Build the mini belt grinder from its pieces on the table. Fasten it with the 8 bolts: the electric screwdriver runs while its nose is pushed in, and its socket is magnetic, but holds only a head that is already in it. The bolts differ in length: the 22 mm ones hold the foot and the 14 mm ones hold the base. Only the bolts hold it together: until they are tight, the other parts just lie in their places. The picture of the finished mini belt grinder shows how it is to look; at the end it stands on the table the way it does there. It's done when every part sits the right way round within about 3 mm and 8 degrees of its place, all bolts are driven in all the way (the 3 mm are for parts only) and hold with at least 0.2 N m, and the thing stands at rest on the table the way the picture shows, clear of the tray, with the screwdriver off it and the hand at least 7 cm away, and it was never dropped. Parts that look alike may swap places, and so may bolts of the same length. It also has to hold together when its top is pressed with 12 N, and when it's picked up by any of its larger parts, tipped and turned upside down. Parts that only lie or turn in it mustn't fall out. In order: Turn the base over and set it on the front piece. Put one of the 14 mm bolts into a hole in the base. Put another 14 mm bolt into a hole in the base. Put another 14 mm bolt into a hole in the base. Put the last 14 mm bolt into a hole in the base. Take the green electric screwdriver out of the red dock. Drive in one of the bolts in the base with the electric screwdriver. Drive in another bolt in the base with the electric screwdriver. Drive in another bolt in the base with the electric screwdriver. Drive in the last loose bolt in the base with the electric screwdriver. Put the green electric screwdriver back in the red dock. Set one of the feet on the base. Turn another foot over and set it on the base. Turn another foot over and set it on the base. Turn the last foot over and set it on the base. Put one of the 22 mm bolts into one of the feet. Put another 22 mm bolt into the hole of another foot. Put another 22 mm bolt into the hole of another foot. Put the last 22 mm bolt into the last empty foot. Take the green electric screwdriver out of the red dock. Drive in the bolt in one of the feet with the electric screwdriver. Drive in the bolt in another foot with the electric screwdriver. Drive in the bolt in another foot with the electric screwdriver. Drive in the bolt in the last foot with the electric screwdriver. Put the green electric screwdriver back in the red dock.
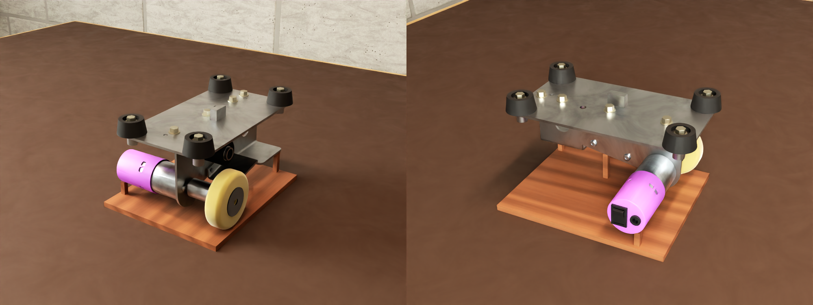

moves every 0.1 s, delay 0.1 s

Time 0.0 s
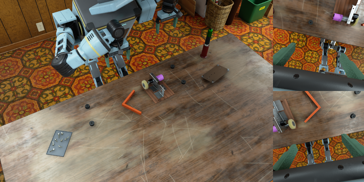C551 R474743499501600501413501451110e408722475 L543735561500600500412500453110e574683630

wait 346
R500498500 L500498500e498496501
R500492500 L500492500e492485504
R500484501e499484502 L499484501e487472507
R499476501499500499500e498476504 L499477501499500499500e486464507
R499472501e497472505 L500473500e487460506
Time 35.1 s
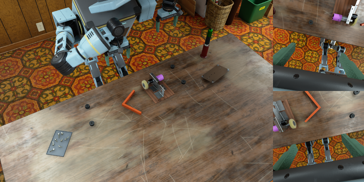C551 R474739499501600501413501451110e408719475 L543731561500600500412500453110e571677632

R500472500e498471505 L500472500e488459505
R500474499e498473506 L500473500e491461503
R500479499e498478506 L501478500e494465502
R501488500 L500487500500500501500e497473499
R501498500501500501500e500496503 L500497499501500501500
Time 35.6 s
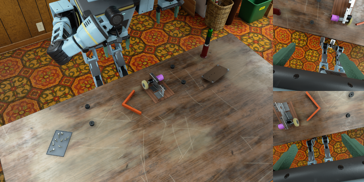C551 R473724499502600500413502451110e407704478 L543716561501600499412500453110e563657634

L501502499
hold
hold
hold
R500499500
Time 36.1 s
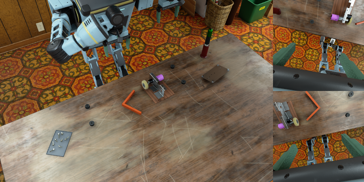C551 R474724499501600501413501451110e407703478 L543716561500600501412500453110e564653633

hold
hold
hold
hold
hold
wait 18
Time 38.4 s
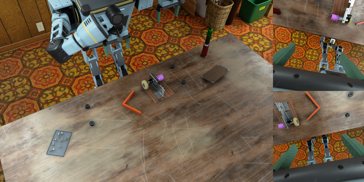C551 R474723499501600500413501451110e407703479 L543716561500600500412500453110e563653634

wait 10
B502503497
B507509492
B512515485
B517521480
B521526475
B524530472
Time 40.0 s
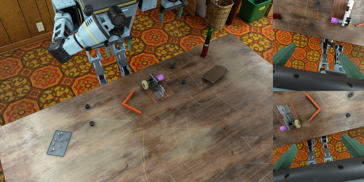C551 R477723497501600500411501455110e409703479 L549716555500600500410500456110e572653627

B526532469
B526533468
B526533468
B525531470
B523528473
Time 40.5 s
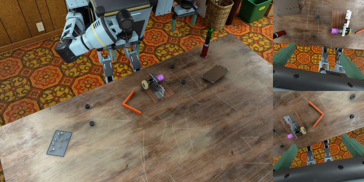C551 R486723489501600500406501466110e417703479 L565716539500600500406500467110e596653607

B519524477
B515518482
B510512487
B505506493
hold
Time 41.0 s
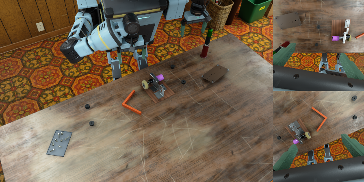C551 R493723483501600500404501473110e422703479 L575716526500600501403500475110e611653592

hold
hold
hold
hold
hold
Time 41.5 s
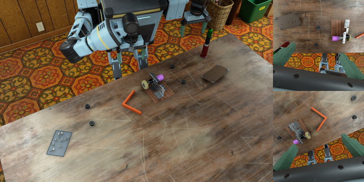C551 R492723483501600500404501474110e422703479 L574716526500600500403500475110e611653591

hold
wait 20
L501500500
L504499500
L508497500499499500500
L512496501498498499500e502502510
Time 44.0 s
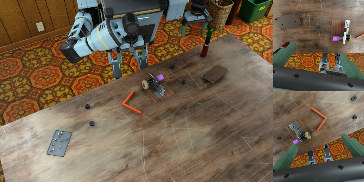C551 R492723483501600500404501474110e422703479 L575716526500600500403500475110e612653592

L516495501497497499500
L519494502497496499500e503503515
L523493503497496499500
L527493504497496499500e504507520
L530493506496496499500
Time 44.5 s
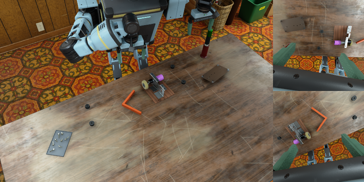C551 R492723483501600500404501474110e422703479 L585713526501600495405500470110e614656599

L532493508496496499500e506511523
L534494509496495499500
L535496511497495499500e506515523
L536499513497495500500e506518523
L536501514497496501500
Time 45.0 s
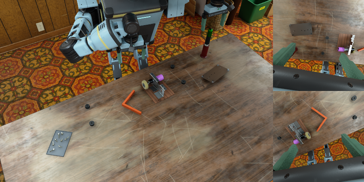C551 R492724483501600500404501474110e422703479 L603709531503599488408498462110e618663611

L535504514498496501500e508523520
L533508514498497501500
L531510514498498501500
L529513512499499502500
L527516511500499502500e509527507
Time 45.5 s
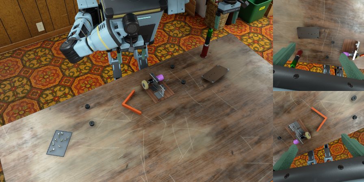C551 R492723483501600500404501474110e422703479 L621712539501599483410493456110e623678622

L524518509500500502500e510530504
L520519505501502502500e509529500
L517520502502503502500e509528495
L514520500502504502500e509527493
L512519498502505501500e509524491
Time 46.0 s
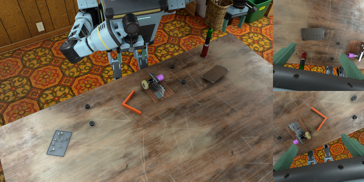C551 R492724483501600500404501474110e422703478 L634723543495599484410489458110e628693623

L510519495503506500500e508522488
L508517493503506500500e507519485
L505516492503506500500
L504511491503506499500
L504511490503507498500
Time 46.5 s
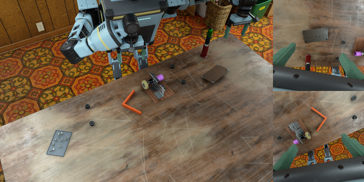C551 R492723483501600500404501474110e423703478 L639732539493599489406489468110e632704617

L503509490503507498500
L502506490503506498500
L502505491503505497500e503505484
L502503492503505497500e502500487
Re499499500 L501502492503504498500
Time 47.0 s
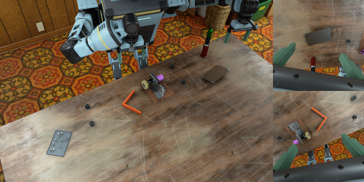C551 R492723483501600500404501474110e422703479 L641736534496600496402495479110e634709607

L501504493502504498500e502501490
Re501503499 L501502495502503498500
L501496497501502498500e500492497
Re502507498 L499504498502502499500
Le500494501
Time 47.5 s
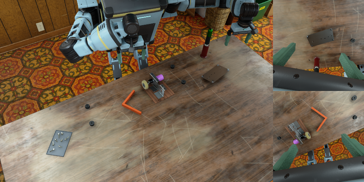C551 R492724483501600501404501474110e422703479 L641738531499600501401499485110e635711602

Re502507498
L501497499e500494503
Re501506498
Le500495502
Re501505499
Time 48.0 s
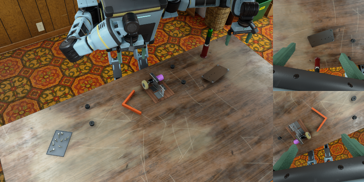C551 R492722483502600499404502474110e422701479 L642736530500600500401500486110e635710601

Le500495503
hold
hold
hold
hold
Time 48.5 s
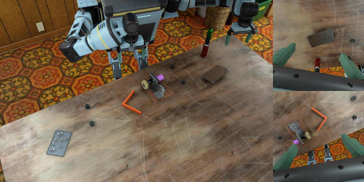C551 R492723483501600500404501474110e422702479 L641737530500600500401500486110e635709602

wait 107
R500500500500500500497
R502501501500501499500 L500498500
R506502503501502497482e498496501 L500495500500500500491
R516505506502504492500e496492501 L500489499500499500500
R527509509502508488478e495492501 L501486499500497499487
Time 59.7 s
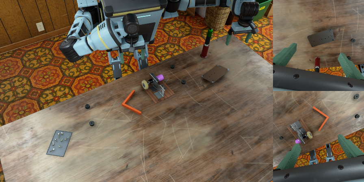C551 R494724484505600501403505476092e422702479 L641735530500600500401500485101e635709601

R535514511503511484500 L502496498501491497500
R540515512503512480471e500515499 L504508498502483495491
R540523512502512478500 L504523499503477493500
R538526510501513478477 L504528499503472492492
R534530509500513478500 L503530501505470492500
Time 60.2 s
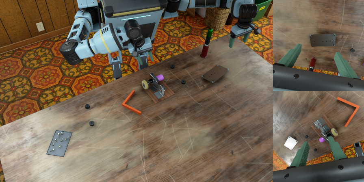C551 R514733489538592500408538497042e421706479 L643739530508600505410509457076e635710599

R529532507499513479497 L502530501506471493491
R521530505499511483500 L501530501507471493500
R513526503499507487500 L500530502507470494492
R506518501499504492500 L500531502507470495500
R502510501 L499531502508470496491
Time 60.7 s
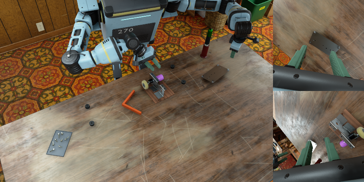C551 R526749492563577489424564512032e419724480 L643756531513596524449527418058e635714594

L499530502509470497500
R500501500 L499531501510471498492e498510481
L498531501509471499500
L497529501509470499492
L497529502509471501500e495510483
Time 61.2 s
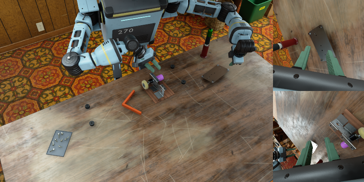C551 R526750492564576489425565512032e418727481 L641772532497590544502544410034e634721584

L497530501509471502496
L497531499508471503500e495510484
L495533499508472504500
L497530500506477503500
L498530501504484502500
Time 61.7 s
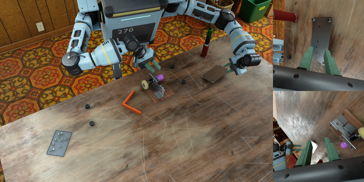C551 R526750492564576489425565512032e418727481 L639789531467581549543559432029e631728574

L499527501502492501500
L499522500
L500514500
L500507500
hold
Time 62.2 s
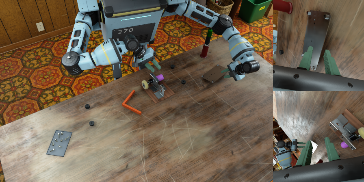C551 R526750492564576489425565512032e418727481 L638801531460579547549562439029e628734570

hold
hold
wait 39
Le501495499
Le502491497
hold
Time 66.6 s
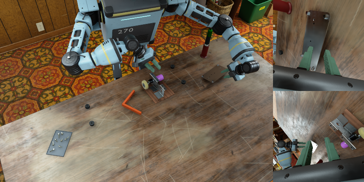C551 R526750492564576489425565512032e418727481 L638801531461579547549561438029e628734570

Le501491497
Le502489496
Le502490496
Le501492496
Le500491496
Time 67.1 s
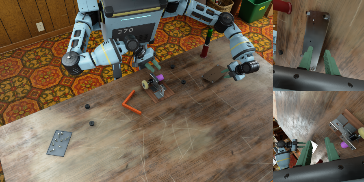C551 R526750492564576489425565512032e418727481 L638801532461579547549561438029e629729568

hold
hold
hold
hold
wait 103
L500501500500499500500
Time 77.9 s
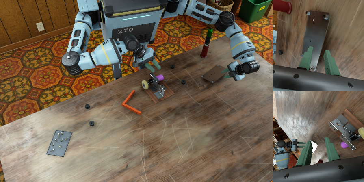C551 R526750492564576489425565512032e418726481 L638801531461579547549561438029e629726567

L498505502
L495509505
L493513508
L492516509
L493513508
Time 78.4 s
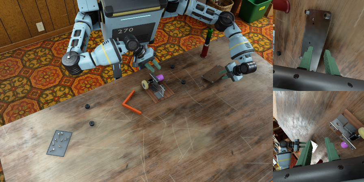C551 R526750492564576489425565512032e418726481 L636806534460579547550561439029e629728569

L497507505499499500491
L499501502e502496501
L500497500500500500482
L499494500
L499492501500500500493
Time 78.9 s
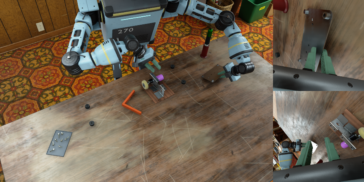C551 R526750492564576489425565512032e418726481 L635807536460579546550561439013e630727571

L498489502500500500494
L497486503499500499494
L495485506499500499495
L493485507
L492486508
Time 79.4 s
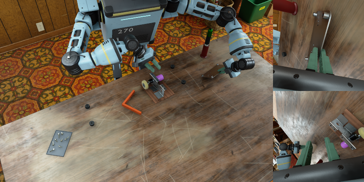C551 R526750492564576489425565512032e418726481 L632800538459578547549562439006e632724575

L491486508
L494486505
L499485501
L501482499
L501481500
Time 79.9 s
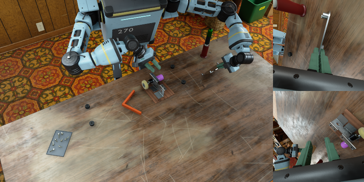C551 R526750492564576489425565512032e418726481 L630792541460579546550561439002e634720583

L500488501500500500500
L500495500
hold
hold
hold
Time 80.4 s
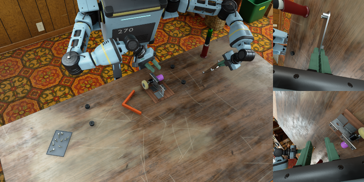C551 R526750492564576489425565512032e418726481 L630788541460579546550561438002e634718585

L499497500
L498493499
L495486496499503499500
L491480493497508498500
L486479489493515496500
L482481485489521494500
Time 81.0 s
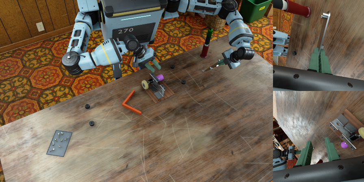C551 R526750492564576489425565512032e418726481 L628783540464581546548558434002e635716585

L479483482486524494500
L477484480485525495500
L475486479485525496500
L473488479484526498500e500493498
L472489479484526500500
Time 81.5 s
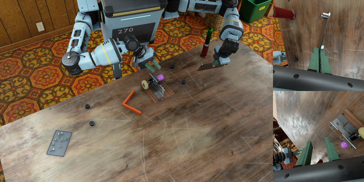C551 R526750492564576489425565512032e418726481 L617775530493594532516533407002e635713586

L471490479484526501500
L470491479484526503500
L470491478484525504500
L469491478484525506500
L467490479485526507500
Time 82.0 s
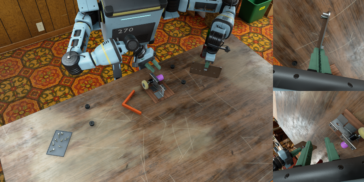C551 R526750492564576489425565512032e418726481 L601770518499600502467502406002e635712585

L467490479486526509500
L466491479487526510500e500498494
L466492481488526512500
L465491482489526513500
L465492483490525514500
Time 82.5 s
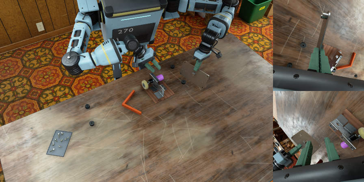C551 R526750492564576489425565512032e418727481 L583766507476595482428470437002e635712582

L465493483491525515500
L466493484493525515500
L466492485494526516500
L465491486496526517500
L465491488498525516500e486511463
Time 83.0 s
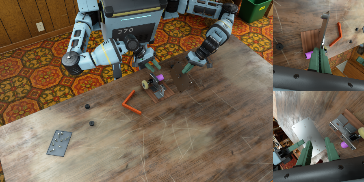C551 R526750492564576489425565512032e418726481 L564763498443581489421442482003e632717571

L465491489499523514500
L466492490499518512500
L469494491500511508500
L475495493500505504500
L483497496
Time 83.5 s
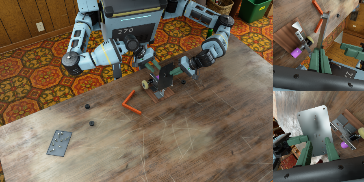C551 R526750492564576489425565512032e418727481 L545759491425565513436424510003e623723552

L491498499
L496499500500500501500
hold
hold
hold
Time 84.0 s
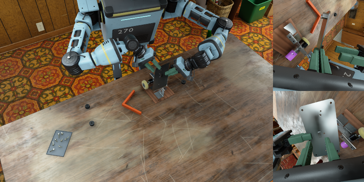C551 R526750492564576489425565512032e418727481 L540759490425564514437423512003e620724548

hold
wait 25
R500500500500500500494
R502503500
R504508499500500499491
R508513499
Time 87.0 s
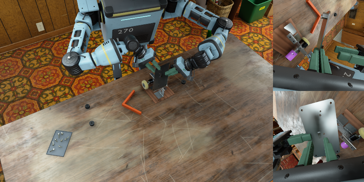C551 R526751492564576489425565512019e418727481 L540759490425564514437423512003e621724548

R511516498
R512518498
R512517498
R509512499
R505506500
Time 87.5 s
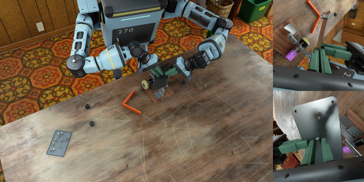C551 R532760491565575489426566512017e422732482 L540759490425564514437423512003e621724548

R502502499
hold
hold
R500499500500500500483
hold
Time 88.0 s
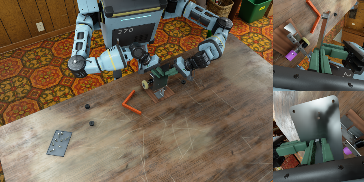C551 R533761491565575489426566512014e424733482 L540759490425564514437423512003e621724548

hold
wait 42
L501499500500500500506
hold
hold
hold
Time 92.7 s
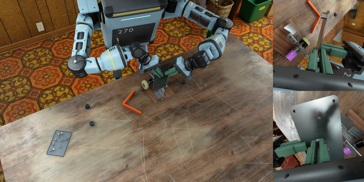C551 R533761491565576489425566512008e424733482 L540759490425564514437423512007e621724548

L500501501500501500513
L502499500
L505495499e502494502
L512490498500499499500
L520486498499499497500
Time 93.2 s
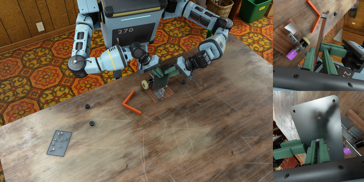C551 R533761491565575489426566512008e424733482 L541758490425564515437423512020e621723548

L530486502498500492500
L539489506498501487505
L547495510497500483500
L553502514497500480497e513481522
L555508517497500478500
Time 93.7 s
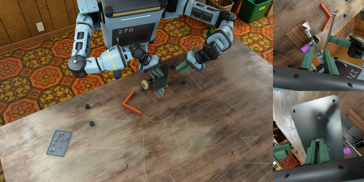C551 R533761491565575489426566512008e424733482 L560752492438577511424437515025e626715555

L554511519497500478500
L553514519496500478500
L551518519496500478500
L547523519497500479500e507497526
L543527518497501480500
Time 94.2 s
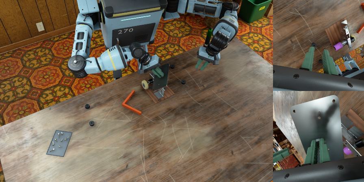C551 R533761491565575489426566512008e424733482 L590758502474596505405474517022e632711570

L533527513498501484500
L521527509499500489500
L510518504499500494500
L503510502499500497500
L501504501
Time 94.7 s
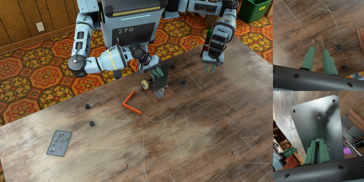C551 R533761491565575489426566512008e424733482 L605771508499600501402499519022e634712578

hold
hold
hold
hold
B499498506
B498492519
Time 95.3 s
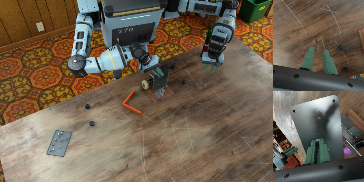C551 R533761491565575489426566512008e424733482 L605772508500600501402500518022e634712579

B497486536
B495480550
B494476560
B494474566
B495474566
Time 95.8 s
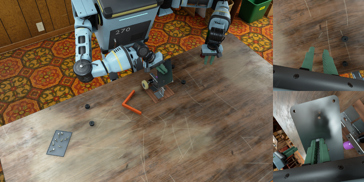C551 R540761500566575500425566499008e432733473 L608772529500600501400500501022e626712600

B495476561
B496480553
B496485541
B497490525
hold
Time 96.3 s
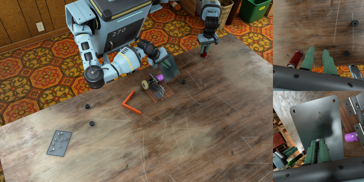C551 R545761511564575513426566484008e446733463 L606772553500600501402500481022e608712629

hold
hold
hold
hold
hold
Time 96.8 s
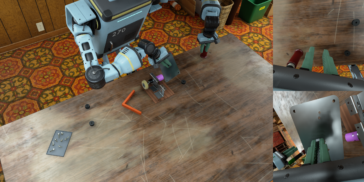C551 R546761511564575514426566484008e447733462 L606772554500600501402500481022e607712630

hold
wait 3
R500500500
hold
R499500499500502501500
R497499498500506502500
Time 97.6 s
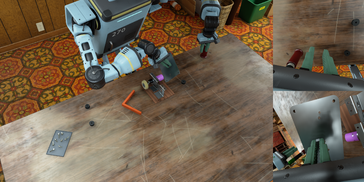C551 R546761511564575514426566484008e447733462 L606772554500600501402500480022e606712630

R494500495500514503500
R491502492499522505500
R488503490500527507500
R487503489501529507500
R486504489502530507500
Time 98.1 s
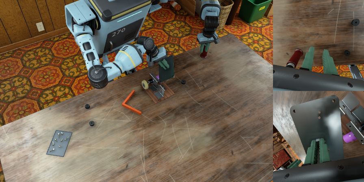C551 R542762508559581494420559508008e451733464 L606772554500600501402500480022e606712630

R484505490502531507500
R484505490503531507500e515500507
R485505491504530507500e514487503
R485505492505530506500e512476499
R484505492505531505500e509472497
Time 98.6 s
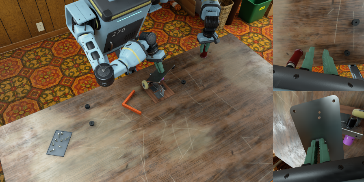C551 R533766502537588471432547556008e458732467 L606772554500600501402500480022e606712630

R483506493506531505500e507472497
R485505494507530504500e504472497
R486505494507530503500e501477498
R486505494507530502500e498487498
R486506495508530501500e496491497
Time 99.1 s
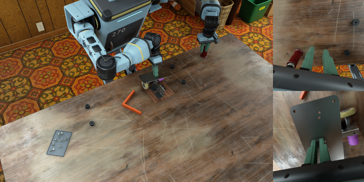C551 R525769498510594468473534590008e461718465 L606772554500600501402500480022e606712630

R487506496508530501500
R487506496507531500500
R488508496507530499500
R490508496507530498500
R490508497507530497500e483510495
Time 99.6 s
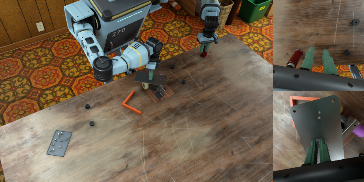C551 R517774496494598481528519594008e456720463 L606772554500600501402500480022e606712630

R491509498507530496500
R492510498506530495500
R493512498505528495500
R495511498504523495500
R496510499503516497500
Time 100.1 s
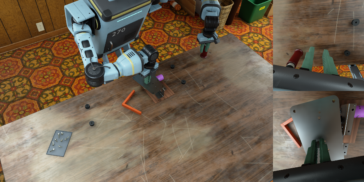C551 R513780495496600497576505564008e446727461 L606772554500600501402500480022e606712630

R498506500501509499500
R500503500
hold
hold
hold
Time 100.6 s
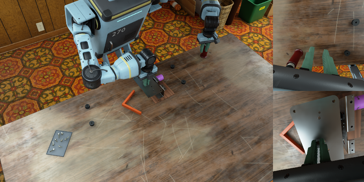C551 R511783494499600499586502552008e443730461 L606772554500600501402500480022e606712630

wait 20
R501499502
R504499504
R510499508
R516500515
R521501520500500499500
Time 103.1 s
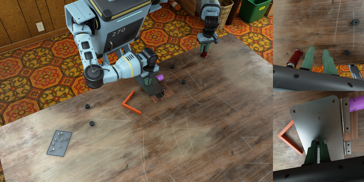C551 R515783497499600499586502551008e446730461 L606772554500600501402500480022e606712630

R521503520
R520504519
R518507516
R513507512
R507505506
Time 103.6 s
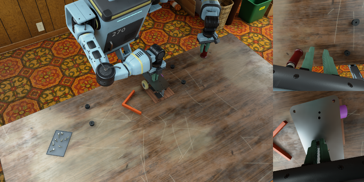C551 R525787507499600499586501551008e459733467 L606772554500600501402500480022e606712630

R503502502
R500502500e501497499
R500502500
R500502499
R500503499
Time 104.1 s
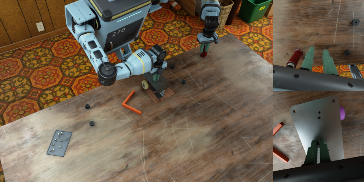C551 R527788508499600500586501552008e461733468 L606772554500600501402500481022e606712630

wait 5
R500503497499501500500
R499503496
R499503497
hold
hold
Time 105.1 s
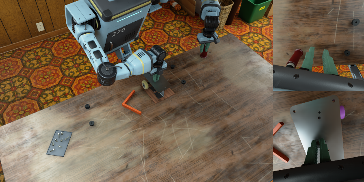C551 R527788507500600500586500551008e460733468 L606772554500600501402500480022e606712630

R498504499
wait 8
R498503498
R498503499
R499503500
hold
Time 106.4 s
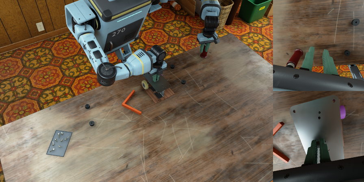C551 R526789507500600499586500551008e460733468 L606772554500600501402500480022e606712630

R499501500
hold
R498501499
R499501499
R500501499
hold
R501500500
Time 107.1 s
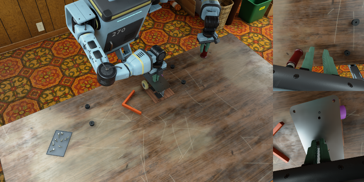C551 R526789507500600499586501551008e460733468 L606772554500600501402500480022e606712630

R500500500
hold
R499501500
R499501499
hold
hold
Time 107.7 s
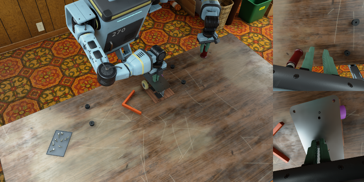C551 R526789507500600499586500551008e460733468 L606772554500600501402500480022e606712630

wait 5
R500500499
hold
R501500499
R501500500
R501500501
R500500501
R500500501501501500500
R499500500
R500500500500500500500
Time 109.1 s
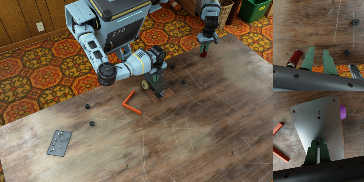C551 R526789507499600499586501551008e460733468 L606772554500600501402500481022e606712630

R500500499
R501500499
R501500500500501500500
R501500501
R500500501500500500500
hold
R499500500
R499500500501501500500
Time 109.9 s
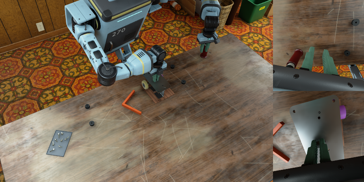C551 R526789507499600499586501551008e461733468 L606772554500600501402500480022e606712630

R500501500
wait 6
R501501500
R502501499
R503501500500500500500
R503501501
R502501502
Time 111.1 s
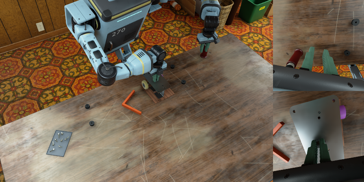C551 R526789507499600499586501551008e461733468 L606772554500600501402500481022e606712630

R501501502501501500500
R500501502
R499501501501500500500
R500501500
R502500500
R503501500500501500500
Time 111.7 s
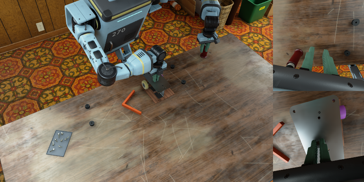C551 R526789507499600499586501551008e460733468 L606772554500600501402500480022e606712630

R503501501
R502501502
R501501502501500500500
R500501502
R500501501501501499500
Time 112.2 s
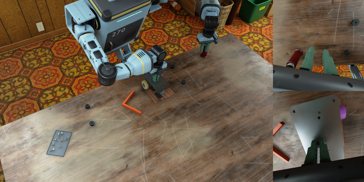C551 R526789507499600499586502551008e461733468 L606772554500600501402500481022e606712630

hold
R501501501
R502501501
R502501501500500500500
hold
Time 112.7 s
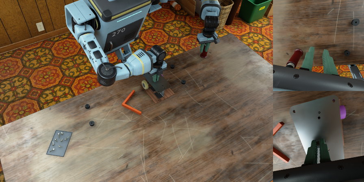C551 R526789507499600499586501551008e460733468 L606772554500600501402500480022e606712630

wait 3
R502502502
R502503502
hold
hold
R501503501
R500503501
R500503500
hold
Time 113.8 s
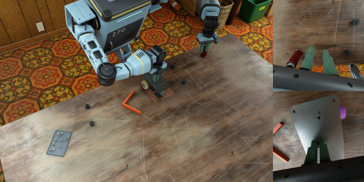C551 R526789507500600499586501551008e460733468 L606772554500600501402500480022e606712630

hold
R500503501
hold
R501504501
hold
R501503500
hold
R500503499
hold
R499503500
hold
R499504501
hold
R500503502
R500503503
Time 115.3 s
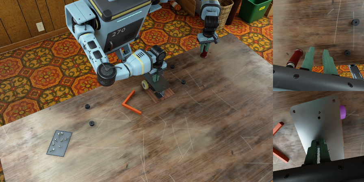C551 R526789507500600500586500551008e460734468 L606772554500600501402500480022e606712630

R500504503
R501504503
R502503503
hold
R503503503
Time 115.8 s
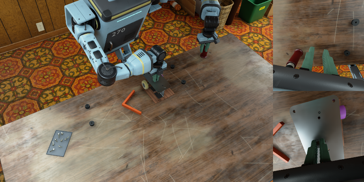C551 R526789507499600499586501551008e461734468 L606772554500600501402500481022e606712630

R503503502
R504503501
R503503501
R502503500
R500503499
R499503499
R498503499
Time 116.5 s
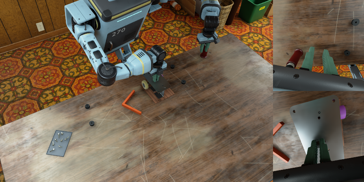C551 R526789507500600499586501551008e460734468 L606772554500600501402500480022e606712630

hold
R498503499
R498503499500501501500
R498504499
R497504498
hold
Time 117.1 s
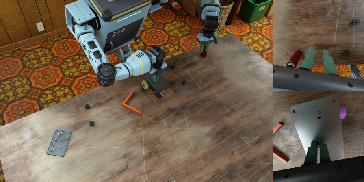C551 R526789507501600500586500551008e460734468 L606772554500600501402500480022e606712630

R496504497
R495504497
R494504498
R493504497
R495504498
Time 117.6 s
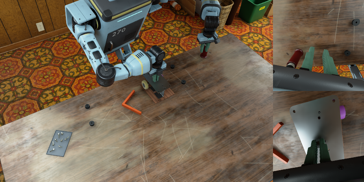C551 R526789507501600500586498551008e459734467 L606772554500600501402500480022e606712630

R497504498499501501500
R498505499500500500500
R499504499500500499500
R500503499
R501501499
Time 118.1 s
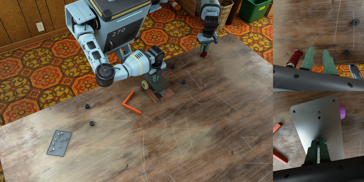C551 R526789507503600501586497551008e458734467 L606772554500600501402500481022e606712630

R501501500
R501501500500501500500
R501502500
R501503500
R500503501
R500503502
R500503503
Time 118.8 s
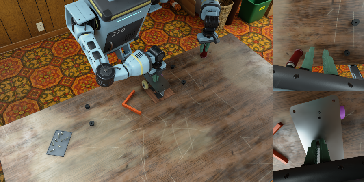C551 R526789507502600501586498551008e459734467 L606772554500600501402500481022e606712630

R500503504
R499503505
R500503506
R500503508
R501503507
R501503504
R501503502
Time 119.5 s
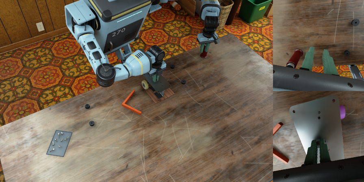C551 R526789507502600500586498550008e459734468 L606772554500600501402500481022e606712630

hold
R501502503501500500500
R501500504
R502499505
R503499506
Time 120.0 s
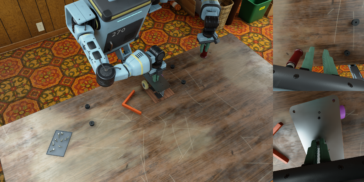C551 R526789507502600500586498551008e459734468 L606772554500600501402500480022e606712630

R504500507
R504501507
R504503507
R503503506502499498500
R502503504
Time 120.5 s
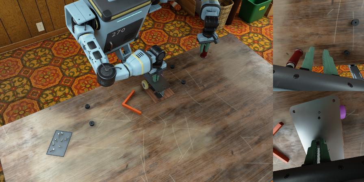C551 R526789507501600499586500551008e460734468 L606772554500600501402500481022e606712630

R500502502502498499500
R499502500
R499503499501500500500
R498503499501502500500
R498503499501504501500
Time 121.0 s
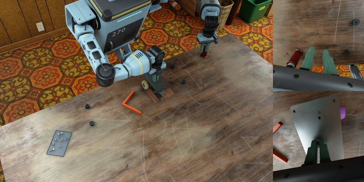C551 R526789507503600500586497552008e458734467 L606772554500600501402500480022e606712630

hold
R499503498500502501500
R499504499500501501500
R499504498
R500504497
R500503497
R501503496
R502503495
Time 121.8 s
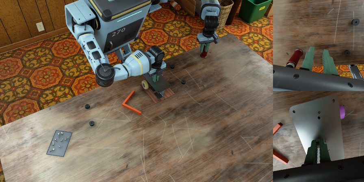C551 R526789507503600501586497550008e458735467 L606772554500600501402500480022e606712630

R502504494
R502503493
R502503492
R502502493499501500500
R501501494499500500500
R500499496
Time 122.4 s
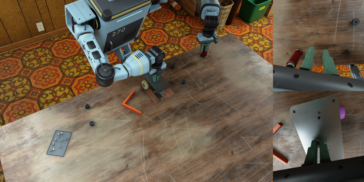C551 R526789507502600502586497551008e458735467 L606772554500600501402500480022e606712630

R499500498499500500500
R499502499
R499503500
R499504500499501500500
R499504500499502500500
hold
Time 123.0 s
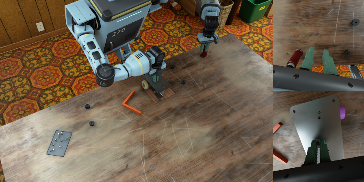C551 R526789507503600502586497551008e458735467 L606772554500600501402500480022e606712630

R500503499
R500503499499500500500
R500503499499499500500
hold
R499503498
R498503497
hold
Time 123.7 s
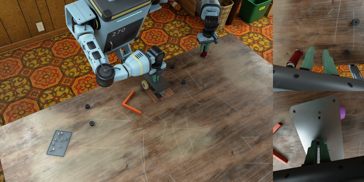C551 R526789507503600501586497551008e458735467 L606772554500600501402500480022e606712630

R498504497
R496504496
R495504495
hold
R494504496
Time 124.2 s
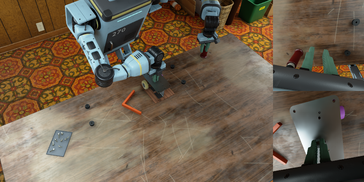C551 R526789507504600502586495552008e457735467 L606772554500600501402500480022e606712630

R495504497498501502500
R497504498499502502500
R499504499
R500504500499502502500
R501504500499501502500
R501504500499500501500
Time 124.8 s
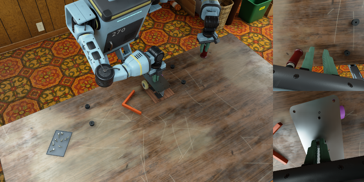C551 R526789507503600501586496551008e458735467 L606772554500600501402500481022e606712630

R501504500500498500500
hold
R501503500500499500500
R500503501
hold
R499503501
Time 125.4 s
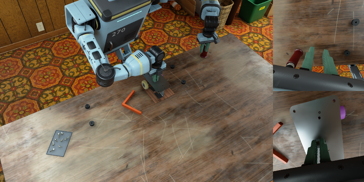C551 R526789507502600501586498552008e459735468 L606772554500600501402500481022e606712630

R498503502
R498503503
R498503504
R497503505
R496503507
R496503508
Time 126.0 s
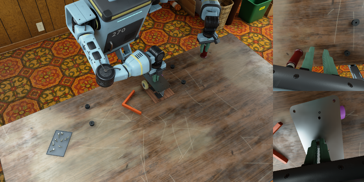C551 R526789507503600500586497551008e458735467 L606772554500600501402500480022e606712630

R497503506501500501500
R498502504501501501500
R499500503501501501500
R500501501501501501500
R501501500
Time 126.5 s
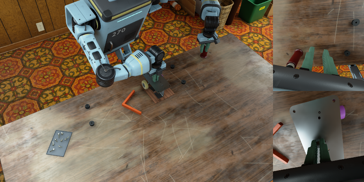C551 R526789507502600500586498551008e458735467 L606772554500600501402500480022e606712630

R500502502
R499503502
hold
R499504501501499500500
hold
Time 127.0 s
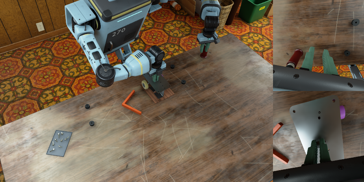C551 R526789507503600500586498551008e458735468 L606772554500600501402500480022e606712630

hold
R500503500500500501500
R500503500500502501500
R500504499500503501500
R500503499501503500500
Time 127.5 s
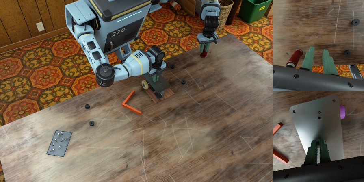C551 R526789507502600500586498550008e458735468 L606772554500600501402500480022e606712630

R500503500
R500503501
R501503501
R502503501
R503503502
R503503503
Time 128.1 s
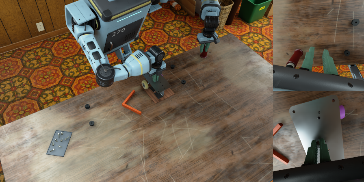C551 R526789507502600501587498550008e458735468 L606772554500600501402500481022e606712630

R505503503
R506503503
R506503503501502499500
R505501503501500499500
R503500502501497499500
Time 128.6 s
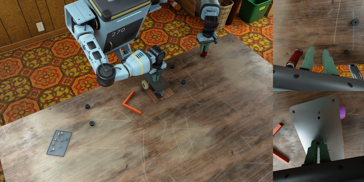C551 R526789507501600500587499550008e460735468 L606772554500600501402500481022e606712630

R501499501501495498500
R500500500501495498500
R499501500501498499500
R499502500500502500500
R499503500500507500500
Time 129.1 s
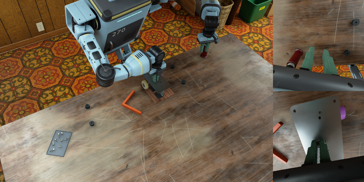C551 R526789507502600501585497552008e458735467 L606772554500600501402500480022e606712630

R499504500500507500500
hold
R499504499500502501500
hold
hold
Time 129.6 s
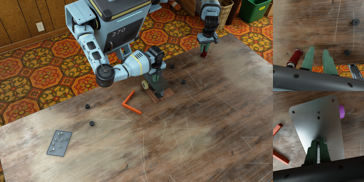C551 R526789507503600501587497549008e458735467 L606772554500600501402500480022e606712630

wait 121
R499504499500502501500
R499503499499501503500
R499503499499500504500
hold
R499503499500501502500
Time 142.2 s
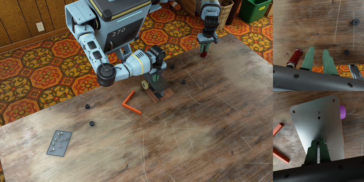C551 R526789507500600499587500550008e459735468 L606772554500600501402500480022e606712630

hold
hold
hold
R499503499500501501517
hold
hold
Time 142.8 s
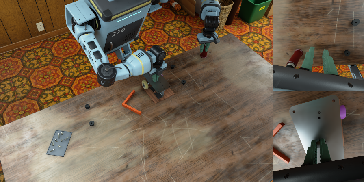C551 R526789507499600499587501550016e460735468 L606772554500600501402500480022e606712630

hold
R500500500
R500496500
R500490500
R500481500
R500478500
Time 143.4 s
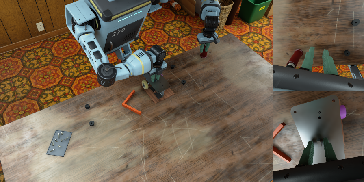C551 R526787507499600499587501549025e460734468 L606772554500600501402500480022e606712630

R500482500
R500488500
hold
hold
hold
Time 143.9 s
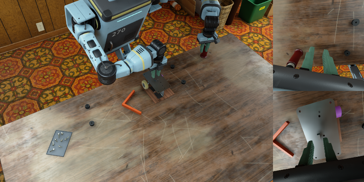C551 R526779507499600499587501549025e461730467 L606772554500600501402500480022e606712630

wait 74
L500500500500500500505
R498499499 L500497500
R495499496500501500500 L500494501500500500507
R487499490500503500500 L501485503
R479500485500504500500 L503477507500500500511
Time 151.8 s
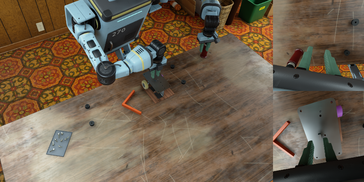C551 R525779506499600499587501548025e460730467 L606771554500600501402500480030e606712630

R470501479500505500500 L506470515
R464503474500506500504 L510465523500500500512
R459503472500506500500 L513465531
R457503471500506500500 L515468537500500500508
R455503470501507501500 L516473540
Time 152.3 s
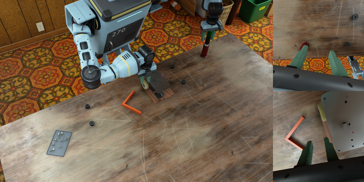C551 R508780495499600499592501540029e439730460 L611754564500600500402500480053e604708640

R455503470501507501500e445492496 L515480540
R456503470500507500500 L513489534
R457503470500507500500 L511496527
R457504470500507501500 L508500517
R456504471500507501500 L504502508501500500504
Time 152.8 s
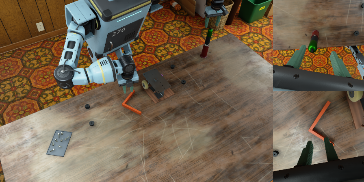C551 R483781478499600500596501527029e408727459 L618745584500600500402500480061e597707656

R457504471500507500500
R457504470500507500504 L500501500500500500497
R457505470500507500500
R457506471500507500500
R457506470500507500500
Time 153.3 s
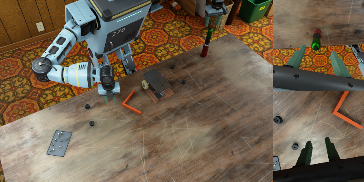C551 R459784462499600500599501514033e383722467 L619745586500600500402500481062e596707657

R458506469499507501500
R458507469499507501500
R458507470500507500503
R457507470500507500500
R456508470500507500496
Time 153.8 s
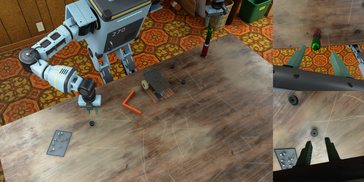C551 R435787446499600500600501500036e368716477 L619746586500600500402500481062e596707657

R458509470500507500500
R459510470500507500500
R459512470499507500500
R459513471499507500500
R462515472500506500500
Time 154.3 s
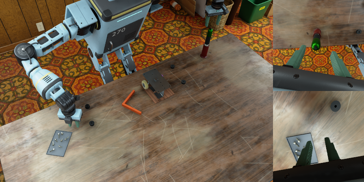C551 R411793429499600501599501487032e362713482 L619745586500600500402500480062e596707657

R466517474500505501500
R473518480499504501500
R481517488
R489513494
R495507498500500500500
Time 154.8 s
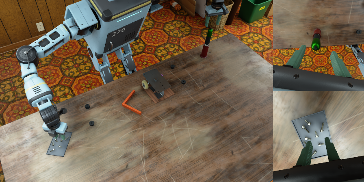C551 R395802417499600500598501479032e364716480 L619745586500600500402500481062e596707657

R499503499
hold
hold
hold
hold
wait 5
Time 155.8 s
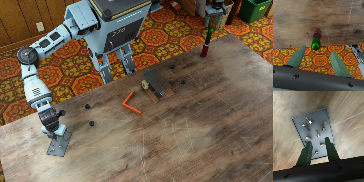C551 R393804416499600500598501479032e365717480 L619745586500600500402500480062e596707657

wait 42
R501503501500499500484
R502508501500496500500
R502513501500494500500
R502516500500495500500
R501515500499496500500
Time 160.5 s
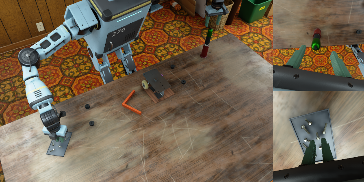C551 R394808417499600500599501485016e366718479 L619745586500600500402500480062e596707657

R500510501
R500505501500500500500
hold
hold
R500500500500500500484
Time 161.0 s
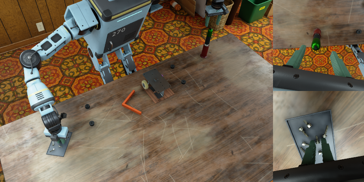C551 R394812417499600500599501487016e367720478 L619745586500600500402500480062e596707657

hold
hold
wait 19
R500497500
R501492500499499500500
R504482501497496500500
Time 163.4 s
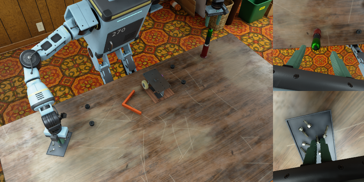C551 R394812417499600500599501487011e367720478 L619745586500600500402500480062e596707657

R511473504495493500500
R522469509491489500500
R532471514489486500500
R539475518488485500500
R542479520488484499500
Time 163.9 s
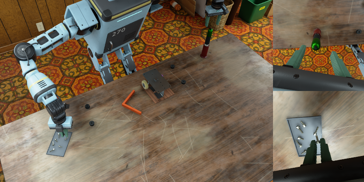C551 R404798421500599487600501503011e361712484 L619745586500600500402500480062e596707657

R545484521487484497500
R547487522488484496500
R549489523488484496500
R550490523488484496500
R550491524488484494500
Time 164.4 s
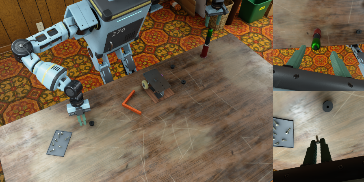C551 R429789432511593464594501533011e359710485 L619745586500600500402500480062e596707657

R549491525489483493500
R549491526489483493500
R551491526489484493500
R552493525490484492500e518517485
R551496525491484491500
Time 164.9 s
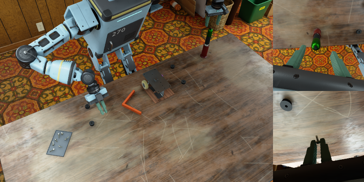C551 R456784446535581452580501560011e364717480 L619745586500600500402500481062e596707657

R551496526491484490500
R547497526492485491500 L500500500
R533498519495489493500e512530499
R519499511497493496500e502533509
R513499508498495497500e500532513
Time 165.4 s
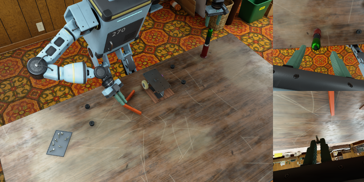C551 R482782459560566454560501580011e374730475 L619746586500600500402500480062e596708657

R512498506498496497500e501530513
R512500506498496497500e503529513
R513500507498496497500e504527513
R513499507498496497500e506526513
R523499513497493495500e512537518
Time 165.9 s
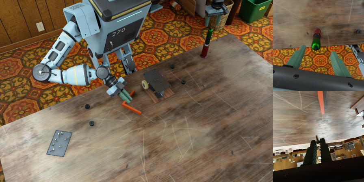C551 R489781462567561457553501585011e375746482 L619745586500600500402500480062e596707657

R539498521495488491500e522549524
R548497526495485488500e529547523
R550498530495484487500e531538518
R550498531496484487500e532532517
R550498530497483487500e535529518
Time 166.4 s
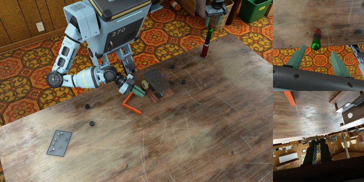C551 R510781474584545470533501594011e388769492 L619746586500600500402500480062e596708657

R547499529498485488500e535525517
R544500529498487489500e535520514
R538502525499490492500e531514509
R530505519500494496500e528512512
R520506512500497498500
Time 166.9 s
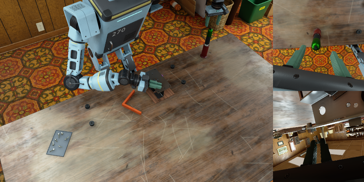C551 R535781489596525492509501600011e407781500 L619745586500600500402500480062e596707657

R510504507
R504502502
R501501500
hold
hold
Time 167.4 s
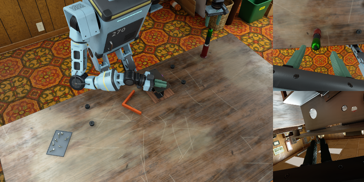C551 R541783492597524494506501600011e413784503 L619745586500600500402500481062e596707657

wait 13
R500501500
R500503501
R499505501
R499505500
R499505499
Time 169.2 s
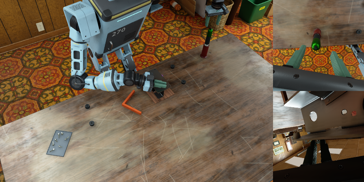C551 R541784492597524494506501600011e412784504 L619745586500600500402500480062e596707657

R500505499
R500504500
R500503500
R500501500
hold
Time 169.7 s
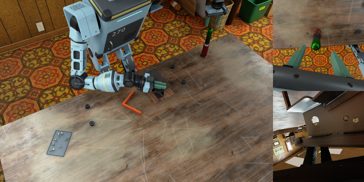C551 R541786492597524494506501600011e412784504 L619745586500600500402500481062e596707657

hold
R500500500500500500515
R500500500500500500509
hold
hold
R500498500
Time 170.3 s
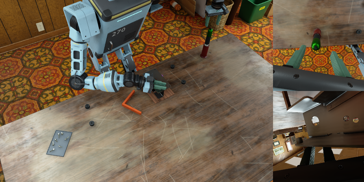C551 R541786492597524494506501600020e412784504 L619745586500600500402500481062e596707657

R499493500
R497487501500500500512
R496484500
R496486499
R498492500
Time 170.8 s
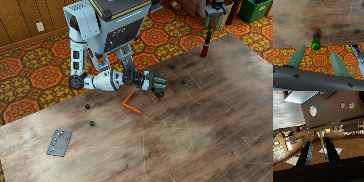C551 R539780492597524494506501600032e411784503 L619745586500600500402500481062e596707657

hold
R500500500
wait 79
R497499498500500501500
R493499495
R484500490500501502500
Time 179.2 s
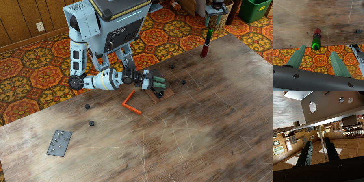C551 R538779492597524494506501600032e411783503 L619745586500600500402500480062e596707657

R475501485500502503500
R466501480500502503500
R459501475500502504500
R455503473501502505500
R454504472501503505500e454465483
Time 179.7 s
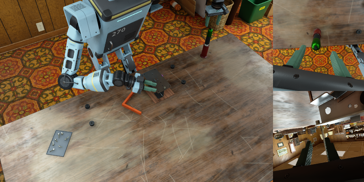C551 R523779482595530491509501600032e396776498 L619745586500600500402500481062e596707657

R453504472500503505500
R453503472500502505500
R455502473501502505500
R455503472501503505500
R454504473500503505500
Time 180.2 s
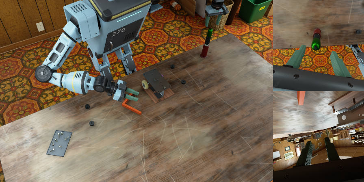C551 R497781467591539487514501599032e372753490 L619745586500600500402500480062e596707657

R458503476500502505500
R472502484
R486501491500501501500
R492501495
R493501496501500501500e501484495
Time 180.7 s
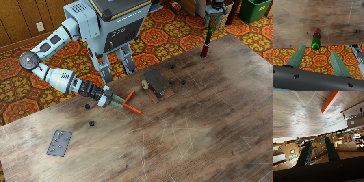C551 R479782457588545484517501599032e362728485 L619745586500600500402500480062e596707657

R492501494500500501500
R491501493500501502500
R491504495
R491501494
R491500495500500500500e497495502 Le501502499
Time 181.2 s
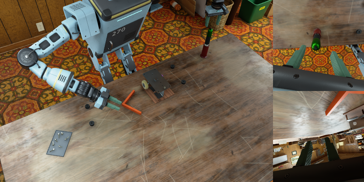C551 R474783454586547483519501598032e362721484 L619746586500600500402500481062e596707657

R492500495
R492498493500499500500e497497504
R490506496501500501500
R491499494
R491498495
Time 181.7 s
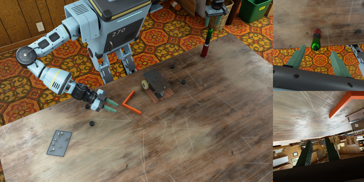C551 R469784451585549483519501598032e360719485 L619746586500600501402500481062e596708657

R490502495501500501500
R491501494 L500500500
R492500495500501501500
R492501496
R491501495
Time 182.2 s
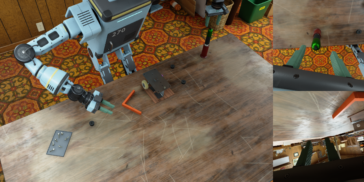C551 R464784448585550482520501598032e359717487 L619745586500600500402500481062e596708657

R491500494500500501500
R491501495
R484502491500501502500
R469504482500502504500
R456507477501503505500
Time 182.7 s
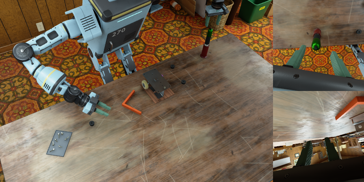C551 R458784445584552481521502598032e356718491 L619745586500600500402500480062e596708657

R452507475501503505500
R453508474501502505500e493505513
R455508474501502505500
R455508474502503505500
R454509473501503505500
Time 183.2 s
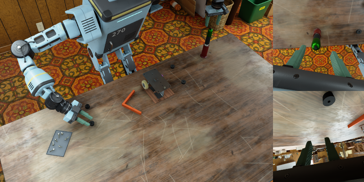C551 R433788431577560479525502597032e351722500 L619745586500600500402500480062e596708657

R454511473501503505500
R456512474502503505500e506496489
R458512475501502505500
R463514478501502504500
R468516481501502503500
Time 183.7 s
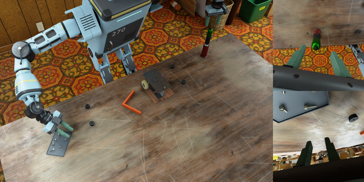C551 R408794417571567477530502595032e353722496 L619745586500600500402500480062e596707657

R478512486500501502500
R485509491
R488509493500501501500
R491508495e504509497
R495507497
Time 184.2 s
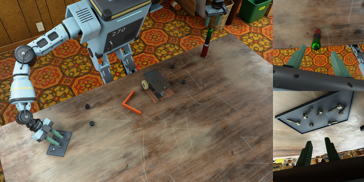C551 R396800410568569476532502595032e358723489 L619745586500600500402500481062e596707657

R498504498
R500503500
hold
hold
hold
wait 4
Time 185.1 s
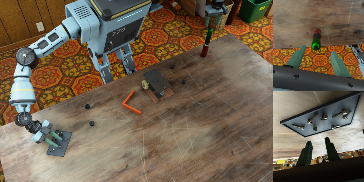C551 R395802410568570476532502595032e358725489 L619745586500600500402500480062e596707657

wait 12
R500500500500500500485
R499504500
R499510499
R500514499500499500500
R501516500
R501514500
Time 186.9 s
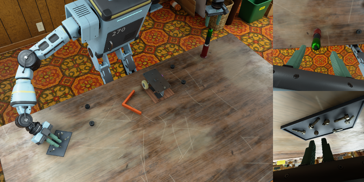C551 R394806409568570476531502595017e360730489 L619745586500600500402500481062e596707657

R500509500
R500504500
hold
hold
R500500500500500500483
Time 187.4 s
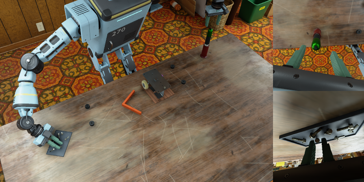C551 R395810409568570477531502595017e361735489 L619745586500600500402500480062e596707657

hold
hold
hold
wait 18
Re499494497
Re500490494
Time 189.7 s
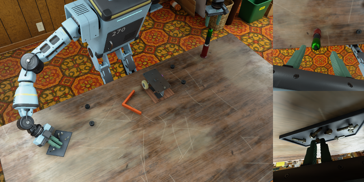C551 R395810409568570477531502595011e361735489 L619745586500600500402500480062e596707657

hold
Re502491495
hold
Re502491494
hold
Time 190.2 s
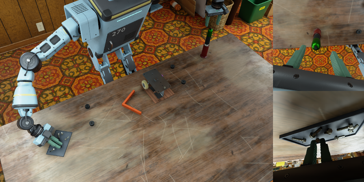C551 R395810409568569476531502595011e362730487 L619745586500600500402500480062e596707657

Re502493495
R500500500
Re502494496
hold
Re502495496
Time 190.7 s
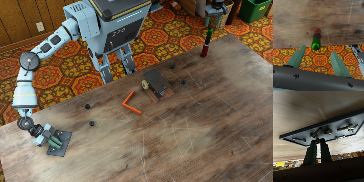C551 R395810409568570477531502595011e363727484 L619745586500600500402500481062e596708657

hold
hold
Re502495497
hold
hold
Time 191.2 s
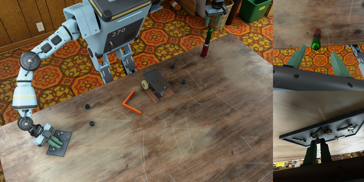C551 R395810409568570477531502595011e364725482 L619745586500600500402500481062e596708657

Re503496497
hold
hold
R500500501
R500495500
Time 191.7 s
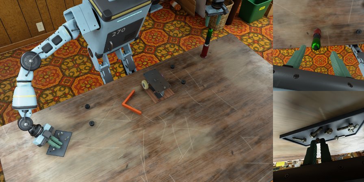C551 R395810409568570477531502595011e365723481 L619745586500600500402500480062e596707657

R502487503501501502500
R505477506501502504500
R513472512502504506500
R521473520504505508500
R527476524504505509500e485472519
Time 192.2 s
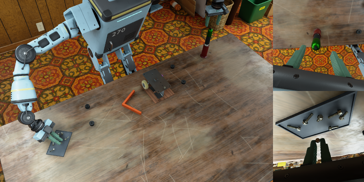C551 R397802412563574476534502594011e359713486 L619745586500600500402500481062e596707657

R530480525504505509500
R531484526504505508500
R531488526504505508500
R532491526504505508500
R531492526505505508500
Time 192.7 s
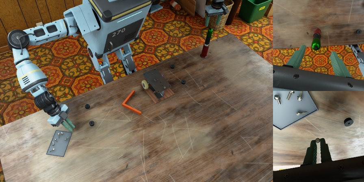C551 R414791426547585476543502590011e355700492 L619745586500600500402500480062e596708657

R532493526505505508500
R533494527505506508500
R535494530506507509500
R536494533506507510500
R538495535506507509500
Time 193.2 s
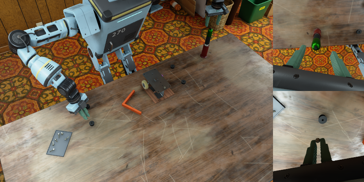C551 R432787441531593480552501586011e358700488 L619745586500600500402500480062e596708657

R540496535506507509500
R541496535507506509500e531559476
R540496535507506509500
R539495535507506510500
R538496536508506510500
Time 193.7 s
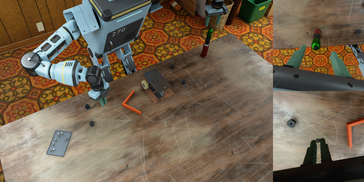C551 R455784460513599489562501579011e371728477 L619745586500600500402500480062e596707657

R539495536508506509500e562533479
R539496537508507508500e562515479
R540496536508507508500e562502480
R540497535508506508500e561494483
R540499535509506508500e559489487
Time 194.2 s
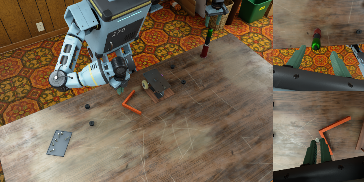C551 R476782480496600503571501570011e404743465 L619745586500600500402500480062e596708657

R540500537509506507500e557486491
R541499537509506507500e556487497
R541500537509507506500e555488502
R541501536509507506500
R540503535509506506500e549504514
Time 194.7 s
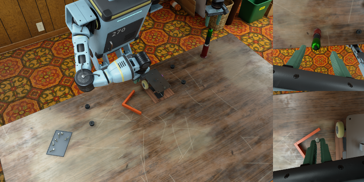C551 R499781500483596521579501561011e437736461 L619745586500600500402500480062e596707657

R540503534508505505500
R536504530506504503500
R529507526504503502500
R521507519
R513506510
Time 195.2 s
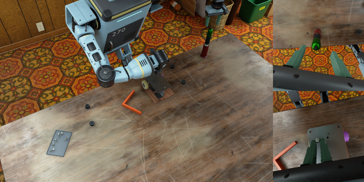C551 R519784518477591535584501554011e460739470 L619745586500600500402500480062e596707657

R506504504
hold
R500500500
hold
hold
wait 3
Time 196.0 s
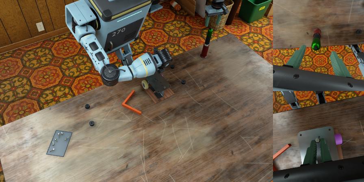C551 R523785520477591535584500554011e464740473 L619745586500600500402500480062e596707657

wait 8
R500501500
R500503500
R501504500
R501504500
R500503500
R499503499
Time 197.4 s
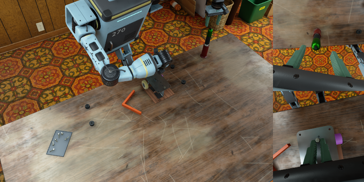C551 R523787520477591535584500554011e464741473 L619745586500600500402500480062e596707657

R500503499
hold
hold
hold
hold
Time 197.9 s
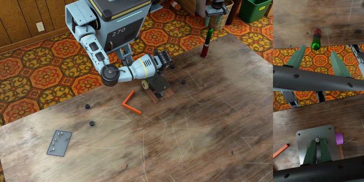C551 R523788520477591535584500554011e464741473 L619745586500600500402500481062e596707657

R500500500501500500515
R500500500501500500509
hold
hold
R500499500
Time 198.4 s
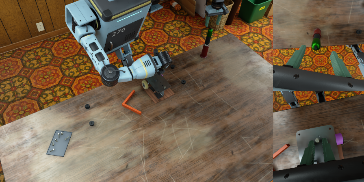C551 R523788520477591536584500554020e463741473 L619745586500600500402500481062e596707657

R500493500
R500486500500500500512
R501482499
R502483498
R502489499
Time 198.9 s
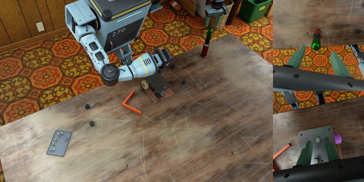C551 R523783520477591536584500554032e464739472 L619745586500600500402500480062e596707657

hold
hold
R500500500
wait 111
R499500499
R496500498499500500500
R491500494
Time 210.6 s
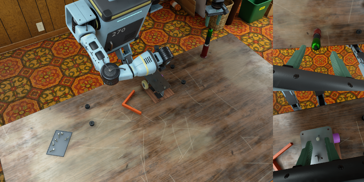C551 R524780520477591536584500554032e464737472 L619745586500600500402500480062e596707657

R483500487499500499500
R475501481498500498500
R467501476497500498500
R462502472497500498500
R459502469497499498500
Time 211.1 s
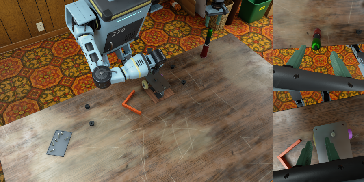C551 R512780512479592532584500554032e452737466 L619745586500600500402500481062e596707657

R458502467496499498500
R458503467496499499500
R459504468497499499500
R459504469497500498500
R459503469496500498500
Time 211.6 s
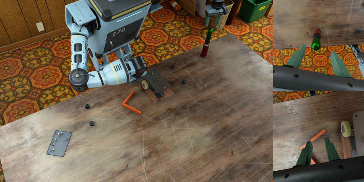C551 R489782494483595526583500555032e425734459 L619745586500600500402500480062e596707657

R458503468496499498500
R458504469496499498500
R458505470496500498500
R457506471497500498500
R457507471497499498500
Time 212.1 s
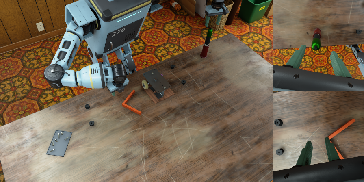C551 R466784477487597519583500556032e396729462 L619745586500600500402500480062e596707657

R457507472496499498500
R458506471496500498500
R458505470496500498500
R459505468496499498500
R459506468497499498500
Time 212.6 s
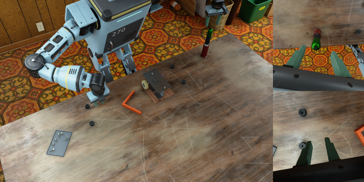C551 R442787461491599512583501556032e373721473 L619745586500600500402500480062e596707657

R459507469497500498500
R460508470496500498500
R460509471496499498500
R459511471496499498500
R459513471496500498500
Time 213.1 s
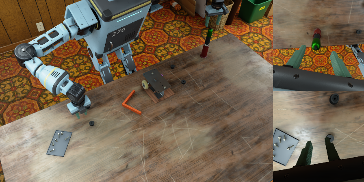C551 R419791444495600506582501558032e362713482 L619745586500600500402500480062e596707657

R460515471496500497500
R463515472497500498500
R469516477498500499500
R478516483
R486514490499500500500
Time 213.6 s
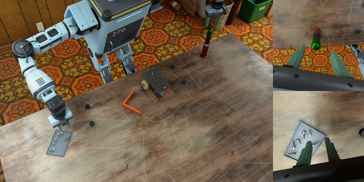C551 R398800429499600500582501558032e359711485 L619745586500600500402500480062e596707657

R494509495
R498504498
hold
hold
hold
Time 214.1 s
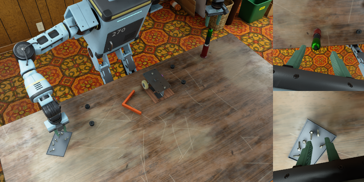C551 R395804426499600499582501558032e360713484 L619745586500600500402500480062e596707657

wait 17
R500501500500501500480
R500505500500505500500
R500510499500509500500
R500514499500510500500
R500516500500509500500
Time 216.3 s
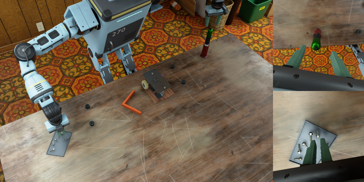C551 R395807426499600500587501550012e361714484 L619745586500600500402500480062e596707657

R500513500
R500508501500502500500
R499504500
hold
R500500500
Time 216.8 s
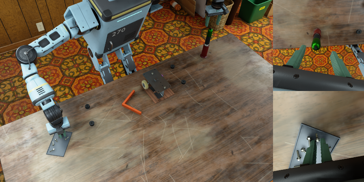C551 R394812426499600500590501544012e362716482 L619745586500600500402500480062e596707657

R500500500500500500488
hold
hold
hold
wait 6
R500498500
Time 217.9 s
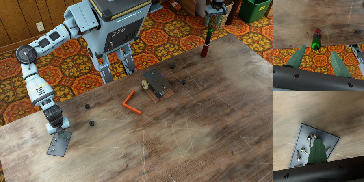C551 R394812426499600500590501544000e362716482 L619745586500600500402500480062e596707657

R500495500500500500514
R501491500499500500510
R501488500500500500527
R500486500
R499487500500500500515
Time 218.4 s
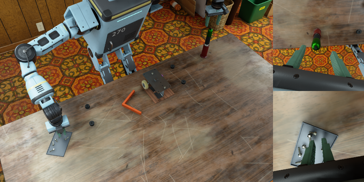C551 R395808426499600500590501544024e361714483 L619745586500600500402500480062e596707657

R500490500
R500493500
R500496499
hold
hold
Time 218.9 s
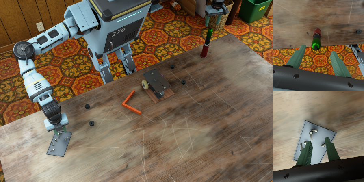C551 R394803426499600499590502544032e360712484 L619745586500600500402500480062e596707657

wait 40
R500498499
R498495496500501500500
R494492489500504500500
R489490480500507500500
R485492470500509500500
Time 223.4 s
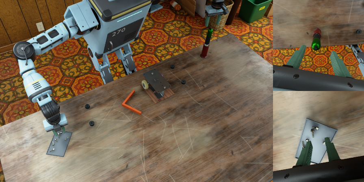C551 R393801424499600499591502541032e360712484 L619745586500600500402500480062e596707657

R481495462500510500500
R479499459500511500500
R479503461500511500500
R483508469500509500500
R488510478499506501500
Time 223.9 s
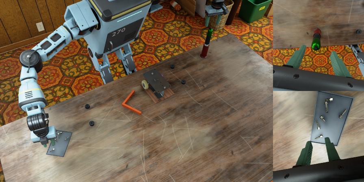C551 R383799404499600500597501523032e370721476 L619745586500600500402500480062e596707657

R493509487499503501500
R497505494
R499503499
R499501500
hold
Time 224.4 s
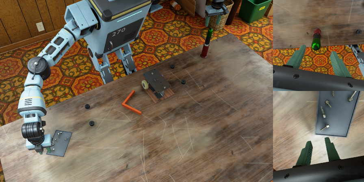C551 R380803398499600500599501517032e377726471 L619745586500600500402500481062e596707657

hold
hold
R500500500500501500500
hold
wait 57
R500499500498499500500
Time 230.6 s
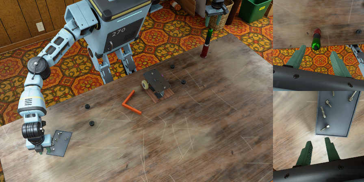C551 R379803398499600500599501516032e377726471 L619745586500600500402500480062e596707657

R500497502496497499500
R501494505492493498500
R504492509487490497500
R506491513483488495500
R507493518480484492500
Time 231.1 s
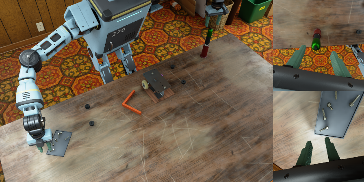C551 R381800401503599484596502528032e367720478 L619745586500600500402500481062e596707657

R509495523478482490500
R508497522481485490500
R507499517485488491500e487485519
R506500514487489491500
R506500513488490492500
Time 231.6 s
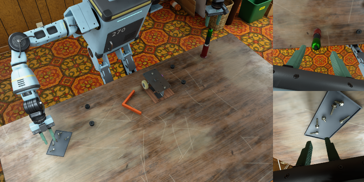C551 R385799411527585455585501553032e354704492 L619745586500600500402500480062e596707657

R503502512490491494500
R504503511492492494500
R504503510492492493500
R504504509493493494500
R504505507495496496500
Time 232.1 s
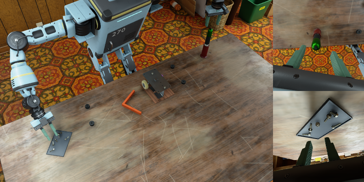C551 R386800417544572447576501565032e349709502 L619745586500600500402500481062e596708657

R502504504498498498500
hold
R500501500
hold
hold
hold
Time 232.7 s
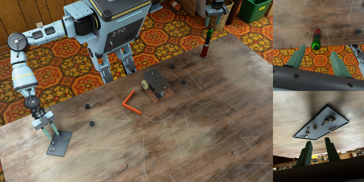C551 R387802418547570446574501567032e347714505 L619745586500600500402500480062e596708657

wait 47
R500500500499497500500
R500500500499494500500
R500500501500492500500
R500500501500492500500
R500500500500495500500
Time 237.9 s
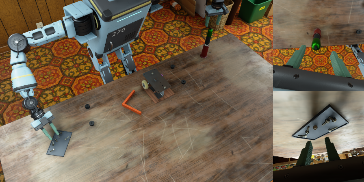C551 R387802418551569449569502573032e347715505 L619745586500600500402500480062e596708657

hold
hold
hold
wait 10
R500502500500500500483
R500507500
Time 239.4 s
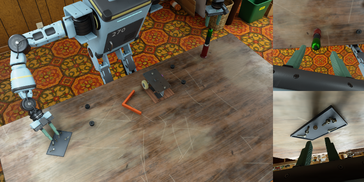C551 R387802418554569452566502576032e348715504 L619745586500600500402500480062e596708657

R500512500500499500500
R500515500e505503490
R500514500
R500511500
R500506499e503500494
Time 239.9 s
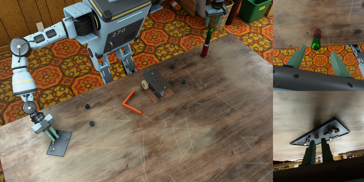C551 R387808418554569452565502576015e350717500 L619745586500600500402500481062e596708657

hold
hold
hold
R499500500500500500485
hold
R500500500
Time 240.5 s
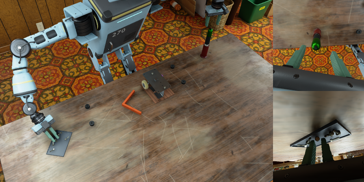C551 R387809418554569452565502576015e350718499 L619745586500600500402500480062e596708657

hold
hold
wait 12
R500501500
R500498500
R502492502501501501500
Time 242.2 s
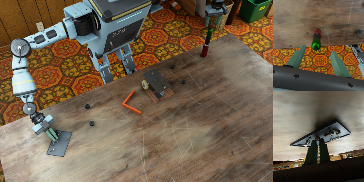C551 R387809418554569452565502576007e350717499 L619745586500600500402500480062e596708657

R506481504503501503500
R512475506504501504500
R518477510505501505500e497478505
R522479512506502505500
R523482512506502505500e502478498
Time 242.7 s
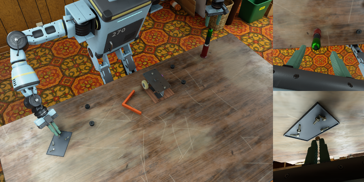C551 R394798422548576456566501575007e349709502 L619745586500600500402500480062e596708657

R525489514506501506500
R527490512505502505500
R530491514506502505500
R533491517507502506500
R535491519507502506500e504501492
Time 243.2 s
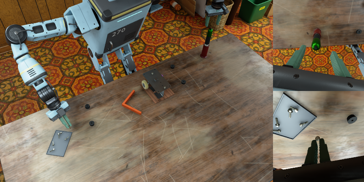C551 R409792430539585464568500573007e352697498 L619745586500600500402500480062e596708657

R539490520508503507500
R543490522509503508500
R544493524509503508500
R544493523509503507500
R545494524510503507500
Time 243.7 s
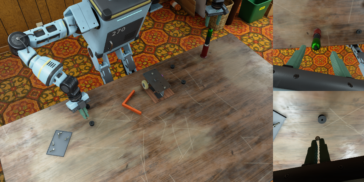C551 R432787441525594476572499569007e356703490 L619745586500600500402500480062e596707657

R546495525510503508500
R547496525510502508500
R547496525510502508500
R546496524510503507500
R547496523510503507500e555528472
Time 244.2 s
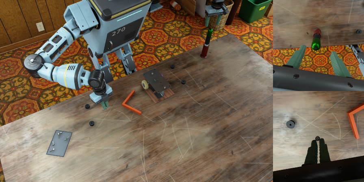C551 R457784455511599494576496565007e373724474 L619745586500600500402500481062e596707657

R548496524510502507500
R548495525509502507500
R548496525509503507500
R547499525510503507500
R547499525510502506500e558507496
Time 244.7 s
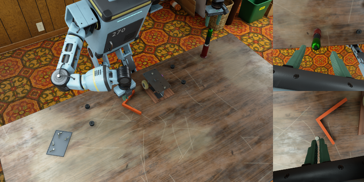C551 R484782468497599512580495560007e406737462 L619745586500600500402500480062e596708657

R546500525510502506500e555497497
R546500524510503505500e554495500
R547501524511503505500e553493503
R547501525511503505500
R548500525510503505500
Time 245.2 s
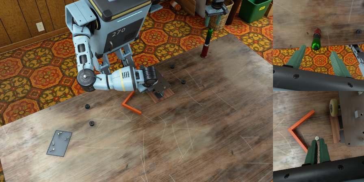C551 R510782481487594532583492555007e437737461 L619745586500600501402500480062e596708657

R546502524509502505500
R544503522508502504500
R538505518505502502500
R529507514502501500500
R517506509
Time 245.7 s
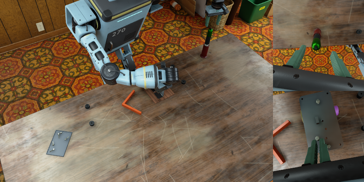C551 R534783493482587546586491550007e465737472 L619745586500600500402500480062e596708657

R508505504500500500500
R503503500
R501501500
hold
hold
hold
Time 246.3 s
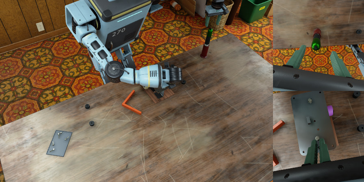C551 R537785495482587546586491550007e470737476 L619745586500600500402500480062e596708657

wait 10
R501501501
R501503501
R501504501
R500503500
R500503500
R500504500
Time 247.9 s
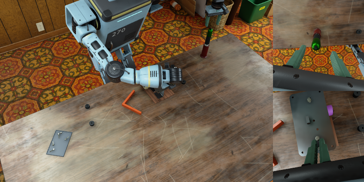C551 R537786495482587546586491550007e471737476 L619745586500600500402500480062e596708657

R500505500
hold
hold
hold
hold
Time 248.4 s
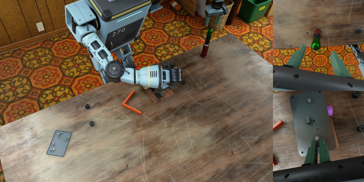C551 R537786495482586547586491550007e471737476 L619745586500600500402500481062e596708657

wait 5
R500504500
R500501500
R500499500
hold
R501500500
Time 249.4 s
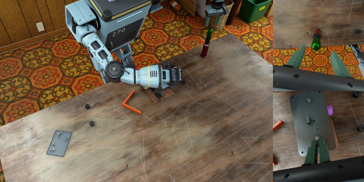C551 R537786495482587546586491550007e471737476 L619745586500600500402500480062e596708657

R501503500
R501504500
R501504500
hold
hold
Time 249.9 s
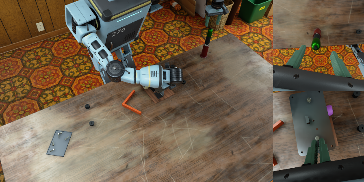C551 R538786495481586547586491550007e471737476 L619745586500600500402500480062e596708657

hold
hold
hold
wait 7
R500501500
R500499499
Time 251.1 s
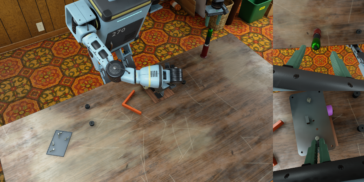C551 R538786495481586547586491550007e471737476 L619745586500600500402500480062e596708657

hold
R499500499
R499503500
R500505500
hold
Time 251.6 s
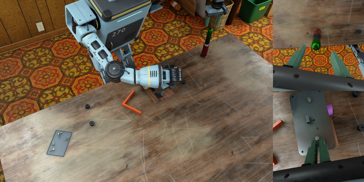C551 R538786495482587546586491550007e471737476 L619745586500600500402500480062e596708657

hold
hold
hold
hold
hold
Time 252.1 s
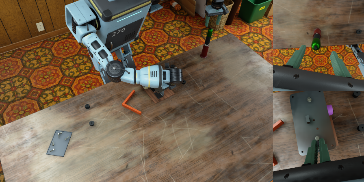C551 R538786495482586547586491550007e471737476 L619745586500600500402500480062e596708657

hold
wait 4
R500504501
R500502501
R500499502
hold
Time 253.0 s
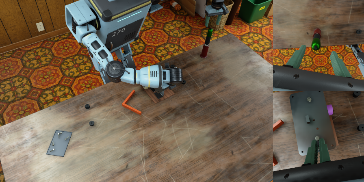C551 R538786495482587546586491550007e471737476 L619745586500600500402500480062e596708657

R500500502
R499502501
R499505500
hold
hold
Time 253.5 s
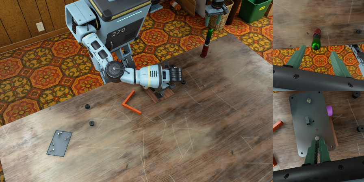C551 R538786496482586547586491550007e471737476 L619745586500600500402500480062e596708657

hold
hold
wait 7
R500503499
R499500499
R499499498
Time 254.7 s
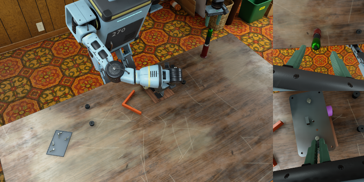C551 R538786496482586547586491550007e471737476 L619745586500600500402500480062e596708657

hold
R500501500
R500504500
R500504500
hold
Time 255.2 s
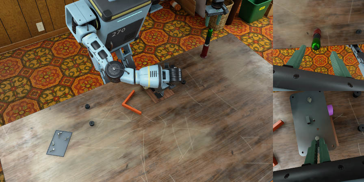C551 R537786495482587546586491550007e470738476 L619745586500600500402500481062e596708657

hold
hold
hold
R500501500500500500514
R500501500500500500513
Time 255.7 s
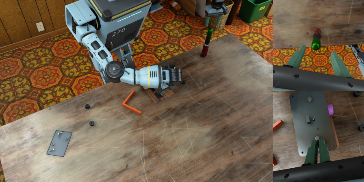C551 R537787495482587546586491550007e470738476 L619745586500600500402500480062e596708657

hold
hold
R500497500
R500490500
R500484499500500500512
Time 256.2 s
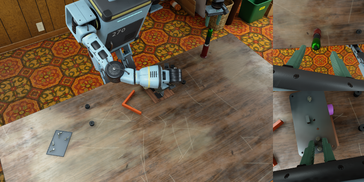C551 R537787495482587546586491550020e470738476 L619745586500600500402500480062e596708657

R501482498
R501485498
R500492500
hold
R500500500
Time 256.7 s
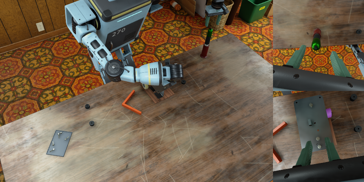C551 R537779495482587546586491550032e471734475 L619745586500600500402500480062e596708657

hold
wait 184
R499500500
R496500499
R491499496501498500500
R480499492501495501500e486493488
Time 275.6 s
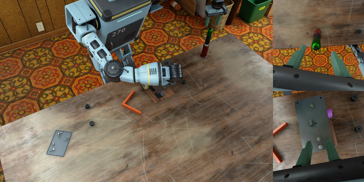C551 R536779494481587546586491551032e470734474 L619745586500600500402500480062e596708657

R469500487501493502500e478489482
R460501482501491502500e471488480
R453503479502490502500e467486479
R451502478502489503500
R449503478502489503500e466487483
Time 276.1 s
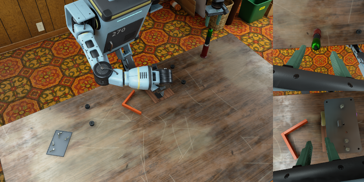C551 R516780485472585545577492563032e457729465 L619745586500600500402500481062e596707657

R449503478502488503500e466482484
R449502477501488503500e467481487
R448502478501488503500
R448502478501489503500e467485493
R449504477501489504500e469484494
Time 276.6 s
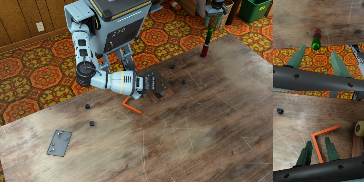C551 R487781474458582539561494579032e437721457 L619745586500600500402500480062e596708657

R450503476501488504500e472483496
R450505477501488504500e471487498
R450503476500489503500
R449507477501488503500
R450506477501488503500
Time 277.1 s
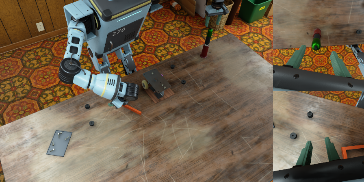C551 R459784461445578529543496590032e420714456 L619745586500600500402500481062e596707657

R450506477500489503500
R449506478499489503500e469495505
R449506479499488504500
R449505479500488504500
R449507478500488503500
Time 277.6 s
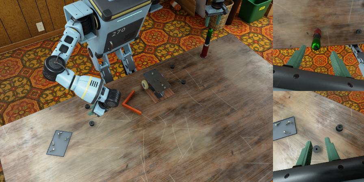C551 R431787449435575516522498598032e401713458 L619745586500600500402500480062e596707657

R450510477499488503500
R451512477499489503500
R452514477499489503500
R454515478499489503500
R459516480499491502500
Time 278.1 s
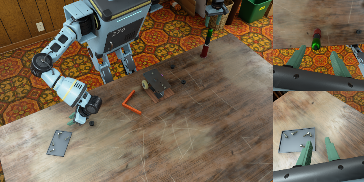C551 R403793436429571501500499600032e385714465 L619745586500600500402500481062e596707657

R469517484499495501500
R479516489499497501500
R490511495
R496506499
R499502499
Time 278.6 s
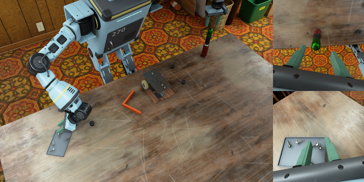C551 R391801430428569495493500600032e380716468 L619745586500600500402500480062e596707657

hold
hold
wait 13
R500501500500500500485
R500505500
R499511499500499500500
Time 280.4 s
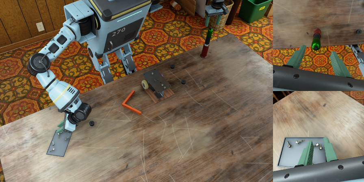C551 R391802430428570495493500600019e380716468 L619745586500600500402500481062e596707657

R499515500
R500516500
R500513500
R500509500
hold
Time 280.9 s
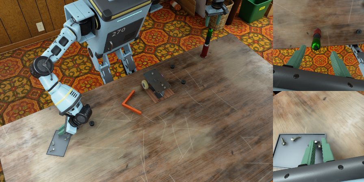C551 R390809430428569494492500600017e383719466 L619745586500600500402500480062e596707657

hold
R501500500500499500483
hold
R500500500500500500500
hold
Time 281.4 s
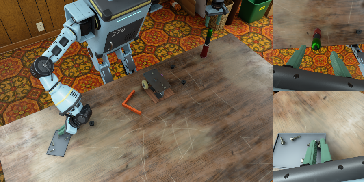C551 R390810430428569494492500600011e384719466 L619745586500600500402500480062e596707657

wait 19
R500499500
R501497500
R502492500500498499500
R504482501500494497500
R508473504501488495500
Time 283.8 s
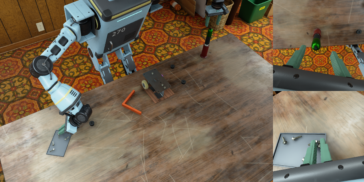C551 R391807430429570492489500599011e383719467 L619745586500600500402500480062e596707657

R518467507502481492500
R528466510503475490500
R536469514504473490500
R541475518506472490500
R544480521507471490500
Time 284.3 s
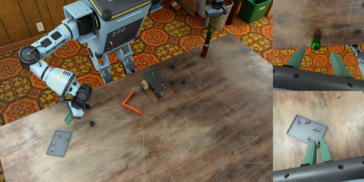C551 R405789436451582470449501586011e368713476 L619745586500600500402500480062e596707657

R546484522508472491500
R548488524509472492500
R549490525510472492500
R549490526511471493500e511493490
R549490527512471495500
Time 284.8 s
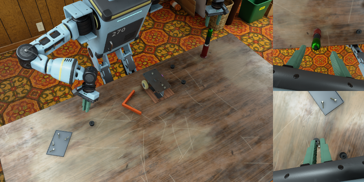C551 R432782449483593466412501547011e367711478 L619745586500600500402500480062e596707657

R548492528512472496500
R547495529513472497500
R546494529513471498500e532490479
R546494529512471500500
R546495528512472501500
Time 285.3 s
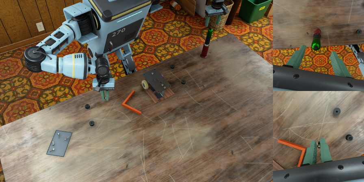C551 R458778464502599485400501493011e380707468 L619746586500600501402500481062e596708657

R546496529513472503500
R545497529512472504500
R545497529511472505500e561493486
R544498528510472506500
R543499528510472507500
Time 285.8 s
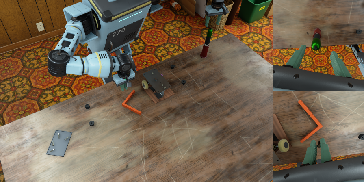C551 R483775480497600508418502443011e410702457 L619745586500600500402500480062e596708657

R542501528509472508500
R541501526508471509500e570503509
R541502525506471510500
R541504525505472510500
R542506524504472511500
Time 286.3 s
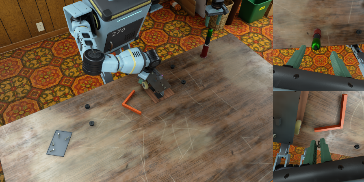C551 R507776495472595515460502408011e448704459 L619745586500600500402500480062e596707657

R541507522503473511500
R541510522502475509500
R537512520500480507500
R529514516499488504500
R519513510499495502500
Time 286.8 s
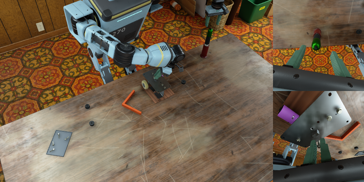C551 R528781508451587502503504400011e482712480 L619745586500600500402500480062e596707657

R510510503500498500500
R504506500
R501503500
hold
hold
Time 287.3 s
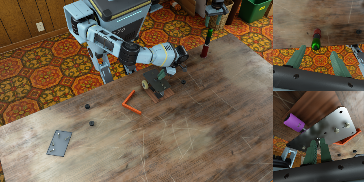C551 R532785510451587500505503400011e488716487 L619745586500600500402500481062e596707657

hold
R500500499
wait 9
R500502500
R500504501
R500505501
R501504500
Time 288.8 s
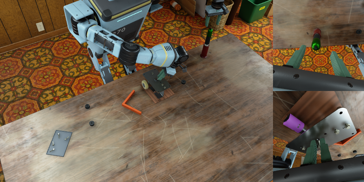C551 R532786510451587500505503400011e488716487 L619745586500600500402500480062e596707657

R500504500
R500504500
hold
hold
hold
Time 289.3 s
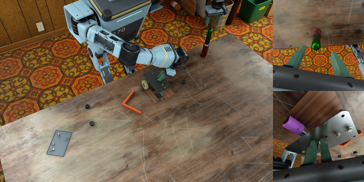C551 R532788509451587500505503400011e489717488 L619745586500600500402500481062e596707657

hold
R500500500500500500514
R500500500500500500509
hold
hold
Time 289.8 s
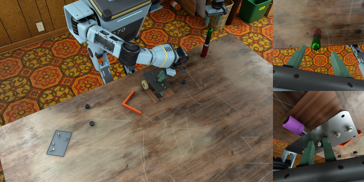C551 R532788509451587500505503400020e489717488 L619745586500600500402500480062e596707657

R500499500
R501494501
R501487501500500500512
R501483500e501487500
R502482499
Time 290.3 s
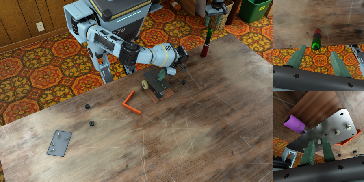C551 R533785510451587500505503400022e489716487 L619745586500600500402500480062e596707657

R501488500
hold
hold
hold
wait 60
L500500500500500500496
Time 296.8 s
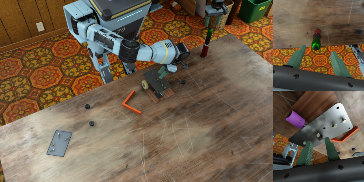C551 R533780510451587500505503400032e489712487 L619745586500600500402500481062e596707657

L501504502
L502508504501500500493
L502517506501500501500
L501527506501500501494
L501532504
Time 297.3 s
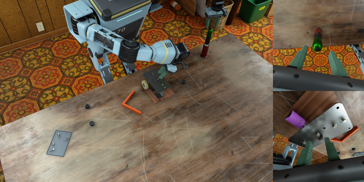C551 R533780510451587500505503400032e489712487 L620751588499600502402500480047e595707658

L501534502
L500531500
L500526500
L500518500
L500511500500500500503
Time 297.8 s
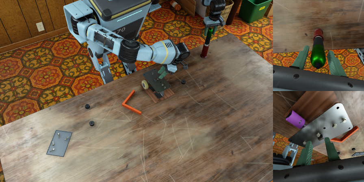C551 R533780510451587500505503400032e489712487 L620767588499600502402499481047e594709660

L500505500
L500502500500500500495
L500500500
L500500500500500500460
L500499500500500500460
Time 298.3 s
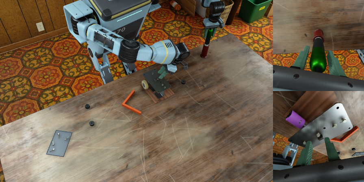C551 R533780510451587500505503400032e489712487 L620770588499600502402499481038e595709660

L500500500500500500469
hold
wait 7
R498500500 L499499500
R495500499500500500505 L499497500
R488501496500501498500 L499489500
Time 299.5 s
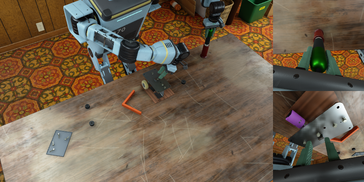C551 R532780510451587500505503400032e488712487 L620770588500600502402500481031e595709660

R477502492500502497500 L499480500
R466502489500504496500 L499469500
R459503487500504494500 L500462501
R455504486500504493500 L500458500
R451505486500505494500e451492467 L500457498
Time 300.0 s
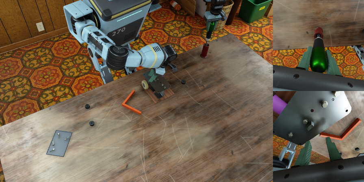C551 R516781504459591502500502400037e474710473 L620755589499600502402499481031e594708660

R450507486500505494500 L498459497
R451508486500505494505 L495465496
R451506486500505494500 L488472491
R451506485499505494500 L479480485
R451506484499504493500e438497489 L470485479
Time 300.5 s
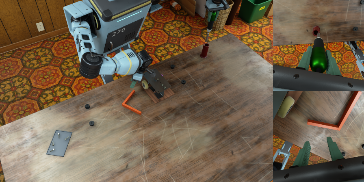C551 R489785497471596505491502400042e445708458 L616736586499600502402500481031e597707655

R451507484499504493500 L463488475e509494481
R451509484499505494500 L460490472
R451510485499505494505 L459493471
R450513486499505494500 L458497470500500500500e512493467
R452510485498504493500 L458494468
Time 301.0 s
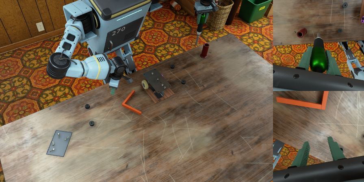C551 R461790488484599505483502402047e408707457 L595731571499600502402500481031e603704643

R453511486498504494497 L458495468
R454513486499505494500 L458496468e508489455
R456515486498505494500 L458496469
R456516486498504494500 L457497470
R462516487498503496500 L457497471499500500500
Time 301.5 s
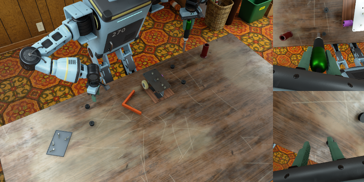C551 R436797481497600502475501403044e369713475 L572729554500600502402500481031e607699619

R469518490499502498500 L457500471
R481514493499501499500 L459502470e490488450
R491508496 L460503470
R497504499 L459503470
L458505470
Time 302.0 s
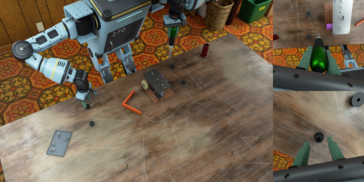C551 R424804476500600501472501404044e357714489 L548730538500600501402500480031e603693590

R500500500 L459507470
L461510472
L467512477
L475512483e482500475
Re500498499 L485510489
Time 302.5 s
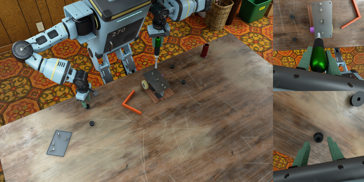C551 R424804476500600501472501404044e357714489 L527736523500600502402500481031e590692566

L493506495
L499502498
L501501499500500499500
hold
hold
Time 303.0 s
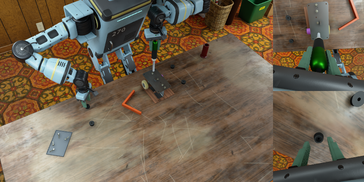C551 R424804477500600501472501404044e357713488 L524738521501600501402501480031e587692562

hold
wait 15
L499500501
L499501502
L499503503
L499503503
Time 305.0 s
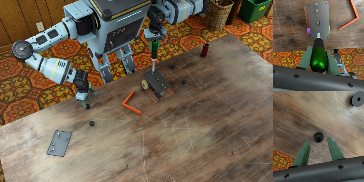C551 R424804477500600501472501404044e357713489 L524739521501600501402501481031e587692562

L499503503
L499504503
L499504502
L499504502
L499505501
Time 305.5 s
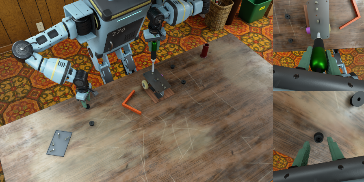C551 R424804477500600501472501404044e357713489 L524741523501600501402501480031e587693562

L500505500
L500505500
L500505500
L500503500
L501501500
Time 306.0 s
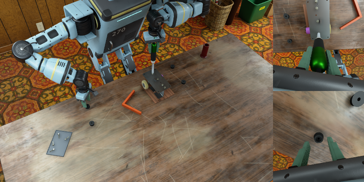C551 R424804477500600501472501404044e357713489 L523744523501600501402501480031e588695561

L502501501
L501502502500500500500
L500502501
L499503500
L500503499
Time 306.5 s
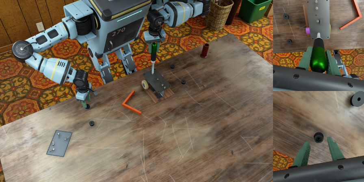C551 R424804477500600501472501404044e357713489 L524745523500600500402501480031e588695562

L502503499
L502502501
L501502503
L499502503
L498503500
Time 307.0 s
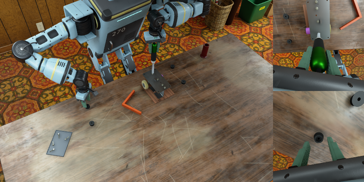C551 R424804477500600501472501404044e357713489 L524745523500600500402500480031e589696562

L497503497
L499503497
L502502499
L504502501
L504500501
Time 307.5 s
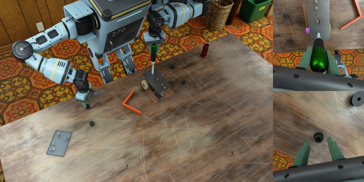C551 R424804477500600501472501404044e357713489 L524745523500600501402500480031e588696561

L501500501
L498500501
L498502501
L499503501
L500504501
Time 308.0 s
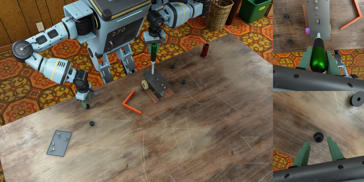C551 R424804476500600501472501404044e357713489 L524746523501600500402501480031e588696562

L501504501
hold
hold
hold
hold
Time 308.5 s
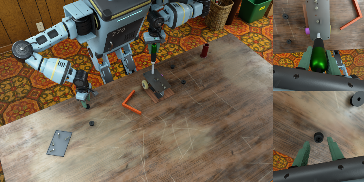C551 R424804477500600501472501404044e357713489 L524746523500600500402500481031e588696562

L500504500
hold
hold
L500503501
hold
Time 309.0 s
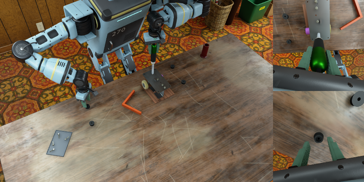C551 R424804477500600501472501404044e357713489 L524746523501600500402501480031e588697562

hold
hold
L500504501
hold
L501503500
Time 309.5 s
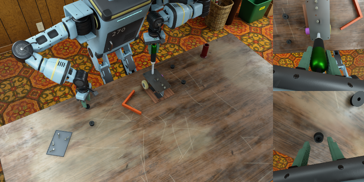C551 R424804477500600501472501404044e357713489 L524747523501600500402501480031e588697562

L501503500
hold
L500504501
hold
hold
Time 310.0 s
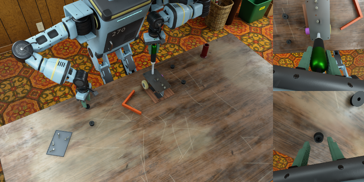C551 R424804477500600501472501404044e357713489 L524747523501600500402501480031e588697562

hold
L501503500
L501504500
hold
L500504501
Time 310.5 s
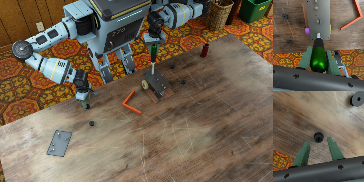C551 R424804477500600501472501404044e357713489 L524747523500600500402500480031e588697562

hold
hold
hold
hold
hold
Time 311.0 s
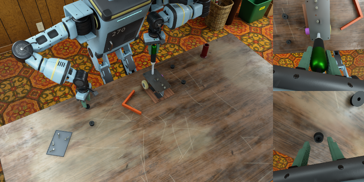C551 R424804477500600501472501404044e357713489 L524748523501600500402501480031e588697562

hold
hold
hold
hold
hold
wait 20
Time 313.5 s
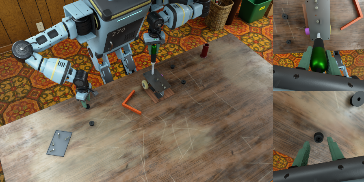C551 R424804477500600501472501404044e357713489 L524748523501600500402501480031e588697562

hold
hold
hold
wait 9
L500502501
L500500501
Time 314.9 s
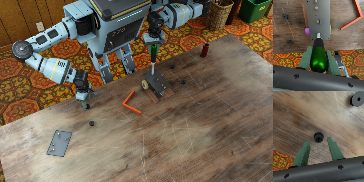C551 R424804477500600501472501404044e357713489 L524748523501600500402501480031e588697562

L501496500
L501492500
L502487498
L503482494
L507484485501500500500
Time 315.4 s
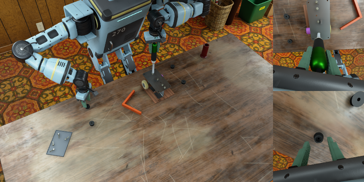C551 R424804477500600501472501404044e357713489 L524743523501600501402501480031e588696562

L514488476501500501500
L516494473
L515498474
L510501481500500500500
L505501489
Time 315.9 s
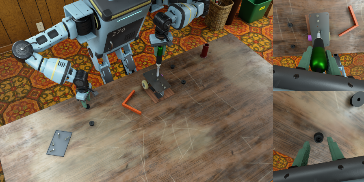C551 R424804476500600501472501404044e357713489 L531739510500600502402500480031e587695560

L502501496
L501500499
hold
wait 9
L500500501
L499501502
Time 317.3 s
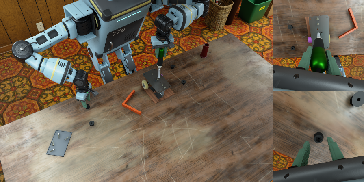C551 R424804477500600501472501404044e357713489 L532740508500600502402500480031e586695560

L499503503
L499504504
L499504503
L499504502
L499504501
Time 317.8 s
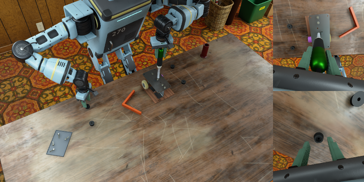C551 R424804477500600501472501404044e357713489 L532742510499600502402500481031e587697560

L500504501
L500505501
L499503500
L498501499
L499501499
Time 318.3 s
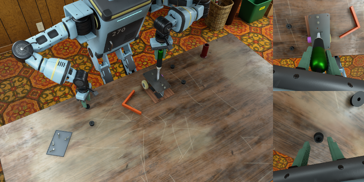C551 R424804477500600501472501404044e357713489 L531744510500600502402500480031e587698560

L501502500
L501503501
L501503502
L499503501
L498503499
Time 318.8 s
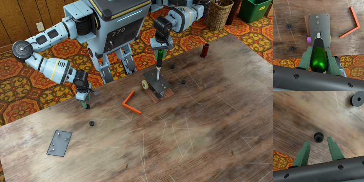C551 R424804477500600501472501404044e357713489 L531745510499600502402500480031e587698560

L500503498
L503502499
L504502501
L502501502
L499500504e500496501
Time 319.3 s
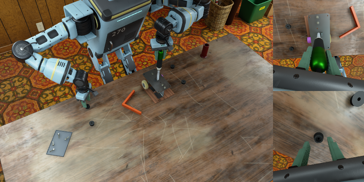C551 R424804477500600501472501404044e357713489 L532746510498600502402499480031e587699560

L497500503
L498500499
L499500496
L500500496
L501500499
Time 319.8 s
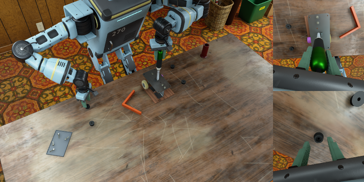C551 R424804477500600501472501404044e357713488 L531745509500600503402500480031e587698560

L501500502
L501501503
L500503502
L500504501
hold
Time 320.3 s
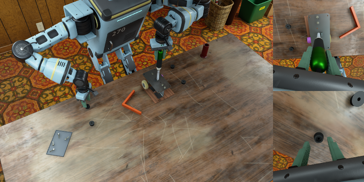C551 R424804477500600501472501404044e357713488 L531746510499600502402500480031e587698560

L500504500
hold
hold
hold
hold
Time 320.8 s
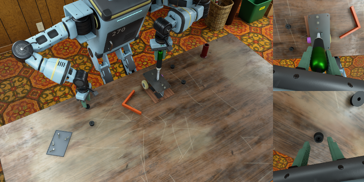C551 R424804477500600501472501404044e357713488 L531746510499600502402500480031e587699560

L500504500
hold
hold
hold
L500504501
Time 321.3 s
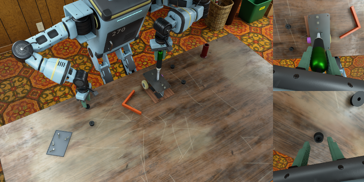C551 R424804477500600501472501404044e357713488 L531746510499600502402500480031e587699560

hold
hold
hold
hold
L500504500
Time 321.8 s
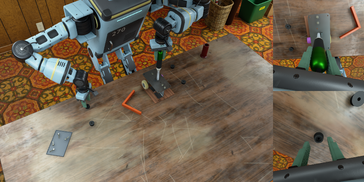C551 R424804477500600501472501404044e357713488 L531747510500600502402500480031e587699560

hold
hold
hold
hold
L501504501
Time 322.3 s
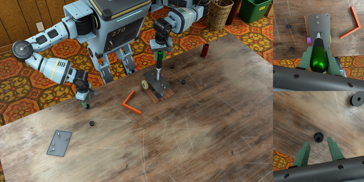C551 R424804477500600501472501404044e357713488 L531747510500600502402500480031e587699560

hold
hold
hold
L500504500
hold
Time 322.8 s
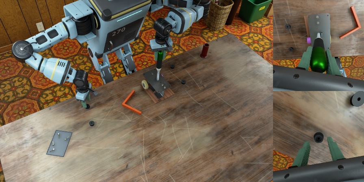C551 R424804477500600501472501404044e357713488 L531747510499600502402500480031e587699560

hold
hold
hold
hold
hold
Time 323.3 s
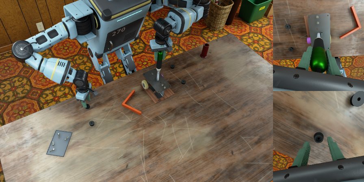C551 R424804477500600501472501404044e357713488 L531747510499600502402500480031e587699560

hold
hold
L500504501
hold
hold
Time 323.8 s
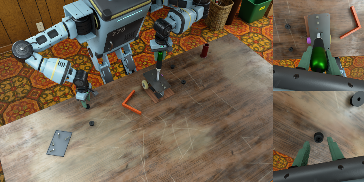C551 R424804477500600501472501404044e357713488 L531748510499600502402500480031e587699560

L500504500
hold
hold
hold
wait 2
Le501516498
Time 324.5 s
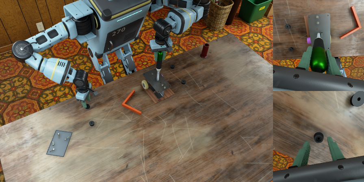C551 R424804477500600501472501404044e357713488 L531748510499600502402500480031e587699560

hold
hold
L501502500
L501498500
L500494501
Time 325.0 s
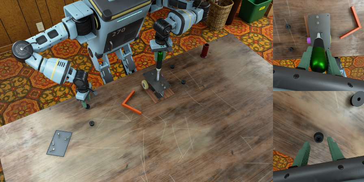C551 R424804477500600501472501404044e357714489 L531748510499600502402500480031e587703559

L501490499
L502485496
L506485489
L510490480
L512494476
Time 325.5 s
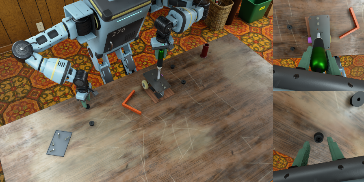C551 R424804477500600501472501404044e357714489 L533742508500600502402500480031e586700559

L512498477500500500500
L510500482
L505501490500500500500
L502501496
hold
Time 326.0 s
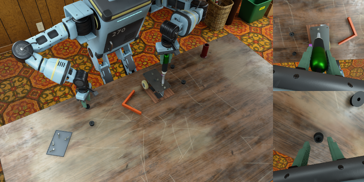C551 R424804476500600501472501404044e357714489 L538741497499600503402500480031e583700555

hold
L500499500
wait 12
L499501502
L499503504
L500504504
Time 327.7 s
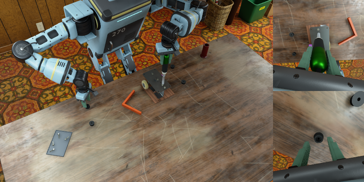C551 R424804476500600501472501404044e357714489 L538742497499600503402500480031e583700555

L500504502
L500504501
L500504500
L500503500
L499501501
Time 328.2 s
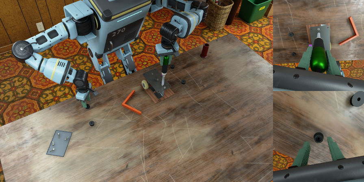C551 R424804477500600501472501404044e357714489 L538744498499600503402500480031e584702556

L499502501
L500503500
hold
L501503500
L499503501
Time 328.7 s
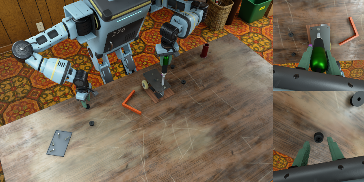C551 R424804477500600501472501404044e357714489 L538745498499600503402500480031e584702556

L497504502
L497504500
L500503498
L503503497e500499500
L502501500
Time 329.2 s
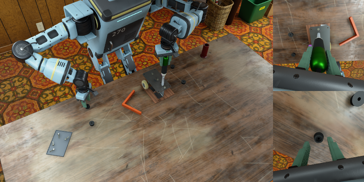C551 R424804477500600501472501404044e357714489 L538746498500600503402500480031e584703556

L501501503
L500501504
L499501502
L497501498
L496501497
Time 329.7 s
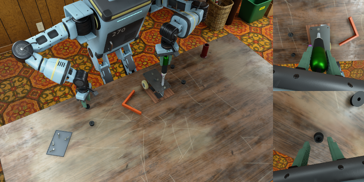C551 R424804477500600501472501404044e357714489 L538746499499600502402500480031e585702557

L498501498
L501501500
L502502501
L501503501
L500504500
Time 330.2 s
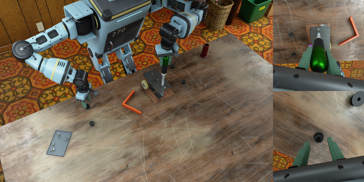C551 R424804477500600501472501404044e357714489 L538746498499600503402500480031e584702556

L500504500
hold
hold
L500504500
hold
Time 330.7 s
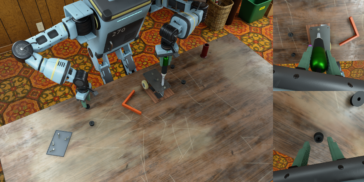C551 R424804477500600501472501404044e357714489 L538746498499600503402500480031e584702556

hold
L500504500
hold
hold
hold
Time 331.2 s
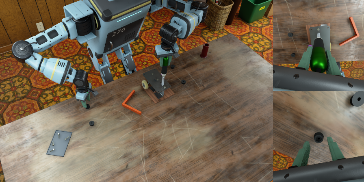C551 R424804477500600501472501404044e357714489 L538747498499600503402500480031e584703556

hold
L500504501
hold
hold
hold
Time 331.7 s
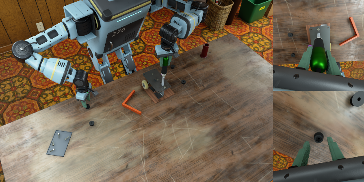C551 R424804477500600501472501404044e357714489 L538747498499600502402500480031e584703556

L500504500
hold
hold
L500504500
hold
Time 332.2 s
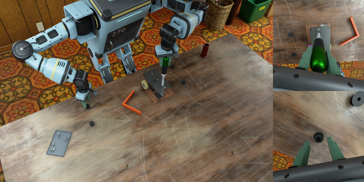C551 R424804477500600501472501404044e357714489 L538747498499600502402500480031e584703556

hold
L500504501
hold
hold
L500504500
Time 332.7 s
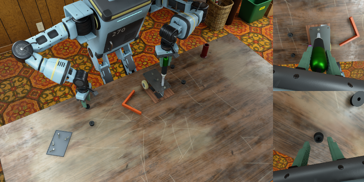C551 R424804477500600501472501404044e357714489 L538747498499600502402500480031e585703556

hold
hold
hold
hold
hold
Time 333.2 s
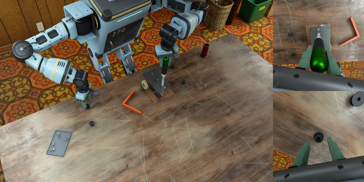C551 R424804477500600501472501404044e357714489 L538747498499600502402500480031e584703556

hold
hold
hold
L500503500
L501501500
L501498500
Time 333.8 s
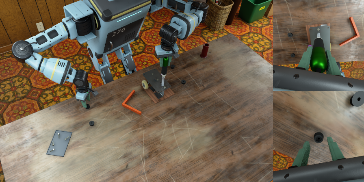C551 R424804477500600501472501404044e357714489 L538747498499600502402500480031e585703556

L500494500
L500489499
L502483496
L504486490
L507492484
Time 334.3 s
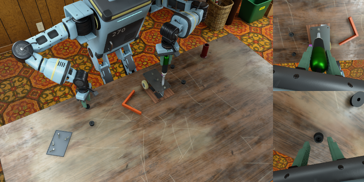C551 R424804476500600501472501404044e357714489 L538743498499600503402500480031e584701556

L508495484
L505498488
L503499494
hold
L500499500
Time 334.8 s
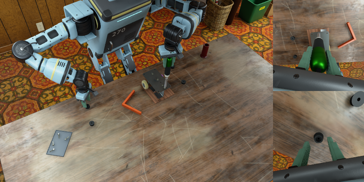C551 R424804476500600501472501404044e357714489 L541741491499600503402500480031e581700553

hold
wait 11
L499500501
L499502503
L499502505
L499502505e503499503
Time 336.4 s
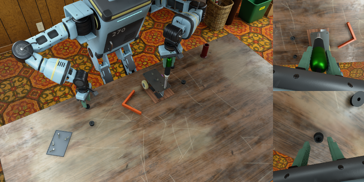C551 R424804476500600501472501404044e357714489 L541741491499600503402500480031e581700553

L499503503
L500504502
L500505501
L500505501
L500504500
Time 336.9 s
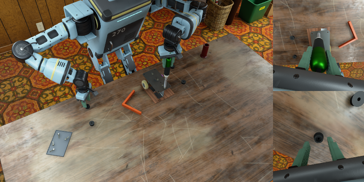C551 R424804477500600501472501404044e357714489 L541744493499600503402500480031e582701554

L500502499
hold
L501503501
L500504501
L499504501
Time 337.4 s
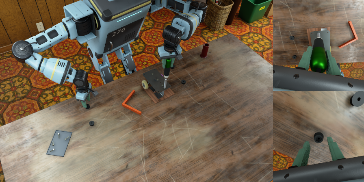C551 R424804477500600501472501404044e357714489 L541745493499600503402500480031e582702554

L499503499
L500503498
L501503499
L502503502
L502502504
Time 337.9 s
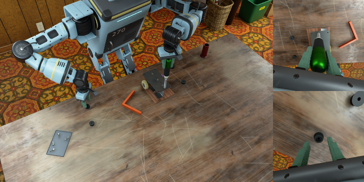C551 R424804477500600501472501404044e357714489 L541745493499600503402500480031e582702554

L499501502
L497501499
L497501497
L500501498
L503501499
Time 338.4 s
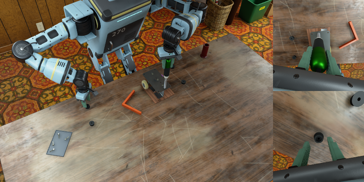C551 R424804477500600501472501404044e357714489 L541746493500600503402501480031e582702554

L504501499
L501501500
L498501501
L498502502
L499504501
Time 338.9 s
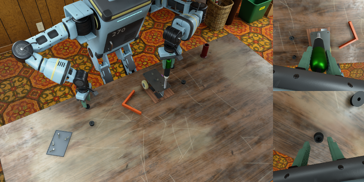C551 R424804477500600501472501404044e357714489 L541746493499600503402500480031e582702554

hold
hold
L499503501
L499504501
hold
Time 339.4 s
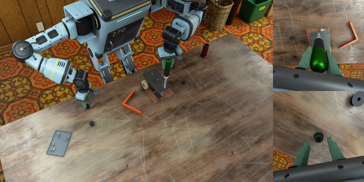C551 R424804477500600501472501404044e357714489 L541746493500600502402500480031e583703555

L500504500
hold
hold
hold
hold
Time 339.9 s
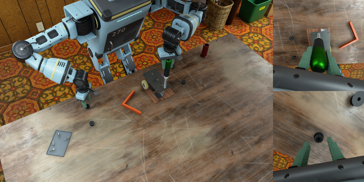C551 R424804477500600501472501404044e357714489 L541746493500600502402500480031e583703555

L500504500
hold
hold
hold
hold
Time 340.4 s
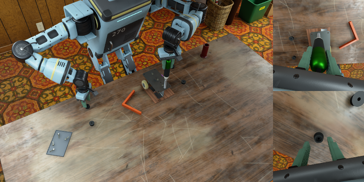C551 R424804477500600501472501404044e357714489 L541747493499600503402500480031e583703555

hold
L500504500
hold
hold
hold
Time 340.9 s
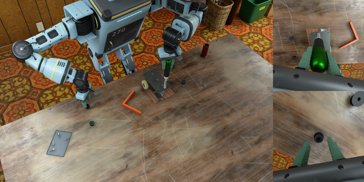C551 R424804477500600501472501404044e357714489 L541747493499600503402500480031e583703555

L499504500
hold
L500504500
hold
L500504501
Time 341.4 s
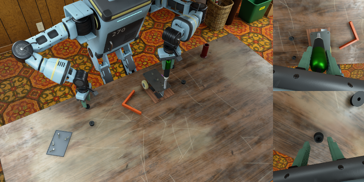C551 R424804477500600501472501404044e357714489 L541747493500600503402500480031e582703554

hold
hold
hold
hold
hold
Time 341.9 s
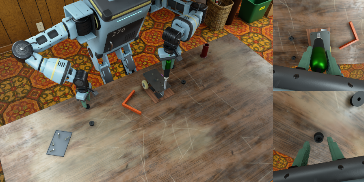C551 R424804477500600501472501404044e357714489 L541747493499600502402500480031e583703555

hold
hold
hold
hold
hold
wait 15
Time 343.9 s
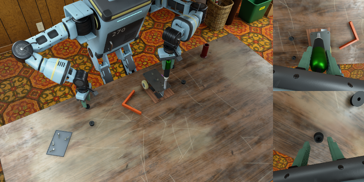C551 R424804477500600501472501404044e357714489 L541747493499600502402500480031e583703555

hold
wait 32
R500502500500500500503
R499507500
R499512500500500500494
R499516500
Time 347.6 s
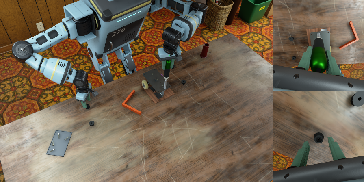C551 R424805477500600501472501404047e357714488 L541747493499600502402500480031e583703555

R500516500
R500512500
R500506500
R500503500
hold
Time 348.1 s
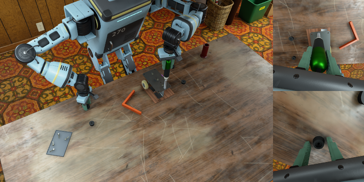C551 R424812477500600501472501404041e360714485 L541747493499600502402500480031e583703555

hold
R500500500500500500460
hold
hold
hold
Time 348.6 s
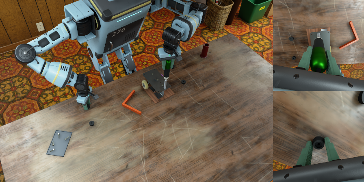C551 R424812477500600501472501404028e360715485 L541747493499600502402500480031e583703555

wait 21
R500499500
R500497500 L500502500
R501494500 L500501501
R503485500 L500497501
R507474500 L500493501
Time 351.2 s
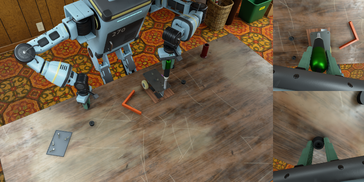C551 R424810477500600501472501404028e359714485 L541747493499600502402500480031e583703555

R518468502 L502487503e501491502
R529467503 L504481507
R538471504 L511485515
R545476504 L519490523
R549481505 L526492531
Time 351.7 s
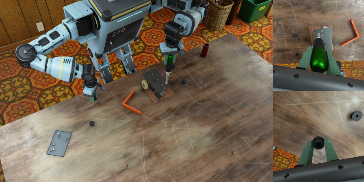C551 R438794478500600500472500404028e363713481 L544741498500600503402500480031e585700557

R551485505 L530493537e527498538
R552488505 L532494540
R552489505 L534494541e524490548
R551491505 L534495541e521489550
R551492505 L534494540
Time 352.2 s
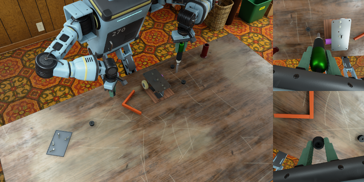C551 R467786480500600501472500404028e392711462 L562737519499600502402500480031e599698579

R552495505 L534497540
R553495504499500500500 L535496540
R553496504 L535498540
R553497505 L535500539500500500500e505504550
R553499506e552501504 L535500539
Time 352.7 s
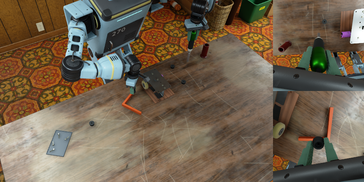C551 R496783483499600500472500404028e423710456 L581736541499600503402500480031e607700606

R552501507 L534498540
R551502506 L533496541
R547506506 L533499542
R539506504 L534499541
R530507502 L534499541
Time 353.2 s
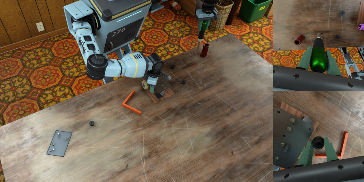C551 R524784486499600500472500404028e451712460 L600736563499600503402500480031e606703633

R517507501 L533499540
R507505500 L531500538
R502503499 L526501533
L521501526
R500500500 L514501516
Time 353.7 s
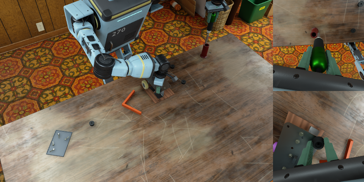C551 R531787486500600500472500404028e459715464 L617737584499600503402500480031e599706652

L507501508
hold
L500500500
hold
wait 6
R499501500
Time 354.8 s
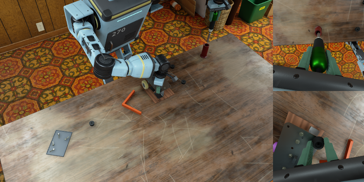C551 R531787486500600500472500404028e459715464 L620737587499600503402500480031e597706655

R499503501
R499505501
R499504501
R499503500
hold
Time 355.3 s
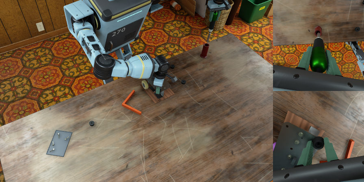C551 R530788487500600500472500404028e459716464 L620737587499600503402500480031e597706655

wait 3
R499502500500500500515
R499502500500500500514
hold
hold
R500499500
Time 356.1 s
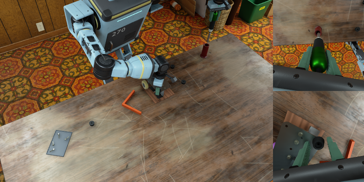C551 R530789487500600500472500404042e459716464 L620737587499600503402500480031e597706655

R500494500
R501487500
R501484500
R500484500
R500490500
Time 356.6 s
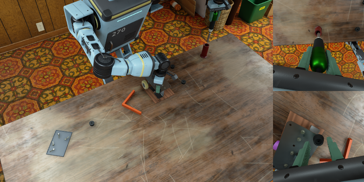C551 R531783487500600500472500404042e458714463 L620737587499600503402500480031e597706655

hold
R500500500
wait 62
L500501501
L500505502
L500511503
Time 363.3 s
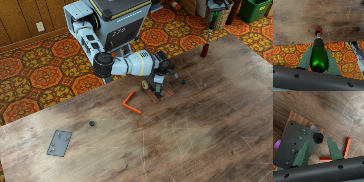C551 R531782487500600500472500404042e458712463 L620738587499600503402500480031e597706655

L500518503
L501524503
L501530501
L501533500
L500534499
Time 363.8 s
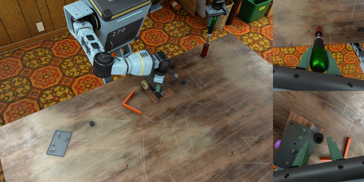C551 R531782487500600500472500404042e458712463 L620749588499600503402500480031e595708658

L500532499
L499528500
L499522500
L499514501
L500508501
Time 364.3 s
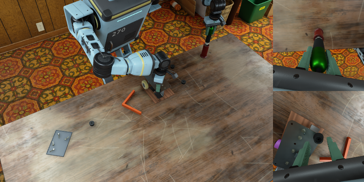C551 R531782487500600500472500404042e458712463 L620766588499600503402500480031e595709659

L500505500
L500502500
L500500500
hold
hold
hold
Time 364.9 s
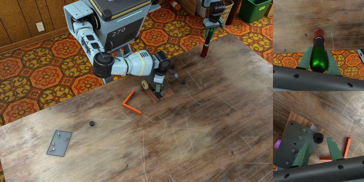C551 R531782487500600500472500404042e458712463 L620769588499600503402500480031e595709659

L500500500500500500527
hold
hold
hold
L499498500
L499494500
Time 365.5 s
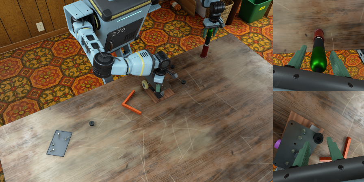C551 R530782487500600500472500404042e458712463 L620769588499600503402500480058e595709659

L500486501
L500473501
L500463501
L500460500
L500462499
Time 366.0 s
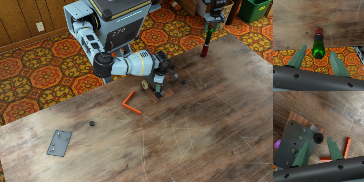C551 R530782487500600500472500404042e458712463 L620758589499600503402500480058e594708660

L500471499
L500482500
L500491500
hold
hold
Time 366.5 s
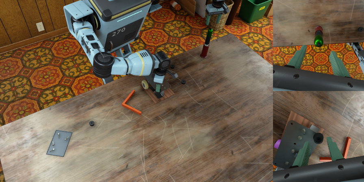C551 R530782487500600500472500404042e458712463 L620744588499600503402500480058e596707658

hold
hold
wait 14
R498498500500502500500 L502499498499501500500
R496496498499503499500 L503499496498501500503
R488493494499507497500 L500500489497503499500
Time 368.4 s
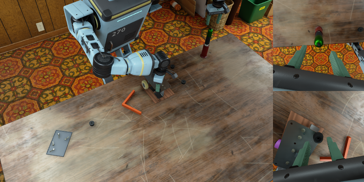C551 R530781487500600500470500405042e458712463 L621744588499600502402500481059e596707658

R478491490498513495500 L495502480494506499493
R467493486497518493500 L484508474491509499500
R458496483496522492500 L472516472489510499500
R453498481495524492500 L465523474489511499500
R451499479494525493504 L462527476488512499496
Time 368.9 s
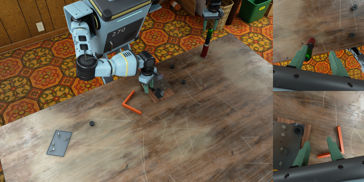C551 R513778479511599492442500418042e440710457 L612750575500599487400500496054e596708657

R451502477493526493500 L461530478487512500500
R452504476492526493500 L460531479487512501500
R452506476492525495497e453502504 L460532482488512502500
R451508476491525496500 L461534485488512502495
R451508477490526496500 L461536487487512503500
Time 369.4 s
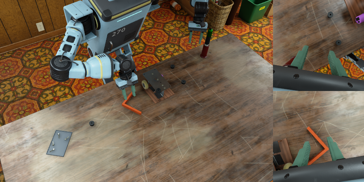C551 R486780466514595471411500455043e410711457 L591767564494594466402500519045e594709660

R450508478490526497500 L461537489487512504500
R449511478490525498500 L463538492488512504500
R449514477490525499500 L466540495488511504500
R449516478490525500505e475505512 L470541497489511504500
R450517479490526501500 L475540499491510504503
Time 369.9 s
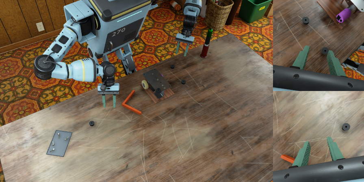C551 R458786454499587450400500503044e389716463 L570788559478583449408500540045e595713658

R453520481490525502497 L482534501493507503500
R457524484491523503500 L487526502496504502496
R468525488493517503500 L491516502
R479524492496510502500 L495508501
R489518496498505501500 L498504500
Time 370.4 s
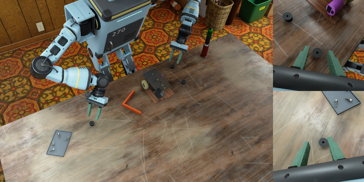C551 R436798445474577442409500542045e382720467 L562802559469577444412500548044e597719654

R496510498
R499505499
hold
hold
hold
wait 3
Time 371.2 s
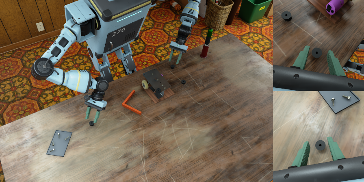C551 R434802444472577442410500544045e383722467 L562803559469577444412500548044e598720653

L500501500500500500503
L500506499e503500495
L499511497500500500496
L499514496
L497517499500500500500
L499513500
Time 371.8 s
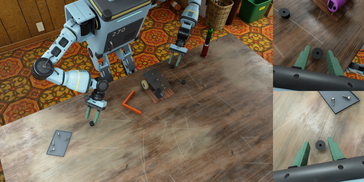C551 R434802444472577442410500544045e383722467 L561808558469577444412500548041e599722650

L500508500
hold
L500501500
hold
L500500500500500500460
hold
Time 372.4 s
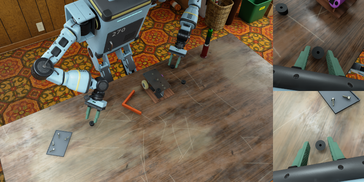C551 R434802444472577442410500544045e383722467 L561811558470577444412500548041e599724648

hold
hold
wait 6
L500499500
L500498500502500499500
L500498500506500497500
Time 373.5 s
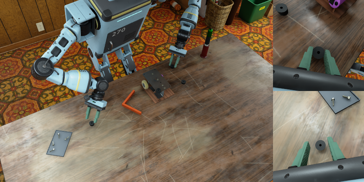C551 R434802444472577442410500544045e383722467 L561811558470577444412500548028e599724648

L501498500509500495500
R500500500 L501497500512500493500
L501498500515500492500
L500499501516500492500
L500499501517500491500
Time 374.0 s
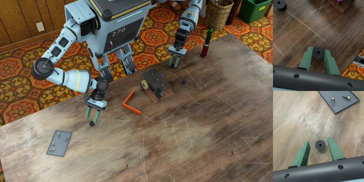C551 R434802444472577442410500544045e383722467 L562809558480590462412500548028e601725643

L500498501517500491500
L501498501516500492500
L501499501516500492500
L500500500516500491500
L500500500516500491500e502506458
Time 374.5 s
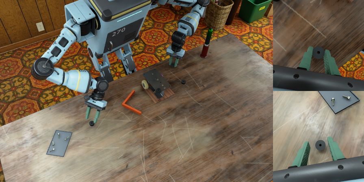C551 R434802444472577442410500544045e383722467 L562808559495600492412500548028e604730627

L500500500517500492500
L500501500517500492500
L500502501516500491500
L501501502516500491500
L501501501516500492500
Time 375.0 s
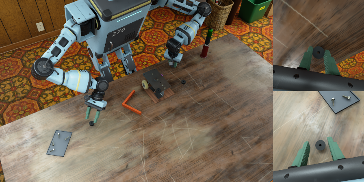C551 R434802444472577442410500544045e383722467 L562809559512597523412500548028e603734605

L500501500516500492500
L500501501516501492500
L501501501516501492500e488501465
L501501501515500492500e488496465
L500502500511500494500e490496472
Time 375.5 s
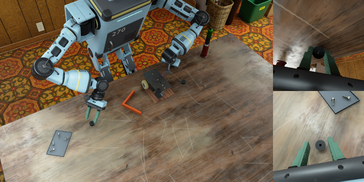C551 R434802444472577442410500544045e383722467 L562809559526582550412499548028e598737586

L499503500507500496500
Le496496489
L500501500
L500501500500500500500
L499501500500500500516
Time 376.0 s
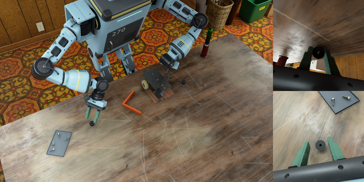C551 R434802444472577442410500544045e383722467 L562810559530576557412499548028e594735577

L500500500500500500500
hold
hold
hold
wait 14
L500500500498500501500
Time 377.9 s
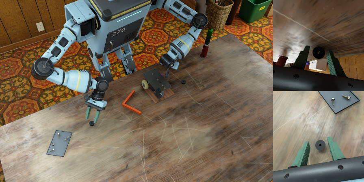C551 R434802444472577442410500544045e383722467 L562810559530576558412499548044e594736577

L499500499495500503500e505494506
L499498499488500506500
L500497498480500510500
L500497498475500513500
L500497500473500515500
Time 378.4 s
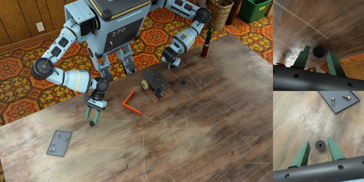C551 R434802444472577442410500544045e383722467 L562810559521590538412500548044e599732586

L500497500472500516500
L499498500471500515500
L500498501471500515500
L500497501471500515500
L501496501471500515500
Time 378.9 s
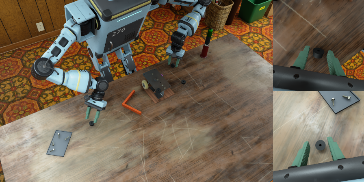C551 R434802444472577442410500544045e383722467 L562808559492599486413500549044e606727623

L501495502472500516500
L501496503474500515500
L501497503478500512500
L501497503481500510500
L501498502486500508500
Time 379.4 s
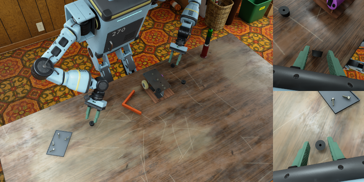C551 R434802444472577442410500544045e383722467 L562806560468576444413500549044e599720651

L502500501491499504500
L502501501
L501501501499500501500
hold
hold
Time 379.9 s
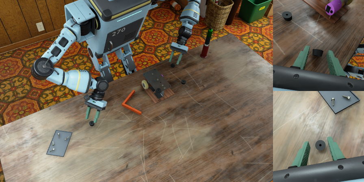C551 R434802444472577442410500544045e383722467 L563806561465567435412500548044e597719654

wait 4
L500500500500500500503
L500503500500499500500
L500507501500499500496
L500510501500499500500
L500512501500499500500
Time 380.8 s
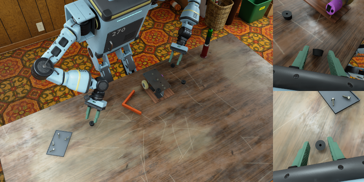C551 R434802444472577442410500544045e383722467 L563807561465567435412501548045e598720653

L499510501
L500506501
hold
hold
L500500500500500500460
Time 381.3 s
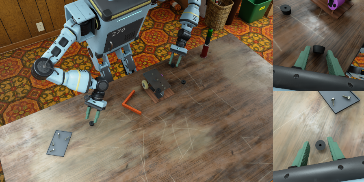C551 R434802444472577442410500544045e383722467 L563811561466567435412501547041e598721651

hold
hold
hold
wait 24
L500497500
L499494499501499500500
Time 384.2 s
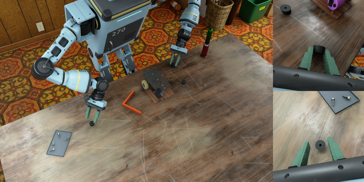C551 R434802444472577442410500544045e383722467 L563811561466567434412501547027e598721651

L499492498503497499500
L503491497505495498500
L506489496506493497500
L506489496507492497500
L507486493512488496500
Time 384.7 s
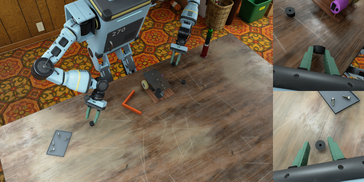C551 R434802444472577442410500544045e383722467 L564807560471572437409500541027e597721654

L509481489517482495500
L508479486520478495500
L505480485522477496500
L501482484523477499500e514524448
L497484483524478501500
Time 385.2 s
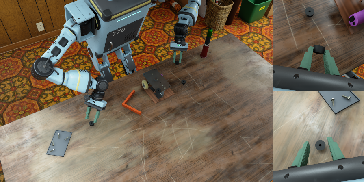C551 R434802444472577442410500544045e383722467 L568797555496590457400500508027e601724644

L493485482524478503500
L489484480523478505500
L485486480522478507500
L482487481522478508500
L479489482521478510500
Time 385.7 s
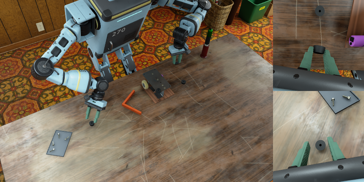C551 R434802444472577442410500544045e383722467 L563788545499600499406499465027e604734610

L477491481519477512500
L475494482518478514500e490506468
L473495484516478516500
L471496485515478517500
L468498485514478518500
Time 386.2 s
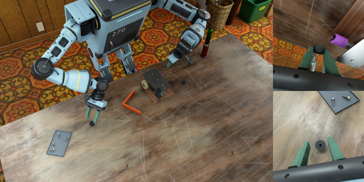C551 R434802444472577442410500544045e383722467 L550783536469591529430499429027e599738588

L466500488512478519500
L467502493510478519500
L471504498507482516500
L475505503505487512500
L483504505502492507500
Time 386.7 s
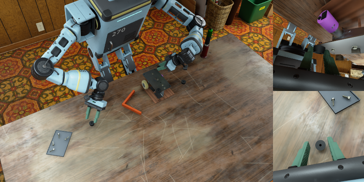C551 R434802444472577442410500544045e383722467 L532784531431567527463499407026e593748588

L492503504e497509508
L497502502
hold
L500500500
hold
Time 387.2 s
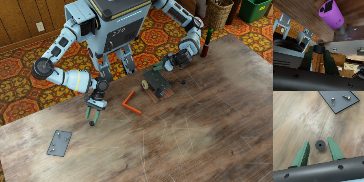C551 R434802444472577442410500544045e383722467 L527785533425562523470498405026e592752592

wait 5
L500501500
L500503499
L500503499
L500502500
hold
hold
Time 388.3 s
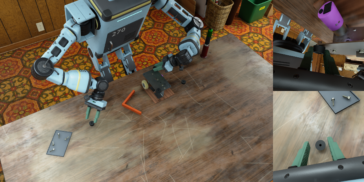C551 R434802444472577442410500544045e383722467 L527786532425562523470498405026e592753591

L500501500
hold
hold
L500500500501500500515
hold
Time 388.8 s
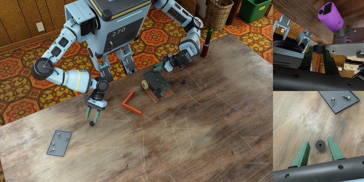C551 R434802444472577442410500544045e383722467 L527786532425562523470499405026e592753592

hold
hold
L501498500
L501492500
L500487500
L500484500
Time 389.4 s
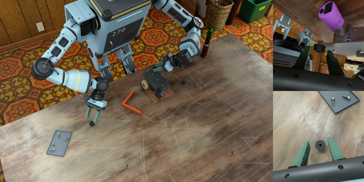C551 R434802444472577442410500544045e383722467 L527785532425562523470499405041e592752591

L500486500
L500492500
hold
hold
hold
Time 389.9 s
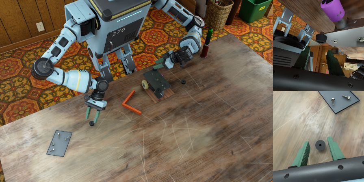C551 R434802444472577442410500544045e383722467 L527779532425562523470499405041e593750591

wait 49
R500500500500500500503
R500504500
R499510500500500500494
R499514500
R500516500
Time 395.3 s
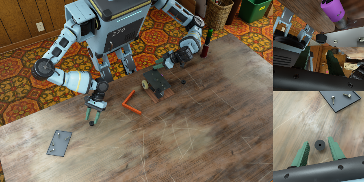C551 R433805444472577442410500544042e384723467 L527779532425562523470499405041e593750591

R500514500
R500509500
R500504500
hold
hold
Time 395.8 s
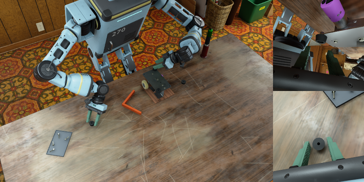C551 R433810444472577442410500544042e386726466 L527779532425562523470499405041e593750591

R500500500500500500460
R500500500500500500460
R500500500500500500460
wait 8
R501498500501500499500
R501497500504500498500
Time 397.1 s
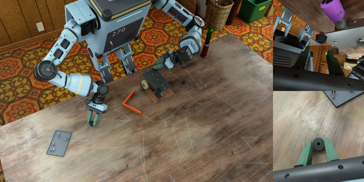C551 R433810444472577442410500544028e386726466 L527779532425562523470499405041e593750591

R500497500507500496500
R500497500511500494500
R500498501514500493500
R500498501516500492500
R500499501517500492500
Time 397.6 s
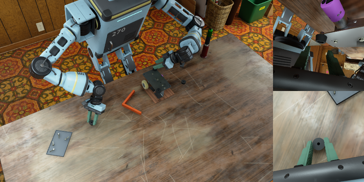C551 R434809444479587455410501544028e380721469 L527779532425562523470499405041e593750591

R500499501516500492500
R500498501516500492500
R500498501516500491500
R501499501516500491500
R500499501516500492500
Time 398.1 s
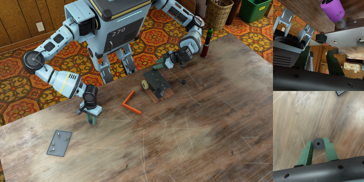C551 R434808445494599484410501545028e372717473 L527779532425562523470499405041e593750591

R500500501517500492500
R501501500517500492500
R500502501516500492500e505499496
R500502501516500492500
R500501501516500492500
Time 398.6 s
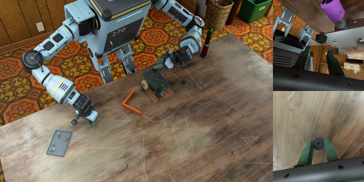C551 R434808445510598516411502545028e372716473 L527779532425562523470499405041e593750591

R500502502516500492500
R501501501516500492500
R501501501516500492500
R501501501516500492500
R500502501513500493500
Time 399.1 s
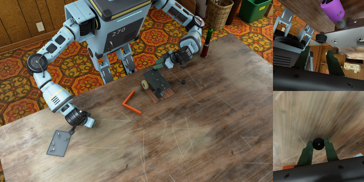C551 R434809446524586544411502546028e378720470 L527779532425562523470499405041e593750591

R500503500509500495500
R501503500506500497500
R501502500
R500501500
hold
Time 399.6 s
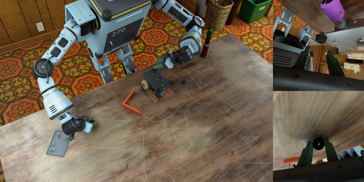C551 R434811446531576557411502546028e383724467 L527779532425562523470499405041e593750591

R500501500500500500516
hold
R500500500
hold
hold
hold
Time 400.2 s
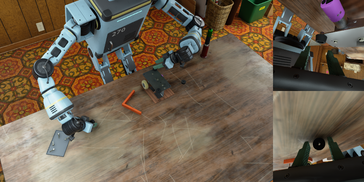C551 R434811446531576557411502546044e383724467 L527779532425562523470499405041e593750591

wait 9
R500500500497500502500 L501498500499500499500
R499499499493500504500 L502495500499500498500
R498497499487500507500 L509491501498500494500
R498497499479500511500 L518487503497500490500
R499496498474500513500 L530484505496500485500
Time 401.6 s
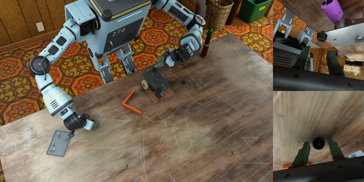C551 R433810445524586545411501546044e379721469 L530776533429567522470499405041e594748591

R500497499472500514500 L541485506494500481500
R501497500471500514500 L549488507493500479500
R501497500471500514500 L552491509494500478500
R500496500471500515500e504498497 L553493509494500477500
R501496500471500515500 L555495507493500477500
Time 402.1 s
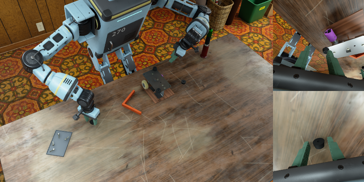C551 R434808445498600494411501545044e372716474 L554770537459591512470499405041e602735598

R501496499471500515500 L556498506493500478500
R501496500471500515500 L554501507494500479500
R501495501472500514500 L546504506495500483500
R501496502474500512500 L535507506497500488500
R502497503481500509500e529515488 L521507504499500493500e502495510
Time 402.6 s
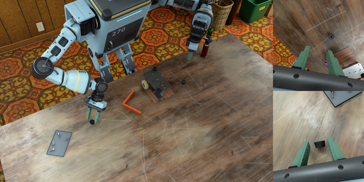C551 R434805446473579444410500544044e383721467 L582770540495600501470499405041e606727610

R502499503489500506500 L509505501499500497500
R501499501494500503500 L503503500
hold
hold
hold
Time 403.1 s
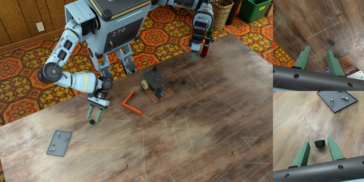C551 R435805447468567433410501544044e392726464 L586772541499600500470499405041e606726613

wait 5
R500500500500500500503
R500503500
R499507501500501500494
R499511501
R500512501500501500500
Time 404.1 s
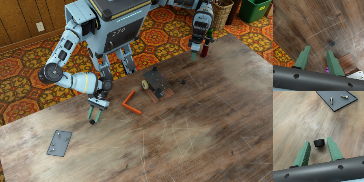C551 R435807448467567433411501545041e392727464 L586772541499600500470499405041e606726613

R500510500
R500506499
hold
hold
R500500500501500500460
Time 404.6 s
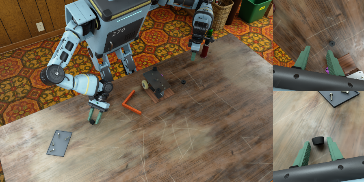C551 R435811448466567433411500545041e394729463 L586772541499600500470499405041e606726613

hold
R500500500
hold
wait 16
R500498500
R500495501
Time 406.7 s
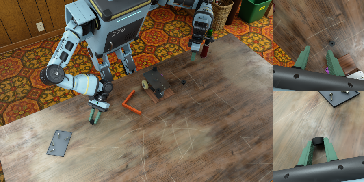C551 R435811448466567434411500545027e394729463 L586772541499600500470499405041e606726613

R502486503503500498500
R505476506508500496500
R513469513514501492500
R522468522519501490500
R531472530522500489500
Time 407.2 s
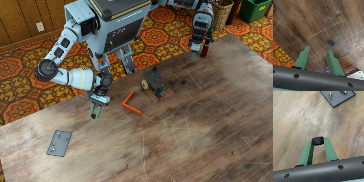C551 R439799452473579446411501546027e388723465 L586772541499600500470499405041e606726613

R537477534524500488500e503485497
R540482537524500488500
R541485540524500487500 L500500500
R541489542524500487500
R541490543525500487500e515499493
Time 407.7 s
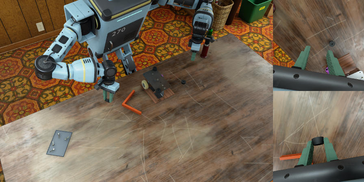C551 R459788472494599485411502546027e389716463 L586772541499600500470499405041e606726613

R542492544525500488500
R543493543524500488500
R544493542524500487500
R544495542525501487500
R543495541525501487500e521516498
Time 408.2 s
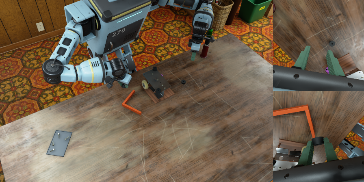C551 R483784495517594530411501546027e399719460 L586772541499600500470499405041e606726613

R543496540524500487500
R542498538523500488500
R539501538522501489500
R532504531516501491500
R524508524510501494500
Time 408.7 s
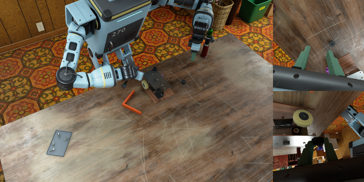C551 R505782516535568565412501547027e411731459 L586772541499600500470499405041e606726613

R515508515505500497500
R507506507502500499500
R502504502
hold
hold
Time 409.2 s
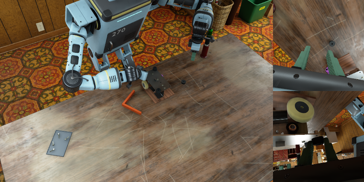C551 R510785521538562569412502548027e417739461 L586772541499600500470499405041e606726613

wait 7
R500502500
R500504500
R500505499e501499500
R500504499
hold
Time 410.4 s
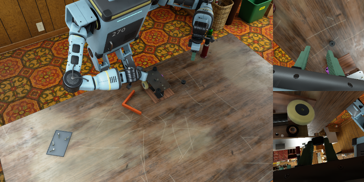C551 R510787521538562569412502548027e417739461 L586772541499600500470499405041e606726613

R500501500
hold
hold
hold
R500501500500500500514
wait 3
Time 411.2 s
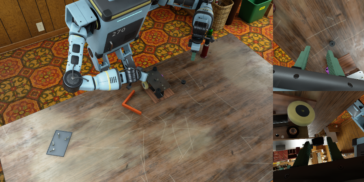C551 R510787521538562569412502548041e417739461 L586772541499600500470499405041e606726613

R500498500
R501492500
R501487500
R500484500
R499485501
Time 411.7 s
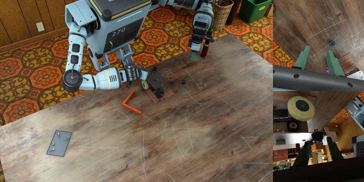C551 R511783521538562569412502548041e417737461 L586772541499600500470499405041e606726613

R500491500
hold
hold
hold
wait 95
R498500499 L499501499500501498500
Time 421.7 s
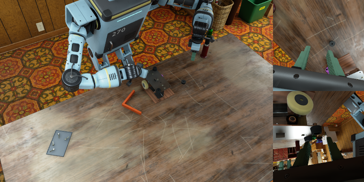C551 R511780521538562569412502548041e417736460 L586772541499600500470499405041e606726613

R496500496499501501500 L499504498499503497500
R489500489498502502500 L496510494497508493500
R481500482496502502503 L492516490495512489504
R473501473495503502500 L489521485493516485500
R468503467494504503495e463483503 L488524482491519483500
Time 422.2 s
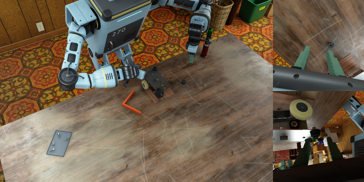C551 R506780516538565566413501549044e411733460 L585776538510599495459499409045e606728611

R465504464493504505500 L488527481489521483500
R464504464493504505500 L489528481487521483500
R463504465493505505500 L490530483486520484500
R462503464493505505500 L491530486486519486503
R462503462493505505500 L493527490487517489500e495514511
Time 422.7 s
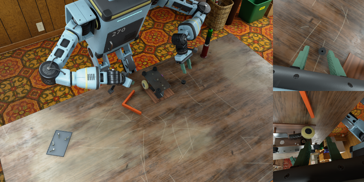C551 R486782497538575554418501557039e390725464 L579791528533588466428500431045e603737609

R462504462492505506500 L496523493490513492496
R461505462493504506503 L498516496494507495500
R460505462493504506497 L500509499497503498500
R460506463493505506500 L500504500
R461505464493505506500
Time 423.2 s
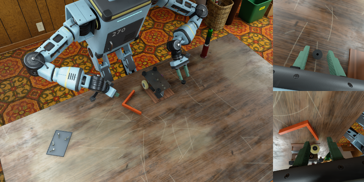C551 R464784476534585539423501564042e373718473 L577802524535577446415501447045e601743613

R461505464494505506500
R460506463494505506500
R459506462493504506500
R460506462493504506500
R461506462494505507503
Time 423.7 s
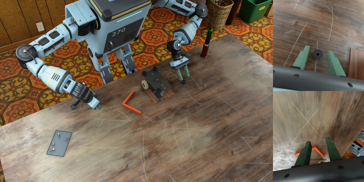C551 R442787456527593525429502570036e364714480 L577802524535577446415501447045e601743614

R461505463494505507497
R461506463494505507500
R460508462494505507500
R461509462494505507500
R462509463494505507500
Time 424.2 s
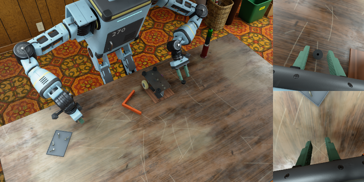C551 R420790435517598513436501577033e362712483 L577802524535577446415501447045e601743614

R462511463494505507500
R462513463494505507500
R463514464495504507500e511504490
R465515467496504506500
R473516472496503504500
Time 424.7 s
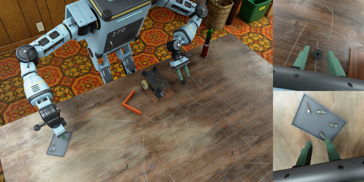C551 R398797415505600502443501582033e365715479 L577802524535577446415501447045e601743614

R480519481498501503500
R489513488
R495508494
L500500500
R500501500
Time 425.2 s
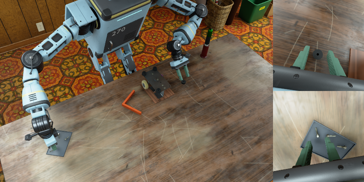C551 R388804406501600499445501584033e371719475 L577802524535577446415501447045e601742614

hold
hold
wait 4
L500502500500500500503
L499507499
L499513499500500500494
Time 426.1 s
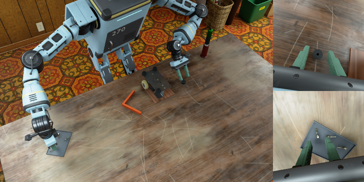C551 R388804406500600499445501584033e371719475 L577803524535577446415501447048e600742614

L499516499
L499516499
L499511500
L500506501
hold
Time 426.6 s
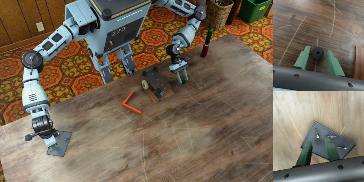C551 R388804406500600499445501584033e371719475 L576810524535577446415501447042e599746613

L499501500
L499500500500500500460
L500500500
hold
hold
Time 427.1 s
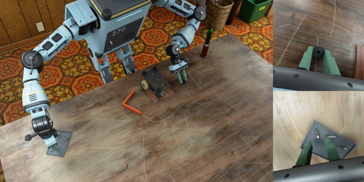C551 R388804406500600499445501584033e371719475 L576811524535577446415501447029e598747613

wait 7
L500499500501500501500
L500498500503500502500
L500497500506500504500
L500497500510500507500
L500498500513500509500e507488485
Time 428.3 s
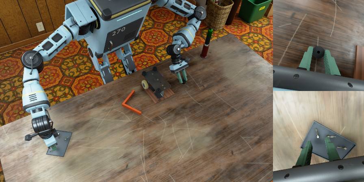C551 R388804406500600499445501584033e371719475 L576810524532580450415500447028e599745612

Re500497499 L500499500515500509500
L499499501516500510500
L499497500515500510500
L499499501515500510500
L500498501516500510500
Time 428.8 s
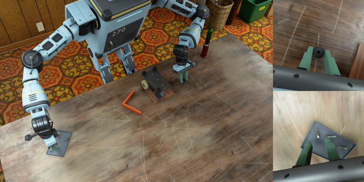C551 R388804406500600499445501584033e371718475 L576809524517595474415500447028e601740603

L500498501516500510500
L499499500515500510500
L500500500515499510500
L500500501515500510500
L499501501515500510500
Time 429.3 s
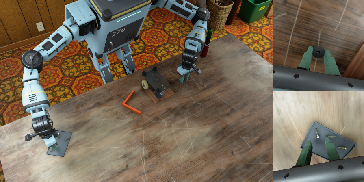C551 R388804406500600499445501584033e371718475 L576808524498600503416500446028e600738593

L499502501515500510500
L500502500515500510500
L500501500515500509500e489500474
L499501501515500509500
L499502501515500509500
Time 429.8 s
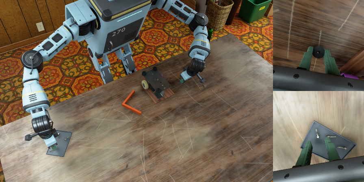C551 R388804406500600499445501584033e371718475 L575809525479592532416499446028e595739581

L499502501515500509500
L499502501513500508500
L500503500509500506500
L500503500505500503500
L500502500502500501500
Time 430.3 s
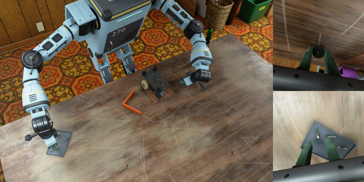C551 R388804406500600499445501584033e371718475 L575810525465577553416499446028e585742567

hold
hold
L500501501500500500516
hold
hold
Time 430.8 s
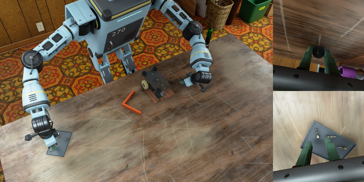C551 R388804406500600499445501584033e371718475 L575810525464576555416499446035e584742566

hold
hold
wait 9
L500500499499500499500
L501500499496500497500
L502499499491500494500
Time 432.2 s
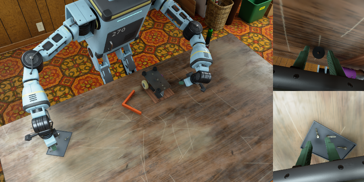C551 R388804406500600499445501584033e371718475 L575810525465577554416500446044e584742567

L502498499484500490500
L501497499480500487500
L500497500477500485500e524489538
L500497499475500484500
L500497500474500483500
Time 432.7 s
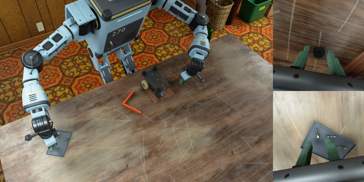C551 R388804406500600499445501584033e371718475 L576809524486596523416500446044e596739582

L499497501474500483500
L498496501473500483500
L498496501473500483500
L499496501474501483500
L499496501474501483500
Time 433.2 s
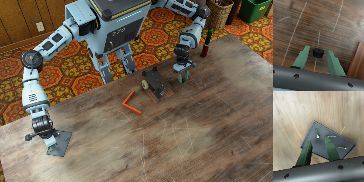C551 R388804406501600499445501584033e371718475 L575807525518594473416500446044e602738603

L499496502475500483500e496514523
L498495502477500485500
L499496501483500489500
L499499502490500493500
L500500501495500497500
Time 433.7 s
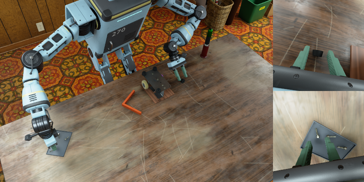C551 R388804406500600499445501584033e371718475 L574805526539569440416500446044e600745615

hold
hold
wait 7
L499502500500500499503
L499505500500499499500
L499509501500498500497
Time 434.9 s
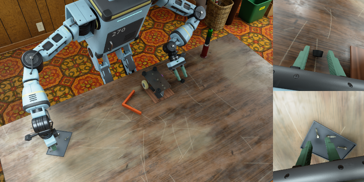C551 R388804406500600499445501584033e371718475 L574806526540567438416501446044e599747616

L500511501500498500500
L500510500
L499507500
L499504500
hold
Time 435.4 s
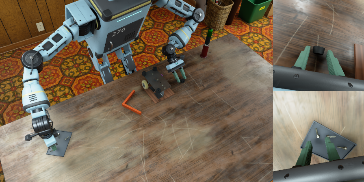C551 R388804406500600499445501584033e371718475 L574811526542567439417501444041e597750615

hold
L501500500500500500460
hold
hold
hold
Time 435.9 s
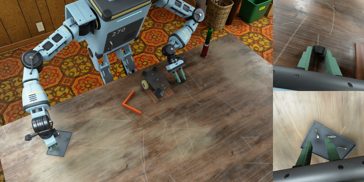C551 R388804406500600499445501584033e371718475 L574811526542567439417501444028e597750615

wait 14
L499499500
L499496500
L499490500504499503500e505491494
L499482500509497507500
L497477499514496511500
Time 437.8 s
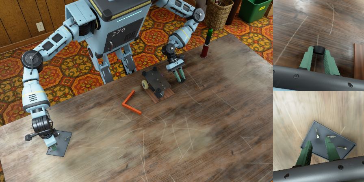C551 R388804406500600499445501584033e371718475 L574809526541569440417501444027e598748614

L496476498519495514500
L494476496522495516500
L490477493523495518500
L486477490523494520500
L484478486523494521500
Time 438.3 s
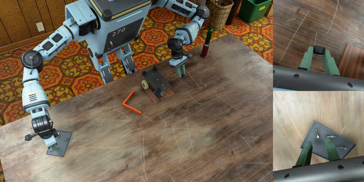C551 R388804406500600499445501584033e371718475 L571796525523593472423500437027e601739602

L483480482523494522500
L481483479523494523500
L480485478522494523500
L480487476520494523500
L480490476519494522500e475497457
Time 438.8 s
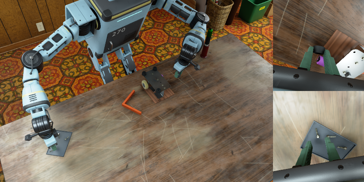C551 R388804406500600499445501584033e371718475 L561786515483597516431499428027e595736578

L482494478517494520500e474495461
L484496479515495519500e473493463
L486499481513495517500
L489502484510496513500
L491504486508497510500
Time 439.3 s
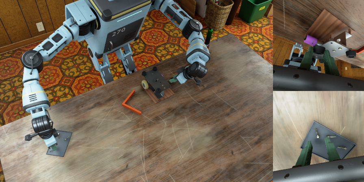C551 R388804406500600499445501584033e371718475 L551782503446574540439498421027e579734557

L493505488506498508500
L495505492504499505500
L498505496
R500500500 L500503498
L500501499500499500500
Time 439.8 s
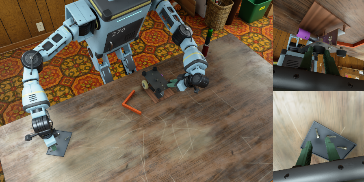C551 R388804405500600499445501584033e371718475 L547784498436562545441499419027e564734545

L500500500
L500501500500500500500
L500500500
hold
hold
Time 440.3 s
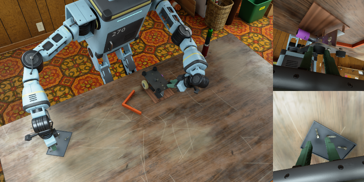C551 R388804405500600499445501584033e371718475 L547785498436562545442499419027e564734545

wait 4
L500501500
L501503500
L501505501
L500505501
L500504500
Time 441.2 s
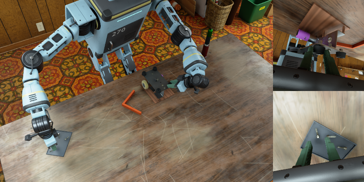C551 R388804405500600499445501584033e371718475 L547786498436562545442499419027e563734544

hold
hold
hold
hold
L500500500500500500515
hold
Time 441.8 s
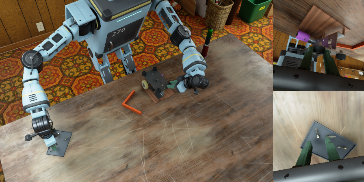C551 R388804406500600499445501584033e371718475 L547787498436562545442499419027e562734544

hold
hold
hold
L500496500
L500490500
L501485500
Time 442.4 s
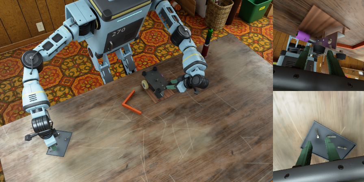C551 R388804405500600499445501584033e371718475 L547786498436562545442499419042e563734544

L501484500
L500488500
hold
L500499500
hold
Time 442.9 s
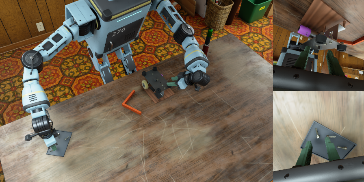C551 R388804406500600499445501584033e371718475 L548780498436562545442499419042e567733546

hold
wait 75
R500500500500500500484
R500504500
R500509500
R501514500
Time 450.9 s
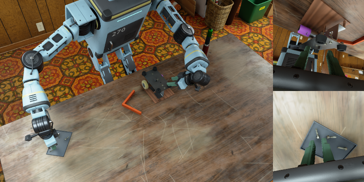C551 R388805406500600499445501584017e371718474 L548780498436562545442499419042e567733546

R501517500
R500514501
R500508501
R500504500
hold
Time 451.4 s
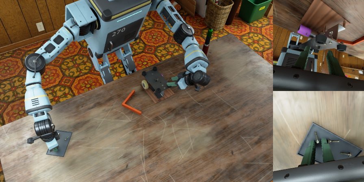C551 R388812406500600499445501584017e374721473 L548780498436562545442499419042e567733546

hold
R500500500500499500483
hold
hold
hold
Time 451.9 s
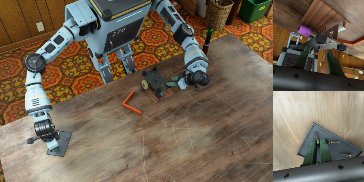C551 R388812406500600499444501583011e374721473 L548780498436562545442499419042e567733546

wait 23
R500499500 L500499500
R500497499 L500497500
R501492499500501499500 L502493502499500499504
R504483502501501497500 L506484506497500496500e525492515
R510474507503501495500 L510477511496500494500e535484522
R520470513505502493500 L515473520495500493500e542477529
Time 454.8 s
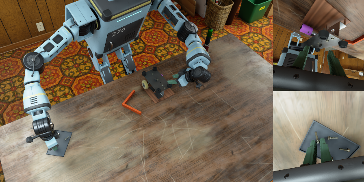C551 R389807406503600500445502584011e372720474 L549774499439566543441499419046e572731550

R529470517507503491500 L519473528495500493500
R537473520507503489500 L526473533494500492500e541476542
R543477524507503488500 L530476536494500491505e538472545
R546480526507503487500 L532479539494500491500
R548482527508503487500 L532481541494500491507
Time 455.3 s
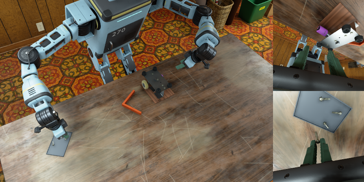C551 R408792417522597511450502587011e367715477 L562761516450579535441499419051e595718570

R549484528508504487500 L533482541493500490500e522482552
R549487529507504487500 L533484541493500490503
R548488528506503487500 L533485543494500491500
R548489528506503487500 L533487545494500491500
R548490528506504487500 L533488544493500490500
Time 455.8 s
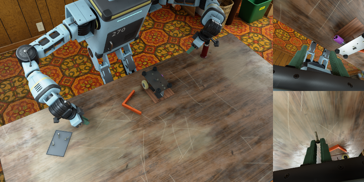C551 R435784432546587520456502590011e365714479 L580752540466591524442499419056e606710598

R548492529506504487500 L532490543494500490505
R548492528506503487500 L532490542494500490500e497492552
R549491527506503487500 L534489542494500490500
R549491527506503487500 L535491542494500490500
R549493527505504487500 L534494543494500491500
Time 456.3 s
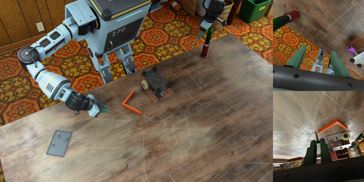C551 R462779447566570525463502593011e367715478 L599746563484598511441499419061e607706629

R549493527505504486500e512507491 L534495542494500491500
R548494528505503486500 L533497541494500491504
R548495528504503487500 L528499535496500493500
R547496528504504487500 L521501528498500496500
R547496526504504486500 L514502518499500498497
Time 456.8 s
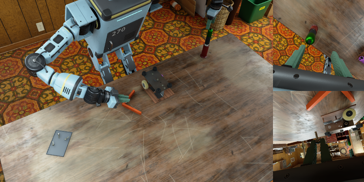C551 R489776463583549526469502595011e375721472 L616744585498600501441500419065e598707654

R547496525504504486500 L508502509
R547498525504503487500e527531493 L503502503
R547500525504503487500
R546501525503504487500 L500500500
R542500524502504489500 L500499500
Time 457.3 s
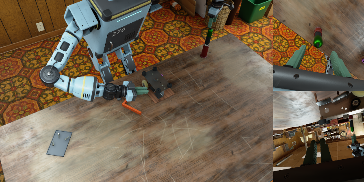C551 R515775477594524524476501597011e388737469 L619745588500600500441500419062e595707659

R535502521501502493500
R529505516501501496500
R518505510
R508504505
R503502501
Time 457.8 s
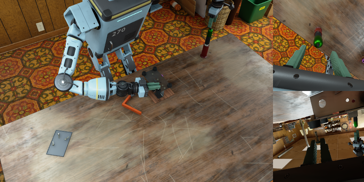C551 R531777485597514521479501598011e402752471 L619745588500600500441500419062e595707659

hold
hold
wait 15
R500501500
R500505501
R500508501
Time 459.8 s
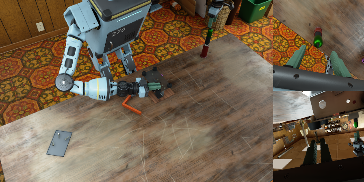C551 R531777486597515521479501598011e403753471 L619745588500600500441500419062e595707659

R501506500
R501504500
R500505500
R500505500
hold
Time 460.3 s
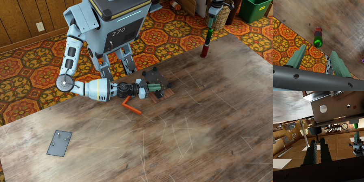C551 R531780486597514521479502598011e403756473 L619745589500600500441500419062e595707659

hold
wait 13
R500502500
R501499500
hold
R500500501
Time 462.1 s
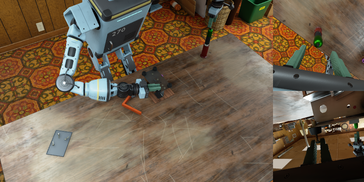C551 R531780486597515521479501598011e403755472 L619745588500600500441500419062e595707659

R499503501
R499506501
hold
hold
hold
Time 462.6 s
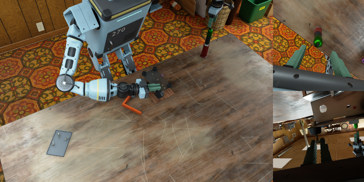C551 R531780486597513521479502598011e403756473 L619745589500600500441500419062e595707659

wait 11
R500504500
R500500500
hold
hold
R499502500
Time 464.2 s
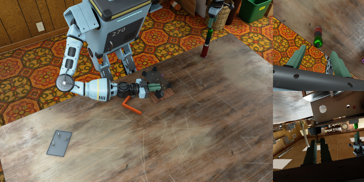C551 R531780486597515521479501598011e403755472 L619745588500600500441500419062e595707659

R499504500
R500504500
hold
hold
hold
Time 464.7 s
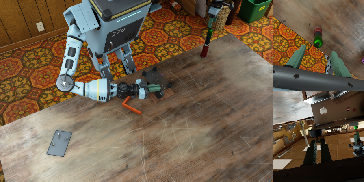C551 R531781486597515521479501598011e403756473 L619745588500600500441500419062e595707659

R500500500500500500515
R500500500500500500509
hold
R499497500
R498492500500500500512
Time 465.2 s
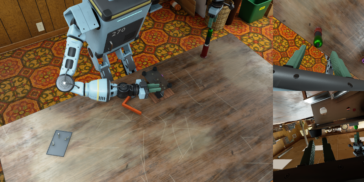C551 R531781486597515521479501598020e403756473 L619745588500600500441500419062e595707659

R497487500
R496485499
R497488499
R499495500
hold
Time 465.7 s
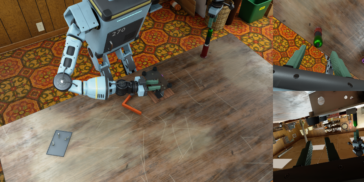C551 R530775486597515521479501598032e401751470 L619745588500600500441500419062e595707659

hold
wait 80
R498500499500499501500
R495500498499498502500
R489501497498496505500
R478503494497493510500
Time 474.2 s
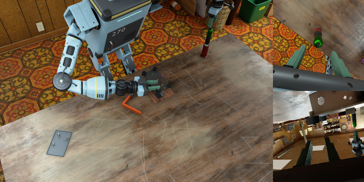C551 R529774485596516522477502597032e401749469 L619745588500600500441500419062e595707659

R466504489495490514500
R456506486493486518500
R449508484491484521500
R446508481489483522500
R445509480488482522500
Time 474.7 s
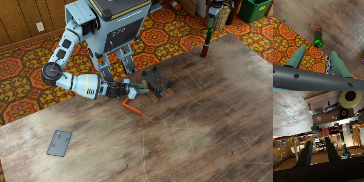C551 R509777479581544537457503590032e393724463 L619745588500600500441500419062e595707659

R444510479487482521500
R444510478485482520500
R444510478483482519500e488484505
R444509477482483518500
R444508475481483516500
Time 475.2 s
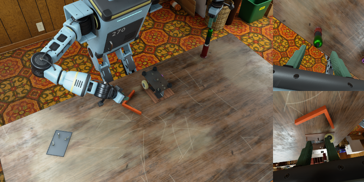C551 R479782468544580541429503571032e385712465 L619745588500600500441500419062e595707659

R444509474480482515500
R445510474480482514500
R445510474479482513500
R446509474478482511500
R447508474477482509500
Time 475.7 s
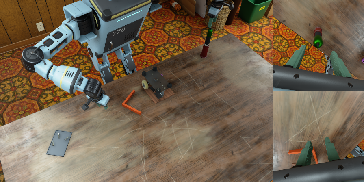C551 R449786455510598516410503543032e374710472 L619745588500600500441500419062e595707659

R447508475476482508500
R447508475476483506500
R449508475476483504500e465509542
R451509474475483503500e466510547 Le500501499
R452510474475483501500
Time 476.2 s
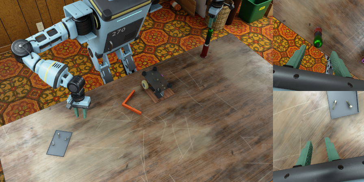C551 R420791441499596473401502510032e356712490 L619745588500600500441500419062e595708659

R454510474476483499500
R454516478478485499500e482505541
R462515481482487499500
R471517487489492499500e494511519
R481515492495496499500 Le500496501
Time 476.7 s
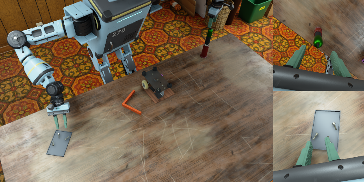C551 R396798429512577438402500481032e345716512 L619745589500600500441500419062e595708658

R490510495e500507503
R497504497 Le499496501
hold
hold
R500501501500500500500
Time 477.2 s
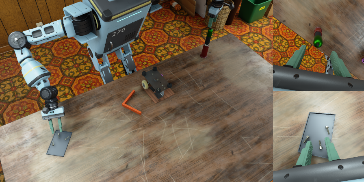C551 R390802426516574435403500477032e344718514 L619745588500600500441500419062e595707659

hold
R500500500
hold
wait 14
R500502500500500500485
R500507500
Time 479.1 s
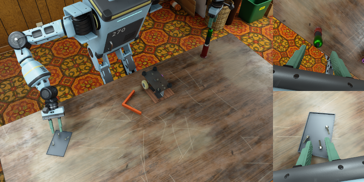C551 R390802427516574435403500477032e344718514 L619745588500600500441500419062e595707659

R500511500
R500514500500499500500
R499514500
R500511500
R500507500
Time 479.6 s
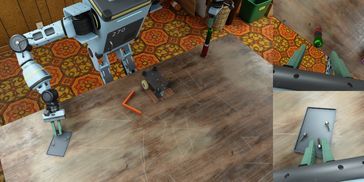C551 R390809426516574435403500476017e345721512 L619745588500600500441500419062e595707659

hold
hold
R500500500500500500483
hold
hold
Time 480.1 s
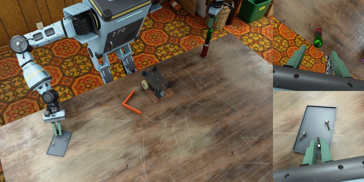C551 R390810427516574435403500476011e346722511 L619745588500600500441500419062e595707659

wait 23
R500498500
R500496500
R501490501501501500500
R503479502503503501500
R508470504507505501500e498482500
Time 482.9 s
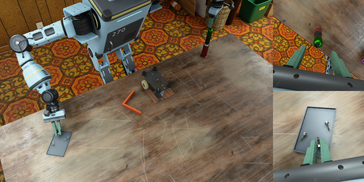C551 R390808427516575435403500477011e345721512 L619745588500600500441500419062e595707659

R518465509510507501500 Le500500500
R528465513512509502500e503489490
R536472519513509502500 Le501505499
R543471519512510501500
R545481523514510501500
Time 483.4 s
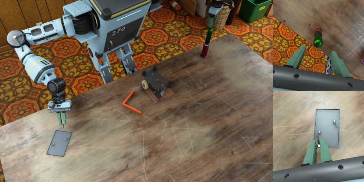C551 R402790432506585448400501490011e346714509 L619745588500600500442500419062e595706659

R548481521513510500500
R548486521513510500500
R548488522513510499500
R549489522514510499500
R550490522514509498500
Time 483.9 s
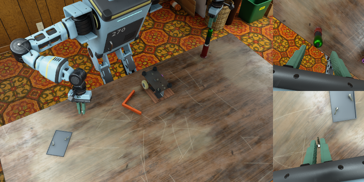C551 R428781444499596471400501510011e358711487 L619745588500600500441500419062e595707659

R551491523513509497500
R550492523512510497500e541490468
R550493524512510497500
R550493524512509496500
R552493525513509495500
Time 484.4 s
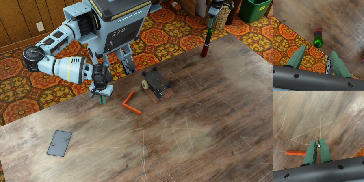C551 R455776457500600495404501528011e380707467 L619745588500600500441500419062e595708658

R553493524513510495500
R553494523512510494500e540497486
R552495522511509493500
R552497522511509493500
R551499522512510493500
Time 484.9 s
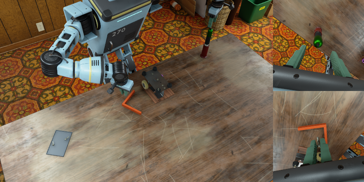C551 R484772470511598517411502545011e403705458 L619745588500600500441500419062e595707659

R552499522511510493500e534507495
R553500522510509492500
R553502522510509491500
R553503522510510491500e532513501
R552503521510510491500
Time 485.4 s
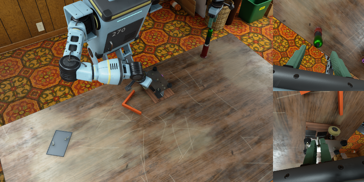C551 R513772482528590534421501561011e423711455 L619745588500600500441500419062e595707659

R552504520509509491500
R550509518507508492500
R543511515505507493500
R532514512e525511506
R521513507500502498500
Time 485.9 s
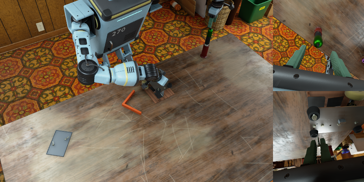C551 R541776493546579542432501573011e441720458 L619745588500600500441500419062e595707659

R510510503
R503505500500500499500
R500503499
hold
hold
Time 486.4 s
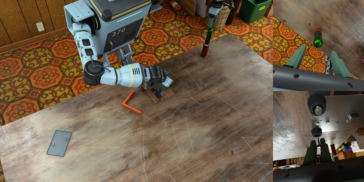C551 R547780495548577542433502574011e446722460 L619745588500600500441500419062e595708659

hold
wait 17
R500501500
R500504500
R500506500
R500506500
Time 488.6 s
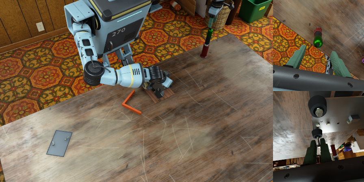C551 R547781495548577542433502574011e446723460 L619745588500600500441500419062e595708659

R500504500
R500504501
R500504500
R500503500
hold
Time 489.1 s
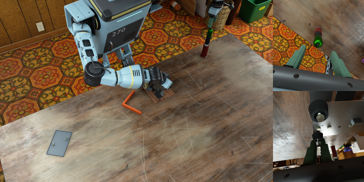C551 R547784495548577542433502574011e446724460 L619745588500600500441500419062e595708659

hold
hold
R500500500500500500515
R500500500500500500509
hold
hold
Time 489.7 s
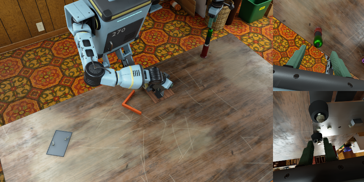C551 R547784495548577542433502574020e446724460 L619745588500600500441500419062e595708659

R500499500
R500494500
R499488499500500500512
R498483499
R497483499
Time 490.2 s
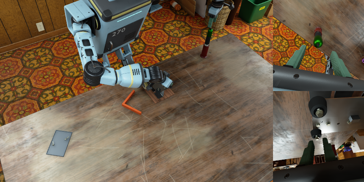C551 R546780495548577542433502574030e446723460 L619745588500600500441500419062e595708659

R498488499
hold
hold
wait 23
R501502500500500500506
R504505501
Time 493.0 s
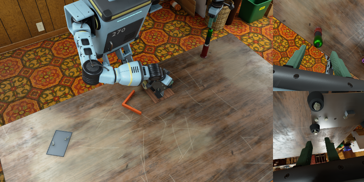C551 R546776495548577542433502574032e445720459 L619745588500600500441500419062e595708659

R506508502500500499507
R506509502501500499500
R504507502
R502503501
hold
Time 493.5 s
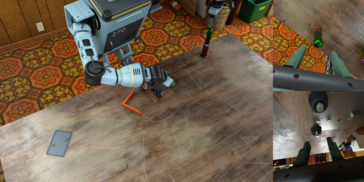C551 R548780495549577542433502574041e447723460 L619745588500600500441500419062e595708659

hold
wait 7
R500504500
R500509500
R500513500
R500513500
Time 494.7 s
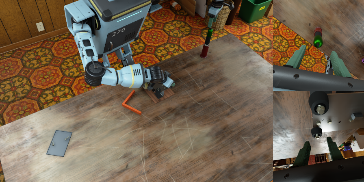C551 R548782495549577542433502574041e447724460 L619745588500600500441500419062e595708659

R500511500
R500507500
R500503500
R500501500
R500501500500500500460
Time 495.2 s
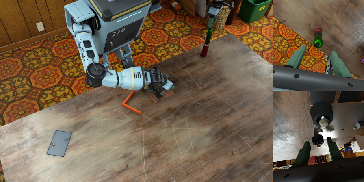C551 R548787495549577542433502574041e448727461 L619745588500600500441500419062e595708659

hold
hold
hold
hold
R500500501
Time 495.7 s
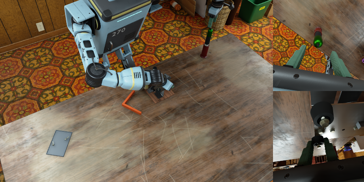C551 R548787495549577542433502574027e448727461 L619745588500600500441500419062e595708659

hold
hold
hold
hold
hold
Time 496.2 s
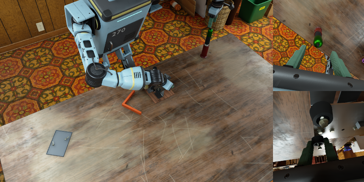C551 R548787496549577542433502574027e448727461 L619745588500600500441500419062e595708659

hold
hold
hold
hold
hold
hold
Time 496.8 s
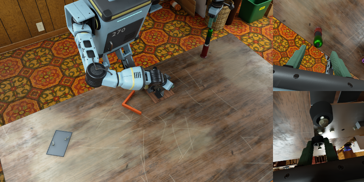C551 R548787496549577542433502574027e448727461 L619745588500600500441500419062e595708659

hold
hold
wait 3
R500499500
R500498500
R500499501
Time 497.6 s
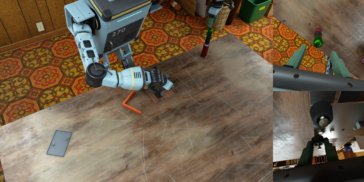C551 R548787496549577542433502574027e448727461 L619745588500600500441500419062e595708659

R500501502
hold
R500502501
hold
hold
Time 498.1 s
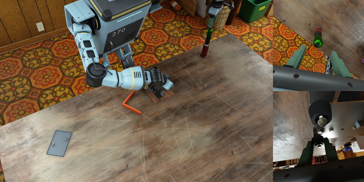C551 R548787496549577542433502574027e448727461 L619745588500600500441500419062e595708659

hold
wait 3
R500500499
hold
R501500500
R500500501
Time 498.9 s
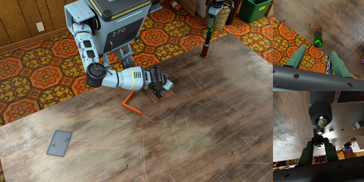C551 R548787496549576542433502574027e448727461 L619745588500600500441500419062e595708659

R499500501
R498500500
hold
R500501499
Re502496500
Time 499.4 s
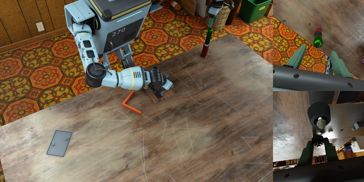C551 R548787496549576542433502574027e447727461 L619745588500600500441500419062e595708659

R501500500
hold
hold
hold
hold
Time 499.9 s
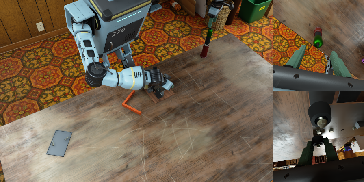C551 R548787496549577542433502574027e448726461 L619745588500600500441500419062e595707659

R500500500500500500514
hold
hold
hold
R500497500
R500491500
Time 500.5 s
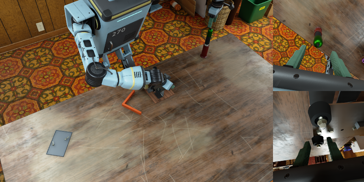C551 R548787496549577542433502574041e448726461 L619745588500600500441500419062e595707659

R500486500
R500484500
R501487500
hold
hold
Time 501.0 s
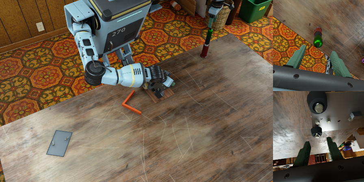C551 R548780496549577542433502574041e447723460 L619745588500600500441500419062e595707659

hold
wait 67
R499499500
R497498498500501500500
R493496495499503501500
R486493490498507502500
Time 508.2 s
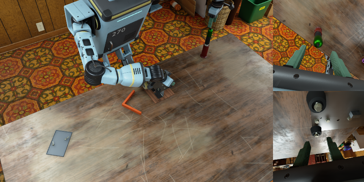C551 R548780496549577542433502575041e447722460 L619745588500600500441500419062e595707659

R477491484498510503503
R466493479498513504500
R459495476497515504495
R456496475497516505500
R455497474498517506500e457484498
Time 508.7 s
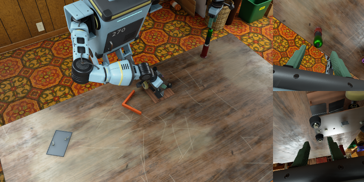C551 R533776487552581528450502587041e431714456 L619745588500600500441500419062e595707659

R454499473498517506500
R453500472498516506500
R454502472499517506500e458493506
R455502472499517506500
R453502474499516506503
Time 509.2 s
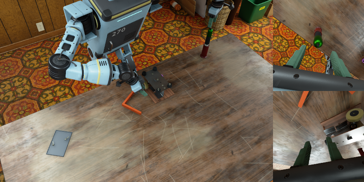C551 R507776472549587508481501598039e407708457 L619745588500600500441500419062e595707659

R451503474500517507500
R451504473500517507495
R452505472500517506500e464499516
R453504473501517506500
R453503474501517506500
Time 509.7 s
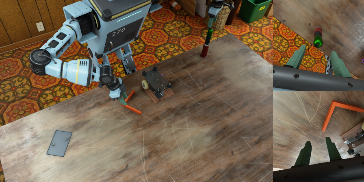C551 R480777457539592494513501599036e384708465 L619745588500600500441500419062e595707659

R454504474501517506500
R453507474502517506500
R452507474503517506503
R451506475503517506500
R451506475502517506494
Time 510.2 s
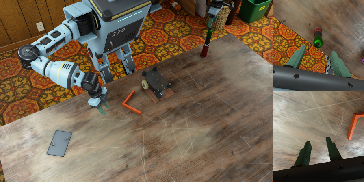C551 R453780443525596487544501590039e369710475 L619745588500600500441500419062e595708659

R451506475503517506500
R451507475504517505500
R452509476504517504500
R453511478504516505500
R454512479504517505500
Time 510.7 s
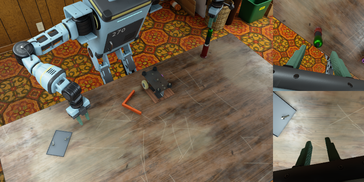C551 R426784430512599488571500571033e361711483 L619745588500600500441500419062e595708659

R455512478504517504500
R456512477504517503500
R456515478505517503500
R457519479505516503500
R461521479504513503500e513499487
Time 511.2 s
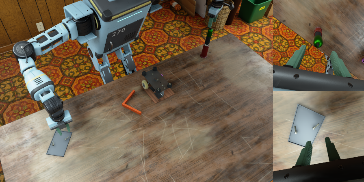C551 R401791418502600495590501544033e361712483 L619745588500600500441500419062e595708659

R468521482503510502500
R478521486
R486520493500502501500
R494511496
R498505499
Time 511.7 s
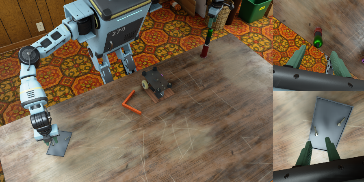C551 R385803410499600500595501530033e368713476 L619745588500600500441500419062e595707659

R500502500
hold
hold
hold
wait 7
R500502500500500500480
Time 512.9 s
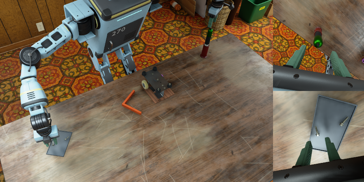C551 R385804410499600499595502530033e369714476 L619745588500600500441500419062e595707659

R500507500
R500512500
R500516500500499500500
R501516500
R500511500
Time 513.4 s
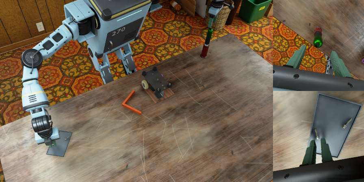C551 R385810410499600500595501531013e371715475 L619745588500600500441500419062e595707659

R501506500
hold
hold
R499500500500500500487
hold
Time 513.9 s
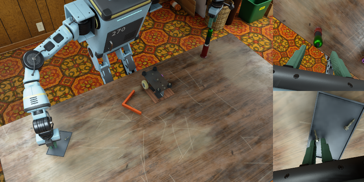C551 R385812410499600500595501531011e372717474 L619745588500600500441500419062e595707659

hold
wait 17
R500498500
R501494499
R504486496498498499500
R509477492496496498500
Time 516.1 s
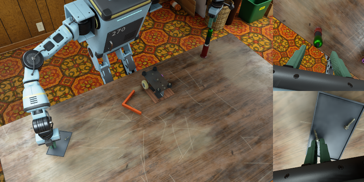C551 R385811409499600499595502531008e372716474 L619745588500600500441500419062e595707659

R520471492494494497500
R531469495492491497500
R540471502490489496500
R545474510490489495500
R545478517491489494500
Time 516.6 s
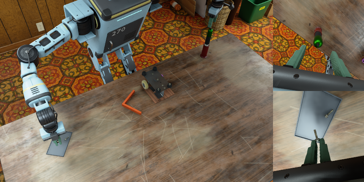C551 R398796407505599486590502544008e366712479 L619745588500600500441500419062e595707659

R545481522491489493500
R545485525491489493500
R547487526491489493500
R547488527491489492500
R546489529492489492500
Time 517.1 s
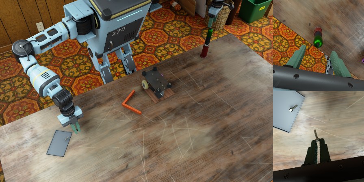C551 R424786419521593471579501561008e360711485 L619745588500600500441500419062e595707659

R545490530492488492500
R545491532493488491500
R545493534493489491500
R544494534493489491500
R543494534494489490500
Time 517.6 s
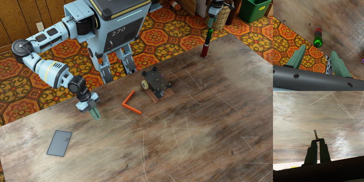C551 R449781435542583464564501577008e360711485 L619745588500600500441500419062e595707659

R542494535494489490500
R542495536494489490500
R541495536495489490500e516503484
R534495532496490491500
R526496525497492493500
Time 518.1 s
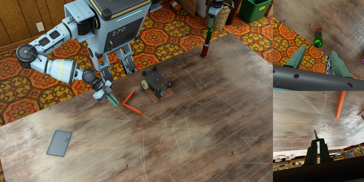C551 R473778455563570466547500588008e366713479 L619745588500600500441500419062e595707659

R521499522498494494500
R519498520498494494500e509511494
R515498516498495496500e505516498
R511499512499497497500e502519502
R510499511499497497500e501520503
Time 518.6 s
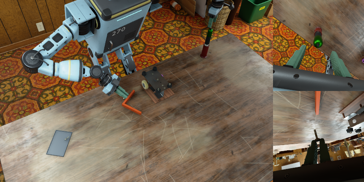C551 R485776467574560472536500593008e371718475 L619745588500600500441500419062e595707659

R510499510499497497500e501520504
R510499511499497497500e501521504
R510498510499497497500e502520504
R510499510499497497500e503520504
R516497516498496495500e506527507
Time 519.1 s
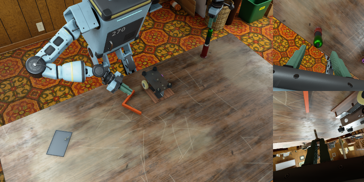C551 R490776473579556475530499595008e372730476 L619745588500600500441500419062e595707659

R527497527498493492500e513545511
R534497535498491491500e519558517
R535497539498490490500e522560524
R535496542499489488500e524554528
R533498545499489488500e525549530
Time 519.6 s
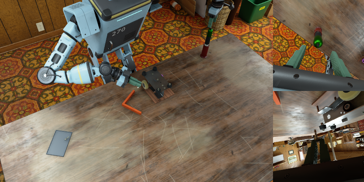C551 R505774488589543485517500599008e380754484 L619745588500600500441500419062e595707659

R532498546499489488500e526542530
R530498547500489488500e526536530
R528499547501489489500e525533533
R522501546501491491500e521529538
R516502542501494494500e516524540
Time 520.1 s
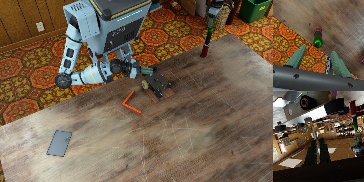C551 R523773513597522505496499600008e395777501 L619745588500600500441500419062e595707659

R509504535500496497500e510518539
R504505525500498499500
R501504515e501507522
R500503507
R500501503
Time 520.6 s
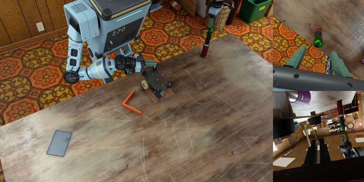C551 R528775529598516511489499599008e400786520 L619745588500600500441500419062e595707659

hold
hold
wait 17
R500501500
R501505501e499501506
R502509501
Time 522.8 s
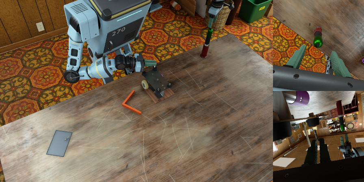C551 R528776530598516511489499599008e400786521 L619745588500600500441500419062e595707659

R501507501e500501508
R501505501
R500504500e500501507
R500504500
hold
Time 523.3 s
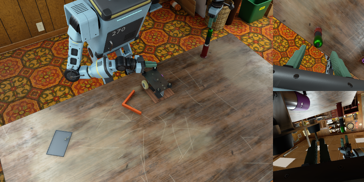C551 R528779530598516511489499599008e400787525 L619745588500600500441500419062e595707659

R500501500
hold
hold
R500500500500500500514
R500500500500500500512
hold
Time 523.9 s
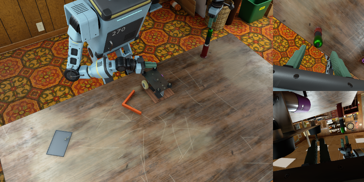C551 R528780530598516511489499599012e399787525 L619745588500600500441500419062e595707659

hold
R500499500
R499494500e501502506
R498489500500500500512
R497485500e502502512
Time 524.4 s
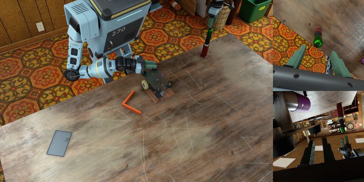C551 R528779530598516511489499599020e400787526 L619745588500600500441500419062e595707659

R497485499e502502516
R498491500
hold
R500499500
hold
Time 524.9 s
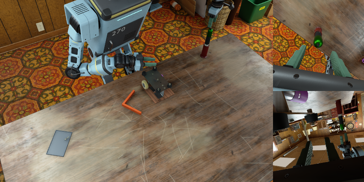C551 R527773530598516511489499599032e400788531 L619745588500600500441500419062e595707659

hold
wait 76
R498500498
R496500496500499501500
R489500490499498502500
R480500483499496504500
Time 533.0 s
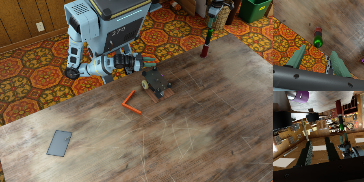C551 R526773529598517512488499599032e400788529 L619745589500600500441500419062e595707659

R471501476499494506500
R465503471499494507500
R462504468498493508500
R461505466497492508500e461442440
R461506465497492508500
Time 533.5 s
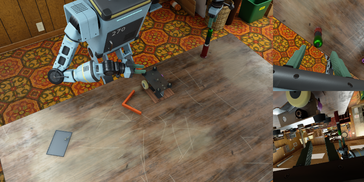C551 R508774514593530522477500597032e383773506 L619745588500600500441500419062e595707659

R462508465498492508500e469438463
R462508465498493508500
R460507465497493508500
R459507466497492507500
R459506466497492507500
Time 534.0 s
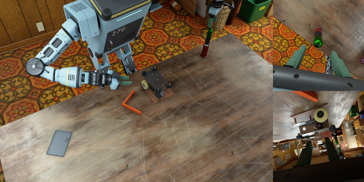C551 R486778495583545532464500593032e366741487 L619745588500600500441500419062e595707659

R459506465496492508500
R459505464496492508500
R459506465496492507500
R459507467496492507500
R460509467496492507500
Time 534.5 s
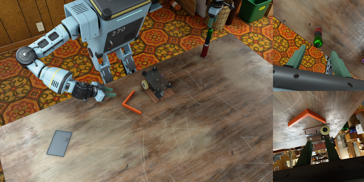C551 R463781475571559540450501587032e360722486 L619745588500600500441500419062e595707659

R460509466495492507500
R459509465495492508500
R459509465495492508500
R459510465495492507500
R459511463494492507500
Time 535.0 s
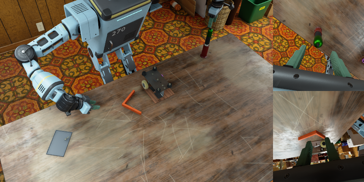C551 R440785456556571543438502578032e361718485 L619745588500600500441500419062e595707659

R459512462494492507500
R459513463494492507500
R459515464494492507500
R460517464494492507500
R463519466494493506500
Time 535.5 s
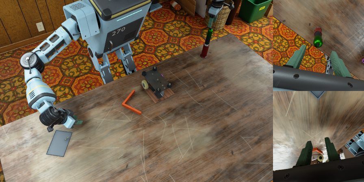C551 R417791435541581541427503568032e365729483 L619745588500600500441500419062e595707659

R467521468495494506500
R473522475496495505500
R480522482
R488518490
R496512496
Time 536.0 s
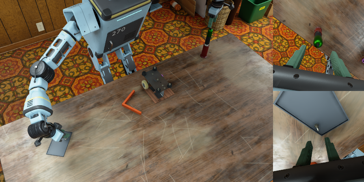C551 R402801421533586539421502562032e377737476 L619745588500600500441500419062e595707659

hold
hold
hold
R500501500
R500501500
hold
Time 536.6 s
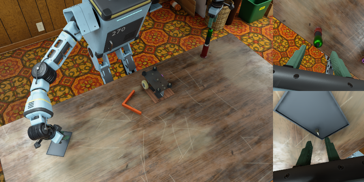C551 R401803421532587539421502561032e379738475 L619745588500600500441500419062e595707659

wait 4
R500502500500499500483
R500506500
R500510501500499500500
R499514501500498500500
R499515500
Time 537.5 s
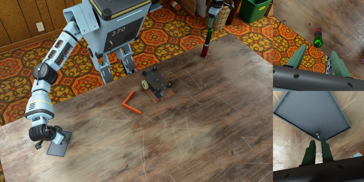C551 R401806421531587539420502560015e380740475 L619745588500600500441500419062e595707659

R500511500
R500506500
hold
R500501500
R500500500500500500485
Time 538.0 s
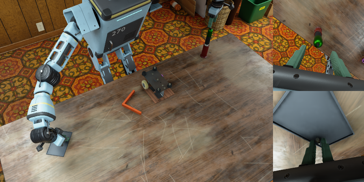C551 R401811421531587540419502559015e383742474 L619745588500600500441500419062e595707659

hold
R500500500
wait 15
R500499500
R500497500
R503492499499499501500
R509485497497497502500
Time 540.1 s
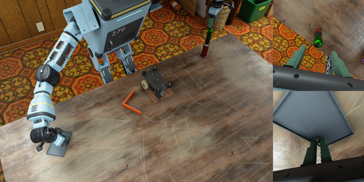C551 R401810421531587540419501559011e383741474 L619745588500600500441500419062e595707659

R518479497495494503500
R529475499492491504500
R538475503490489505500
R543478509489488506500
R544481513489488505500
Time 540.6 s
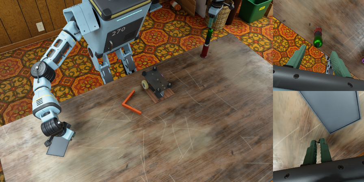C551 R414799421519593532412502548011e378737475 L619745588500600500441500419062e595707659

R543484516489488504500
R542485519488487504500
R542486522488487504500
R542487524488487503500
R541489526488487502500
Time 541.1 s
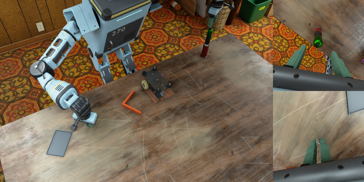C551 R438790430504599512403501525011e378736475 L619745588500600500441500419062e595707659

R540490528488488501500
R541491528487488501500e518516496
R540493529487487501500
R539493531487487500500
R538493533488488499500
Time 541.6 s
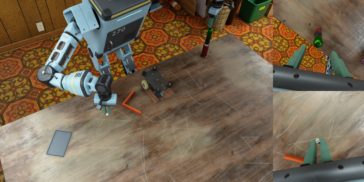C551 R461784446501599488400501500011e387743472 L619745588500600500441500419062e595707659

R538493535488488498500e529509492
R538493535487487498500e531499488
R538494535487487498500e534493486
R537495535488488497500e538490486
R536496536489488496500e541490487
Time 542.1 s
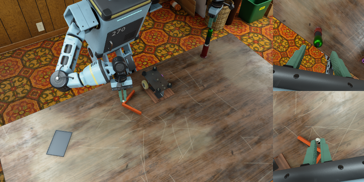C551 R482780465509593465403501476011e403745467 L619745588500600500441500419062e595707659

R535495537489487495500e546488489
R535495538488487495500e551485491
R534496541488487495500e557483496
R532497545489487494500e561483501
R529499548490487494500e565482507
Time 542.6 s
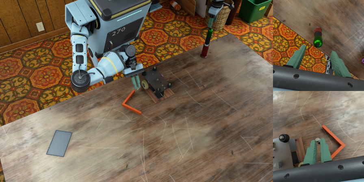C551 R502778486528581449411501454011e431738461 L619745588500600500441500419062e595707659

R525500548490488493500e567481514
R519501547490489493500e565479521
R509504545492490494500e560480526
R500505539494492496500e551485528
R493506530497495498500e539489525
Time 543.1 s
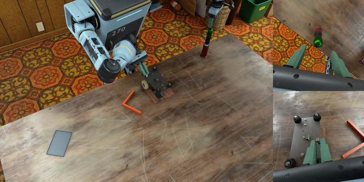C551 R514778512549566443424500435011e467727471 L619745588500600500441500419062e595706659

R490504520e530485521
R492503510500500500500e519487514
R496502504
R498501501
hold
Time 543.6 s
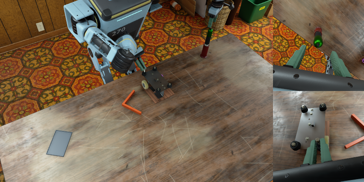C551 R510780522553563443427500432011e481722480 L619745589500600500441500419062e595707659

hold
hold
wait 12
R500503500e503496503
R499506500e505494505
R500506500e505494505
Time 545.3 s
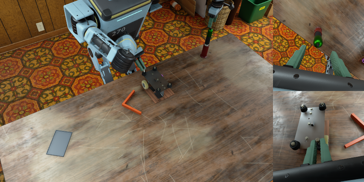C551 R510781522553563443427500432011e481721480 L619745588500600500441500419062e595707659

R500504500e505494504
R500503500e505493504
R499503500
Re503496502
R500501500
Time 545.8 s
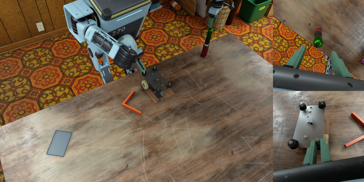C551 R510783522553563443427500432011e484718483 L619745588500600500441500419062e595706659

hold
hold
R500500499500500500514
R500500499500500500509
R500500500
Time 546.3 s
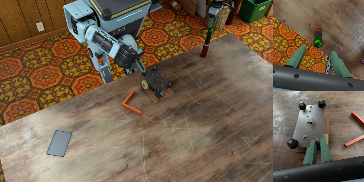C551 R510783522553563443427500432018e484717483 L619745588500600500441500419062e595707659

R500495501e504493503
R499490502500500500512e507482506
R499485502e508476508
R498483502
R498489502
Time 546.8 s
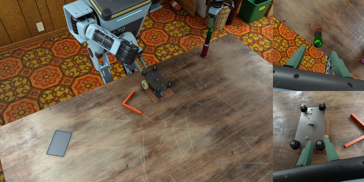C551 R509779522553563443427500432032e487710485 L619745588500600500441500419062e595707659

hold
hold
hold
hold
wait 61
L500501500500500500497
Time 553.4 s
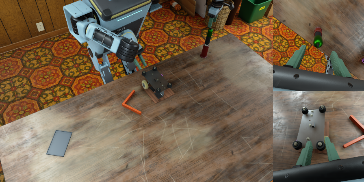C551 R509776523553563443427500432032e487709485 L619745588500600500441500419062e595707659

L500505500
L501511501500500500493
L501522501501500501500
L500531501501500501495
L500535501
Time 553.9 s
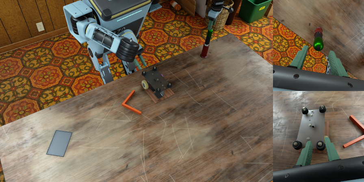C551 R509776523553563443427500432032e487709485 L619753589499600501441500419047e595707659

L500534501
L499530501
L499524500
L500516499
L501508499500500500503
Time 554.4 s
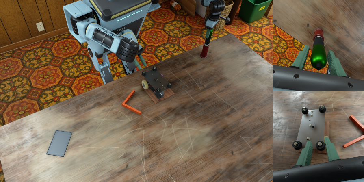C551 R509776523553563443427500432032e487709485 L619769589499600501441500419047e594709660

L500503500
L500501500500500500494
hold
L500499500500500500460
L500499500500500500460
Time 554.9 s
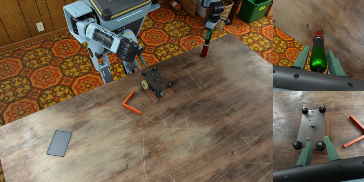C551 R509776523553563443427500432032e487709485 L619770589499600501441500419037e595709660

L500500500500500500469
hold
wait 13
R502499499e501493502 L500498500
R504497499501500501500e501486502 L500496500
R507494494503500503500e494474495 L500488500
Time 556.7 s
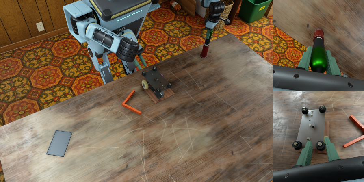C551 R509776523553563443427500432032e487708485 L619770589499600502441501419032e595709660

R511491486506500505500 L500478500
R511489474509500508500 L500467499
R506489464511500510500 L499461499
R499488456512500511500e434477458 L500456499
R492491451512500511500 L500456499
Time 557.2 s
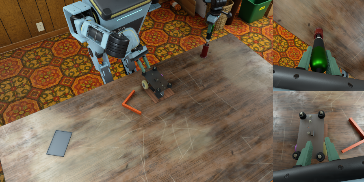C551 R514771512545575452427500432032e472692473 L619757589499600501441500419032e594707660

R486494450513500511500 L497460497
R482495451513500511500 L493466495
R478498453513500511500 L485475490
R476500455512499511500 L476481484
R473502457512499512500 L467486479
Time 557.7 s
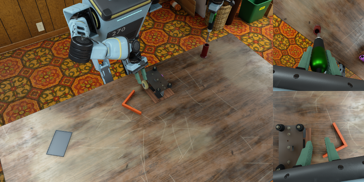C551 R506768485527592473427501432032e434685460 L616737586499600501442500419032e597706655

R469503459512500512500e463502499 L461489475e509495481
R466503464512500511500 L458491473
R464503469511500511500 L456493472e512493471
R465508478509500509500 L455497471500500500500
R472505487505500505500 L457495471
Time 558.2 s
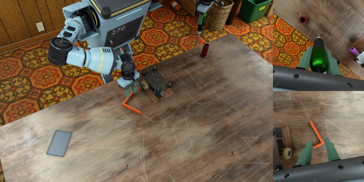C551 R488770464506600495427502432032e413688459 L594732573499600502441501419032e603704643

R480504494503500503500 L457497471e510492458
R488504498 L457499472
L456499472
L454498471
L455501472
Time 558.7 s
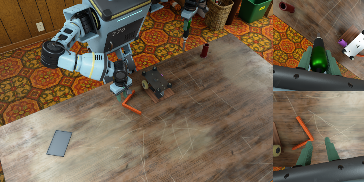C551 R479772460502600501426502432032e405692459 L570730557500600501442501419032e607700618

R499501500 L456502472e493489448
R499500500 L457502472
L457504471
L459508472
L461508472
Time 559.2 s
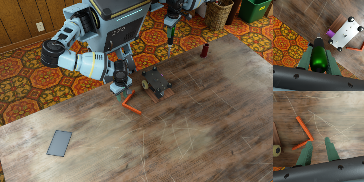C551 R479772460501600501426502432032e405691459 L545732542499600501442501419032e602695588

L467510477
L475512484e486500473
L486510490
L494505496
hold
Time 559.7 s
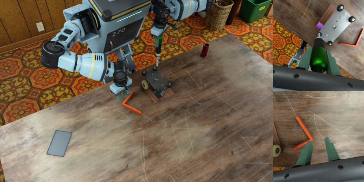C551 R478772460501600501426502432032e405692459 L529738531499600501441501419032e594695570

L500501500
hold
hold
hold
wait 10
L498500502
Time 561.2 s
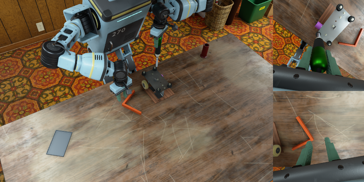C551 R479772460501600501426502432032e405692459 L529739531499600501441500419032e594695569

L494502504
L493503504
L495504503
L497504502
L499505501
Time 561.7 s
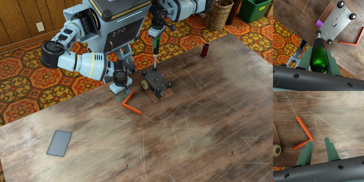C551 R479772460501600501426502432032e405692459 L527740532499600501441500419032e593696568

L501504500
L503502500
L503500501
L501501502
hold
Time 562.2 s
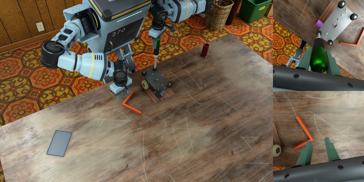C551 R479772460502600501426502432032e405692459 L527742533499600500442500419032e594697569

L499502500
L500503499
L501503500
hold
L500502501
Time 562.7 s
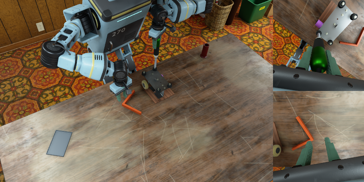C551 R479772460501600501426502432032e405692459 L527742533499600500442500419032e594697569

L500503501
L502503500
L502503500
L498503502
L496503502
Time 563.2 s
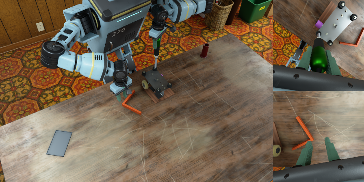C551 R479772460501600501426502432032e405692459 L528742533499600500442499419032e594697569

L498502498
L501502497
L503501501
L502501503
L497501502
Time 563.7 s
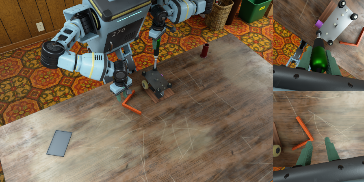C551 R479772460501600501426502432032e405692459 L527743533498600500442499419032e594698569

L497501499
L501500497
L504500499
L502500504
L500500505
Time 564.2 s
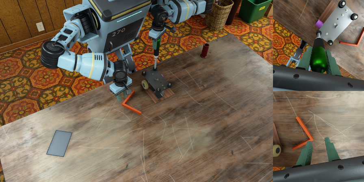C551 R479772460501600501426502432032e405692459 L528743532498600501442500419032e594698569

L499500500
L499500497
hold
hold
hold
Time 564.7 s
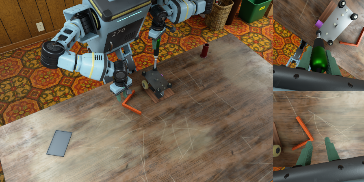C551 R479772460501600501426502432032e405692459 L527743533499600501441500419032e593698569

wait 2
L500502501
L500503501
L500504501
L501504500
hold
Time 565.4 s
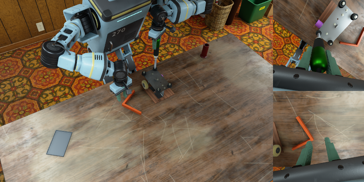C551 R479772460502600501426502432032e405692459 L527743533499600500442500419032e594698569

L500503500
hold
L500503501
hold
L501503501
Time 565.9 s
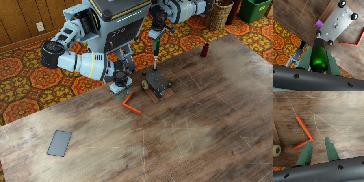C551 R479772460501600501426502432032e405692459 L527744533499600500442500419032e594698569

hold
L500504500
L500504500
hold
hold
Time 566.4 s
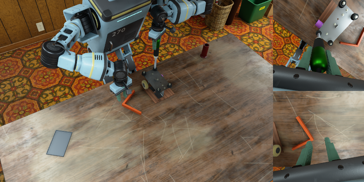C551 R479772460501600501426502432032e405692459 L527744533499600500442500419032e594698569

L501504501
hold
hold
L500504500
hold
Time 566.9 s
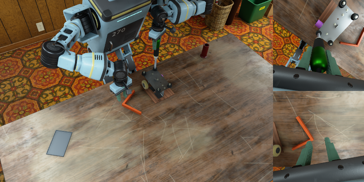C551 R479772460502600501426502432032e405692459 L527744533499600500442499419032e594699569

hold
L500504501
hold
hold
L500504500
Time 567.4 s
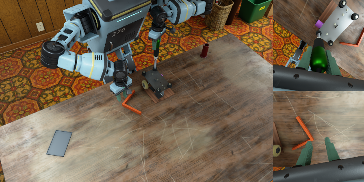C551 R479772460501600501426502432032e405692459 L527745533499600500442500419032e594699569

hold
L500504501
L500504501
hold
L500504500
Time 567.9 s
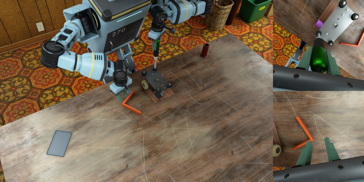C551 R479772460502600501426502432032e405692459 L527745533499600500442500419032e594699569

L500505500
hold
hold
hold
L500504501
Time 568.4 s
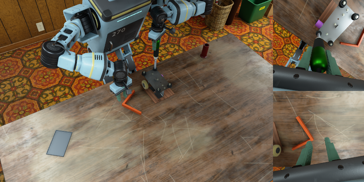C551 R479772460501600501426502432032e405692459 L527745533499600500442500419032e594699568

hold
hold
hold
L500504501
hold
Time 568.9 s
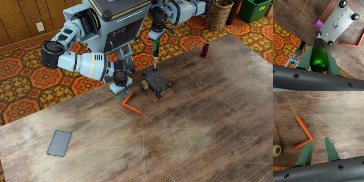C551 R479772460501600501426502432032e405692459 L527745533499600500442500419032e594699569

hold
hold
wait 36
L500502501
L500501500
L500498500
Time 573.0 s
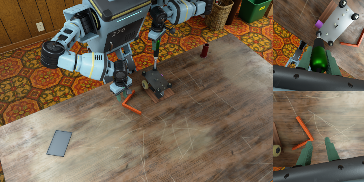C551 R479772460501600501426502432032e405692459 L527745533499600500442499419032e594699569

L500493500
L498489499
L494482497
L486483490
L478488482
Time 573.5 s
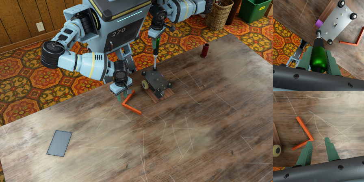C551 R479772460501600501426502432032e405692459 L526740532499600501441500419032e592696567

L474493478500500501500
L474498478
L480501484500500501500e483497484
L489501491
L496500496
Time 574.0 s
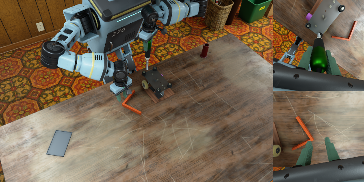C551 R479772460501600501426502432032e405691459 L513738522498600502442500419032e581693555

L499501499
hold
hold
hold
hold
hold
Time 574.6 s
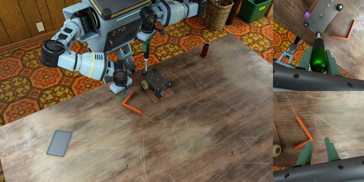C551 R479772460501600501426502432032e405691460 L512738521498600501441500419032e580693555

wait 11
L499500501
L497502503
L495505504
L496506503
L497507502
L499507501
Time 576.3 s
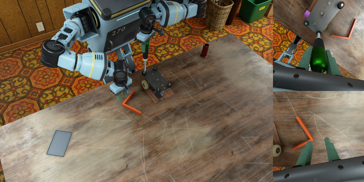C551 R479772460501600501426502432032e405691460 L511740522498600501441500419032e580694554

L499505501
L499502502
L499503502
L499503501
L500503500
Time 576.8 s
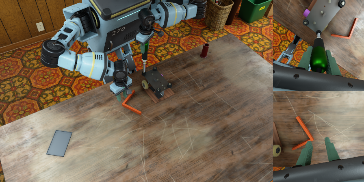C551 R479772460502600501426502432032e405691460 L510742523497600501441499419032e580695554

L501503500
L502503501
L501503502
L499503501
L500502499
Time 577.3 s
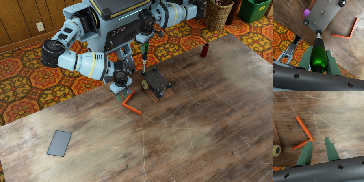C551 R479772460501600501426502432032e405691460 L510743523497600501441499419032e580696554

L501503498
L501503499
L500502500
L501501498
L502501497
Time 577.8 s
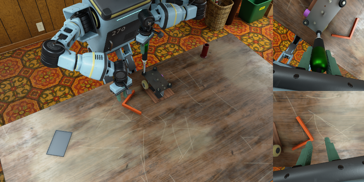C551 R479772460501600501426502432032e405691460 L510743523498600501441500419032e580696553

L503502500
L502502503
L499502502
L498501499
L501501497
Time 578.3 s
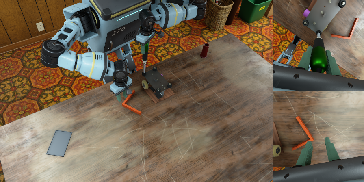C551 R479772460501600501426502432032e405691460 L510743523497600501441499419032e580696554

L504502498
L502502502
L499501505
L498501500
L498501496
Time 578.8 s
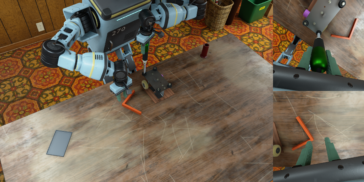C551 R479772460501600501426502432032e405691460 L510743523497600500442498419032e581696554

L500501498
L501501501
hold
L501501501
hold
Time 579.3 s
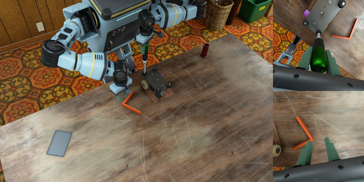C551 R479772460501600501426502432032e405691460 L510743522498600501441499419032e580696554

hold
hold
L500503501
L500504501
L500504501
hold
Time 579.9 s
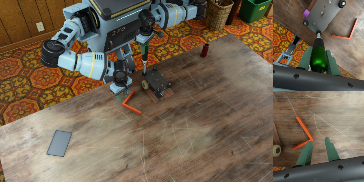C551 R479772460501600501426502432032e405691460 L510743523498600501441499419032e580696554

L501504500
hold
hold
L500504501
hold
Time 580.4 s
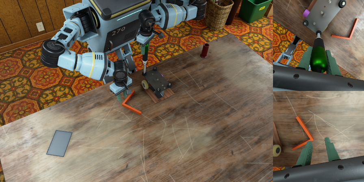C551 R479772460501600501426502432032e405691460 L510744523497600501441499419032e580697554

hold
hold
hold
L500504501
hold
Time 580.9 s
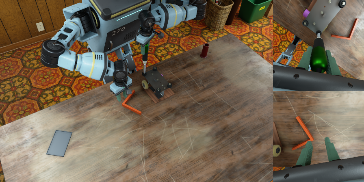C551 R479772460501600501426502432032e405691460 L510744523498600501441499419032e580697554

L500504501
hold
L501504501
hold
hold
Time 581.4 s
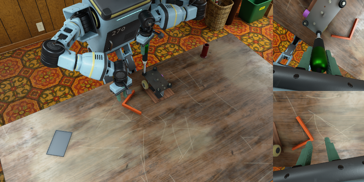C551 R479772460501600501426502432032e405691460 L510744523498600500441499419032e580697554

L500504501
hold
L500504500
hold
hold
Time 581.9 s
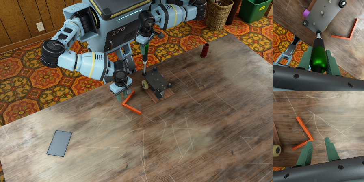C551 R479772460501600501426502432032e405691460 L510745523498600500441499419032e580697554

L500504501
hold
hold
L500504501
L501504501
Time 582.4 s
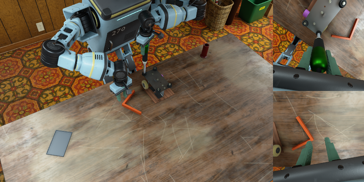C551 R479772460501600501426502432032e405691460 L510745523498600500442499419032e580697554

L501504501
hold
L501504501
hold
L501504501
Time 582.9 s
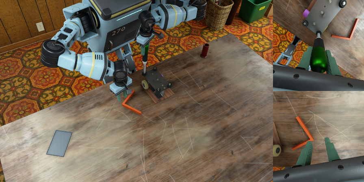C551 R479772460501600501426502432032e405691460 L510745523497600500441499419032e581697554

hold
L500504501
hold
hold
hold
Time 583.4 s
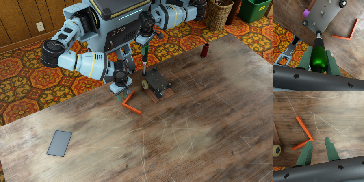C551 R479772460501600501426502432032e405691460 L510745523497600500442499418032e581697554

hold
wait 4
L501503501
L501501500
L501497500
L501493501
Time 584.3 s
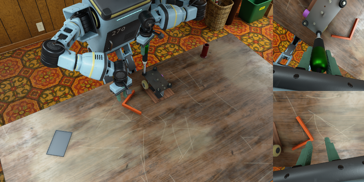C551 R479772460501600501426502432032e405691460 L510745523497600501442499419032e581697554

L502489499
L504482495
L509483485
L514488474
L520492465
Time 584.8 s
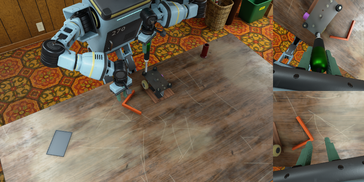C551 R479772460502600501426502432032e405691460 L513738518498600501441500419032e580694554

L524494458e496497497
L526497456
L526499457
L523502462
L519504469
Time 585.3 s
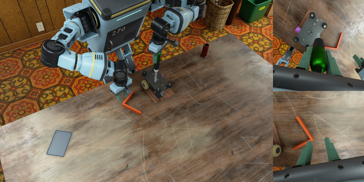C551 R479772460501600501426502432032e405691460 L526737495498600502441500419032e577694551

L513504479
L507502489
L503501495
hold
hold
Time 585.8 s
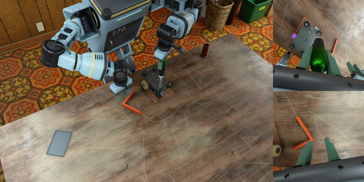C551 R479772460501600501426502432032e405691460 L532738487498600501441500419032e574696549

hold
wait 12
L498501501
L496503501
L496504501
L497505500
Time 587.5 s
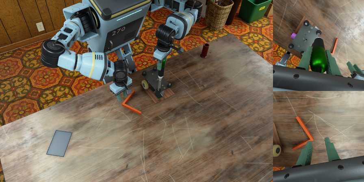C551 R479772460501600501426502432032e405691460 L530739488498600501441500419032e574696548

L499505500
L500505500
L501503501
L502501501
L502502501
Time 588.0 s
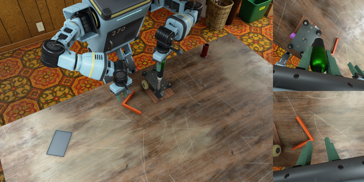C551 R479772460502600501426502432032e405691460 L530742488497600501441499419032e574698548

hold
L501503500
L501503499
hold
L502502500
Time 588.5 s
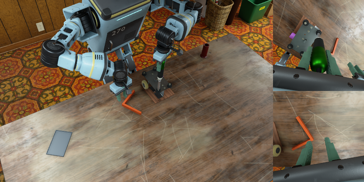C551 R479772460501600501426502432032e405691460 L530742488497600501441499419032e575698549

L501503501
hold
L502503500
L503503499
L502503500
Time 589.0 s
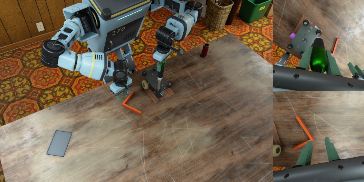C551 R479772460501600501426502432032e405691460 L530742488497600501441499419032e575698549

L499503502
L499503500
L501502496
L502501498e500497500
L502500503
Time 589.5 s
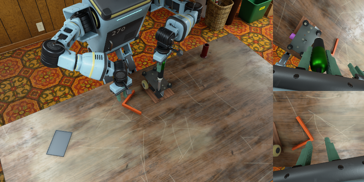C551 R479772460501600501426502432032e405691460 L531743487497600502441500419032e574699548

L499501503
L496501500
L499501498
L503501497
L504501501
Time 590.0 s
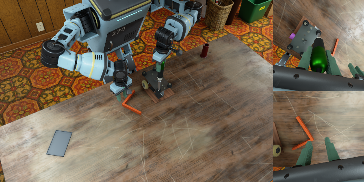C551 R479772460502600501426502432032e405691459 L530743488498600501441500419032e574698548

L500501505
L499501503
L500501499
L500501497
hold
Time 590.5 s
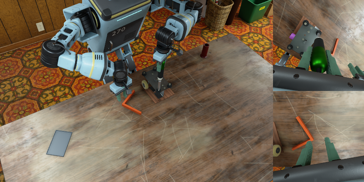C551 R479772460502600501426502432032e405691459 L530743488497600501441499419032e575698549

hold
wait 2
L500502500
L500503500
L500504501
L501504501
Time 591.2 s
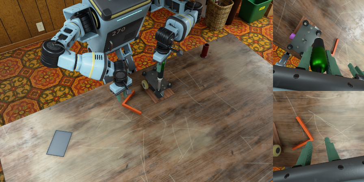C551 R479772460501600501426502432032e405691459 L530743488498600501441500419032e574698548

L501504500
hold
hold
hold
hold
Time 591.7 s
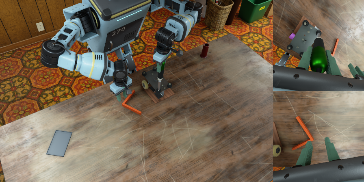C551 R479772460501600501426502432032e405691459 L530744488497600501441499419032e575698549

L501504500
hold
hold
hold
L500503500
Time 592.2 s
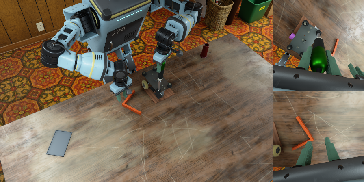C551 R479772460501600501426502432032e405691459 L530744488497600501441499419032e575699549

hold
L500504500
hold
hold
hold
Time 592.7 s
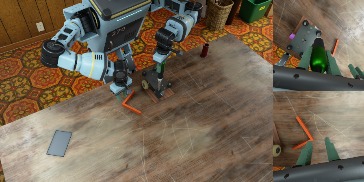C551 R479772460501600501426502432032e405691459 L530744488498600501441499419032e575699549

hold
hold
L500504500
hold
L500504500
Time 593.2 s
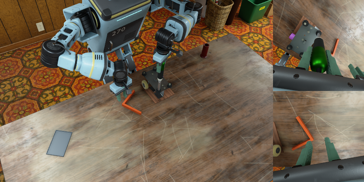C551 R479772460502600501426502432032e405691459 L530744488498600501441499419032e575699548

hold
L501504500
hold
L501504501
hold
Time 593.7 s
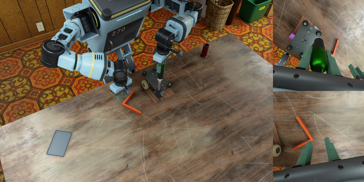C551 R479772460502600501426502432032e405691459 L530745488498600501441499419032e575699549

hold
L500504500
hold
L500504500
hold
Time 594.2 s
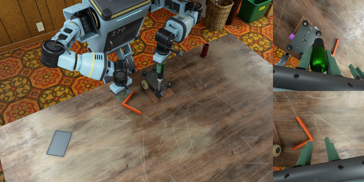C551 R479772460501600501426502432032e405691459 L530745488498600501441499419032e575699549

hold
hold
hold
hold
hold
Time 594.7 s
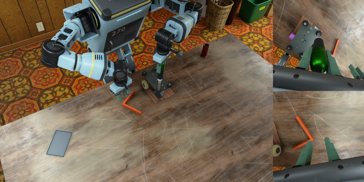C551 R479772460501600501426502432032e405691459 L530745488498600501442499419032e575699549

hold
hold
hold
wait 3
L501501500
L501498500
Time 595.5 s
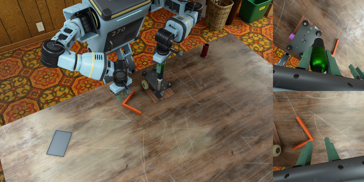C551 R479772460502600501426502432032e405691459 L530745488498600501441499419032e575699549

L501494500
L502489501
L505482503
L513482506
L525487511e517493516
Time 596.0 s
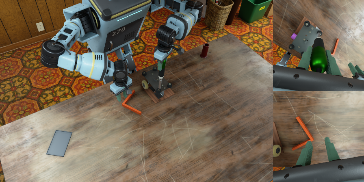C551 R479772460502600501426502432032e405691459 L532740489498600501441500419032e575697549

L533492514
L535497515
L528500513
L517502508
L507501503
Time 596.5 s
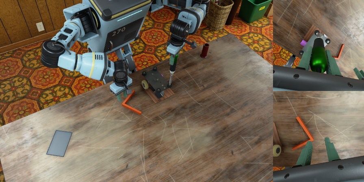C551 R479772460501600501426502432032e405691459 L548737496498600501442500419032e586696559

L502500500
hold
hold
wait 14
L500500501
L497503503
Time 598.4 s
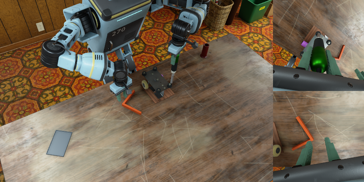C551 R479772460501600501426502432032e405691459 L549738496498600501441500419032e587697560

L495505505
L496506504
L498506502
L499506500e501500501
L499504500
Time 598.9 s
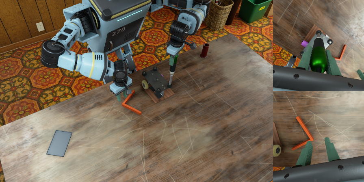C551 R479772460501600501426502432032e405691459 L548741497498600501441500419032e587699561

L500501501
L501501502
L500502502
hold
L500503499
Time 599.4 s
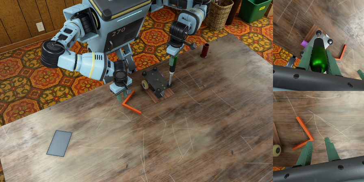C551 R479772460502600501426502432032e405692459 L547742498498600501441499419032e588698561

L501503498
L501503500
L501503501
hold
L500503500
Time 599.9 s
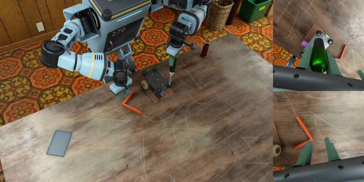C551 R479772460501600501426502432032e405692459 L548742498497600501441499419032e588699561

L502503500
L502503501
L500503500
L498502498
L500501497
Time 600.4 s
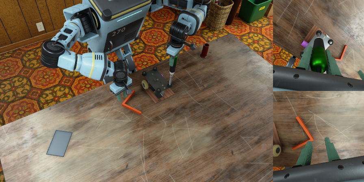C551 R479772460501600501426502432032e405692459 L548743498498600501441500419032e588699561

L503500499
L501501503
L499501504
L498501500
L499501497
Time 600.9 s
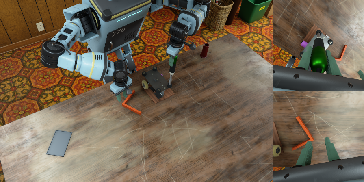C551 R479772460502600501426502432032e405692459 L548743498498600500441499419032e588699562

L502500499
L504500502
L500500503
L496500503
L497500500
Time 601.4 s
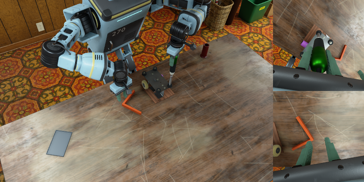C551 R479772460501600501426502432032e405692459 L548743498497600500442499419032e588699562

L500500499
L502500499
hold
hold
hold
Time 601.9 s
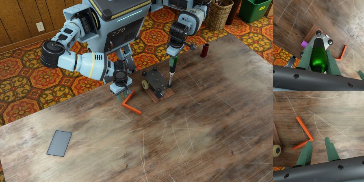C551 R479772460501600501426502432032e405692459 L548743498498600501441499419032e588699561

hold
L500502500
L500503500
L500504501
L500504501
hold
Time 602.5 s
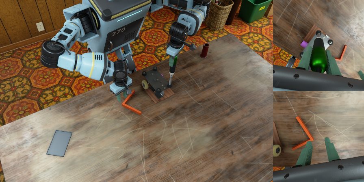C551 R479772460502600501426502432032e405692459 L548743498498600501441499419032e588699561

hold
L500504500
hold
hold
hold
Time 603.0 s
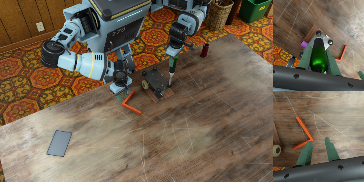C551 R479772460501600501426502432032e405692459 L548744498498600501441499419032e588700561

hold
hold
L501504500
hold
L500504500
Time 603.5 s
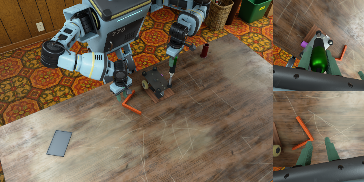C551 R479772460501600501426502432032e405692459 L548744498498600501441499419032e588700561

hold
L500504500
hold
L500504501
hold
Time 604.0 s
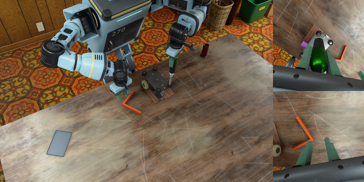C551 R479772460501600501426502432032e405692459 L548744498498600501441499419032e588700561

L501504500
hold
L500504500
L500504500
hold
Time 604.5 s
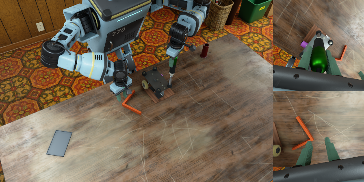C551 R479772460501600501426502432032e405692459 L548744498498600501441499419032e588700561

L501504500
hold
L501504501
hold
L500504500
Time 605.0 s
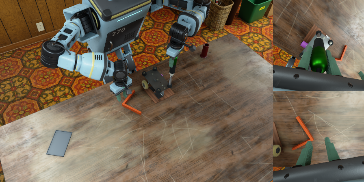C551 R479772460502600501426502432032e405692459 L548745498498600501441499419032e588700561

L500504500
hold
L501505501
hold
L500504500
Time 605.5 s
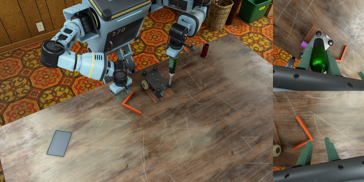C551 R479772460502600501426502432032e405692459 L548745498498600501441499419032e588700561

hold
hold
hold
hold
hold
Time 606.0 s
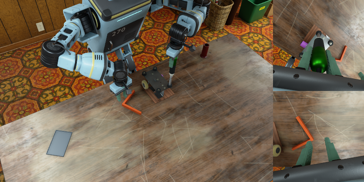C551 R479772460502600501426502432032e405692459 L548745498498600501442499419032e588701561

hold
hold
hold
hold
hold
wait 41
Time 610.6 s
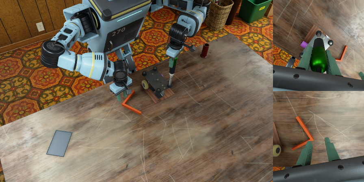C551 R479772460502600501426502432032e405692459 L548745498498600501441499419032e588701561

hold
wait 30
L501502500
L501499501
L500494501
L501490503
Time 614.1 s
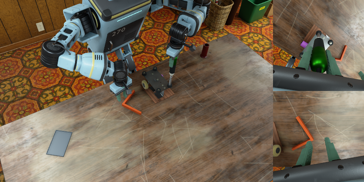C551 R479772460501600501426502432032e405692459 L548744498498600501441499419032e588700561

L504483507
L510484514e508489513
L518489522
L525492530
L530494536
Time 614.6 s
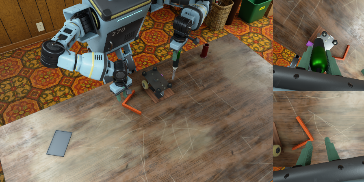C551 R479772460502600501426502432032e405691459 L554738506498600501441500419032e592697567

L533495541
L533496543e521501548
L533497542
L534498542
L535498542
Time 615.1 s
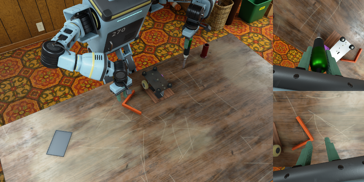C551 R479772460502600501426502432032e405692459 L572736528498600501441499419032e604698591

L535497543e507503552
L534497544
L533499543
L533501543
L534500543e493504548
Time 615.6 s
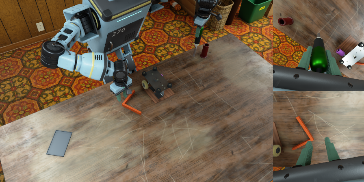C551 R479772460502600501426502432032e405692459 L591736552498600501441500419032e607701620

L534498543
L534499543
L534502542
L533502540
L529502536
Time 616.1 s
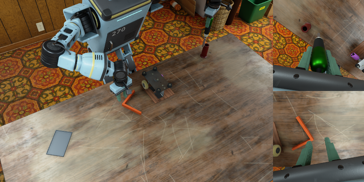C551 R479772460501600501426502432032e405691459 L610736576498600501441500419032e602704645

L524502531
L517503522
L509502512
L503501505
hold
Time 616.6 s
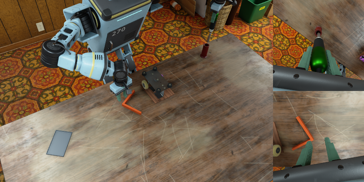C551 R479772460501600501426502432032e405691459 L620738588498600501441500419032e597706656

hold
hold
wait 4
L499503501
L498508501
L497515502
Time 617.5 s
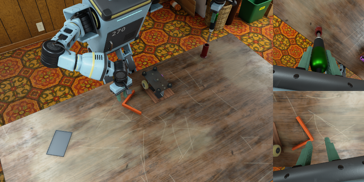C551 R479772460501600501426502432032e405691459 L620739588498600502441500419032e597706656

L497521501
L498528501
L499532501
L499534501
L500534500
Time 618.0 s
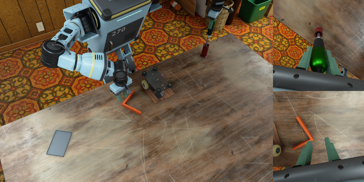C551 R479772460501600501426502432032e405691459 L619752589498600502441500419032e595707659

L500529500
L499524500
L499517500
L500510499
L500506499
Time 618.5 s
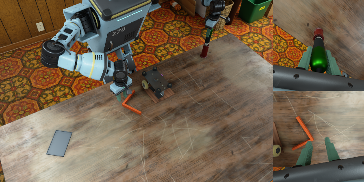C551 R479772460501600501426502432032e405691459 L619768589498600502441500419032e594709660

L500504500
L499502500
hold
hold
hold
L499501499500500501527
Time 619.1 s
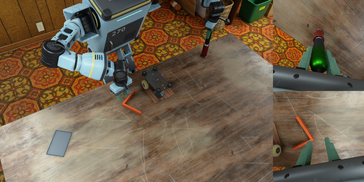C551 R479772460501600501426502432032e405691459 L619770589499600502441501419032e595709659

hold
hold
hold
L500499501
L500495500
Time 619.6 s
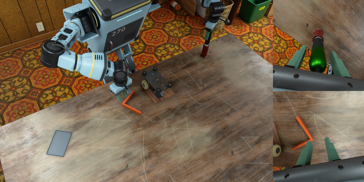C551 R479772460501600501426502432032e405691459 L619770589498600502441500419059e595709659

L500488500
L501477500
L501466501
L500460501
L499459500
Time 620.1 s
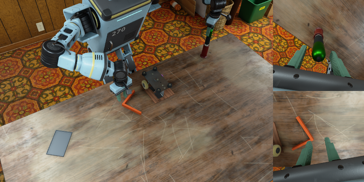C551 R479772460501600501426502432032e405691459 L619760589498600502441500419059e595708660

L499467499
L500478500
L500489500
hold
hold
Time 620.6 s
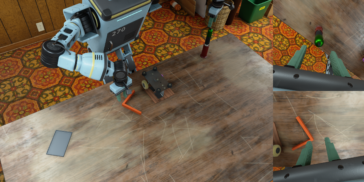C551 R479772460501600501426502432032e405691459 L619745589498600502442500419059e595707658

hold
hold
hold
hold
hold
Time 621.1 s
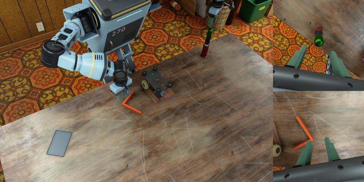C551 R479772460501600501426502432032e405691459 L619745589498600502441500419059e595707658

hold
hold
hold
hold
hold
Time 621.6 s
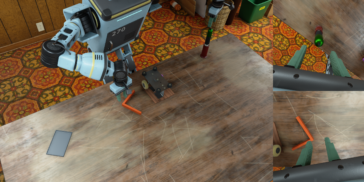C551 R479772460501600501426502432032e405691459 L619745589498600502441500419059e595707658

done
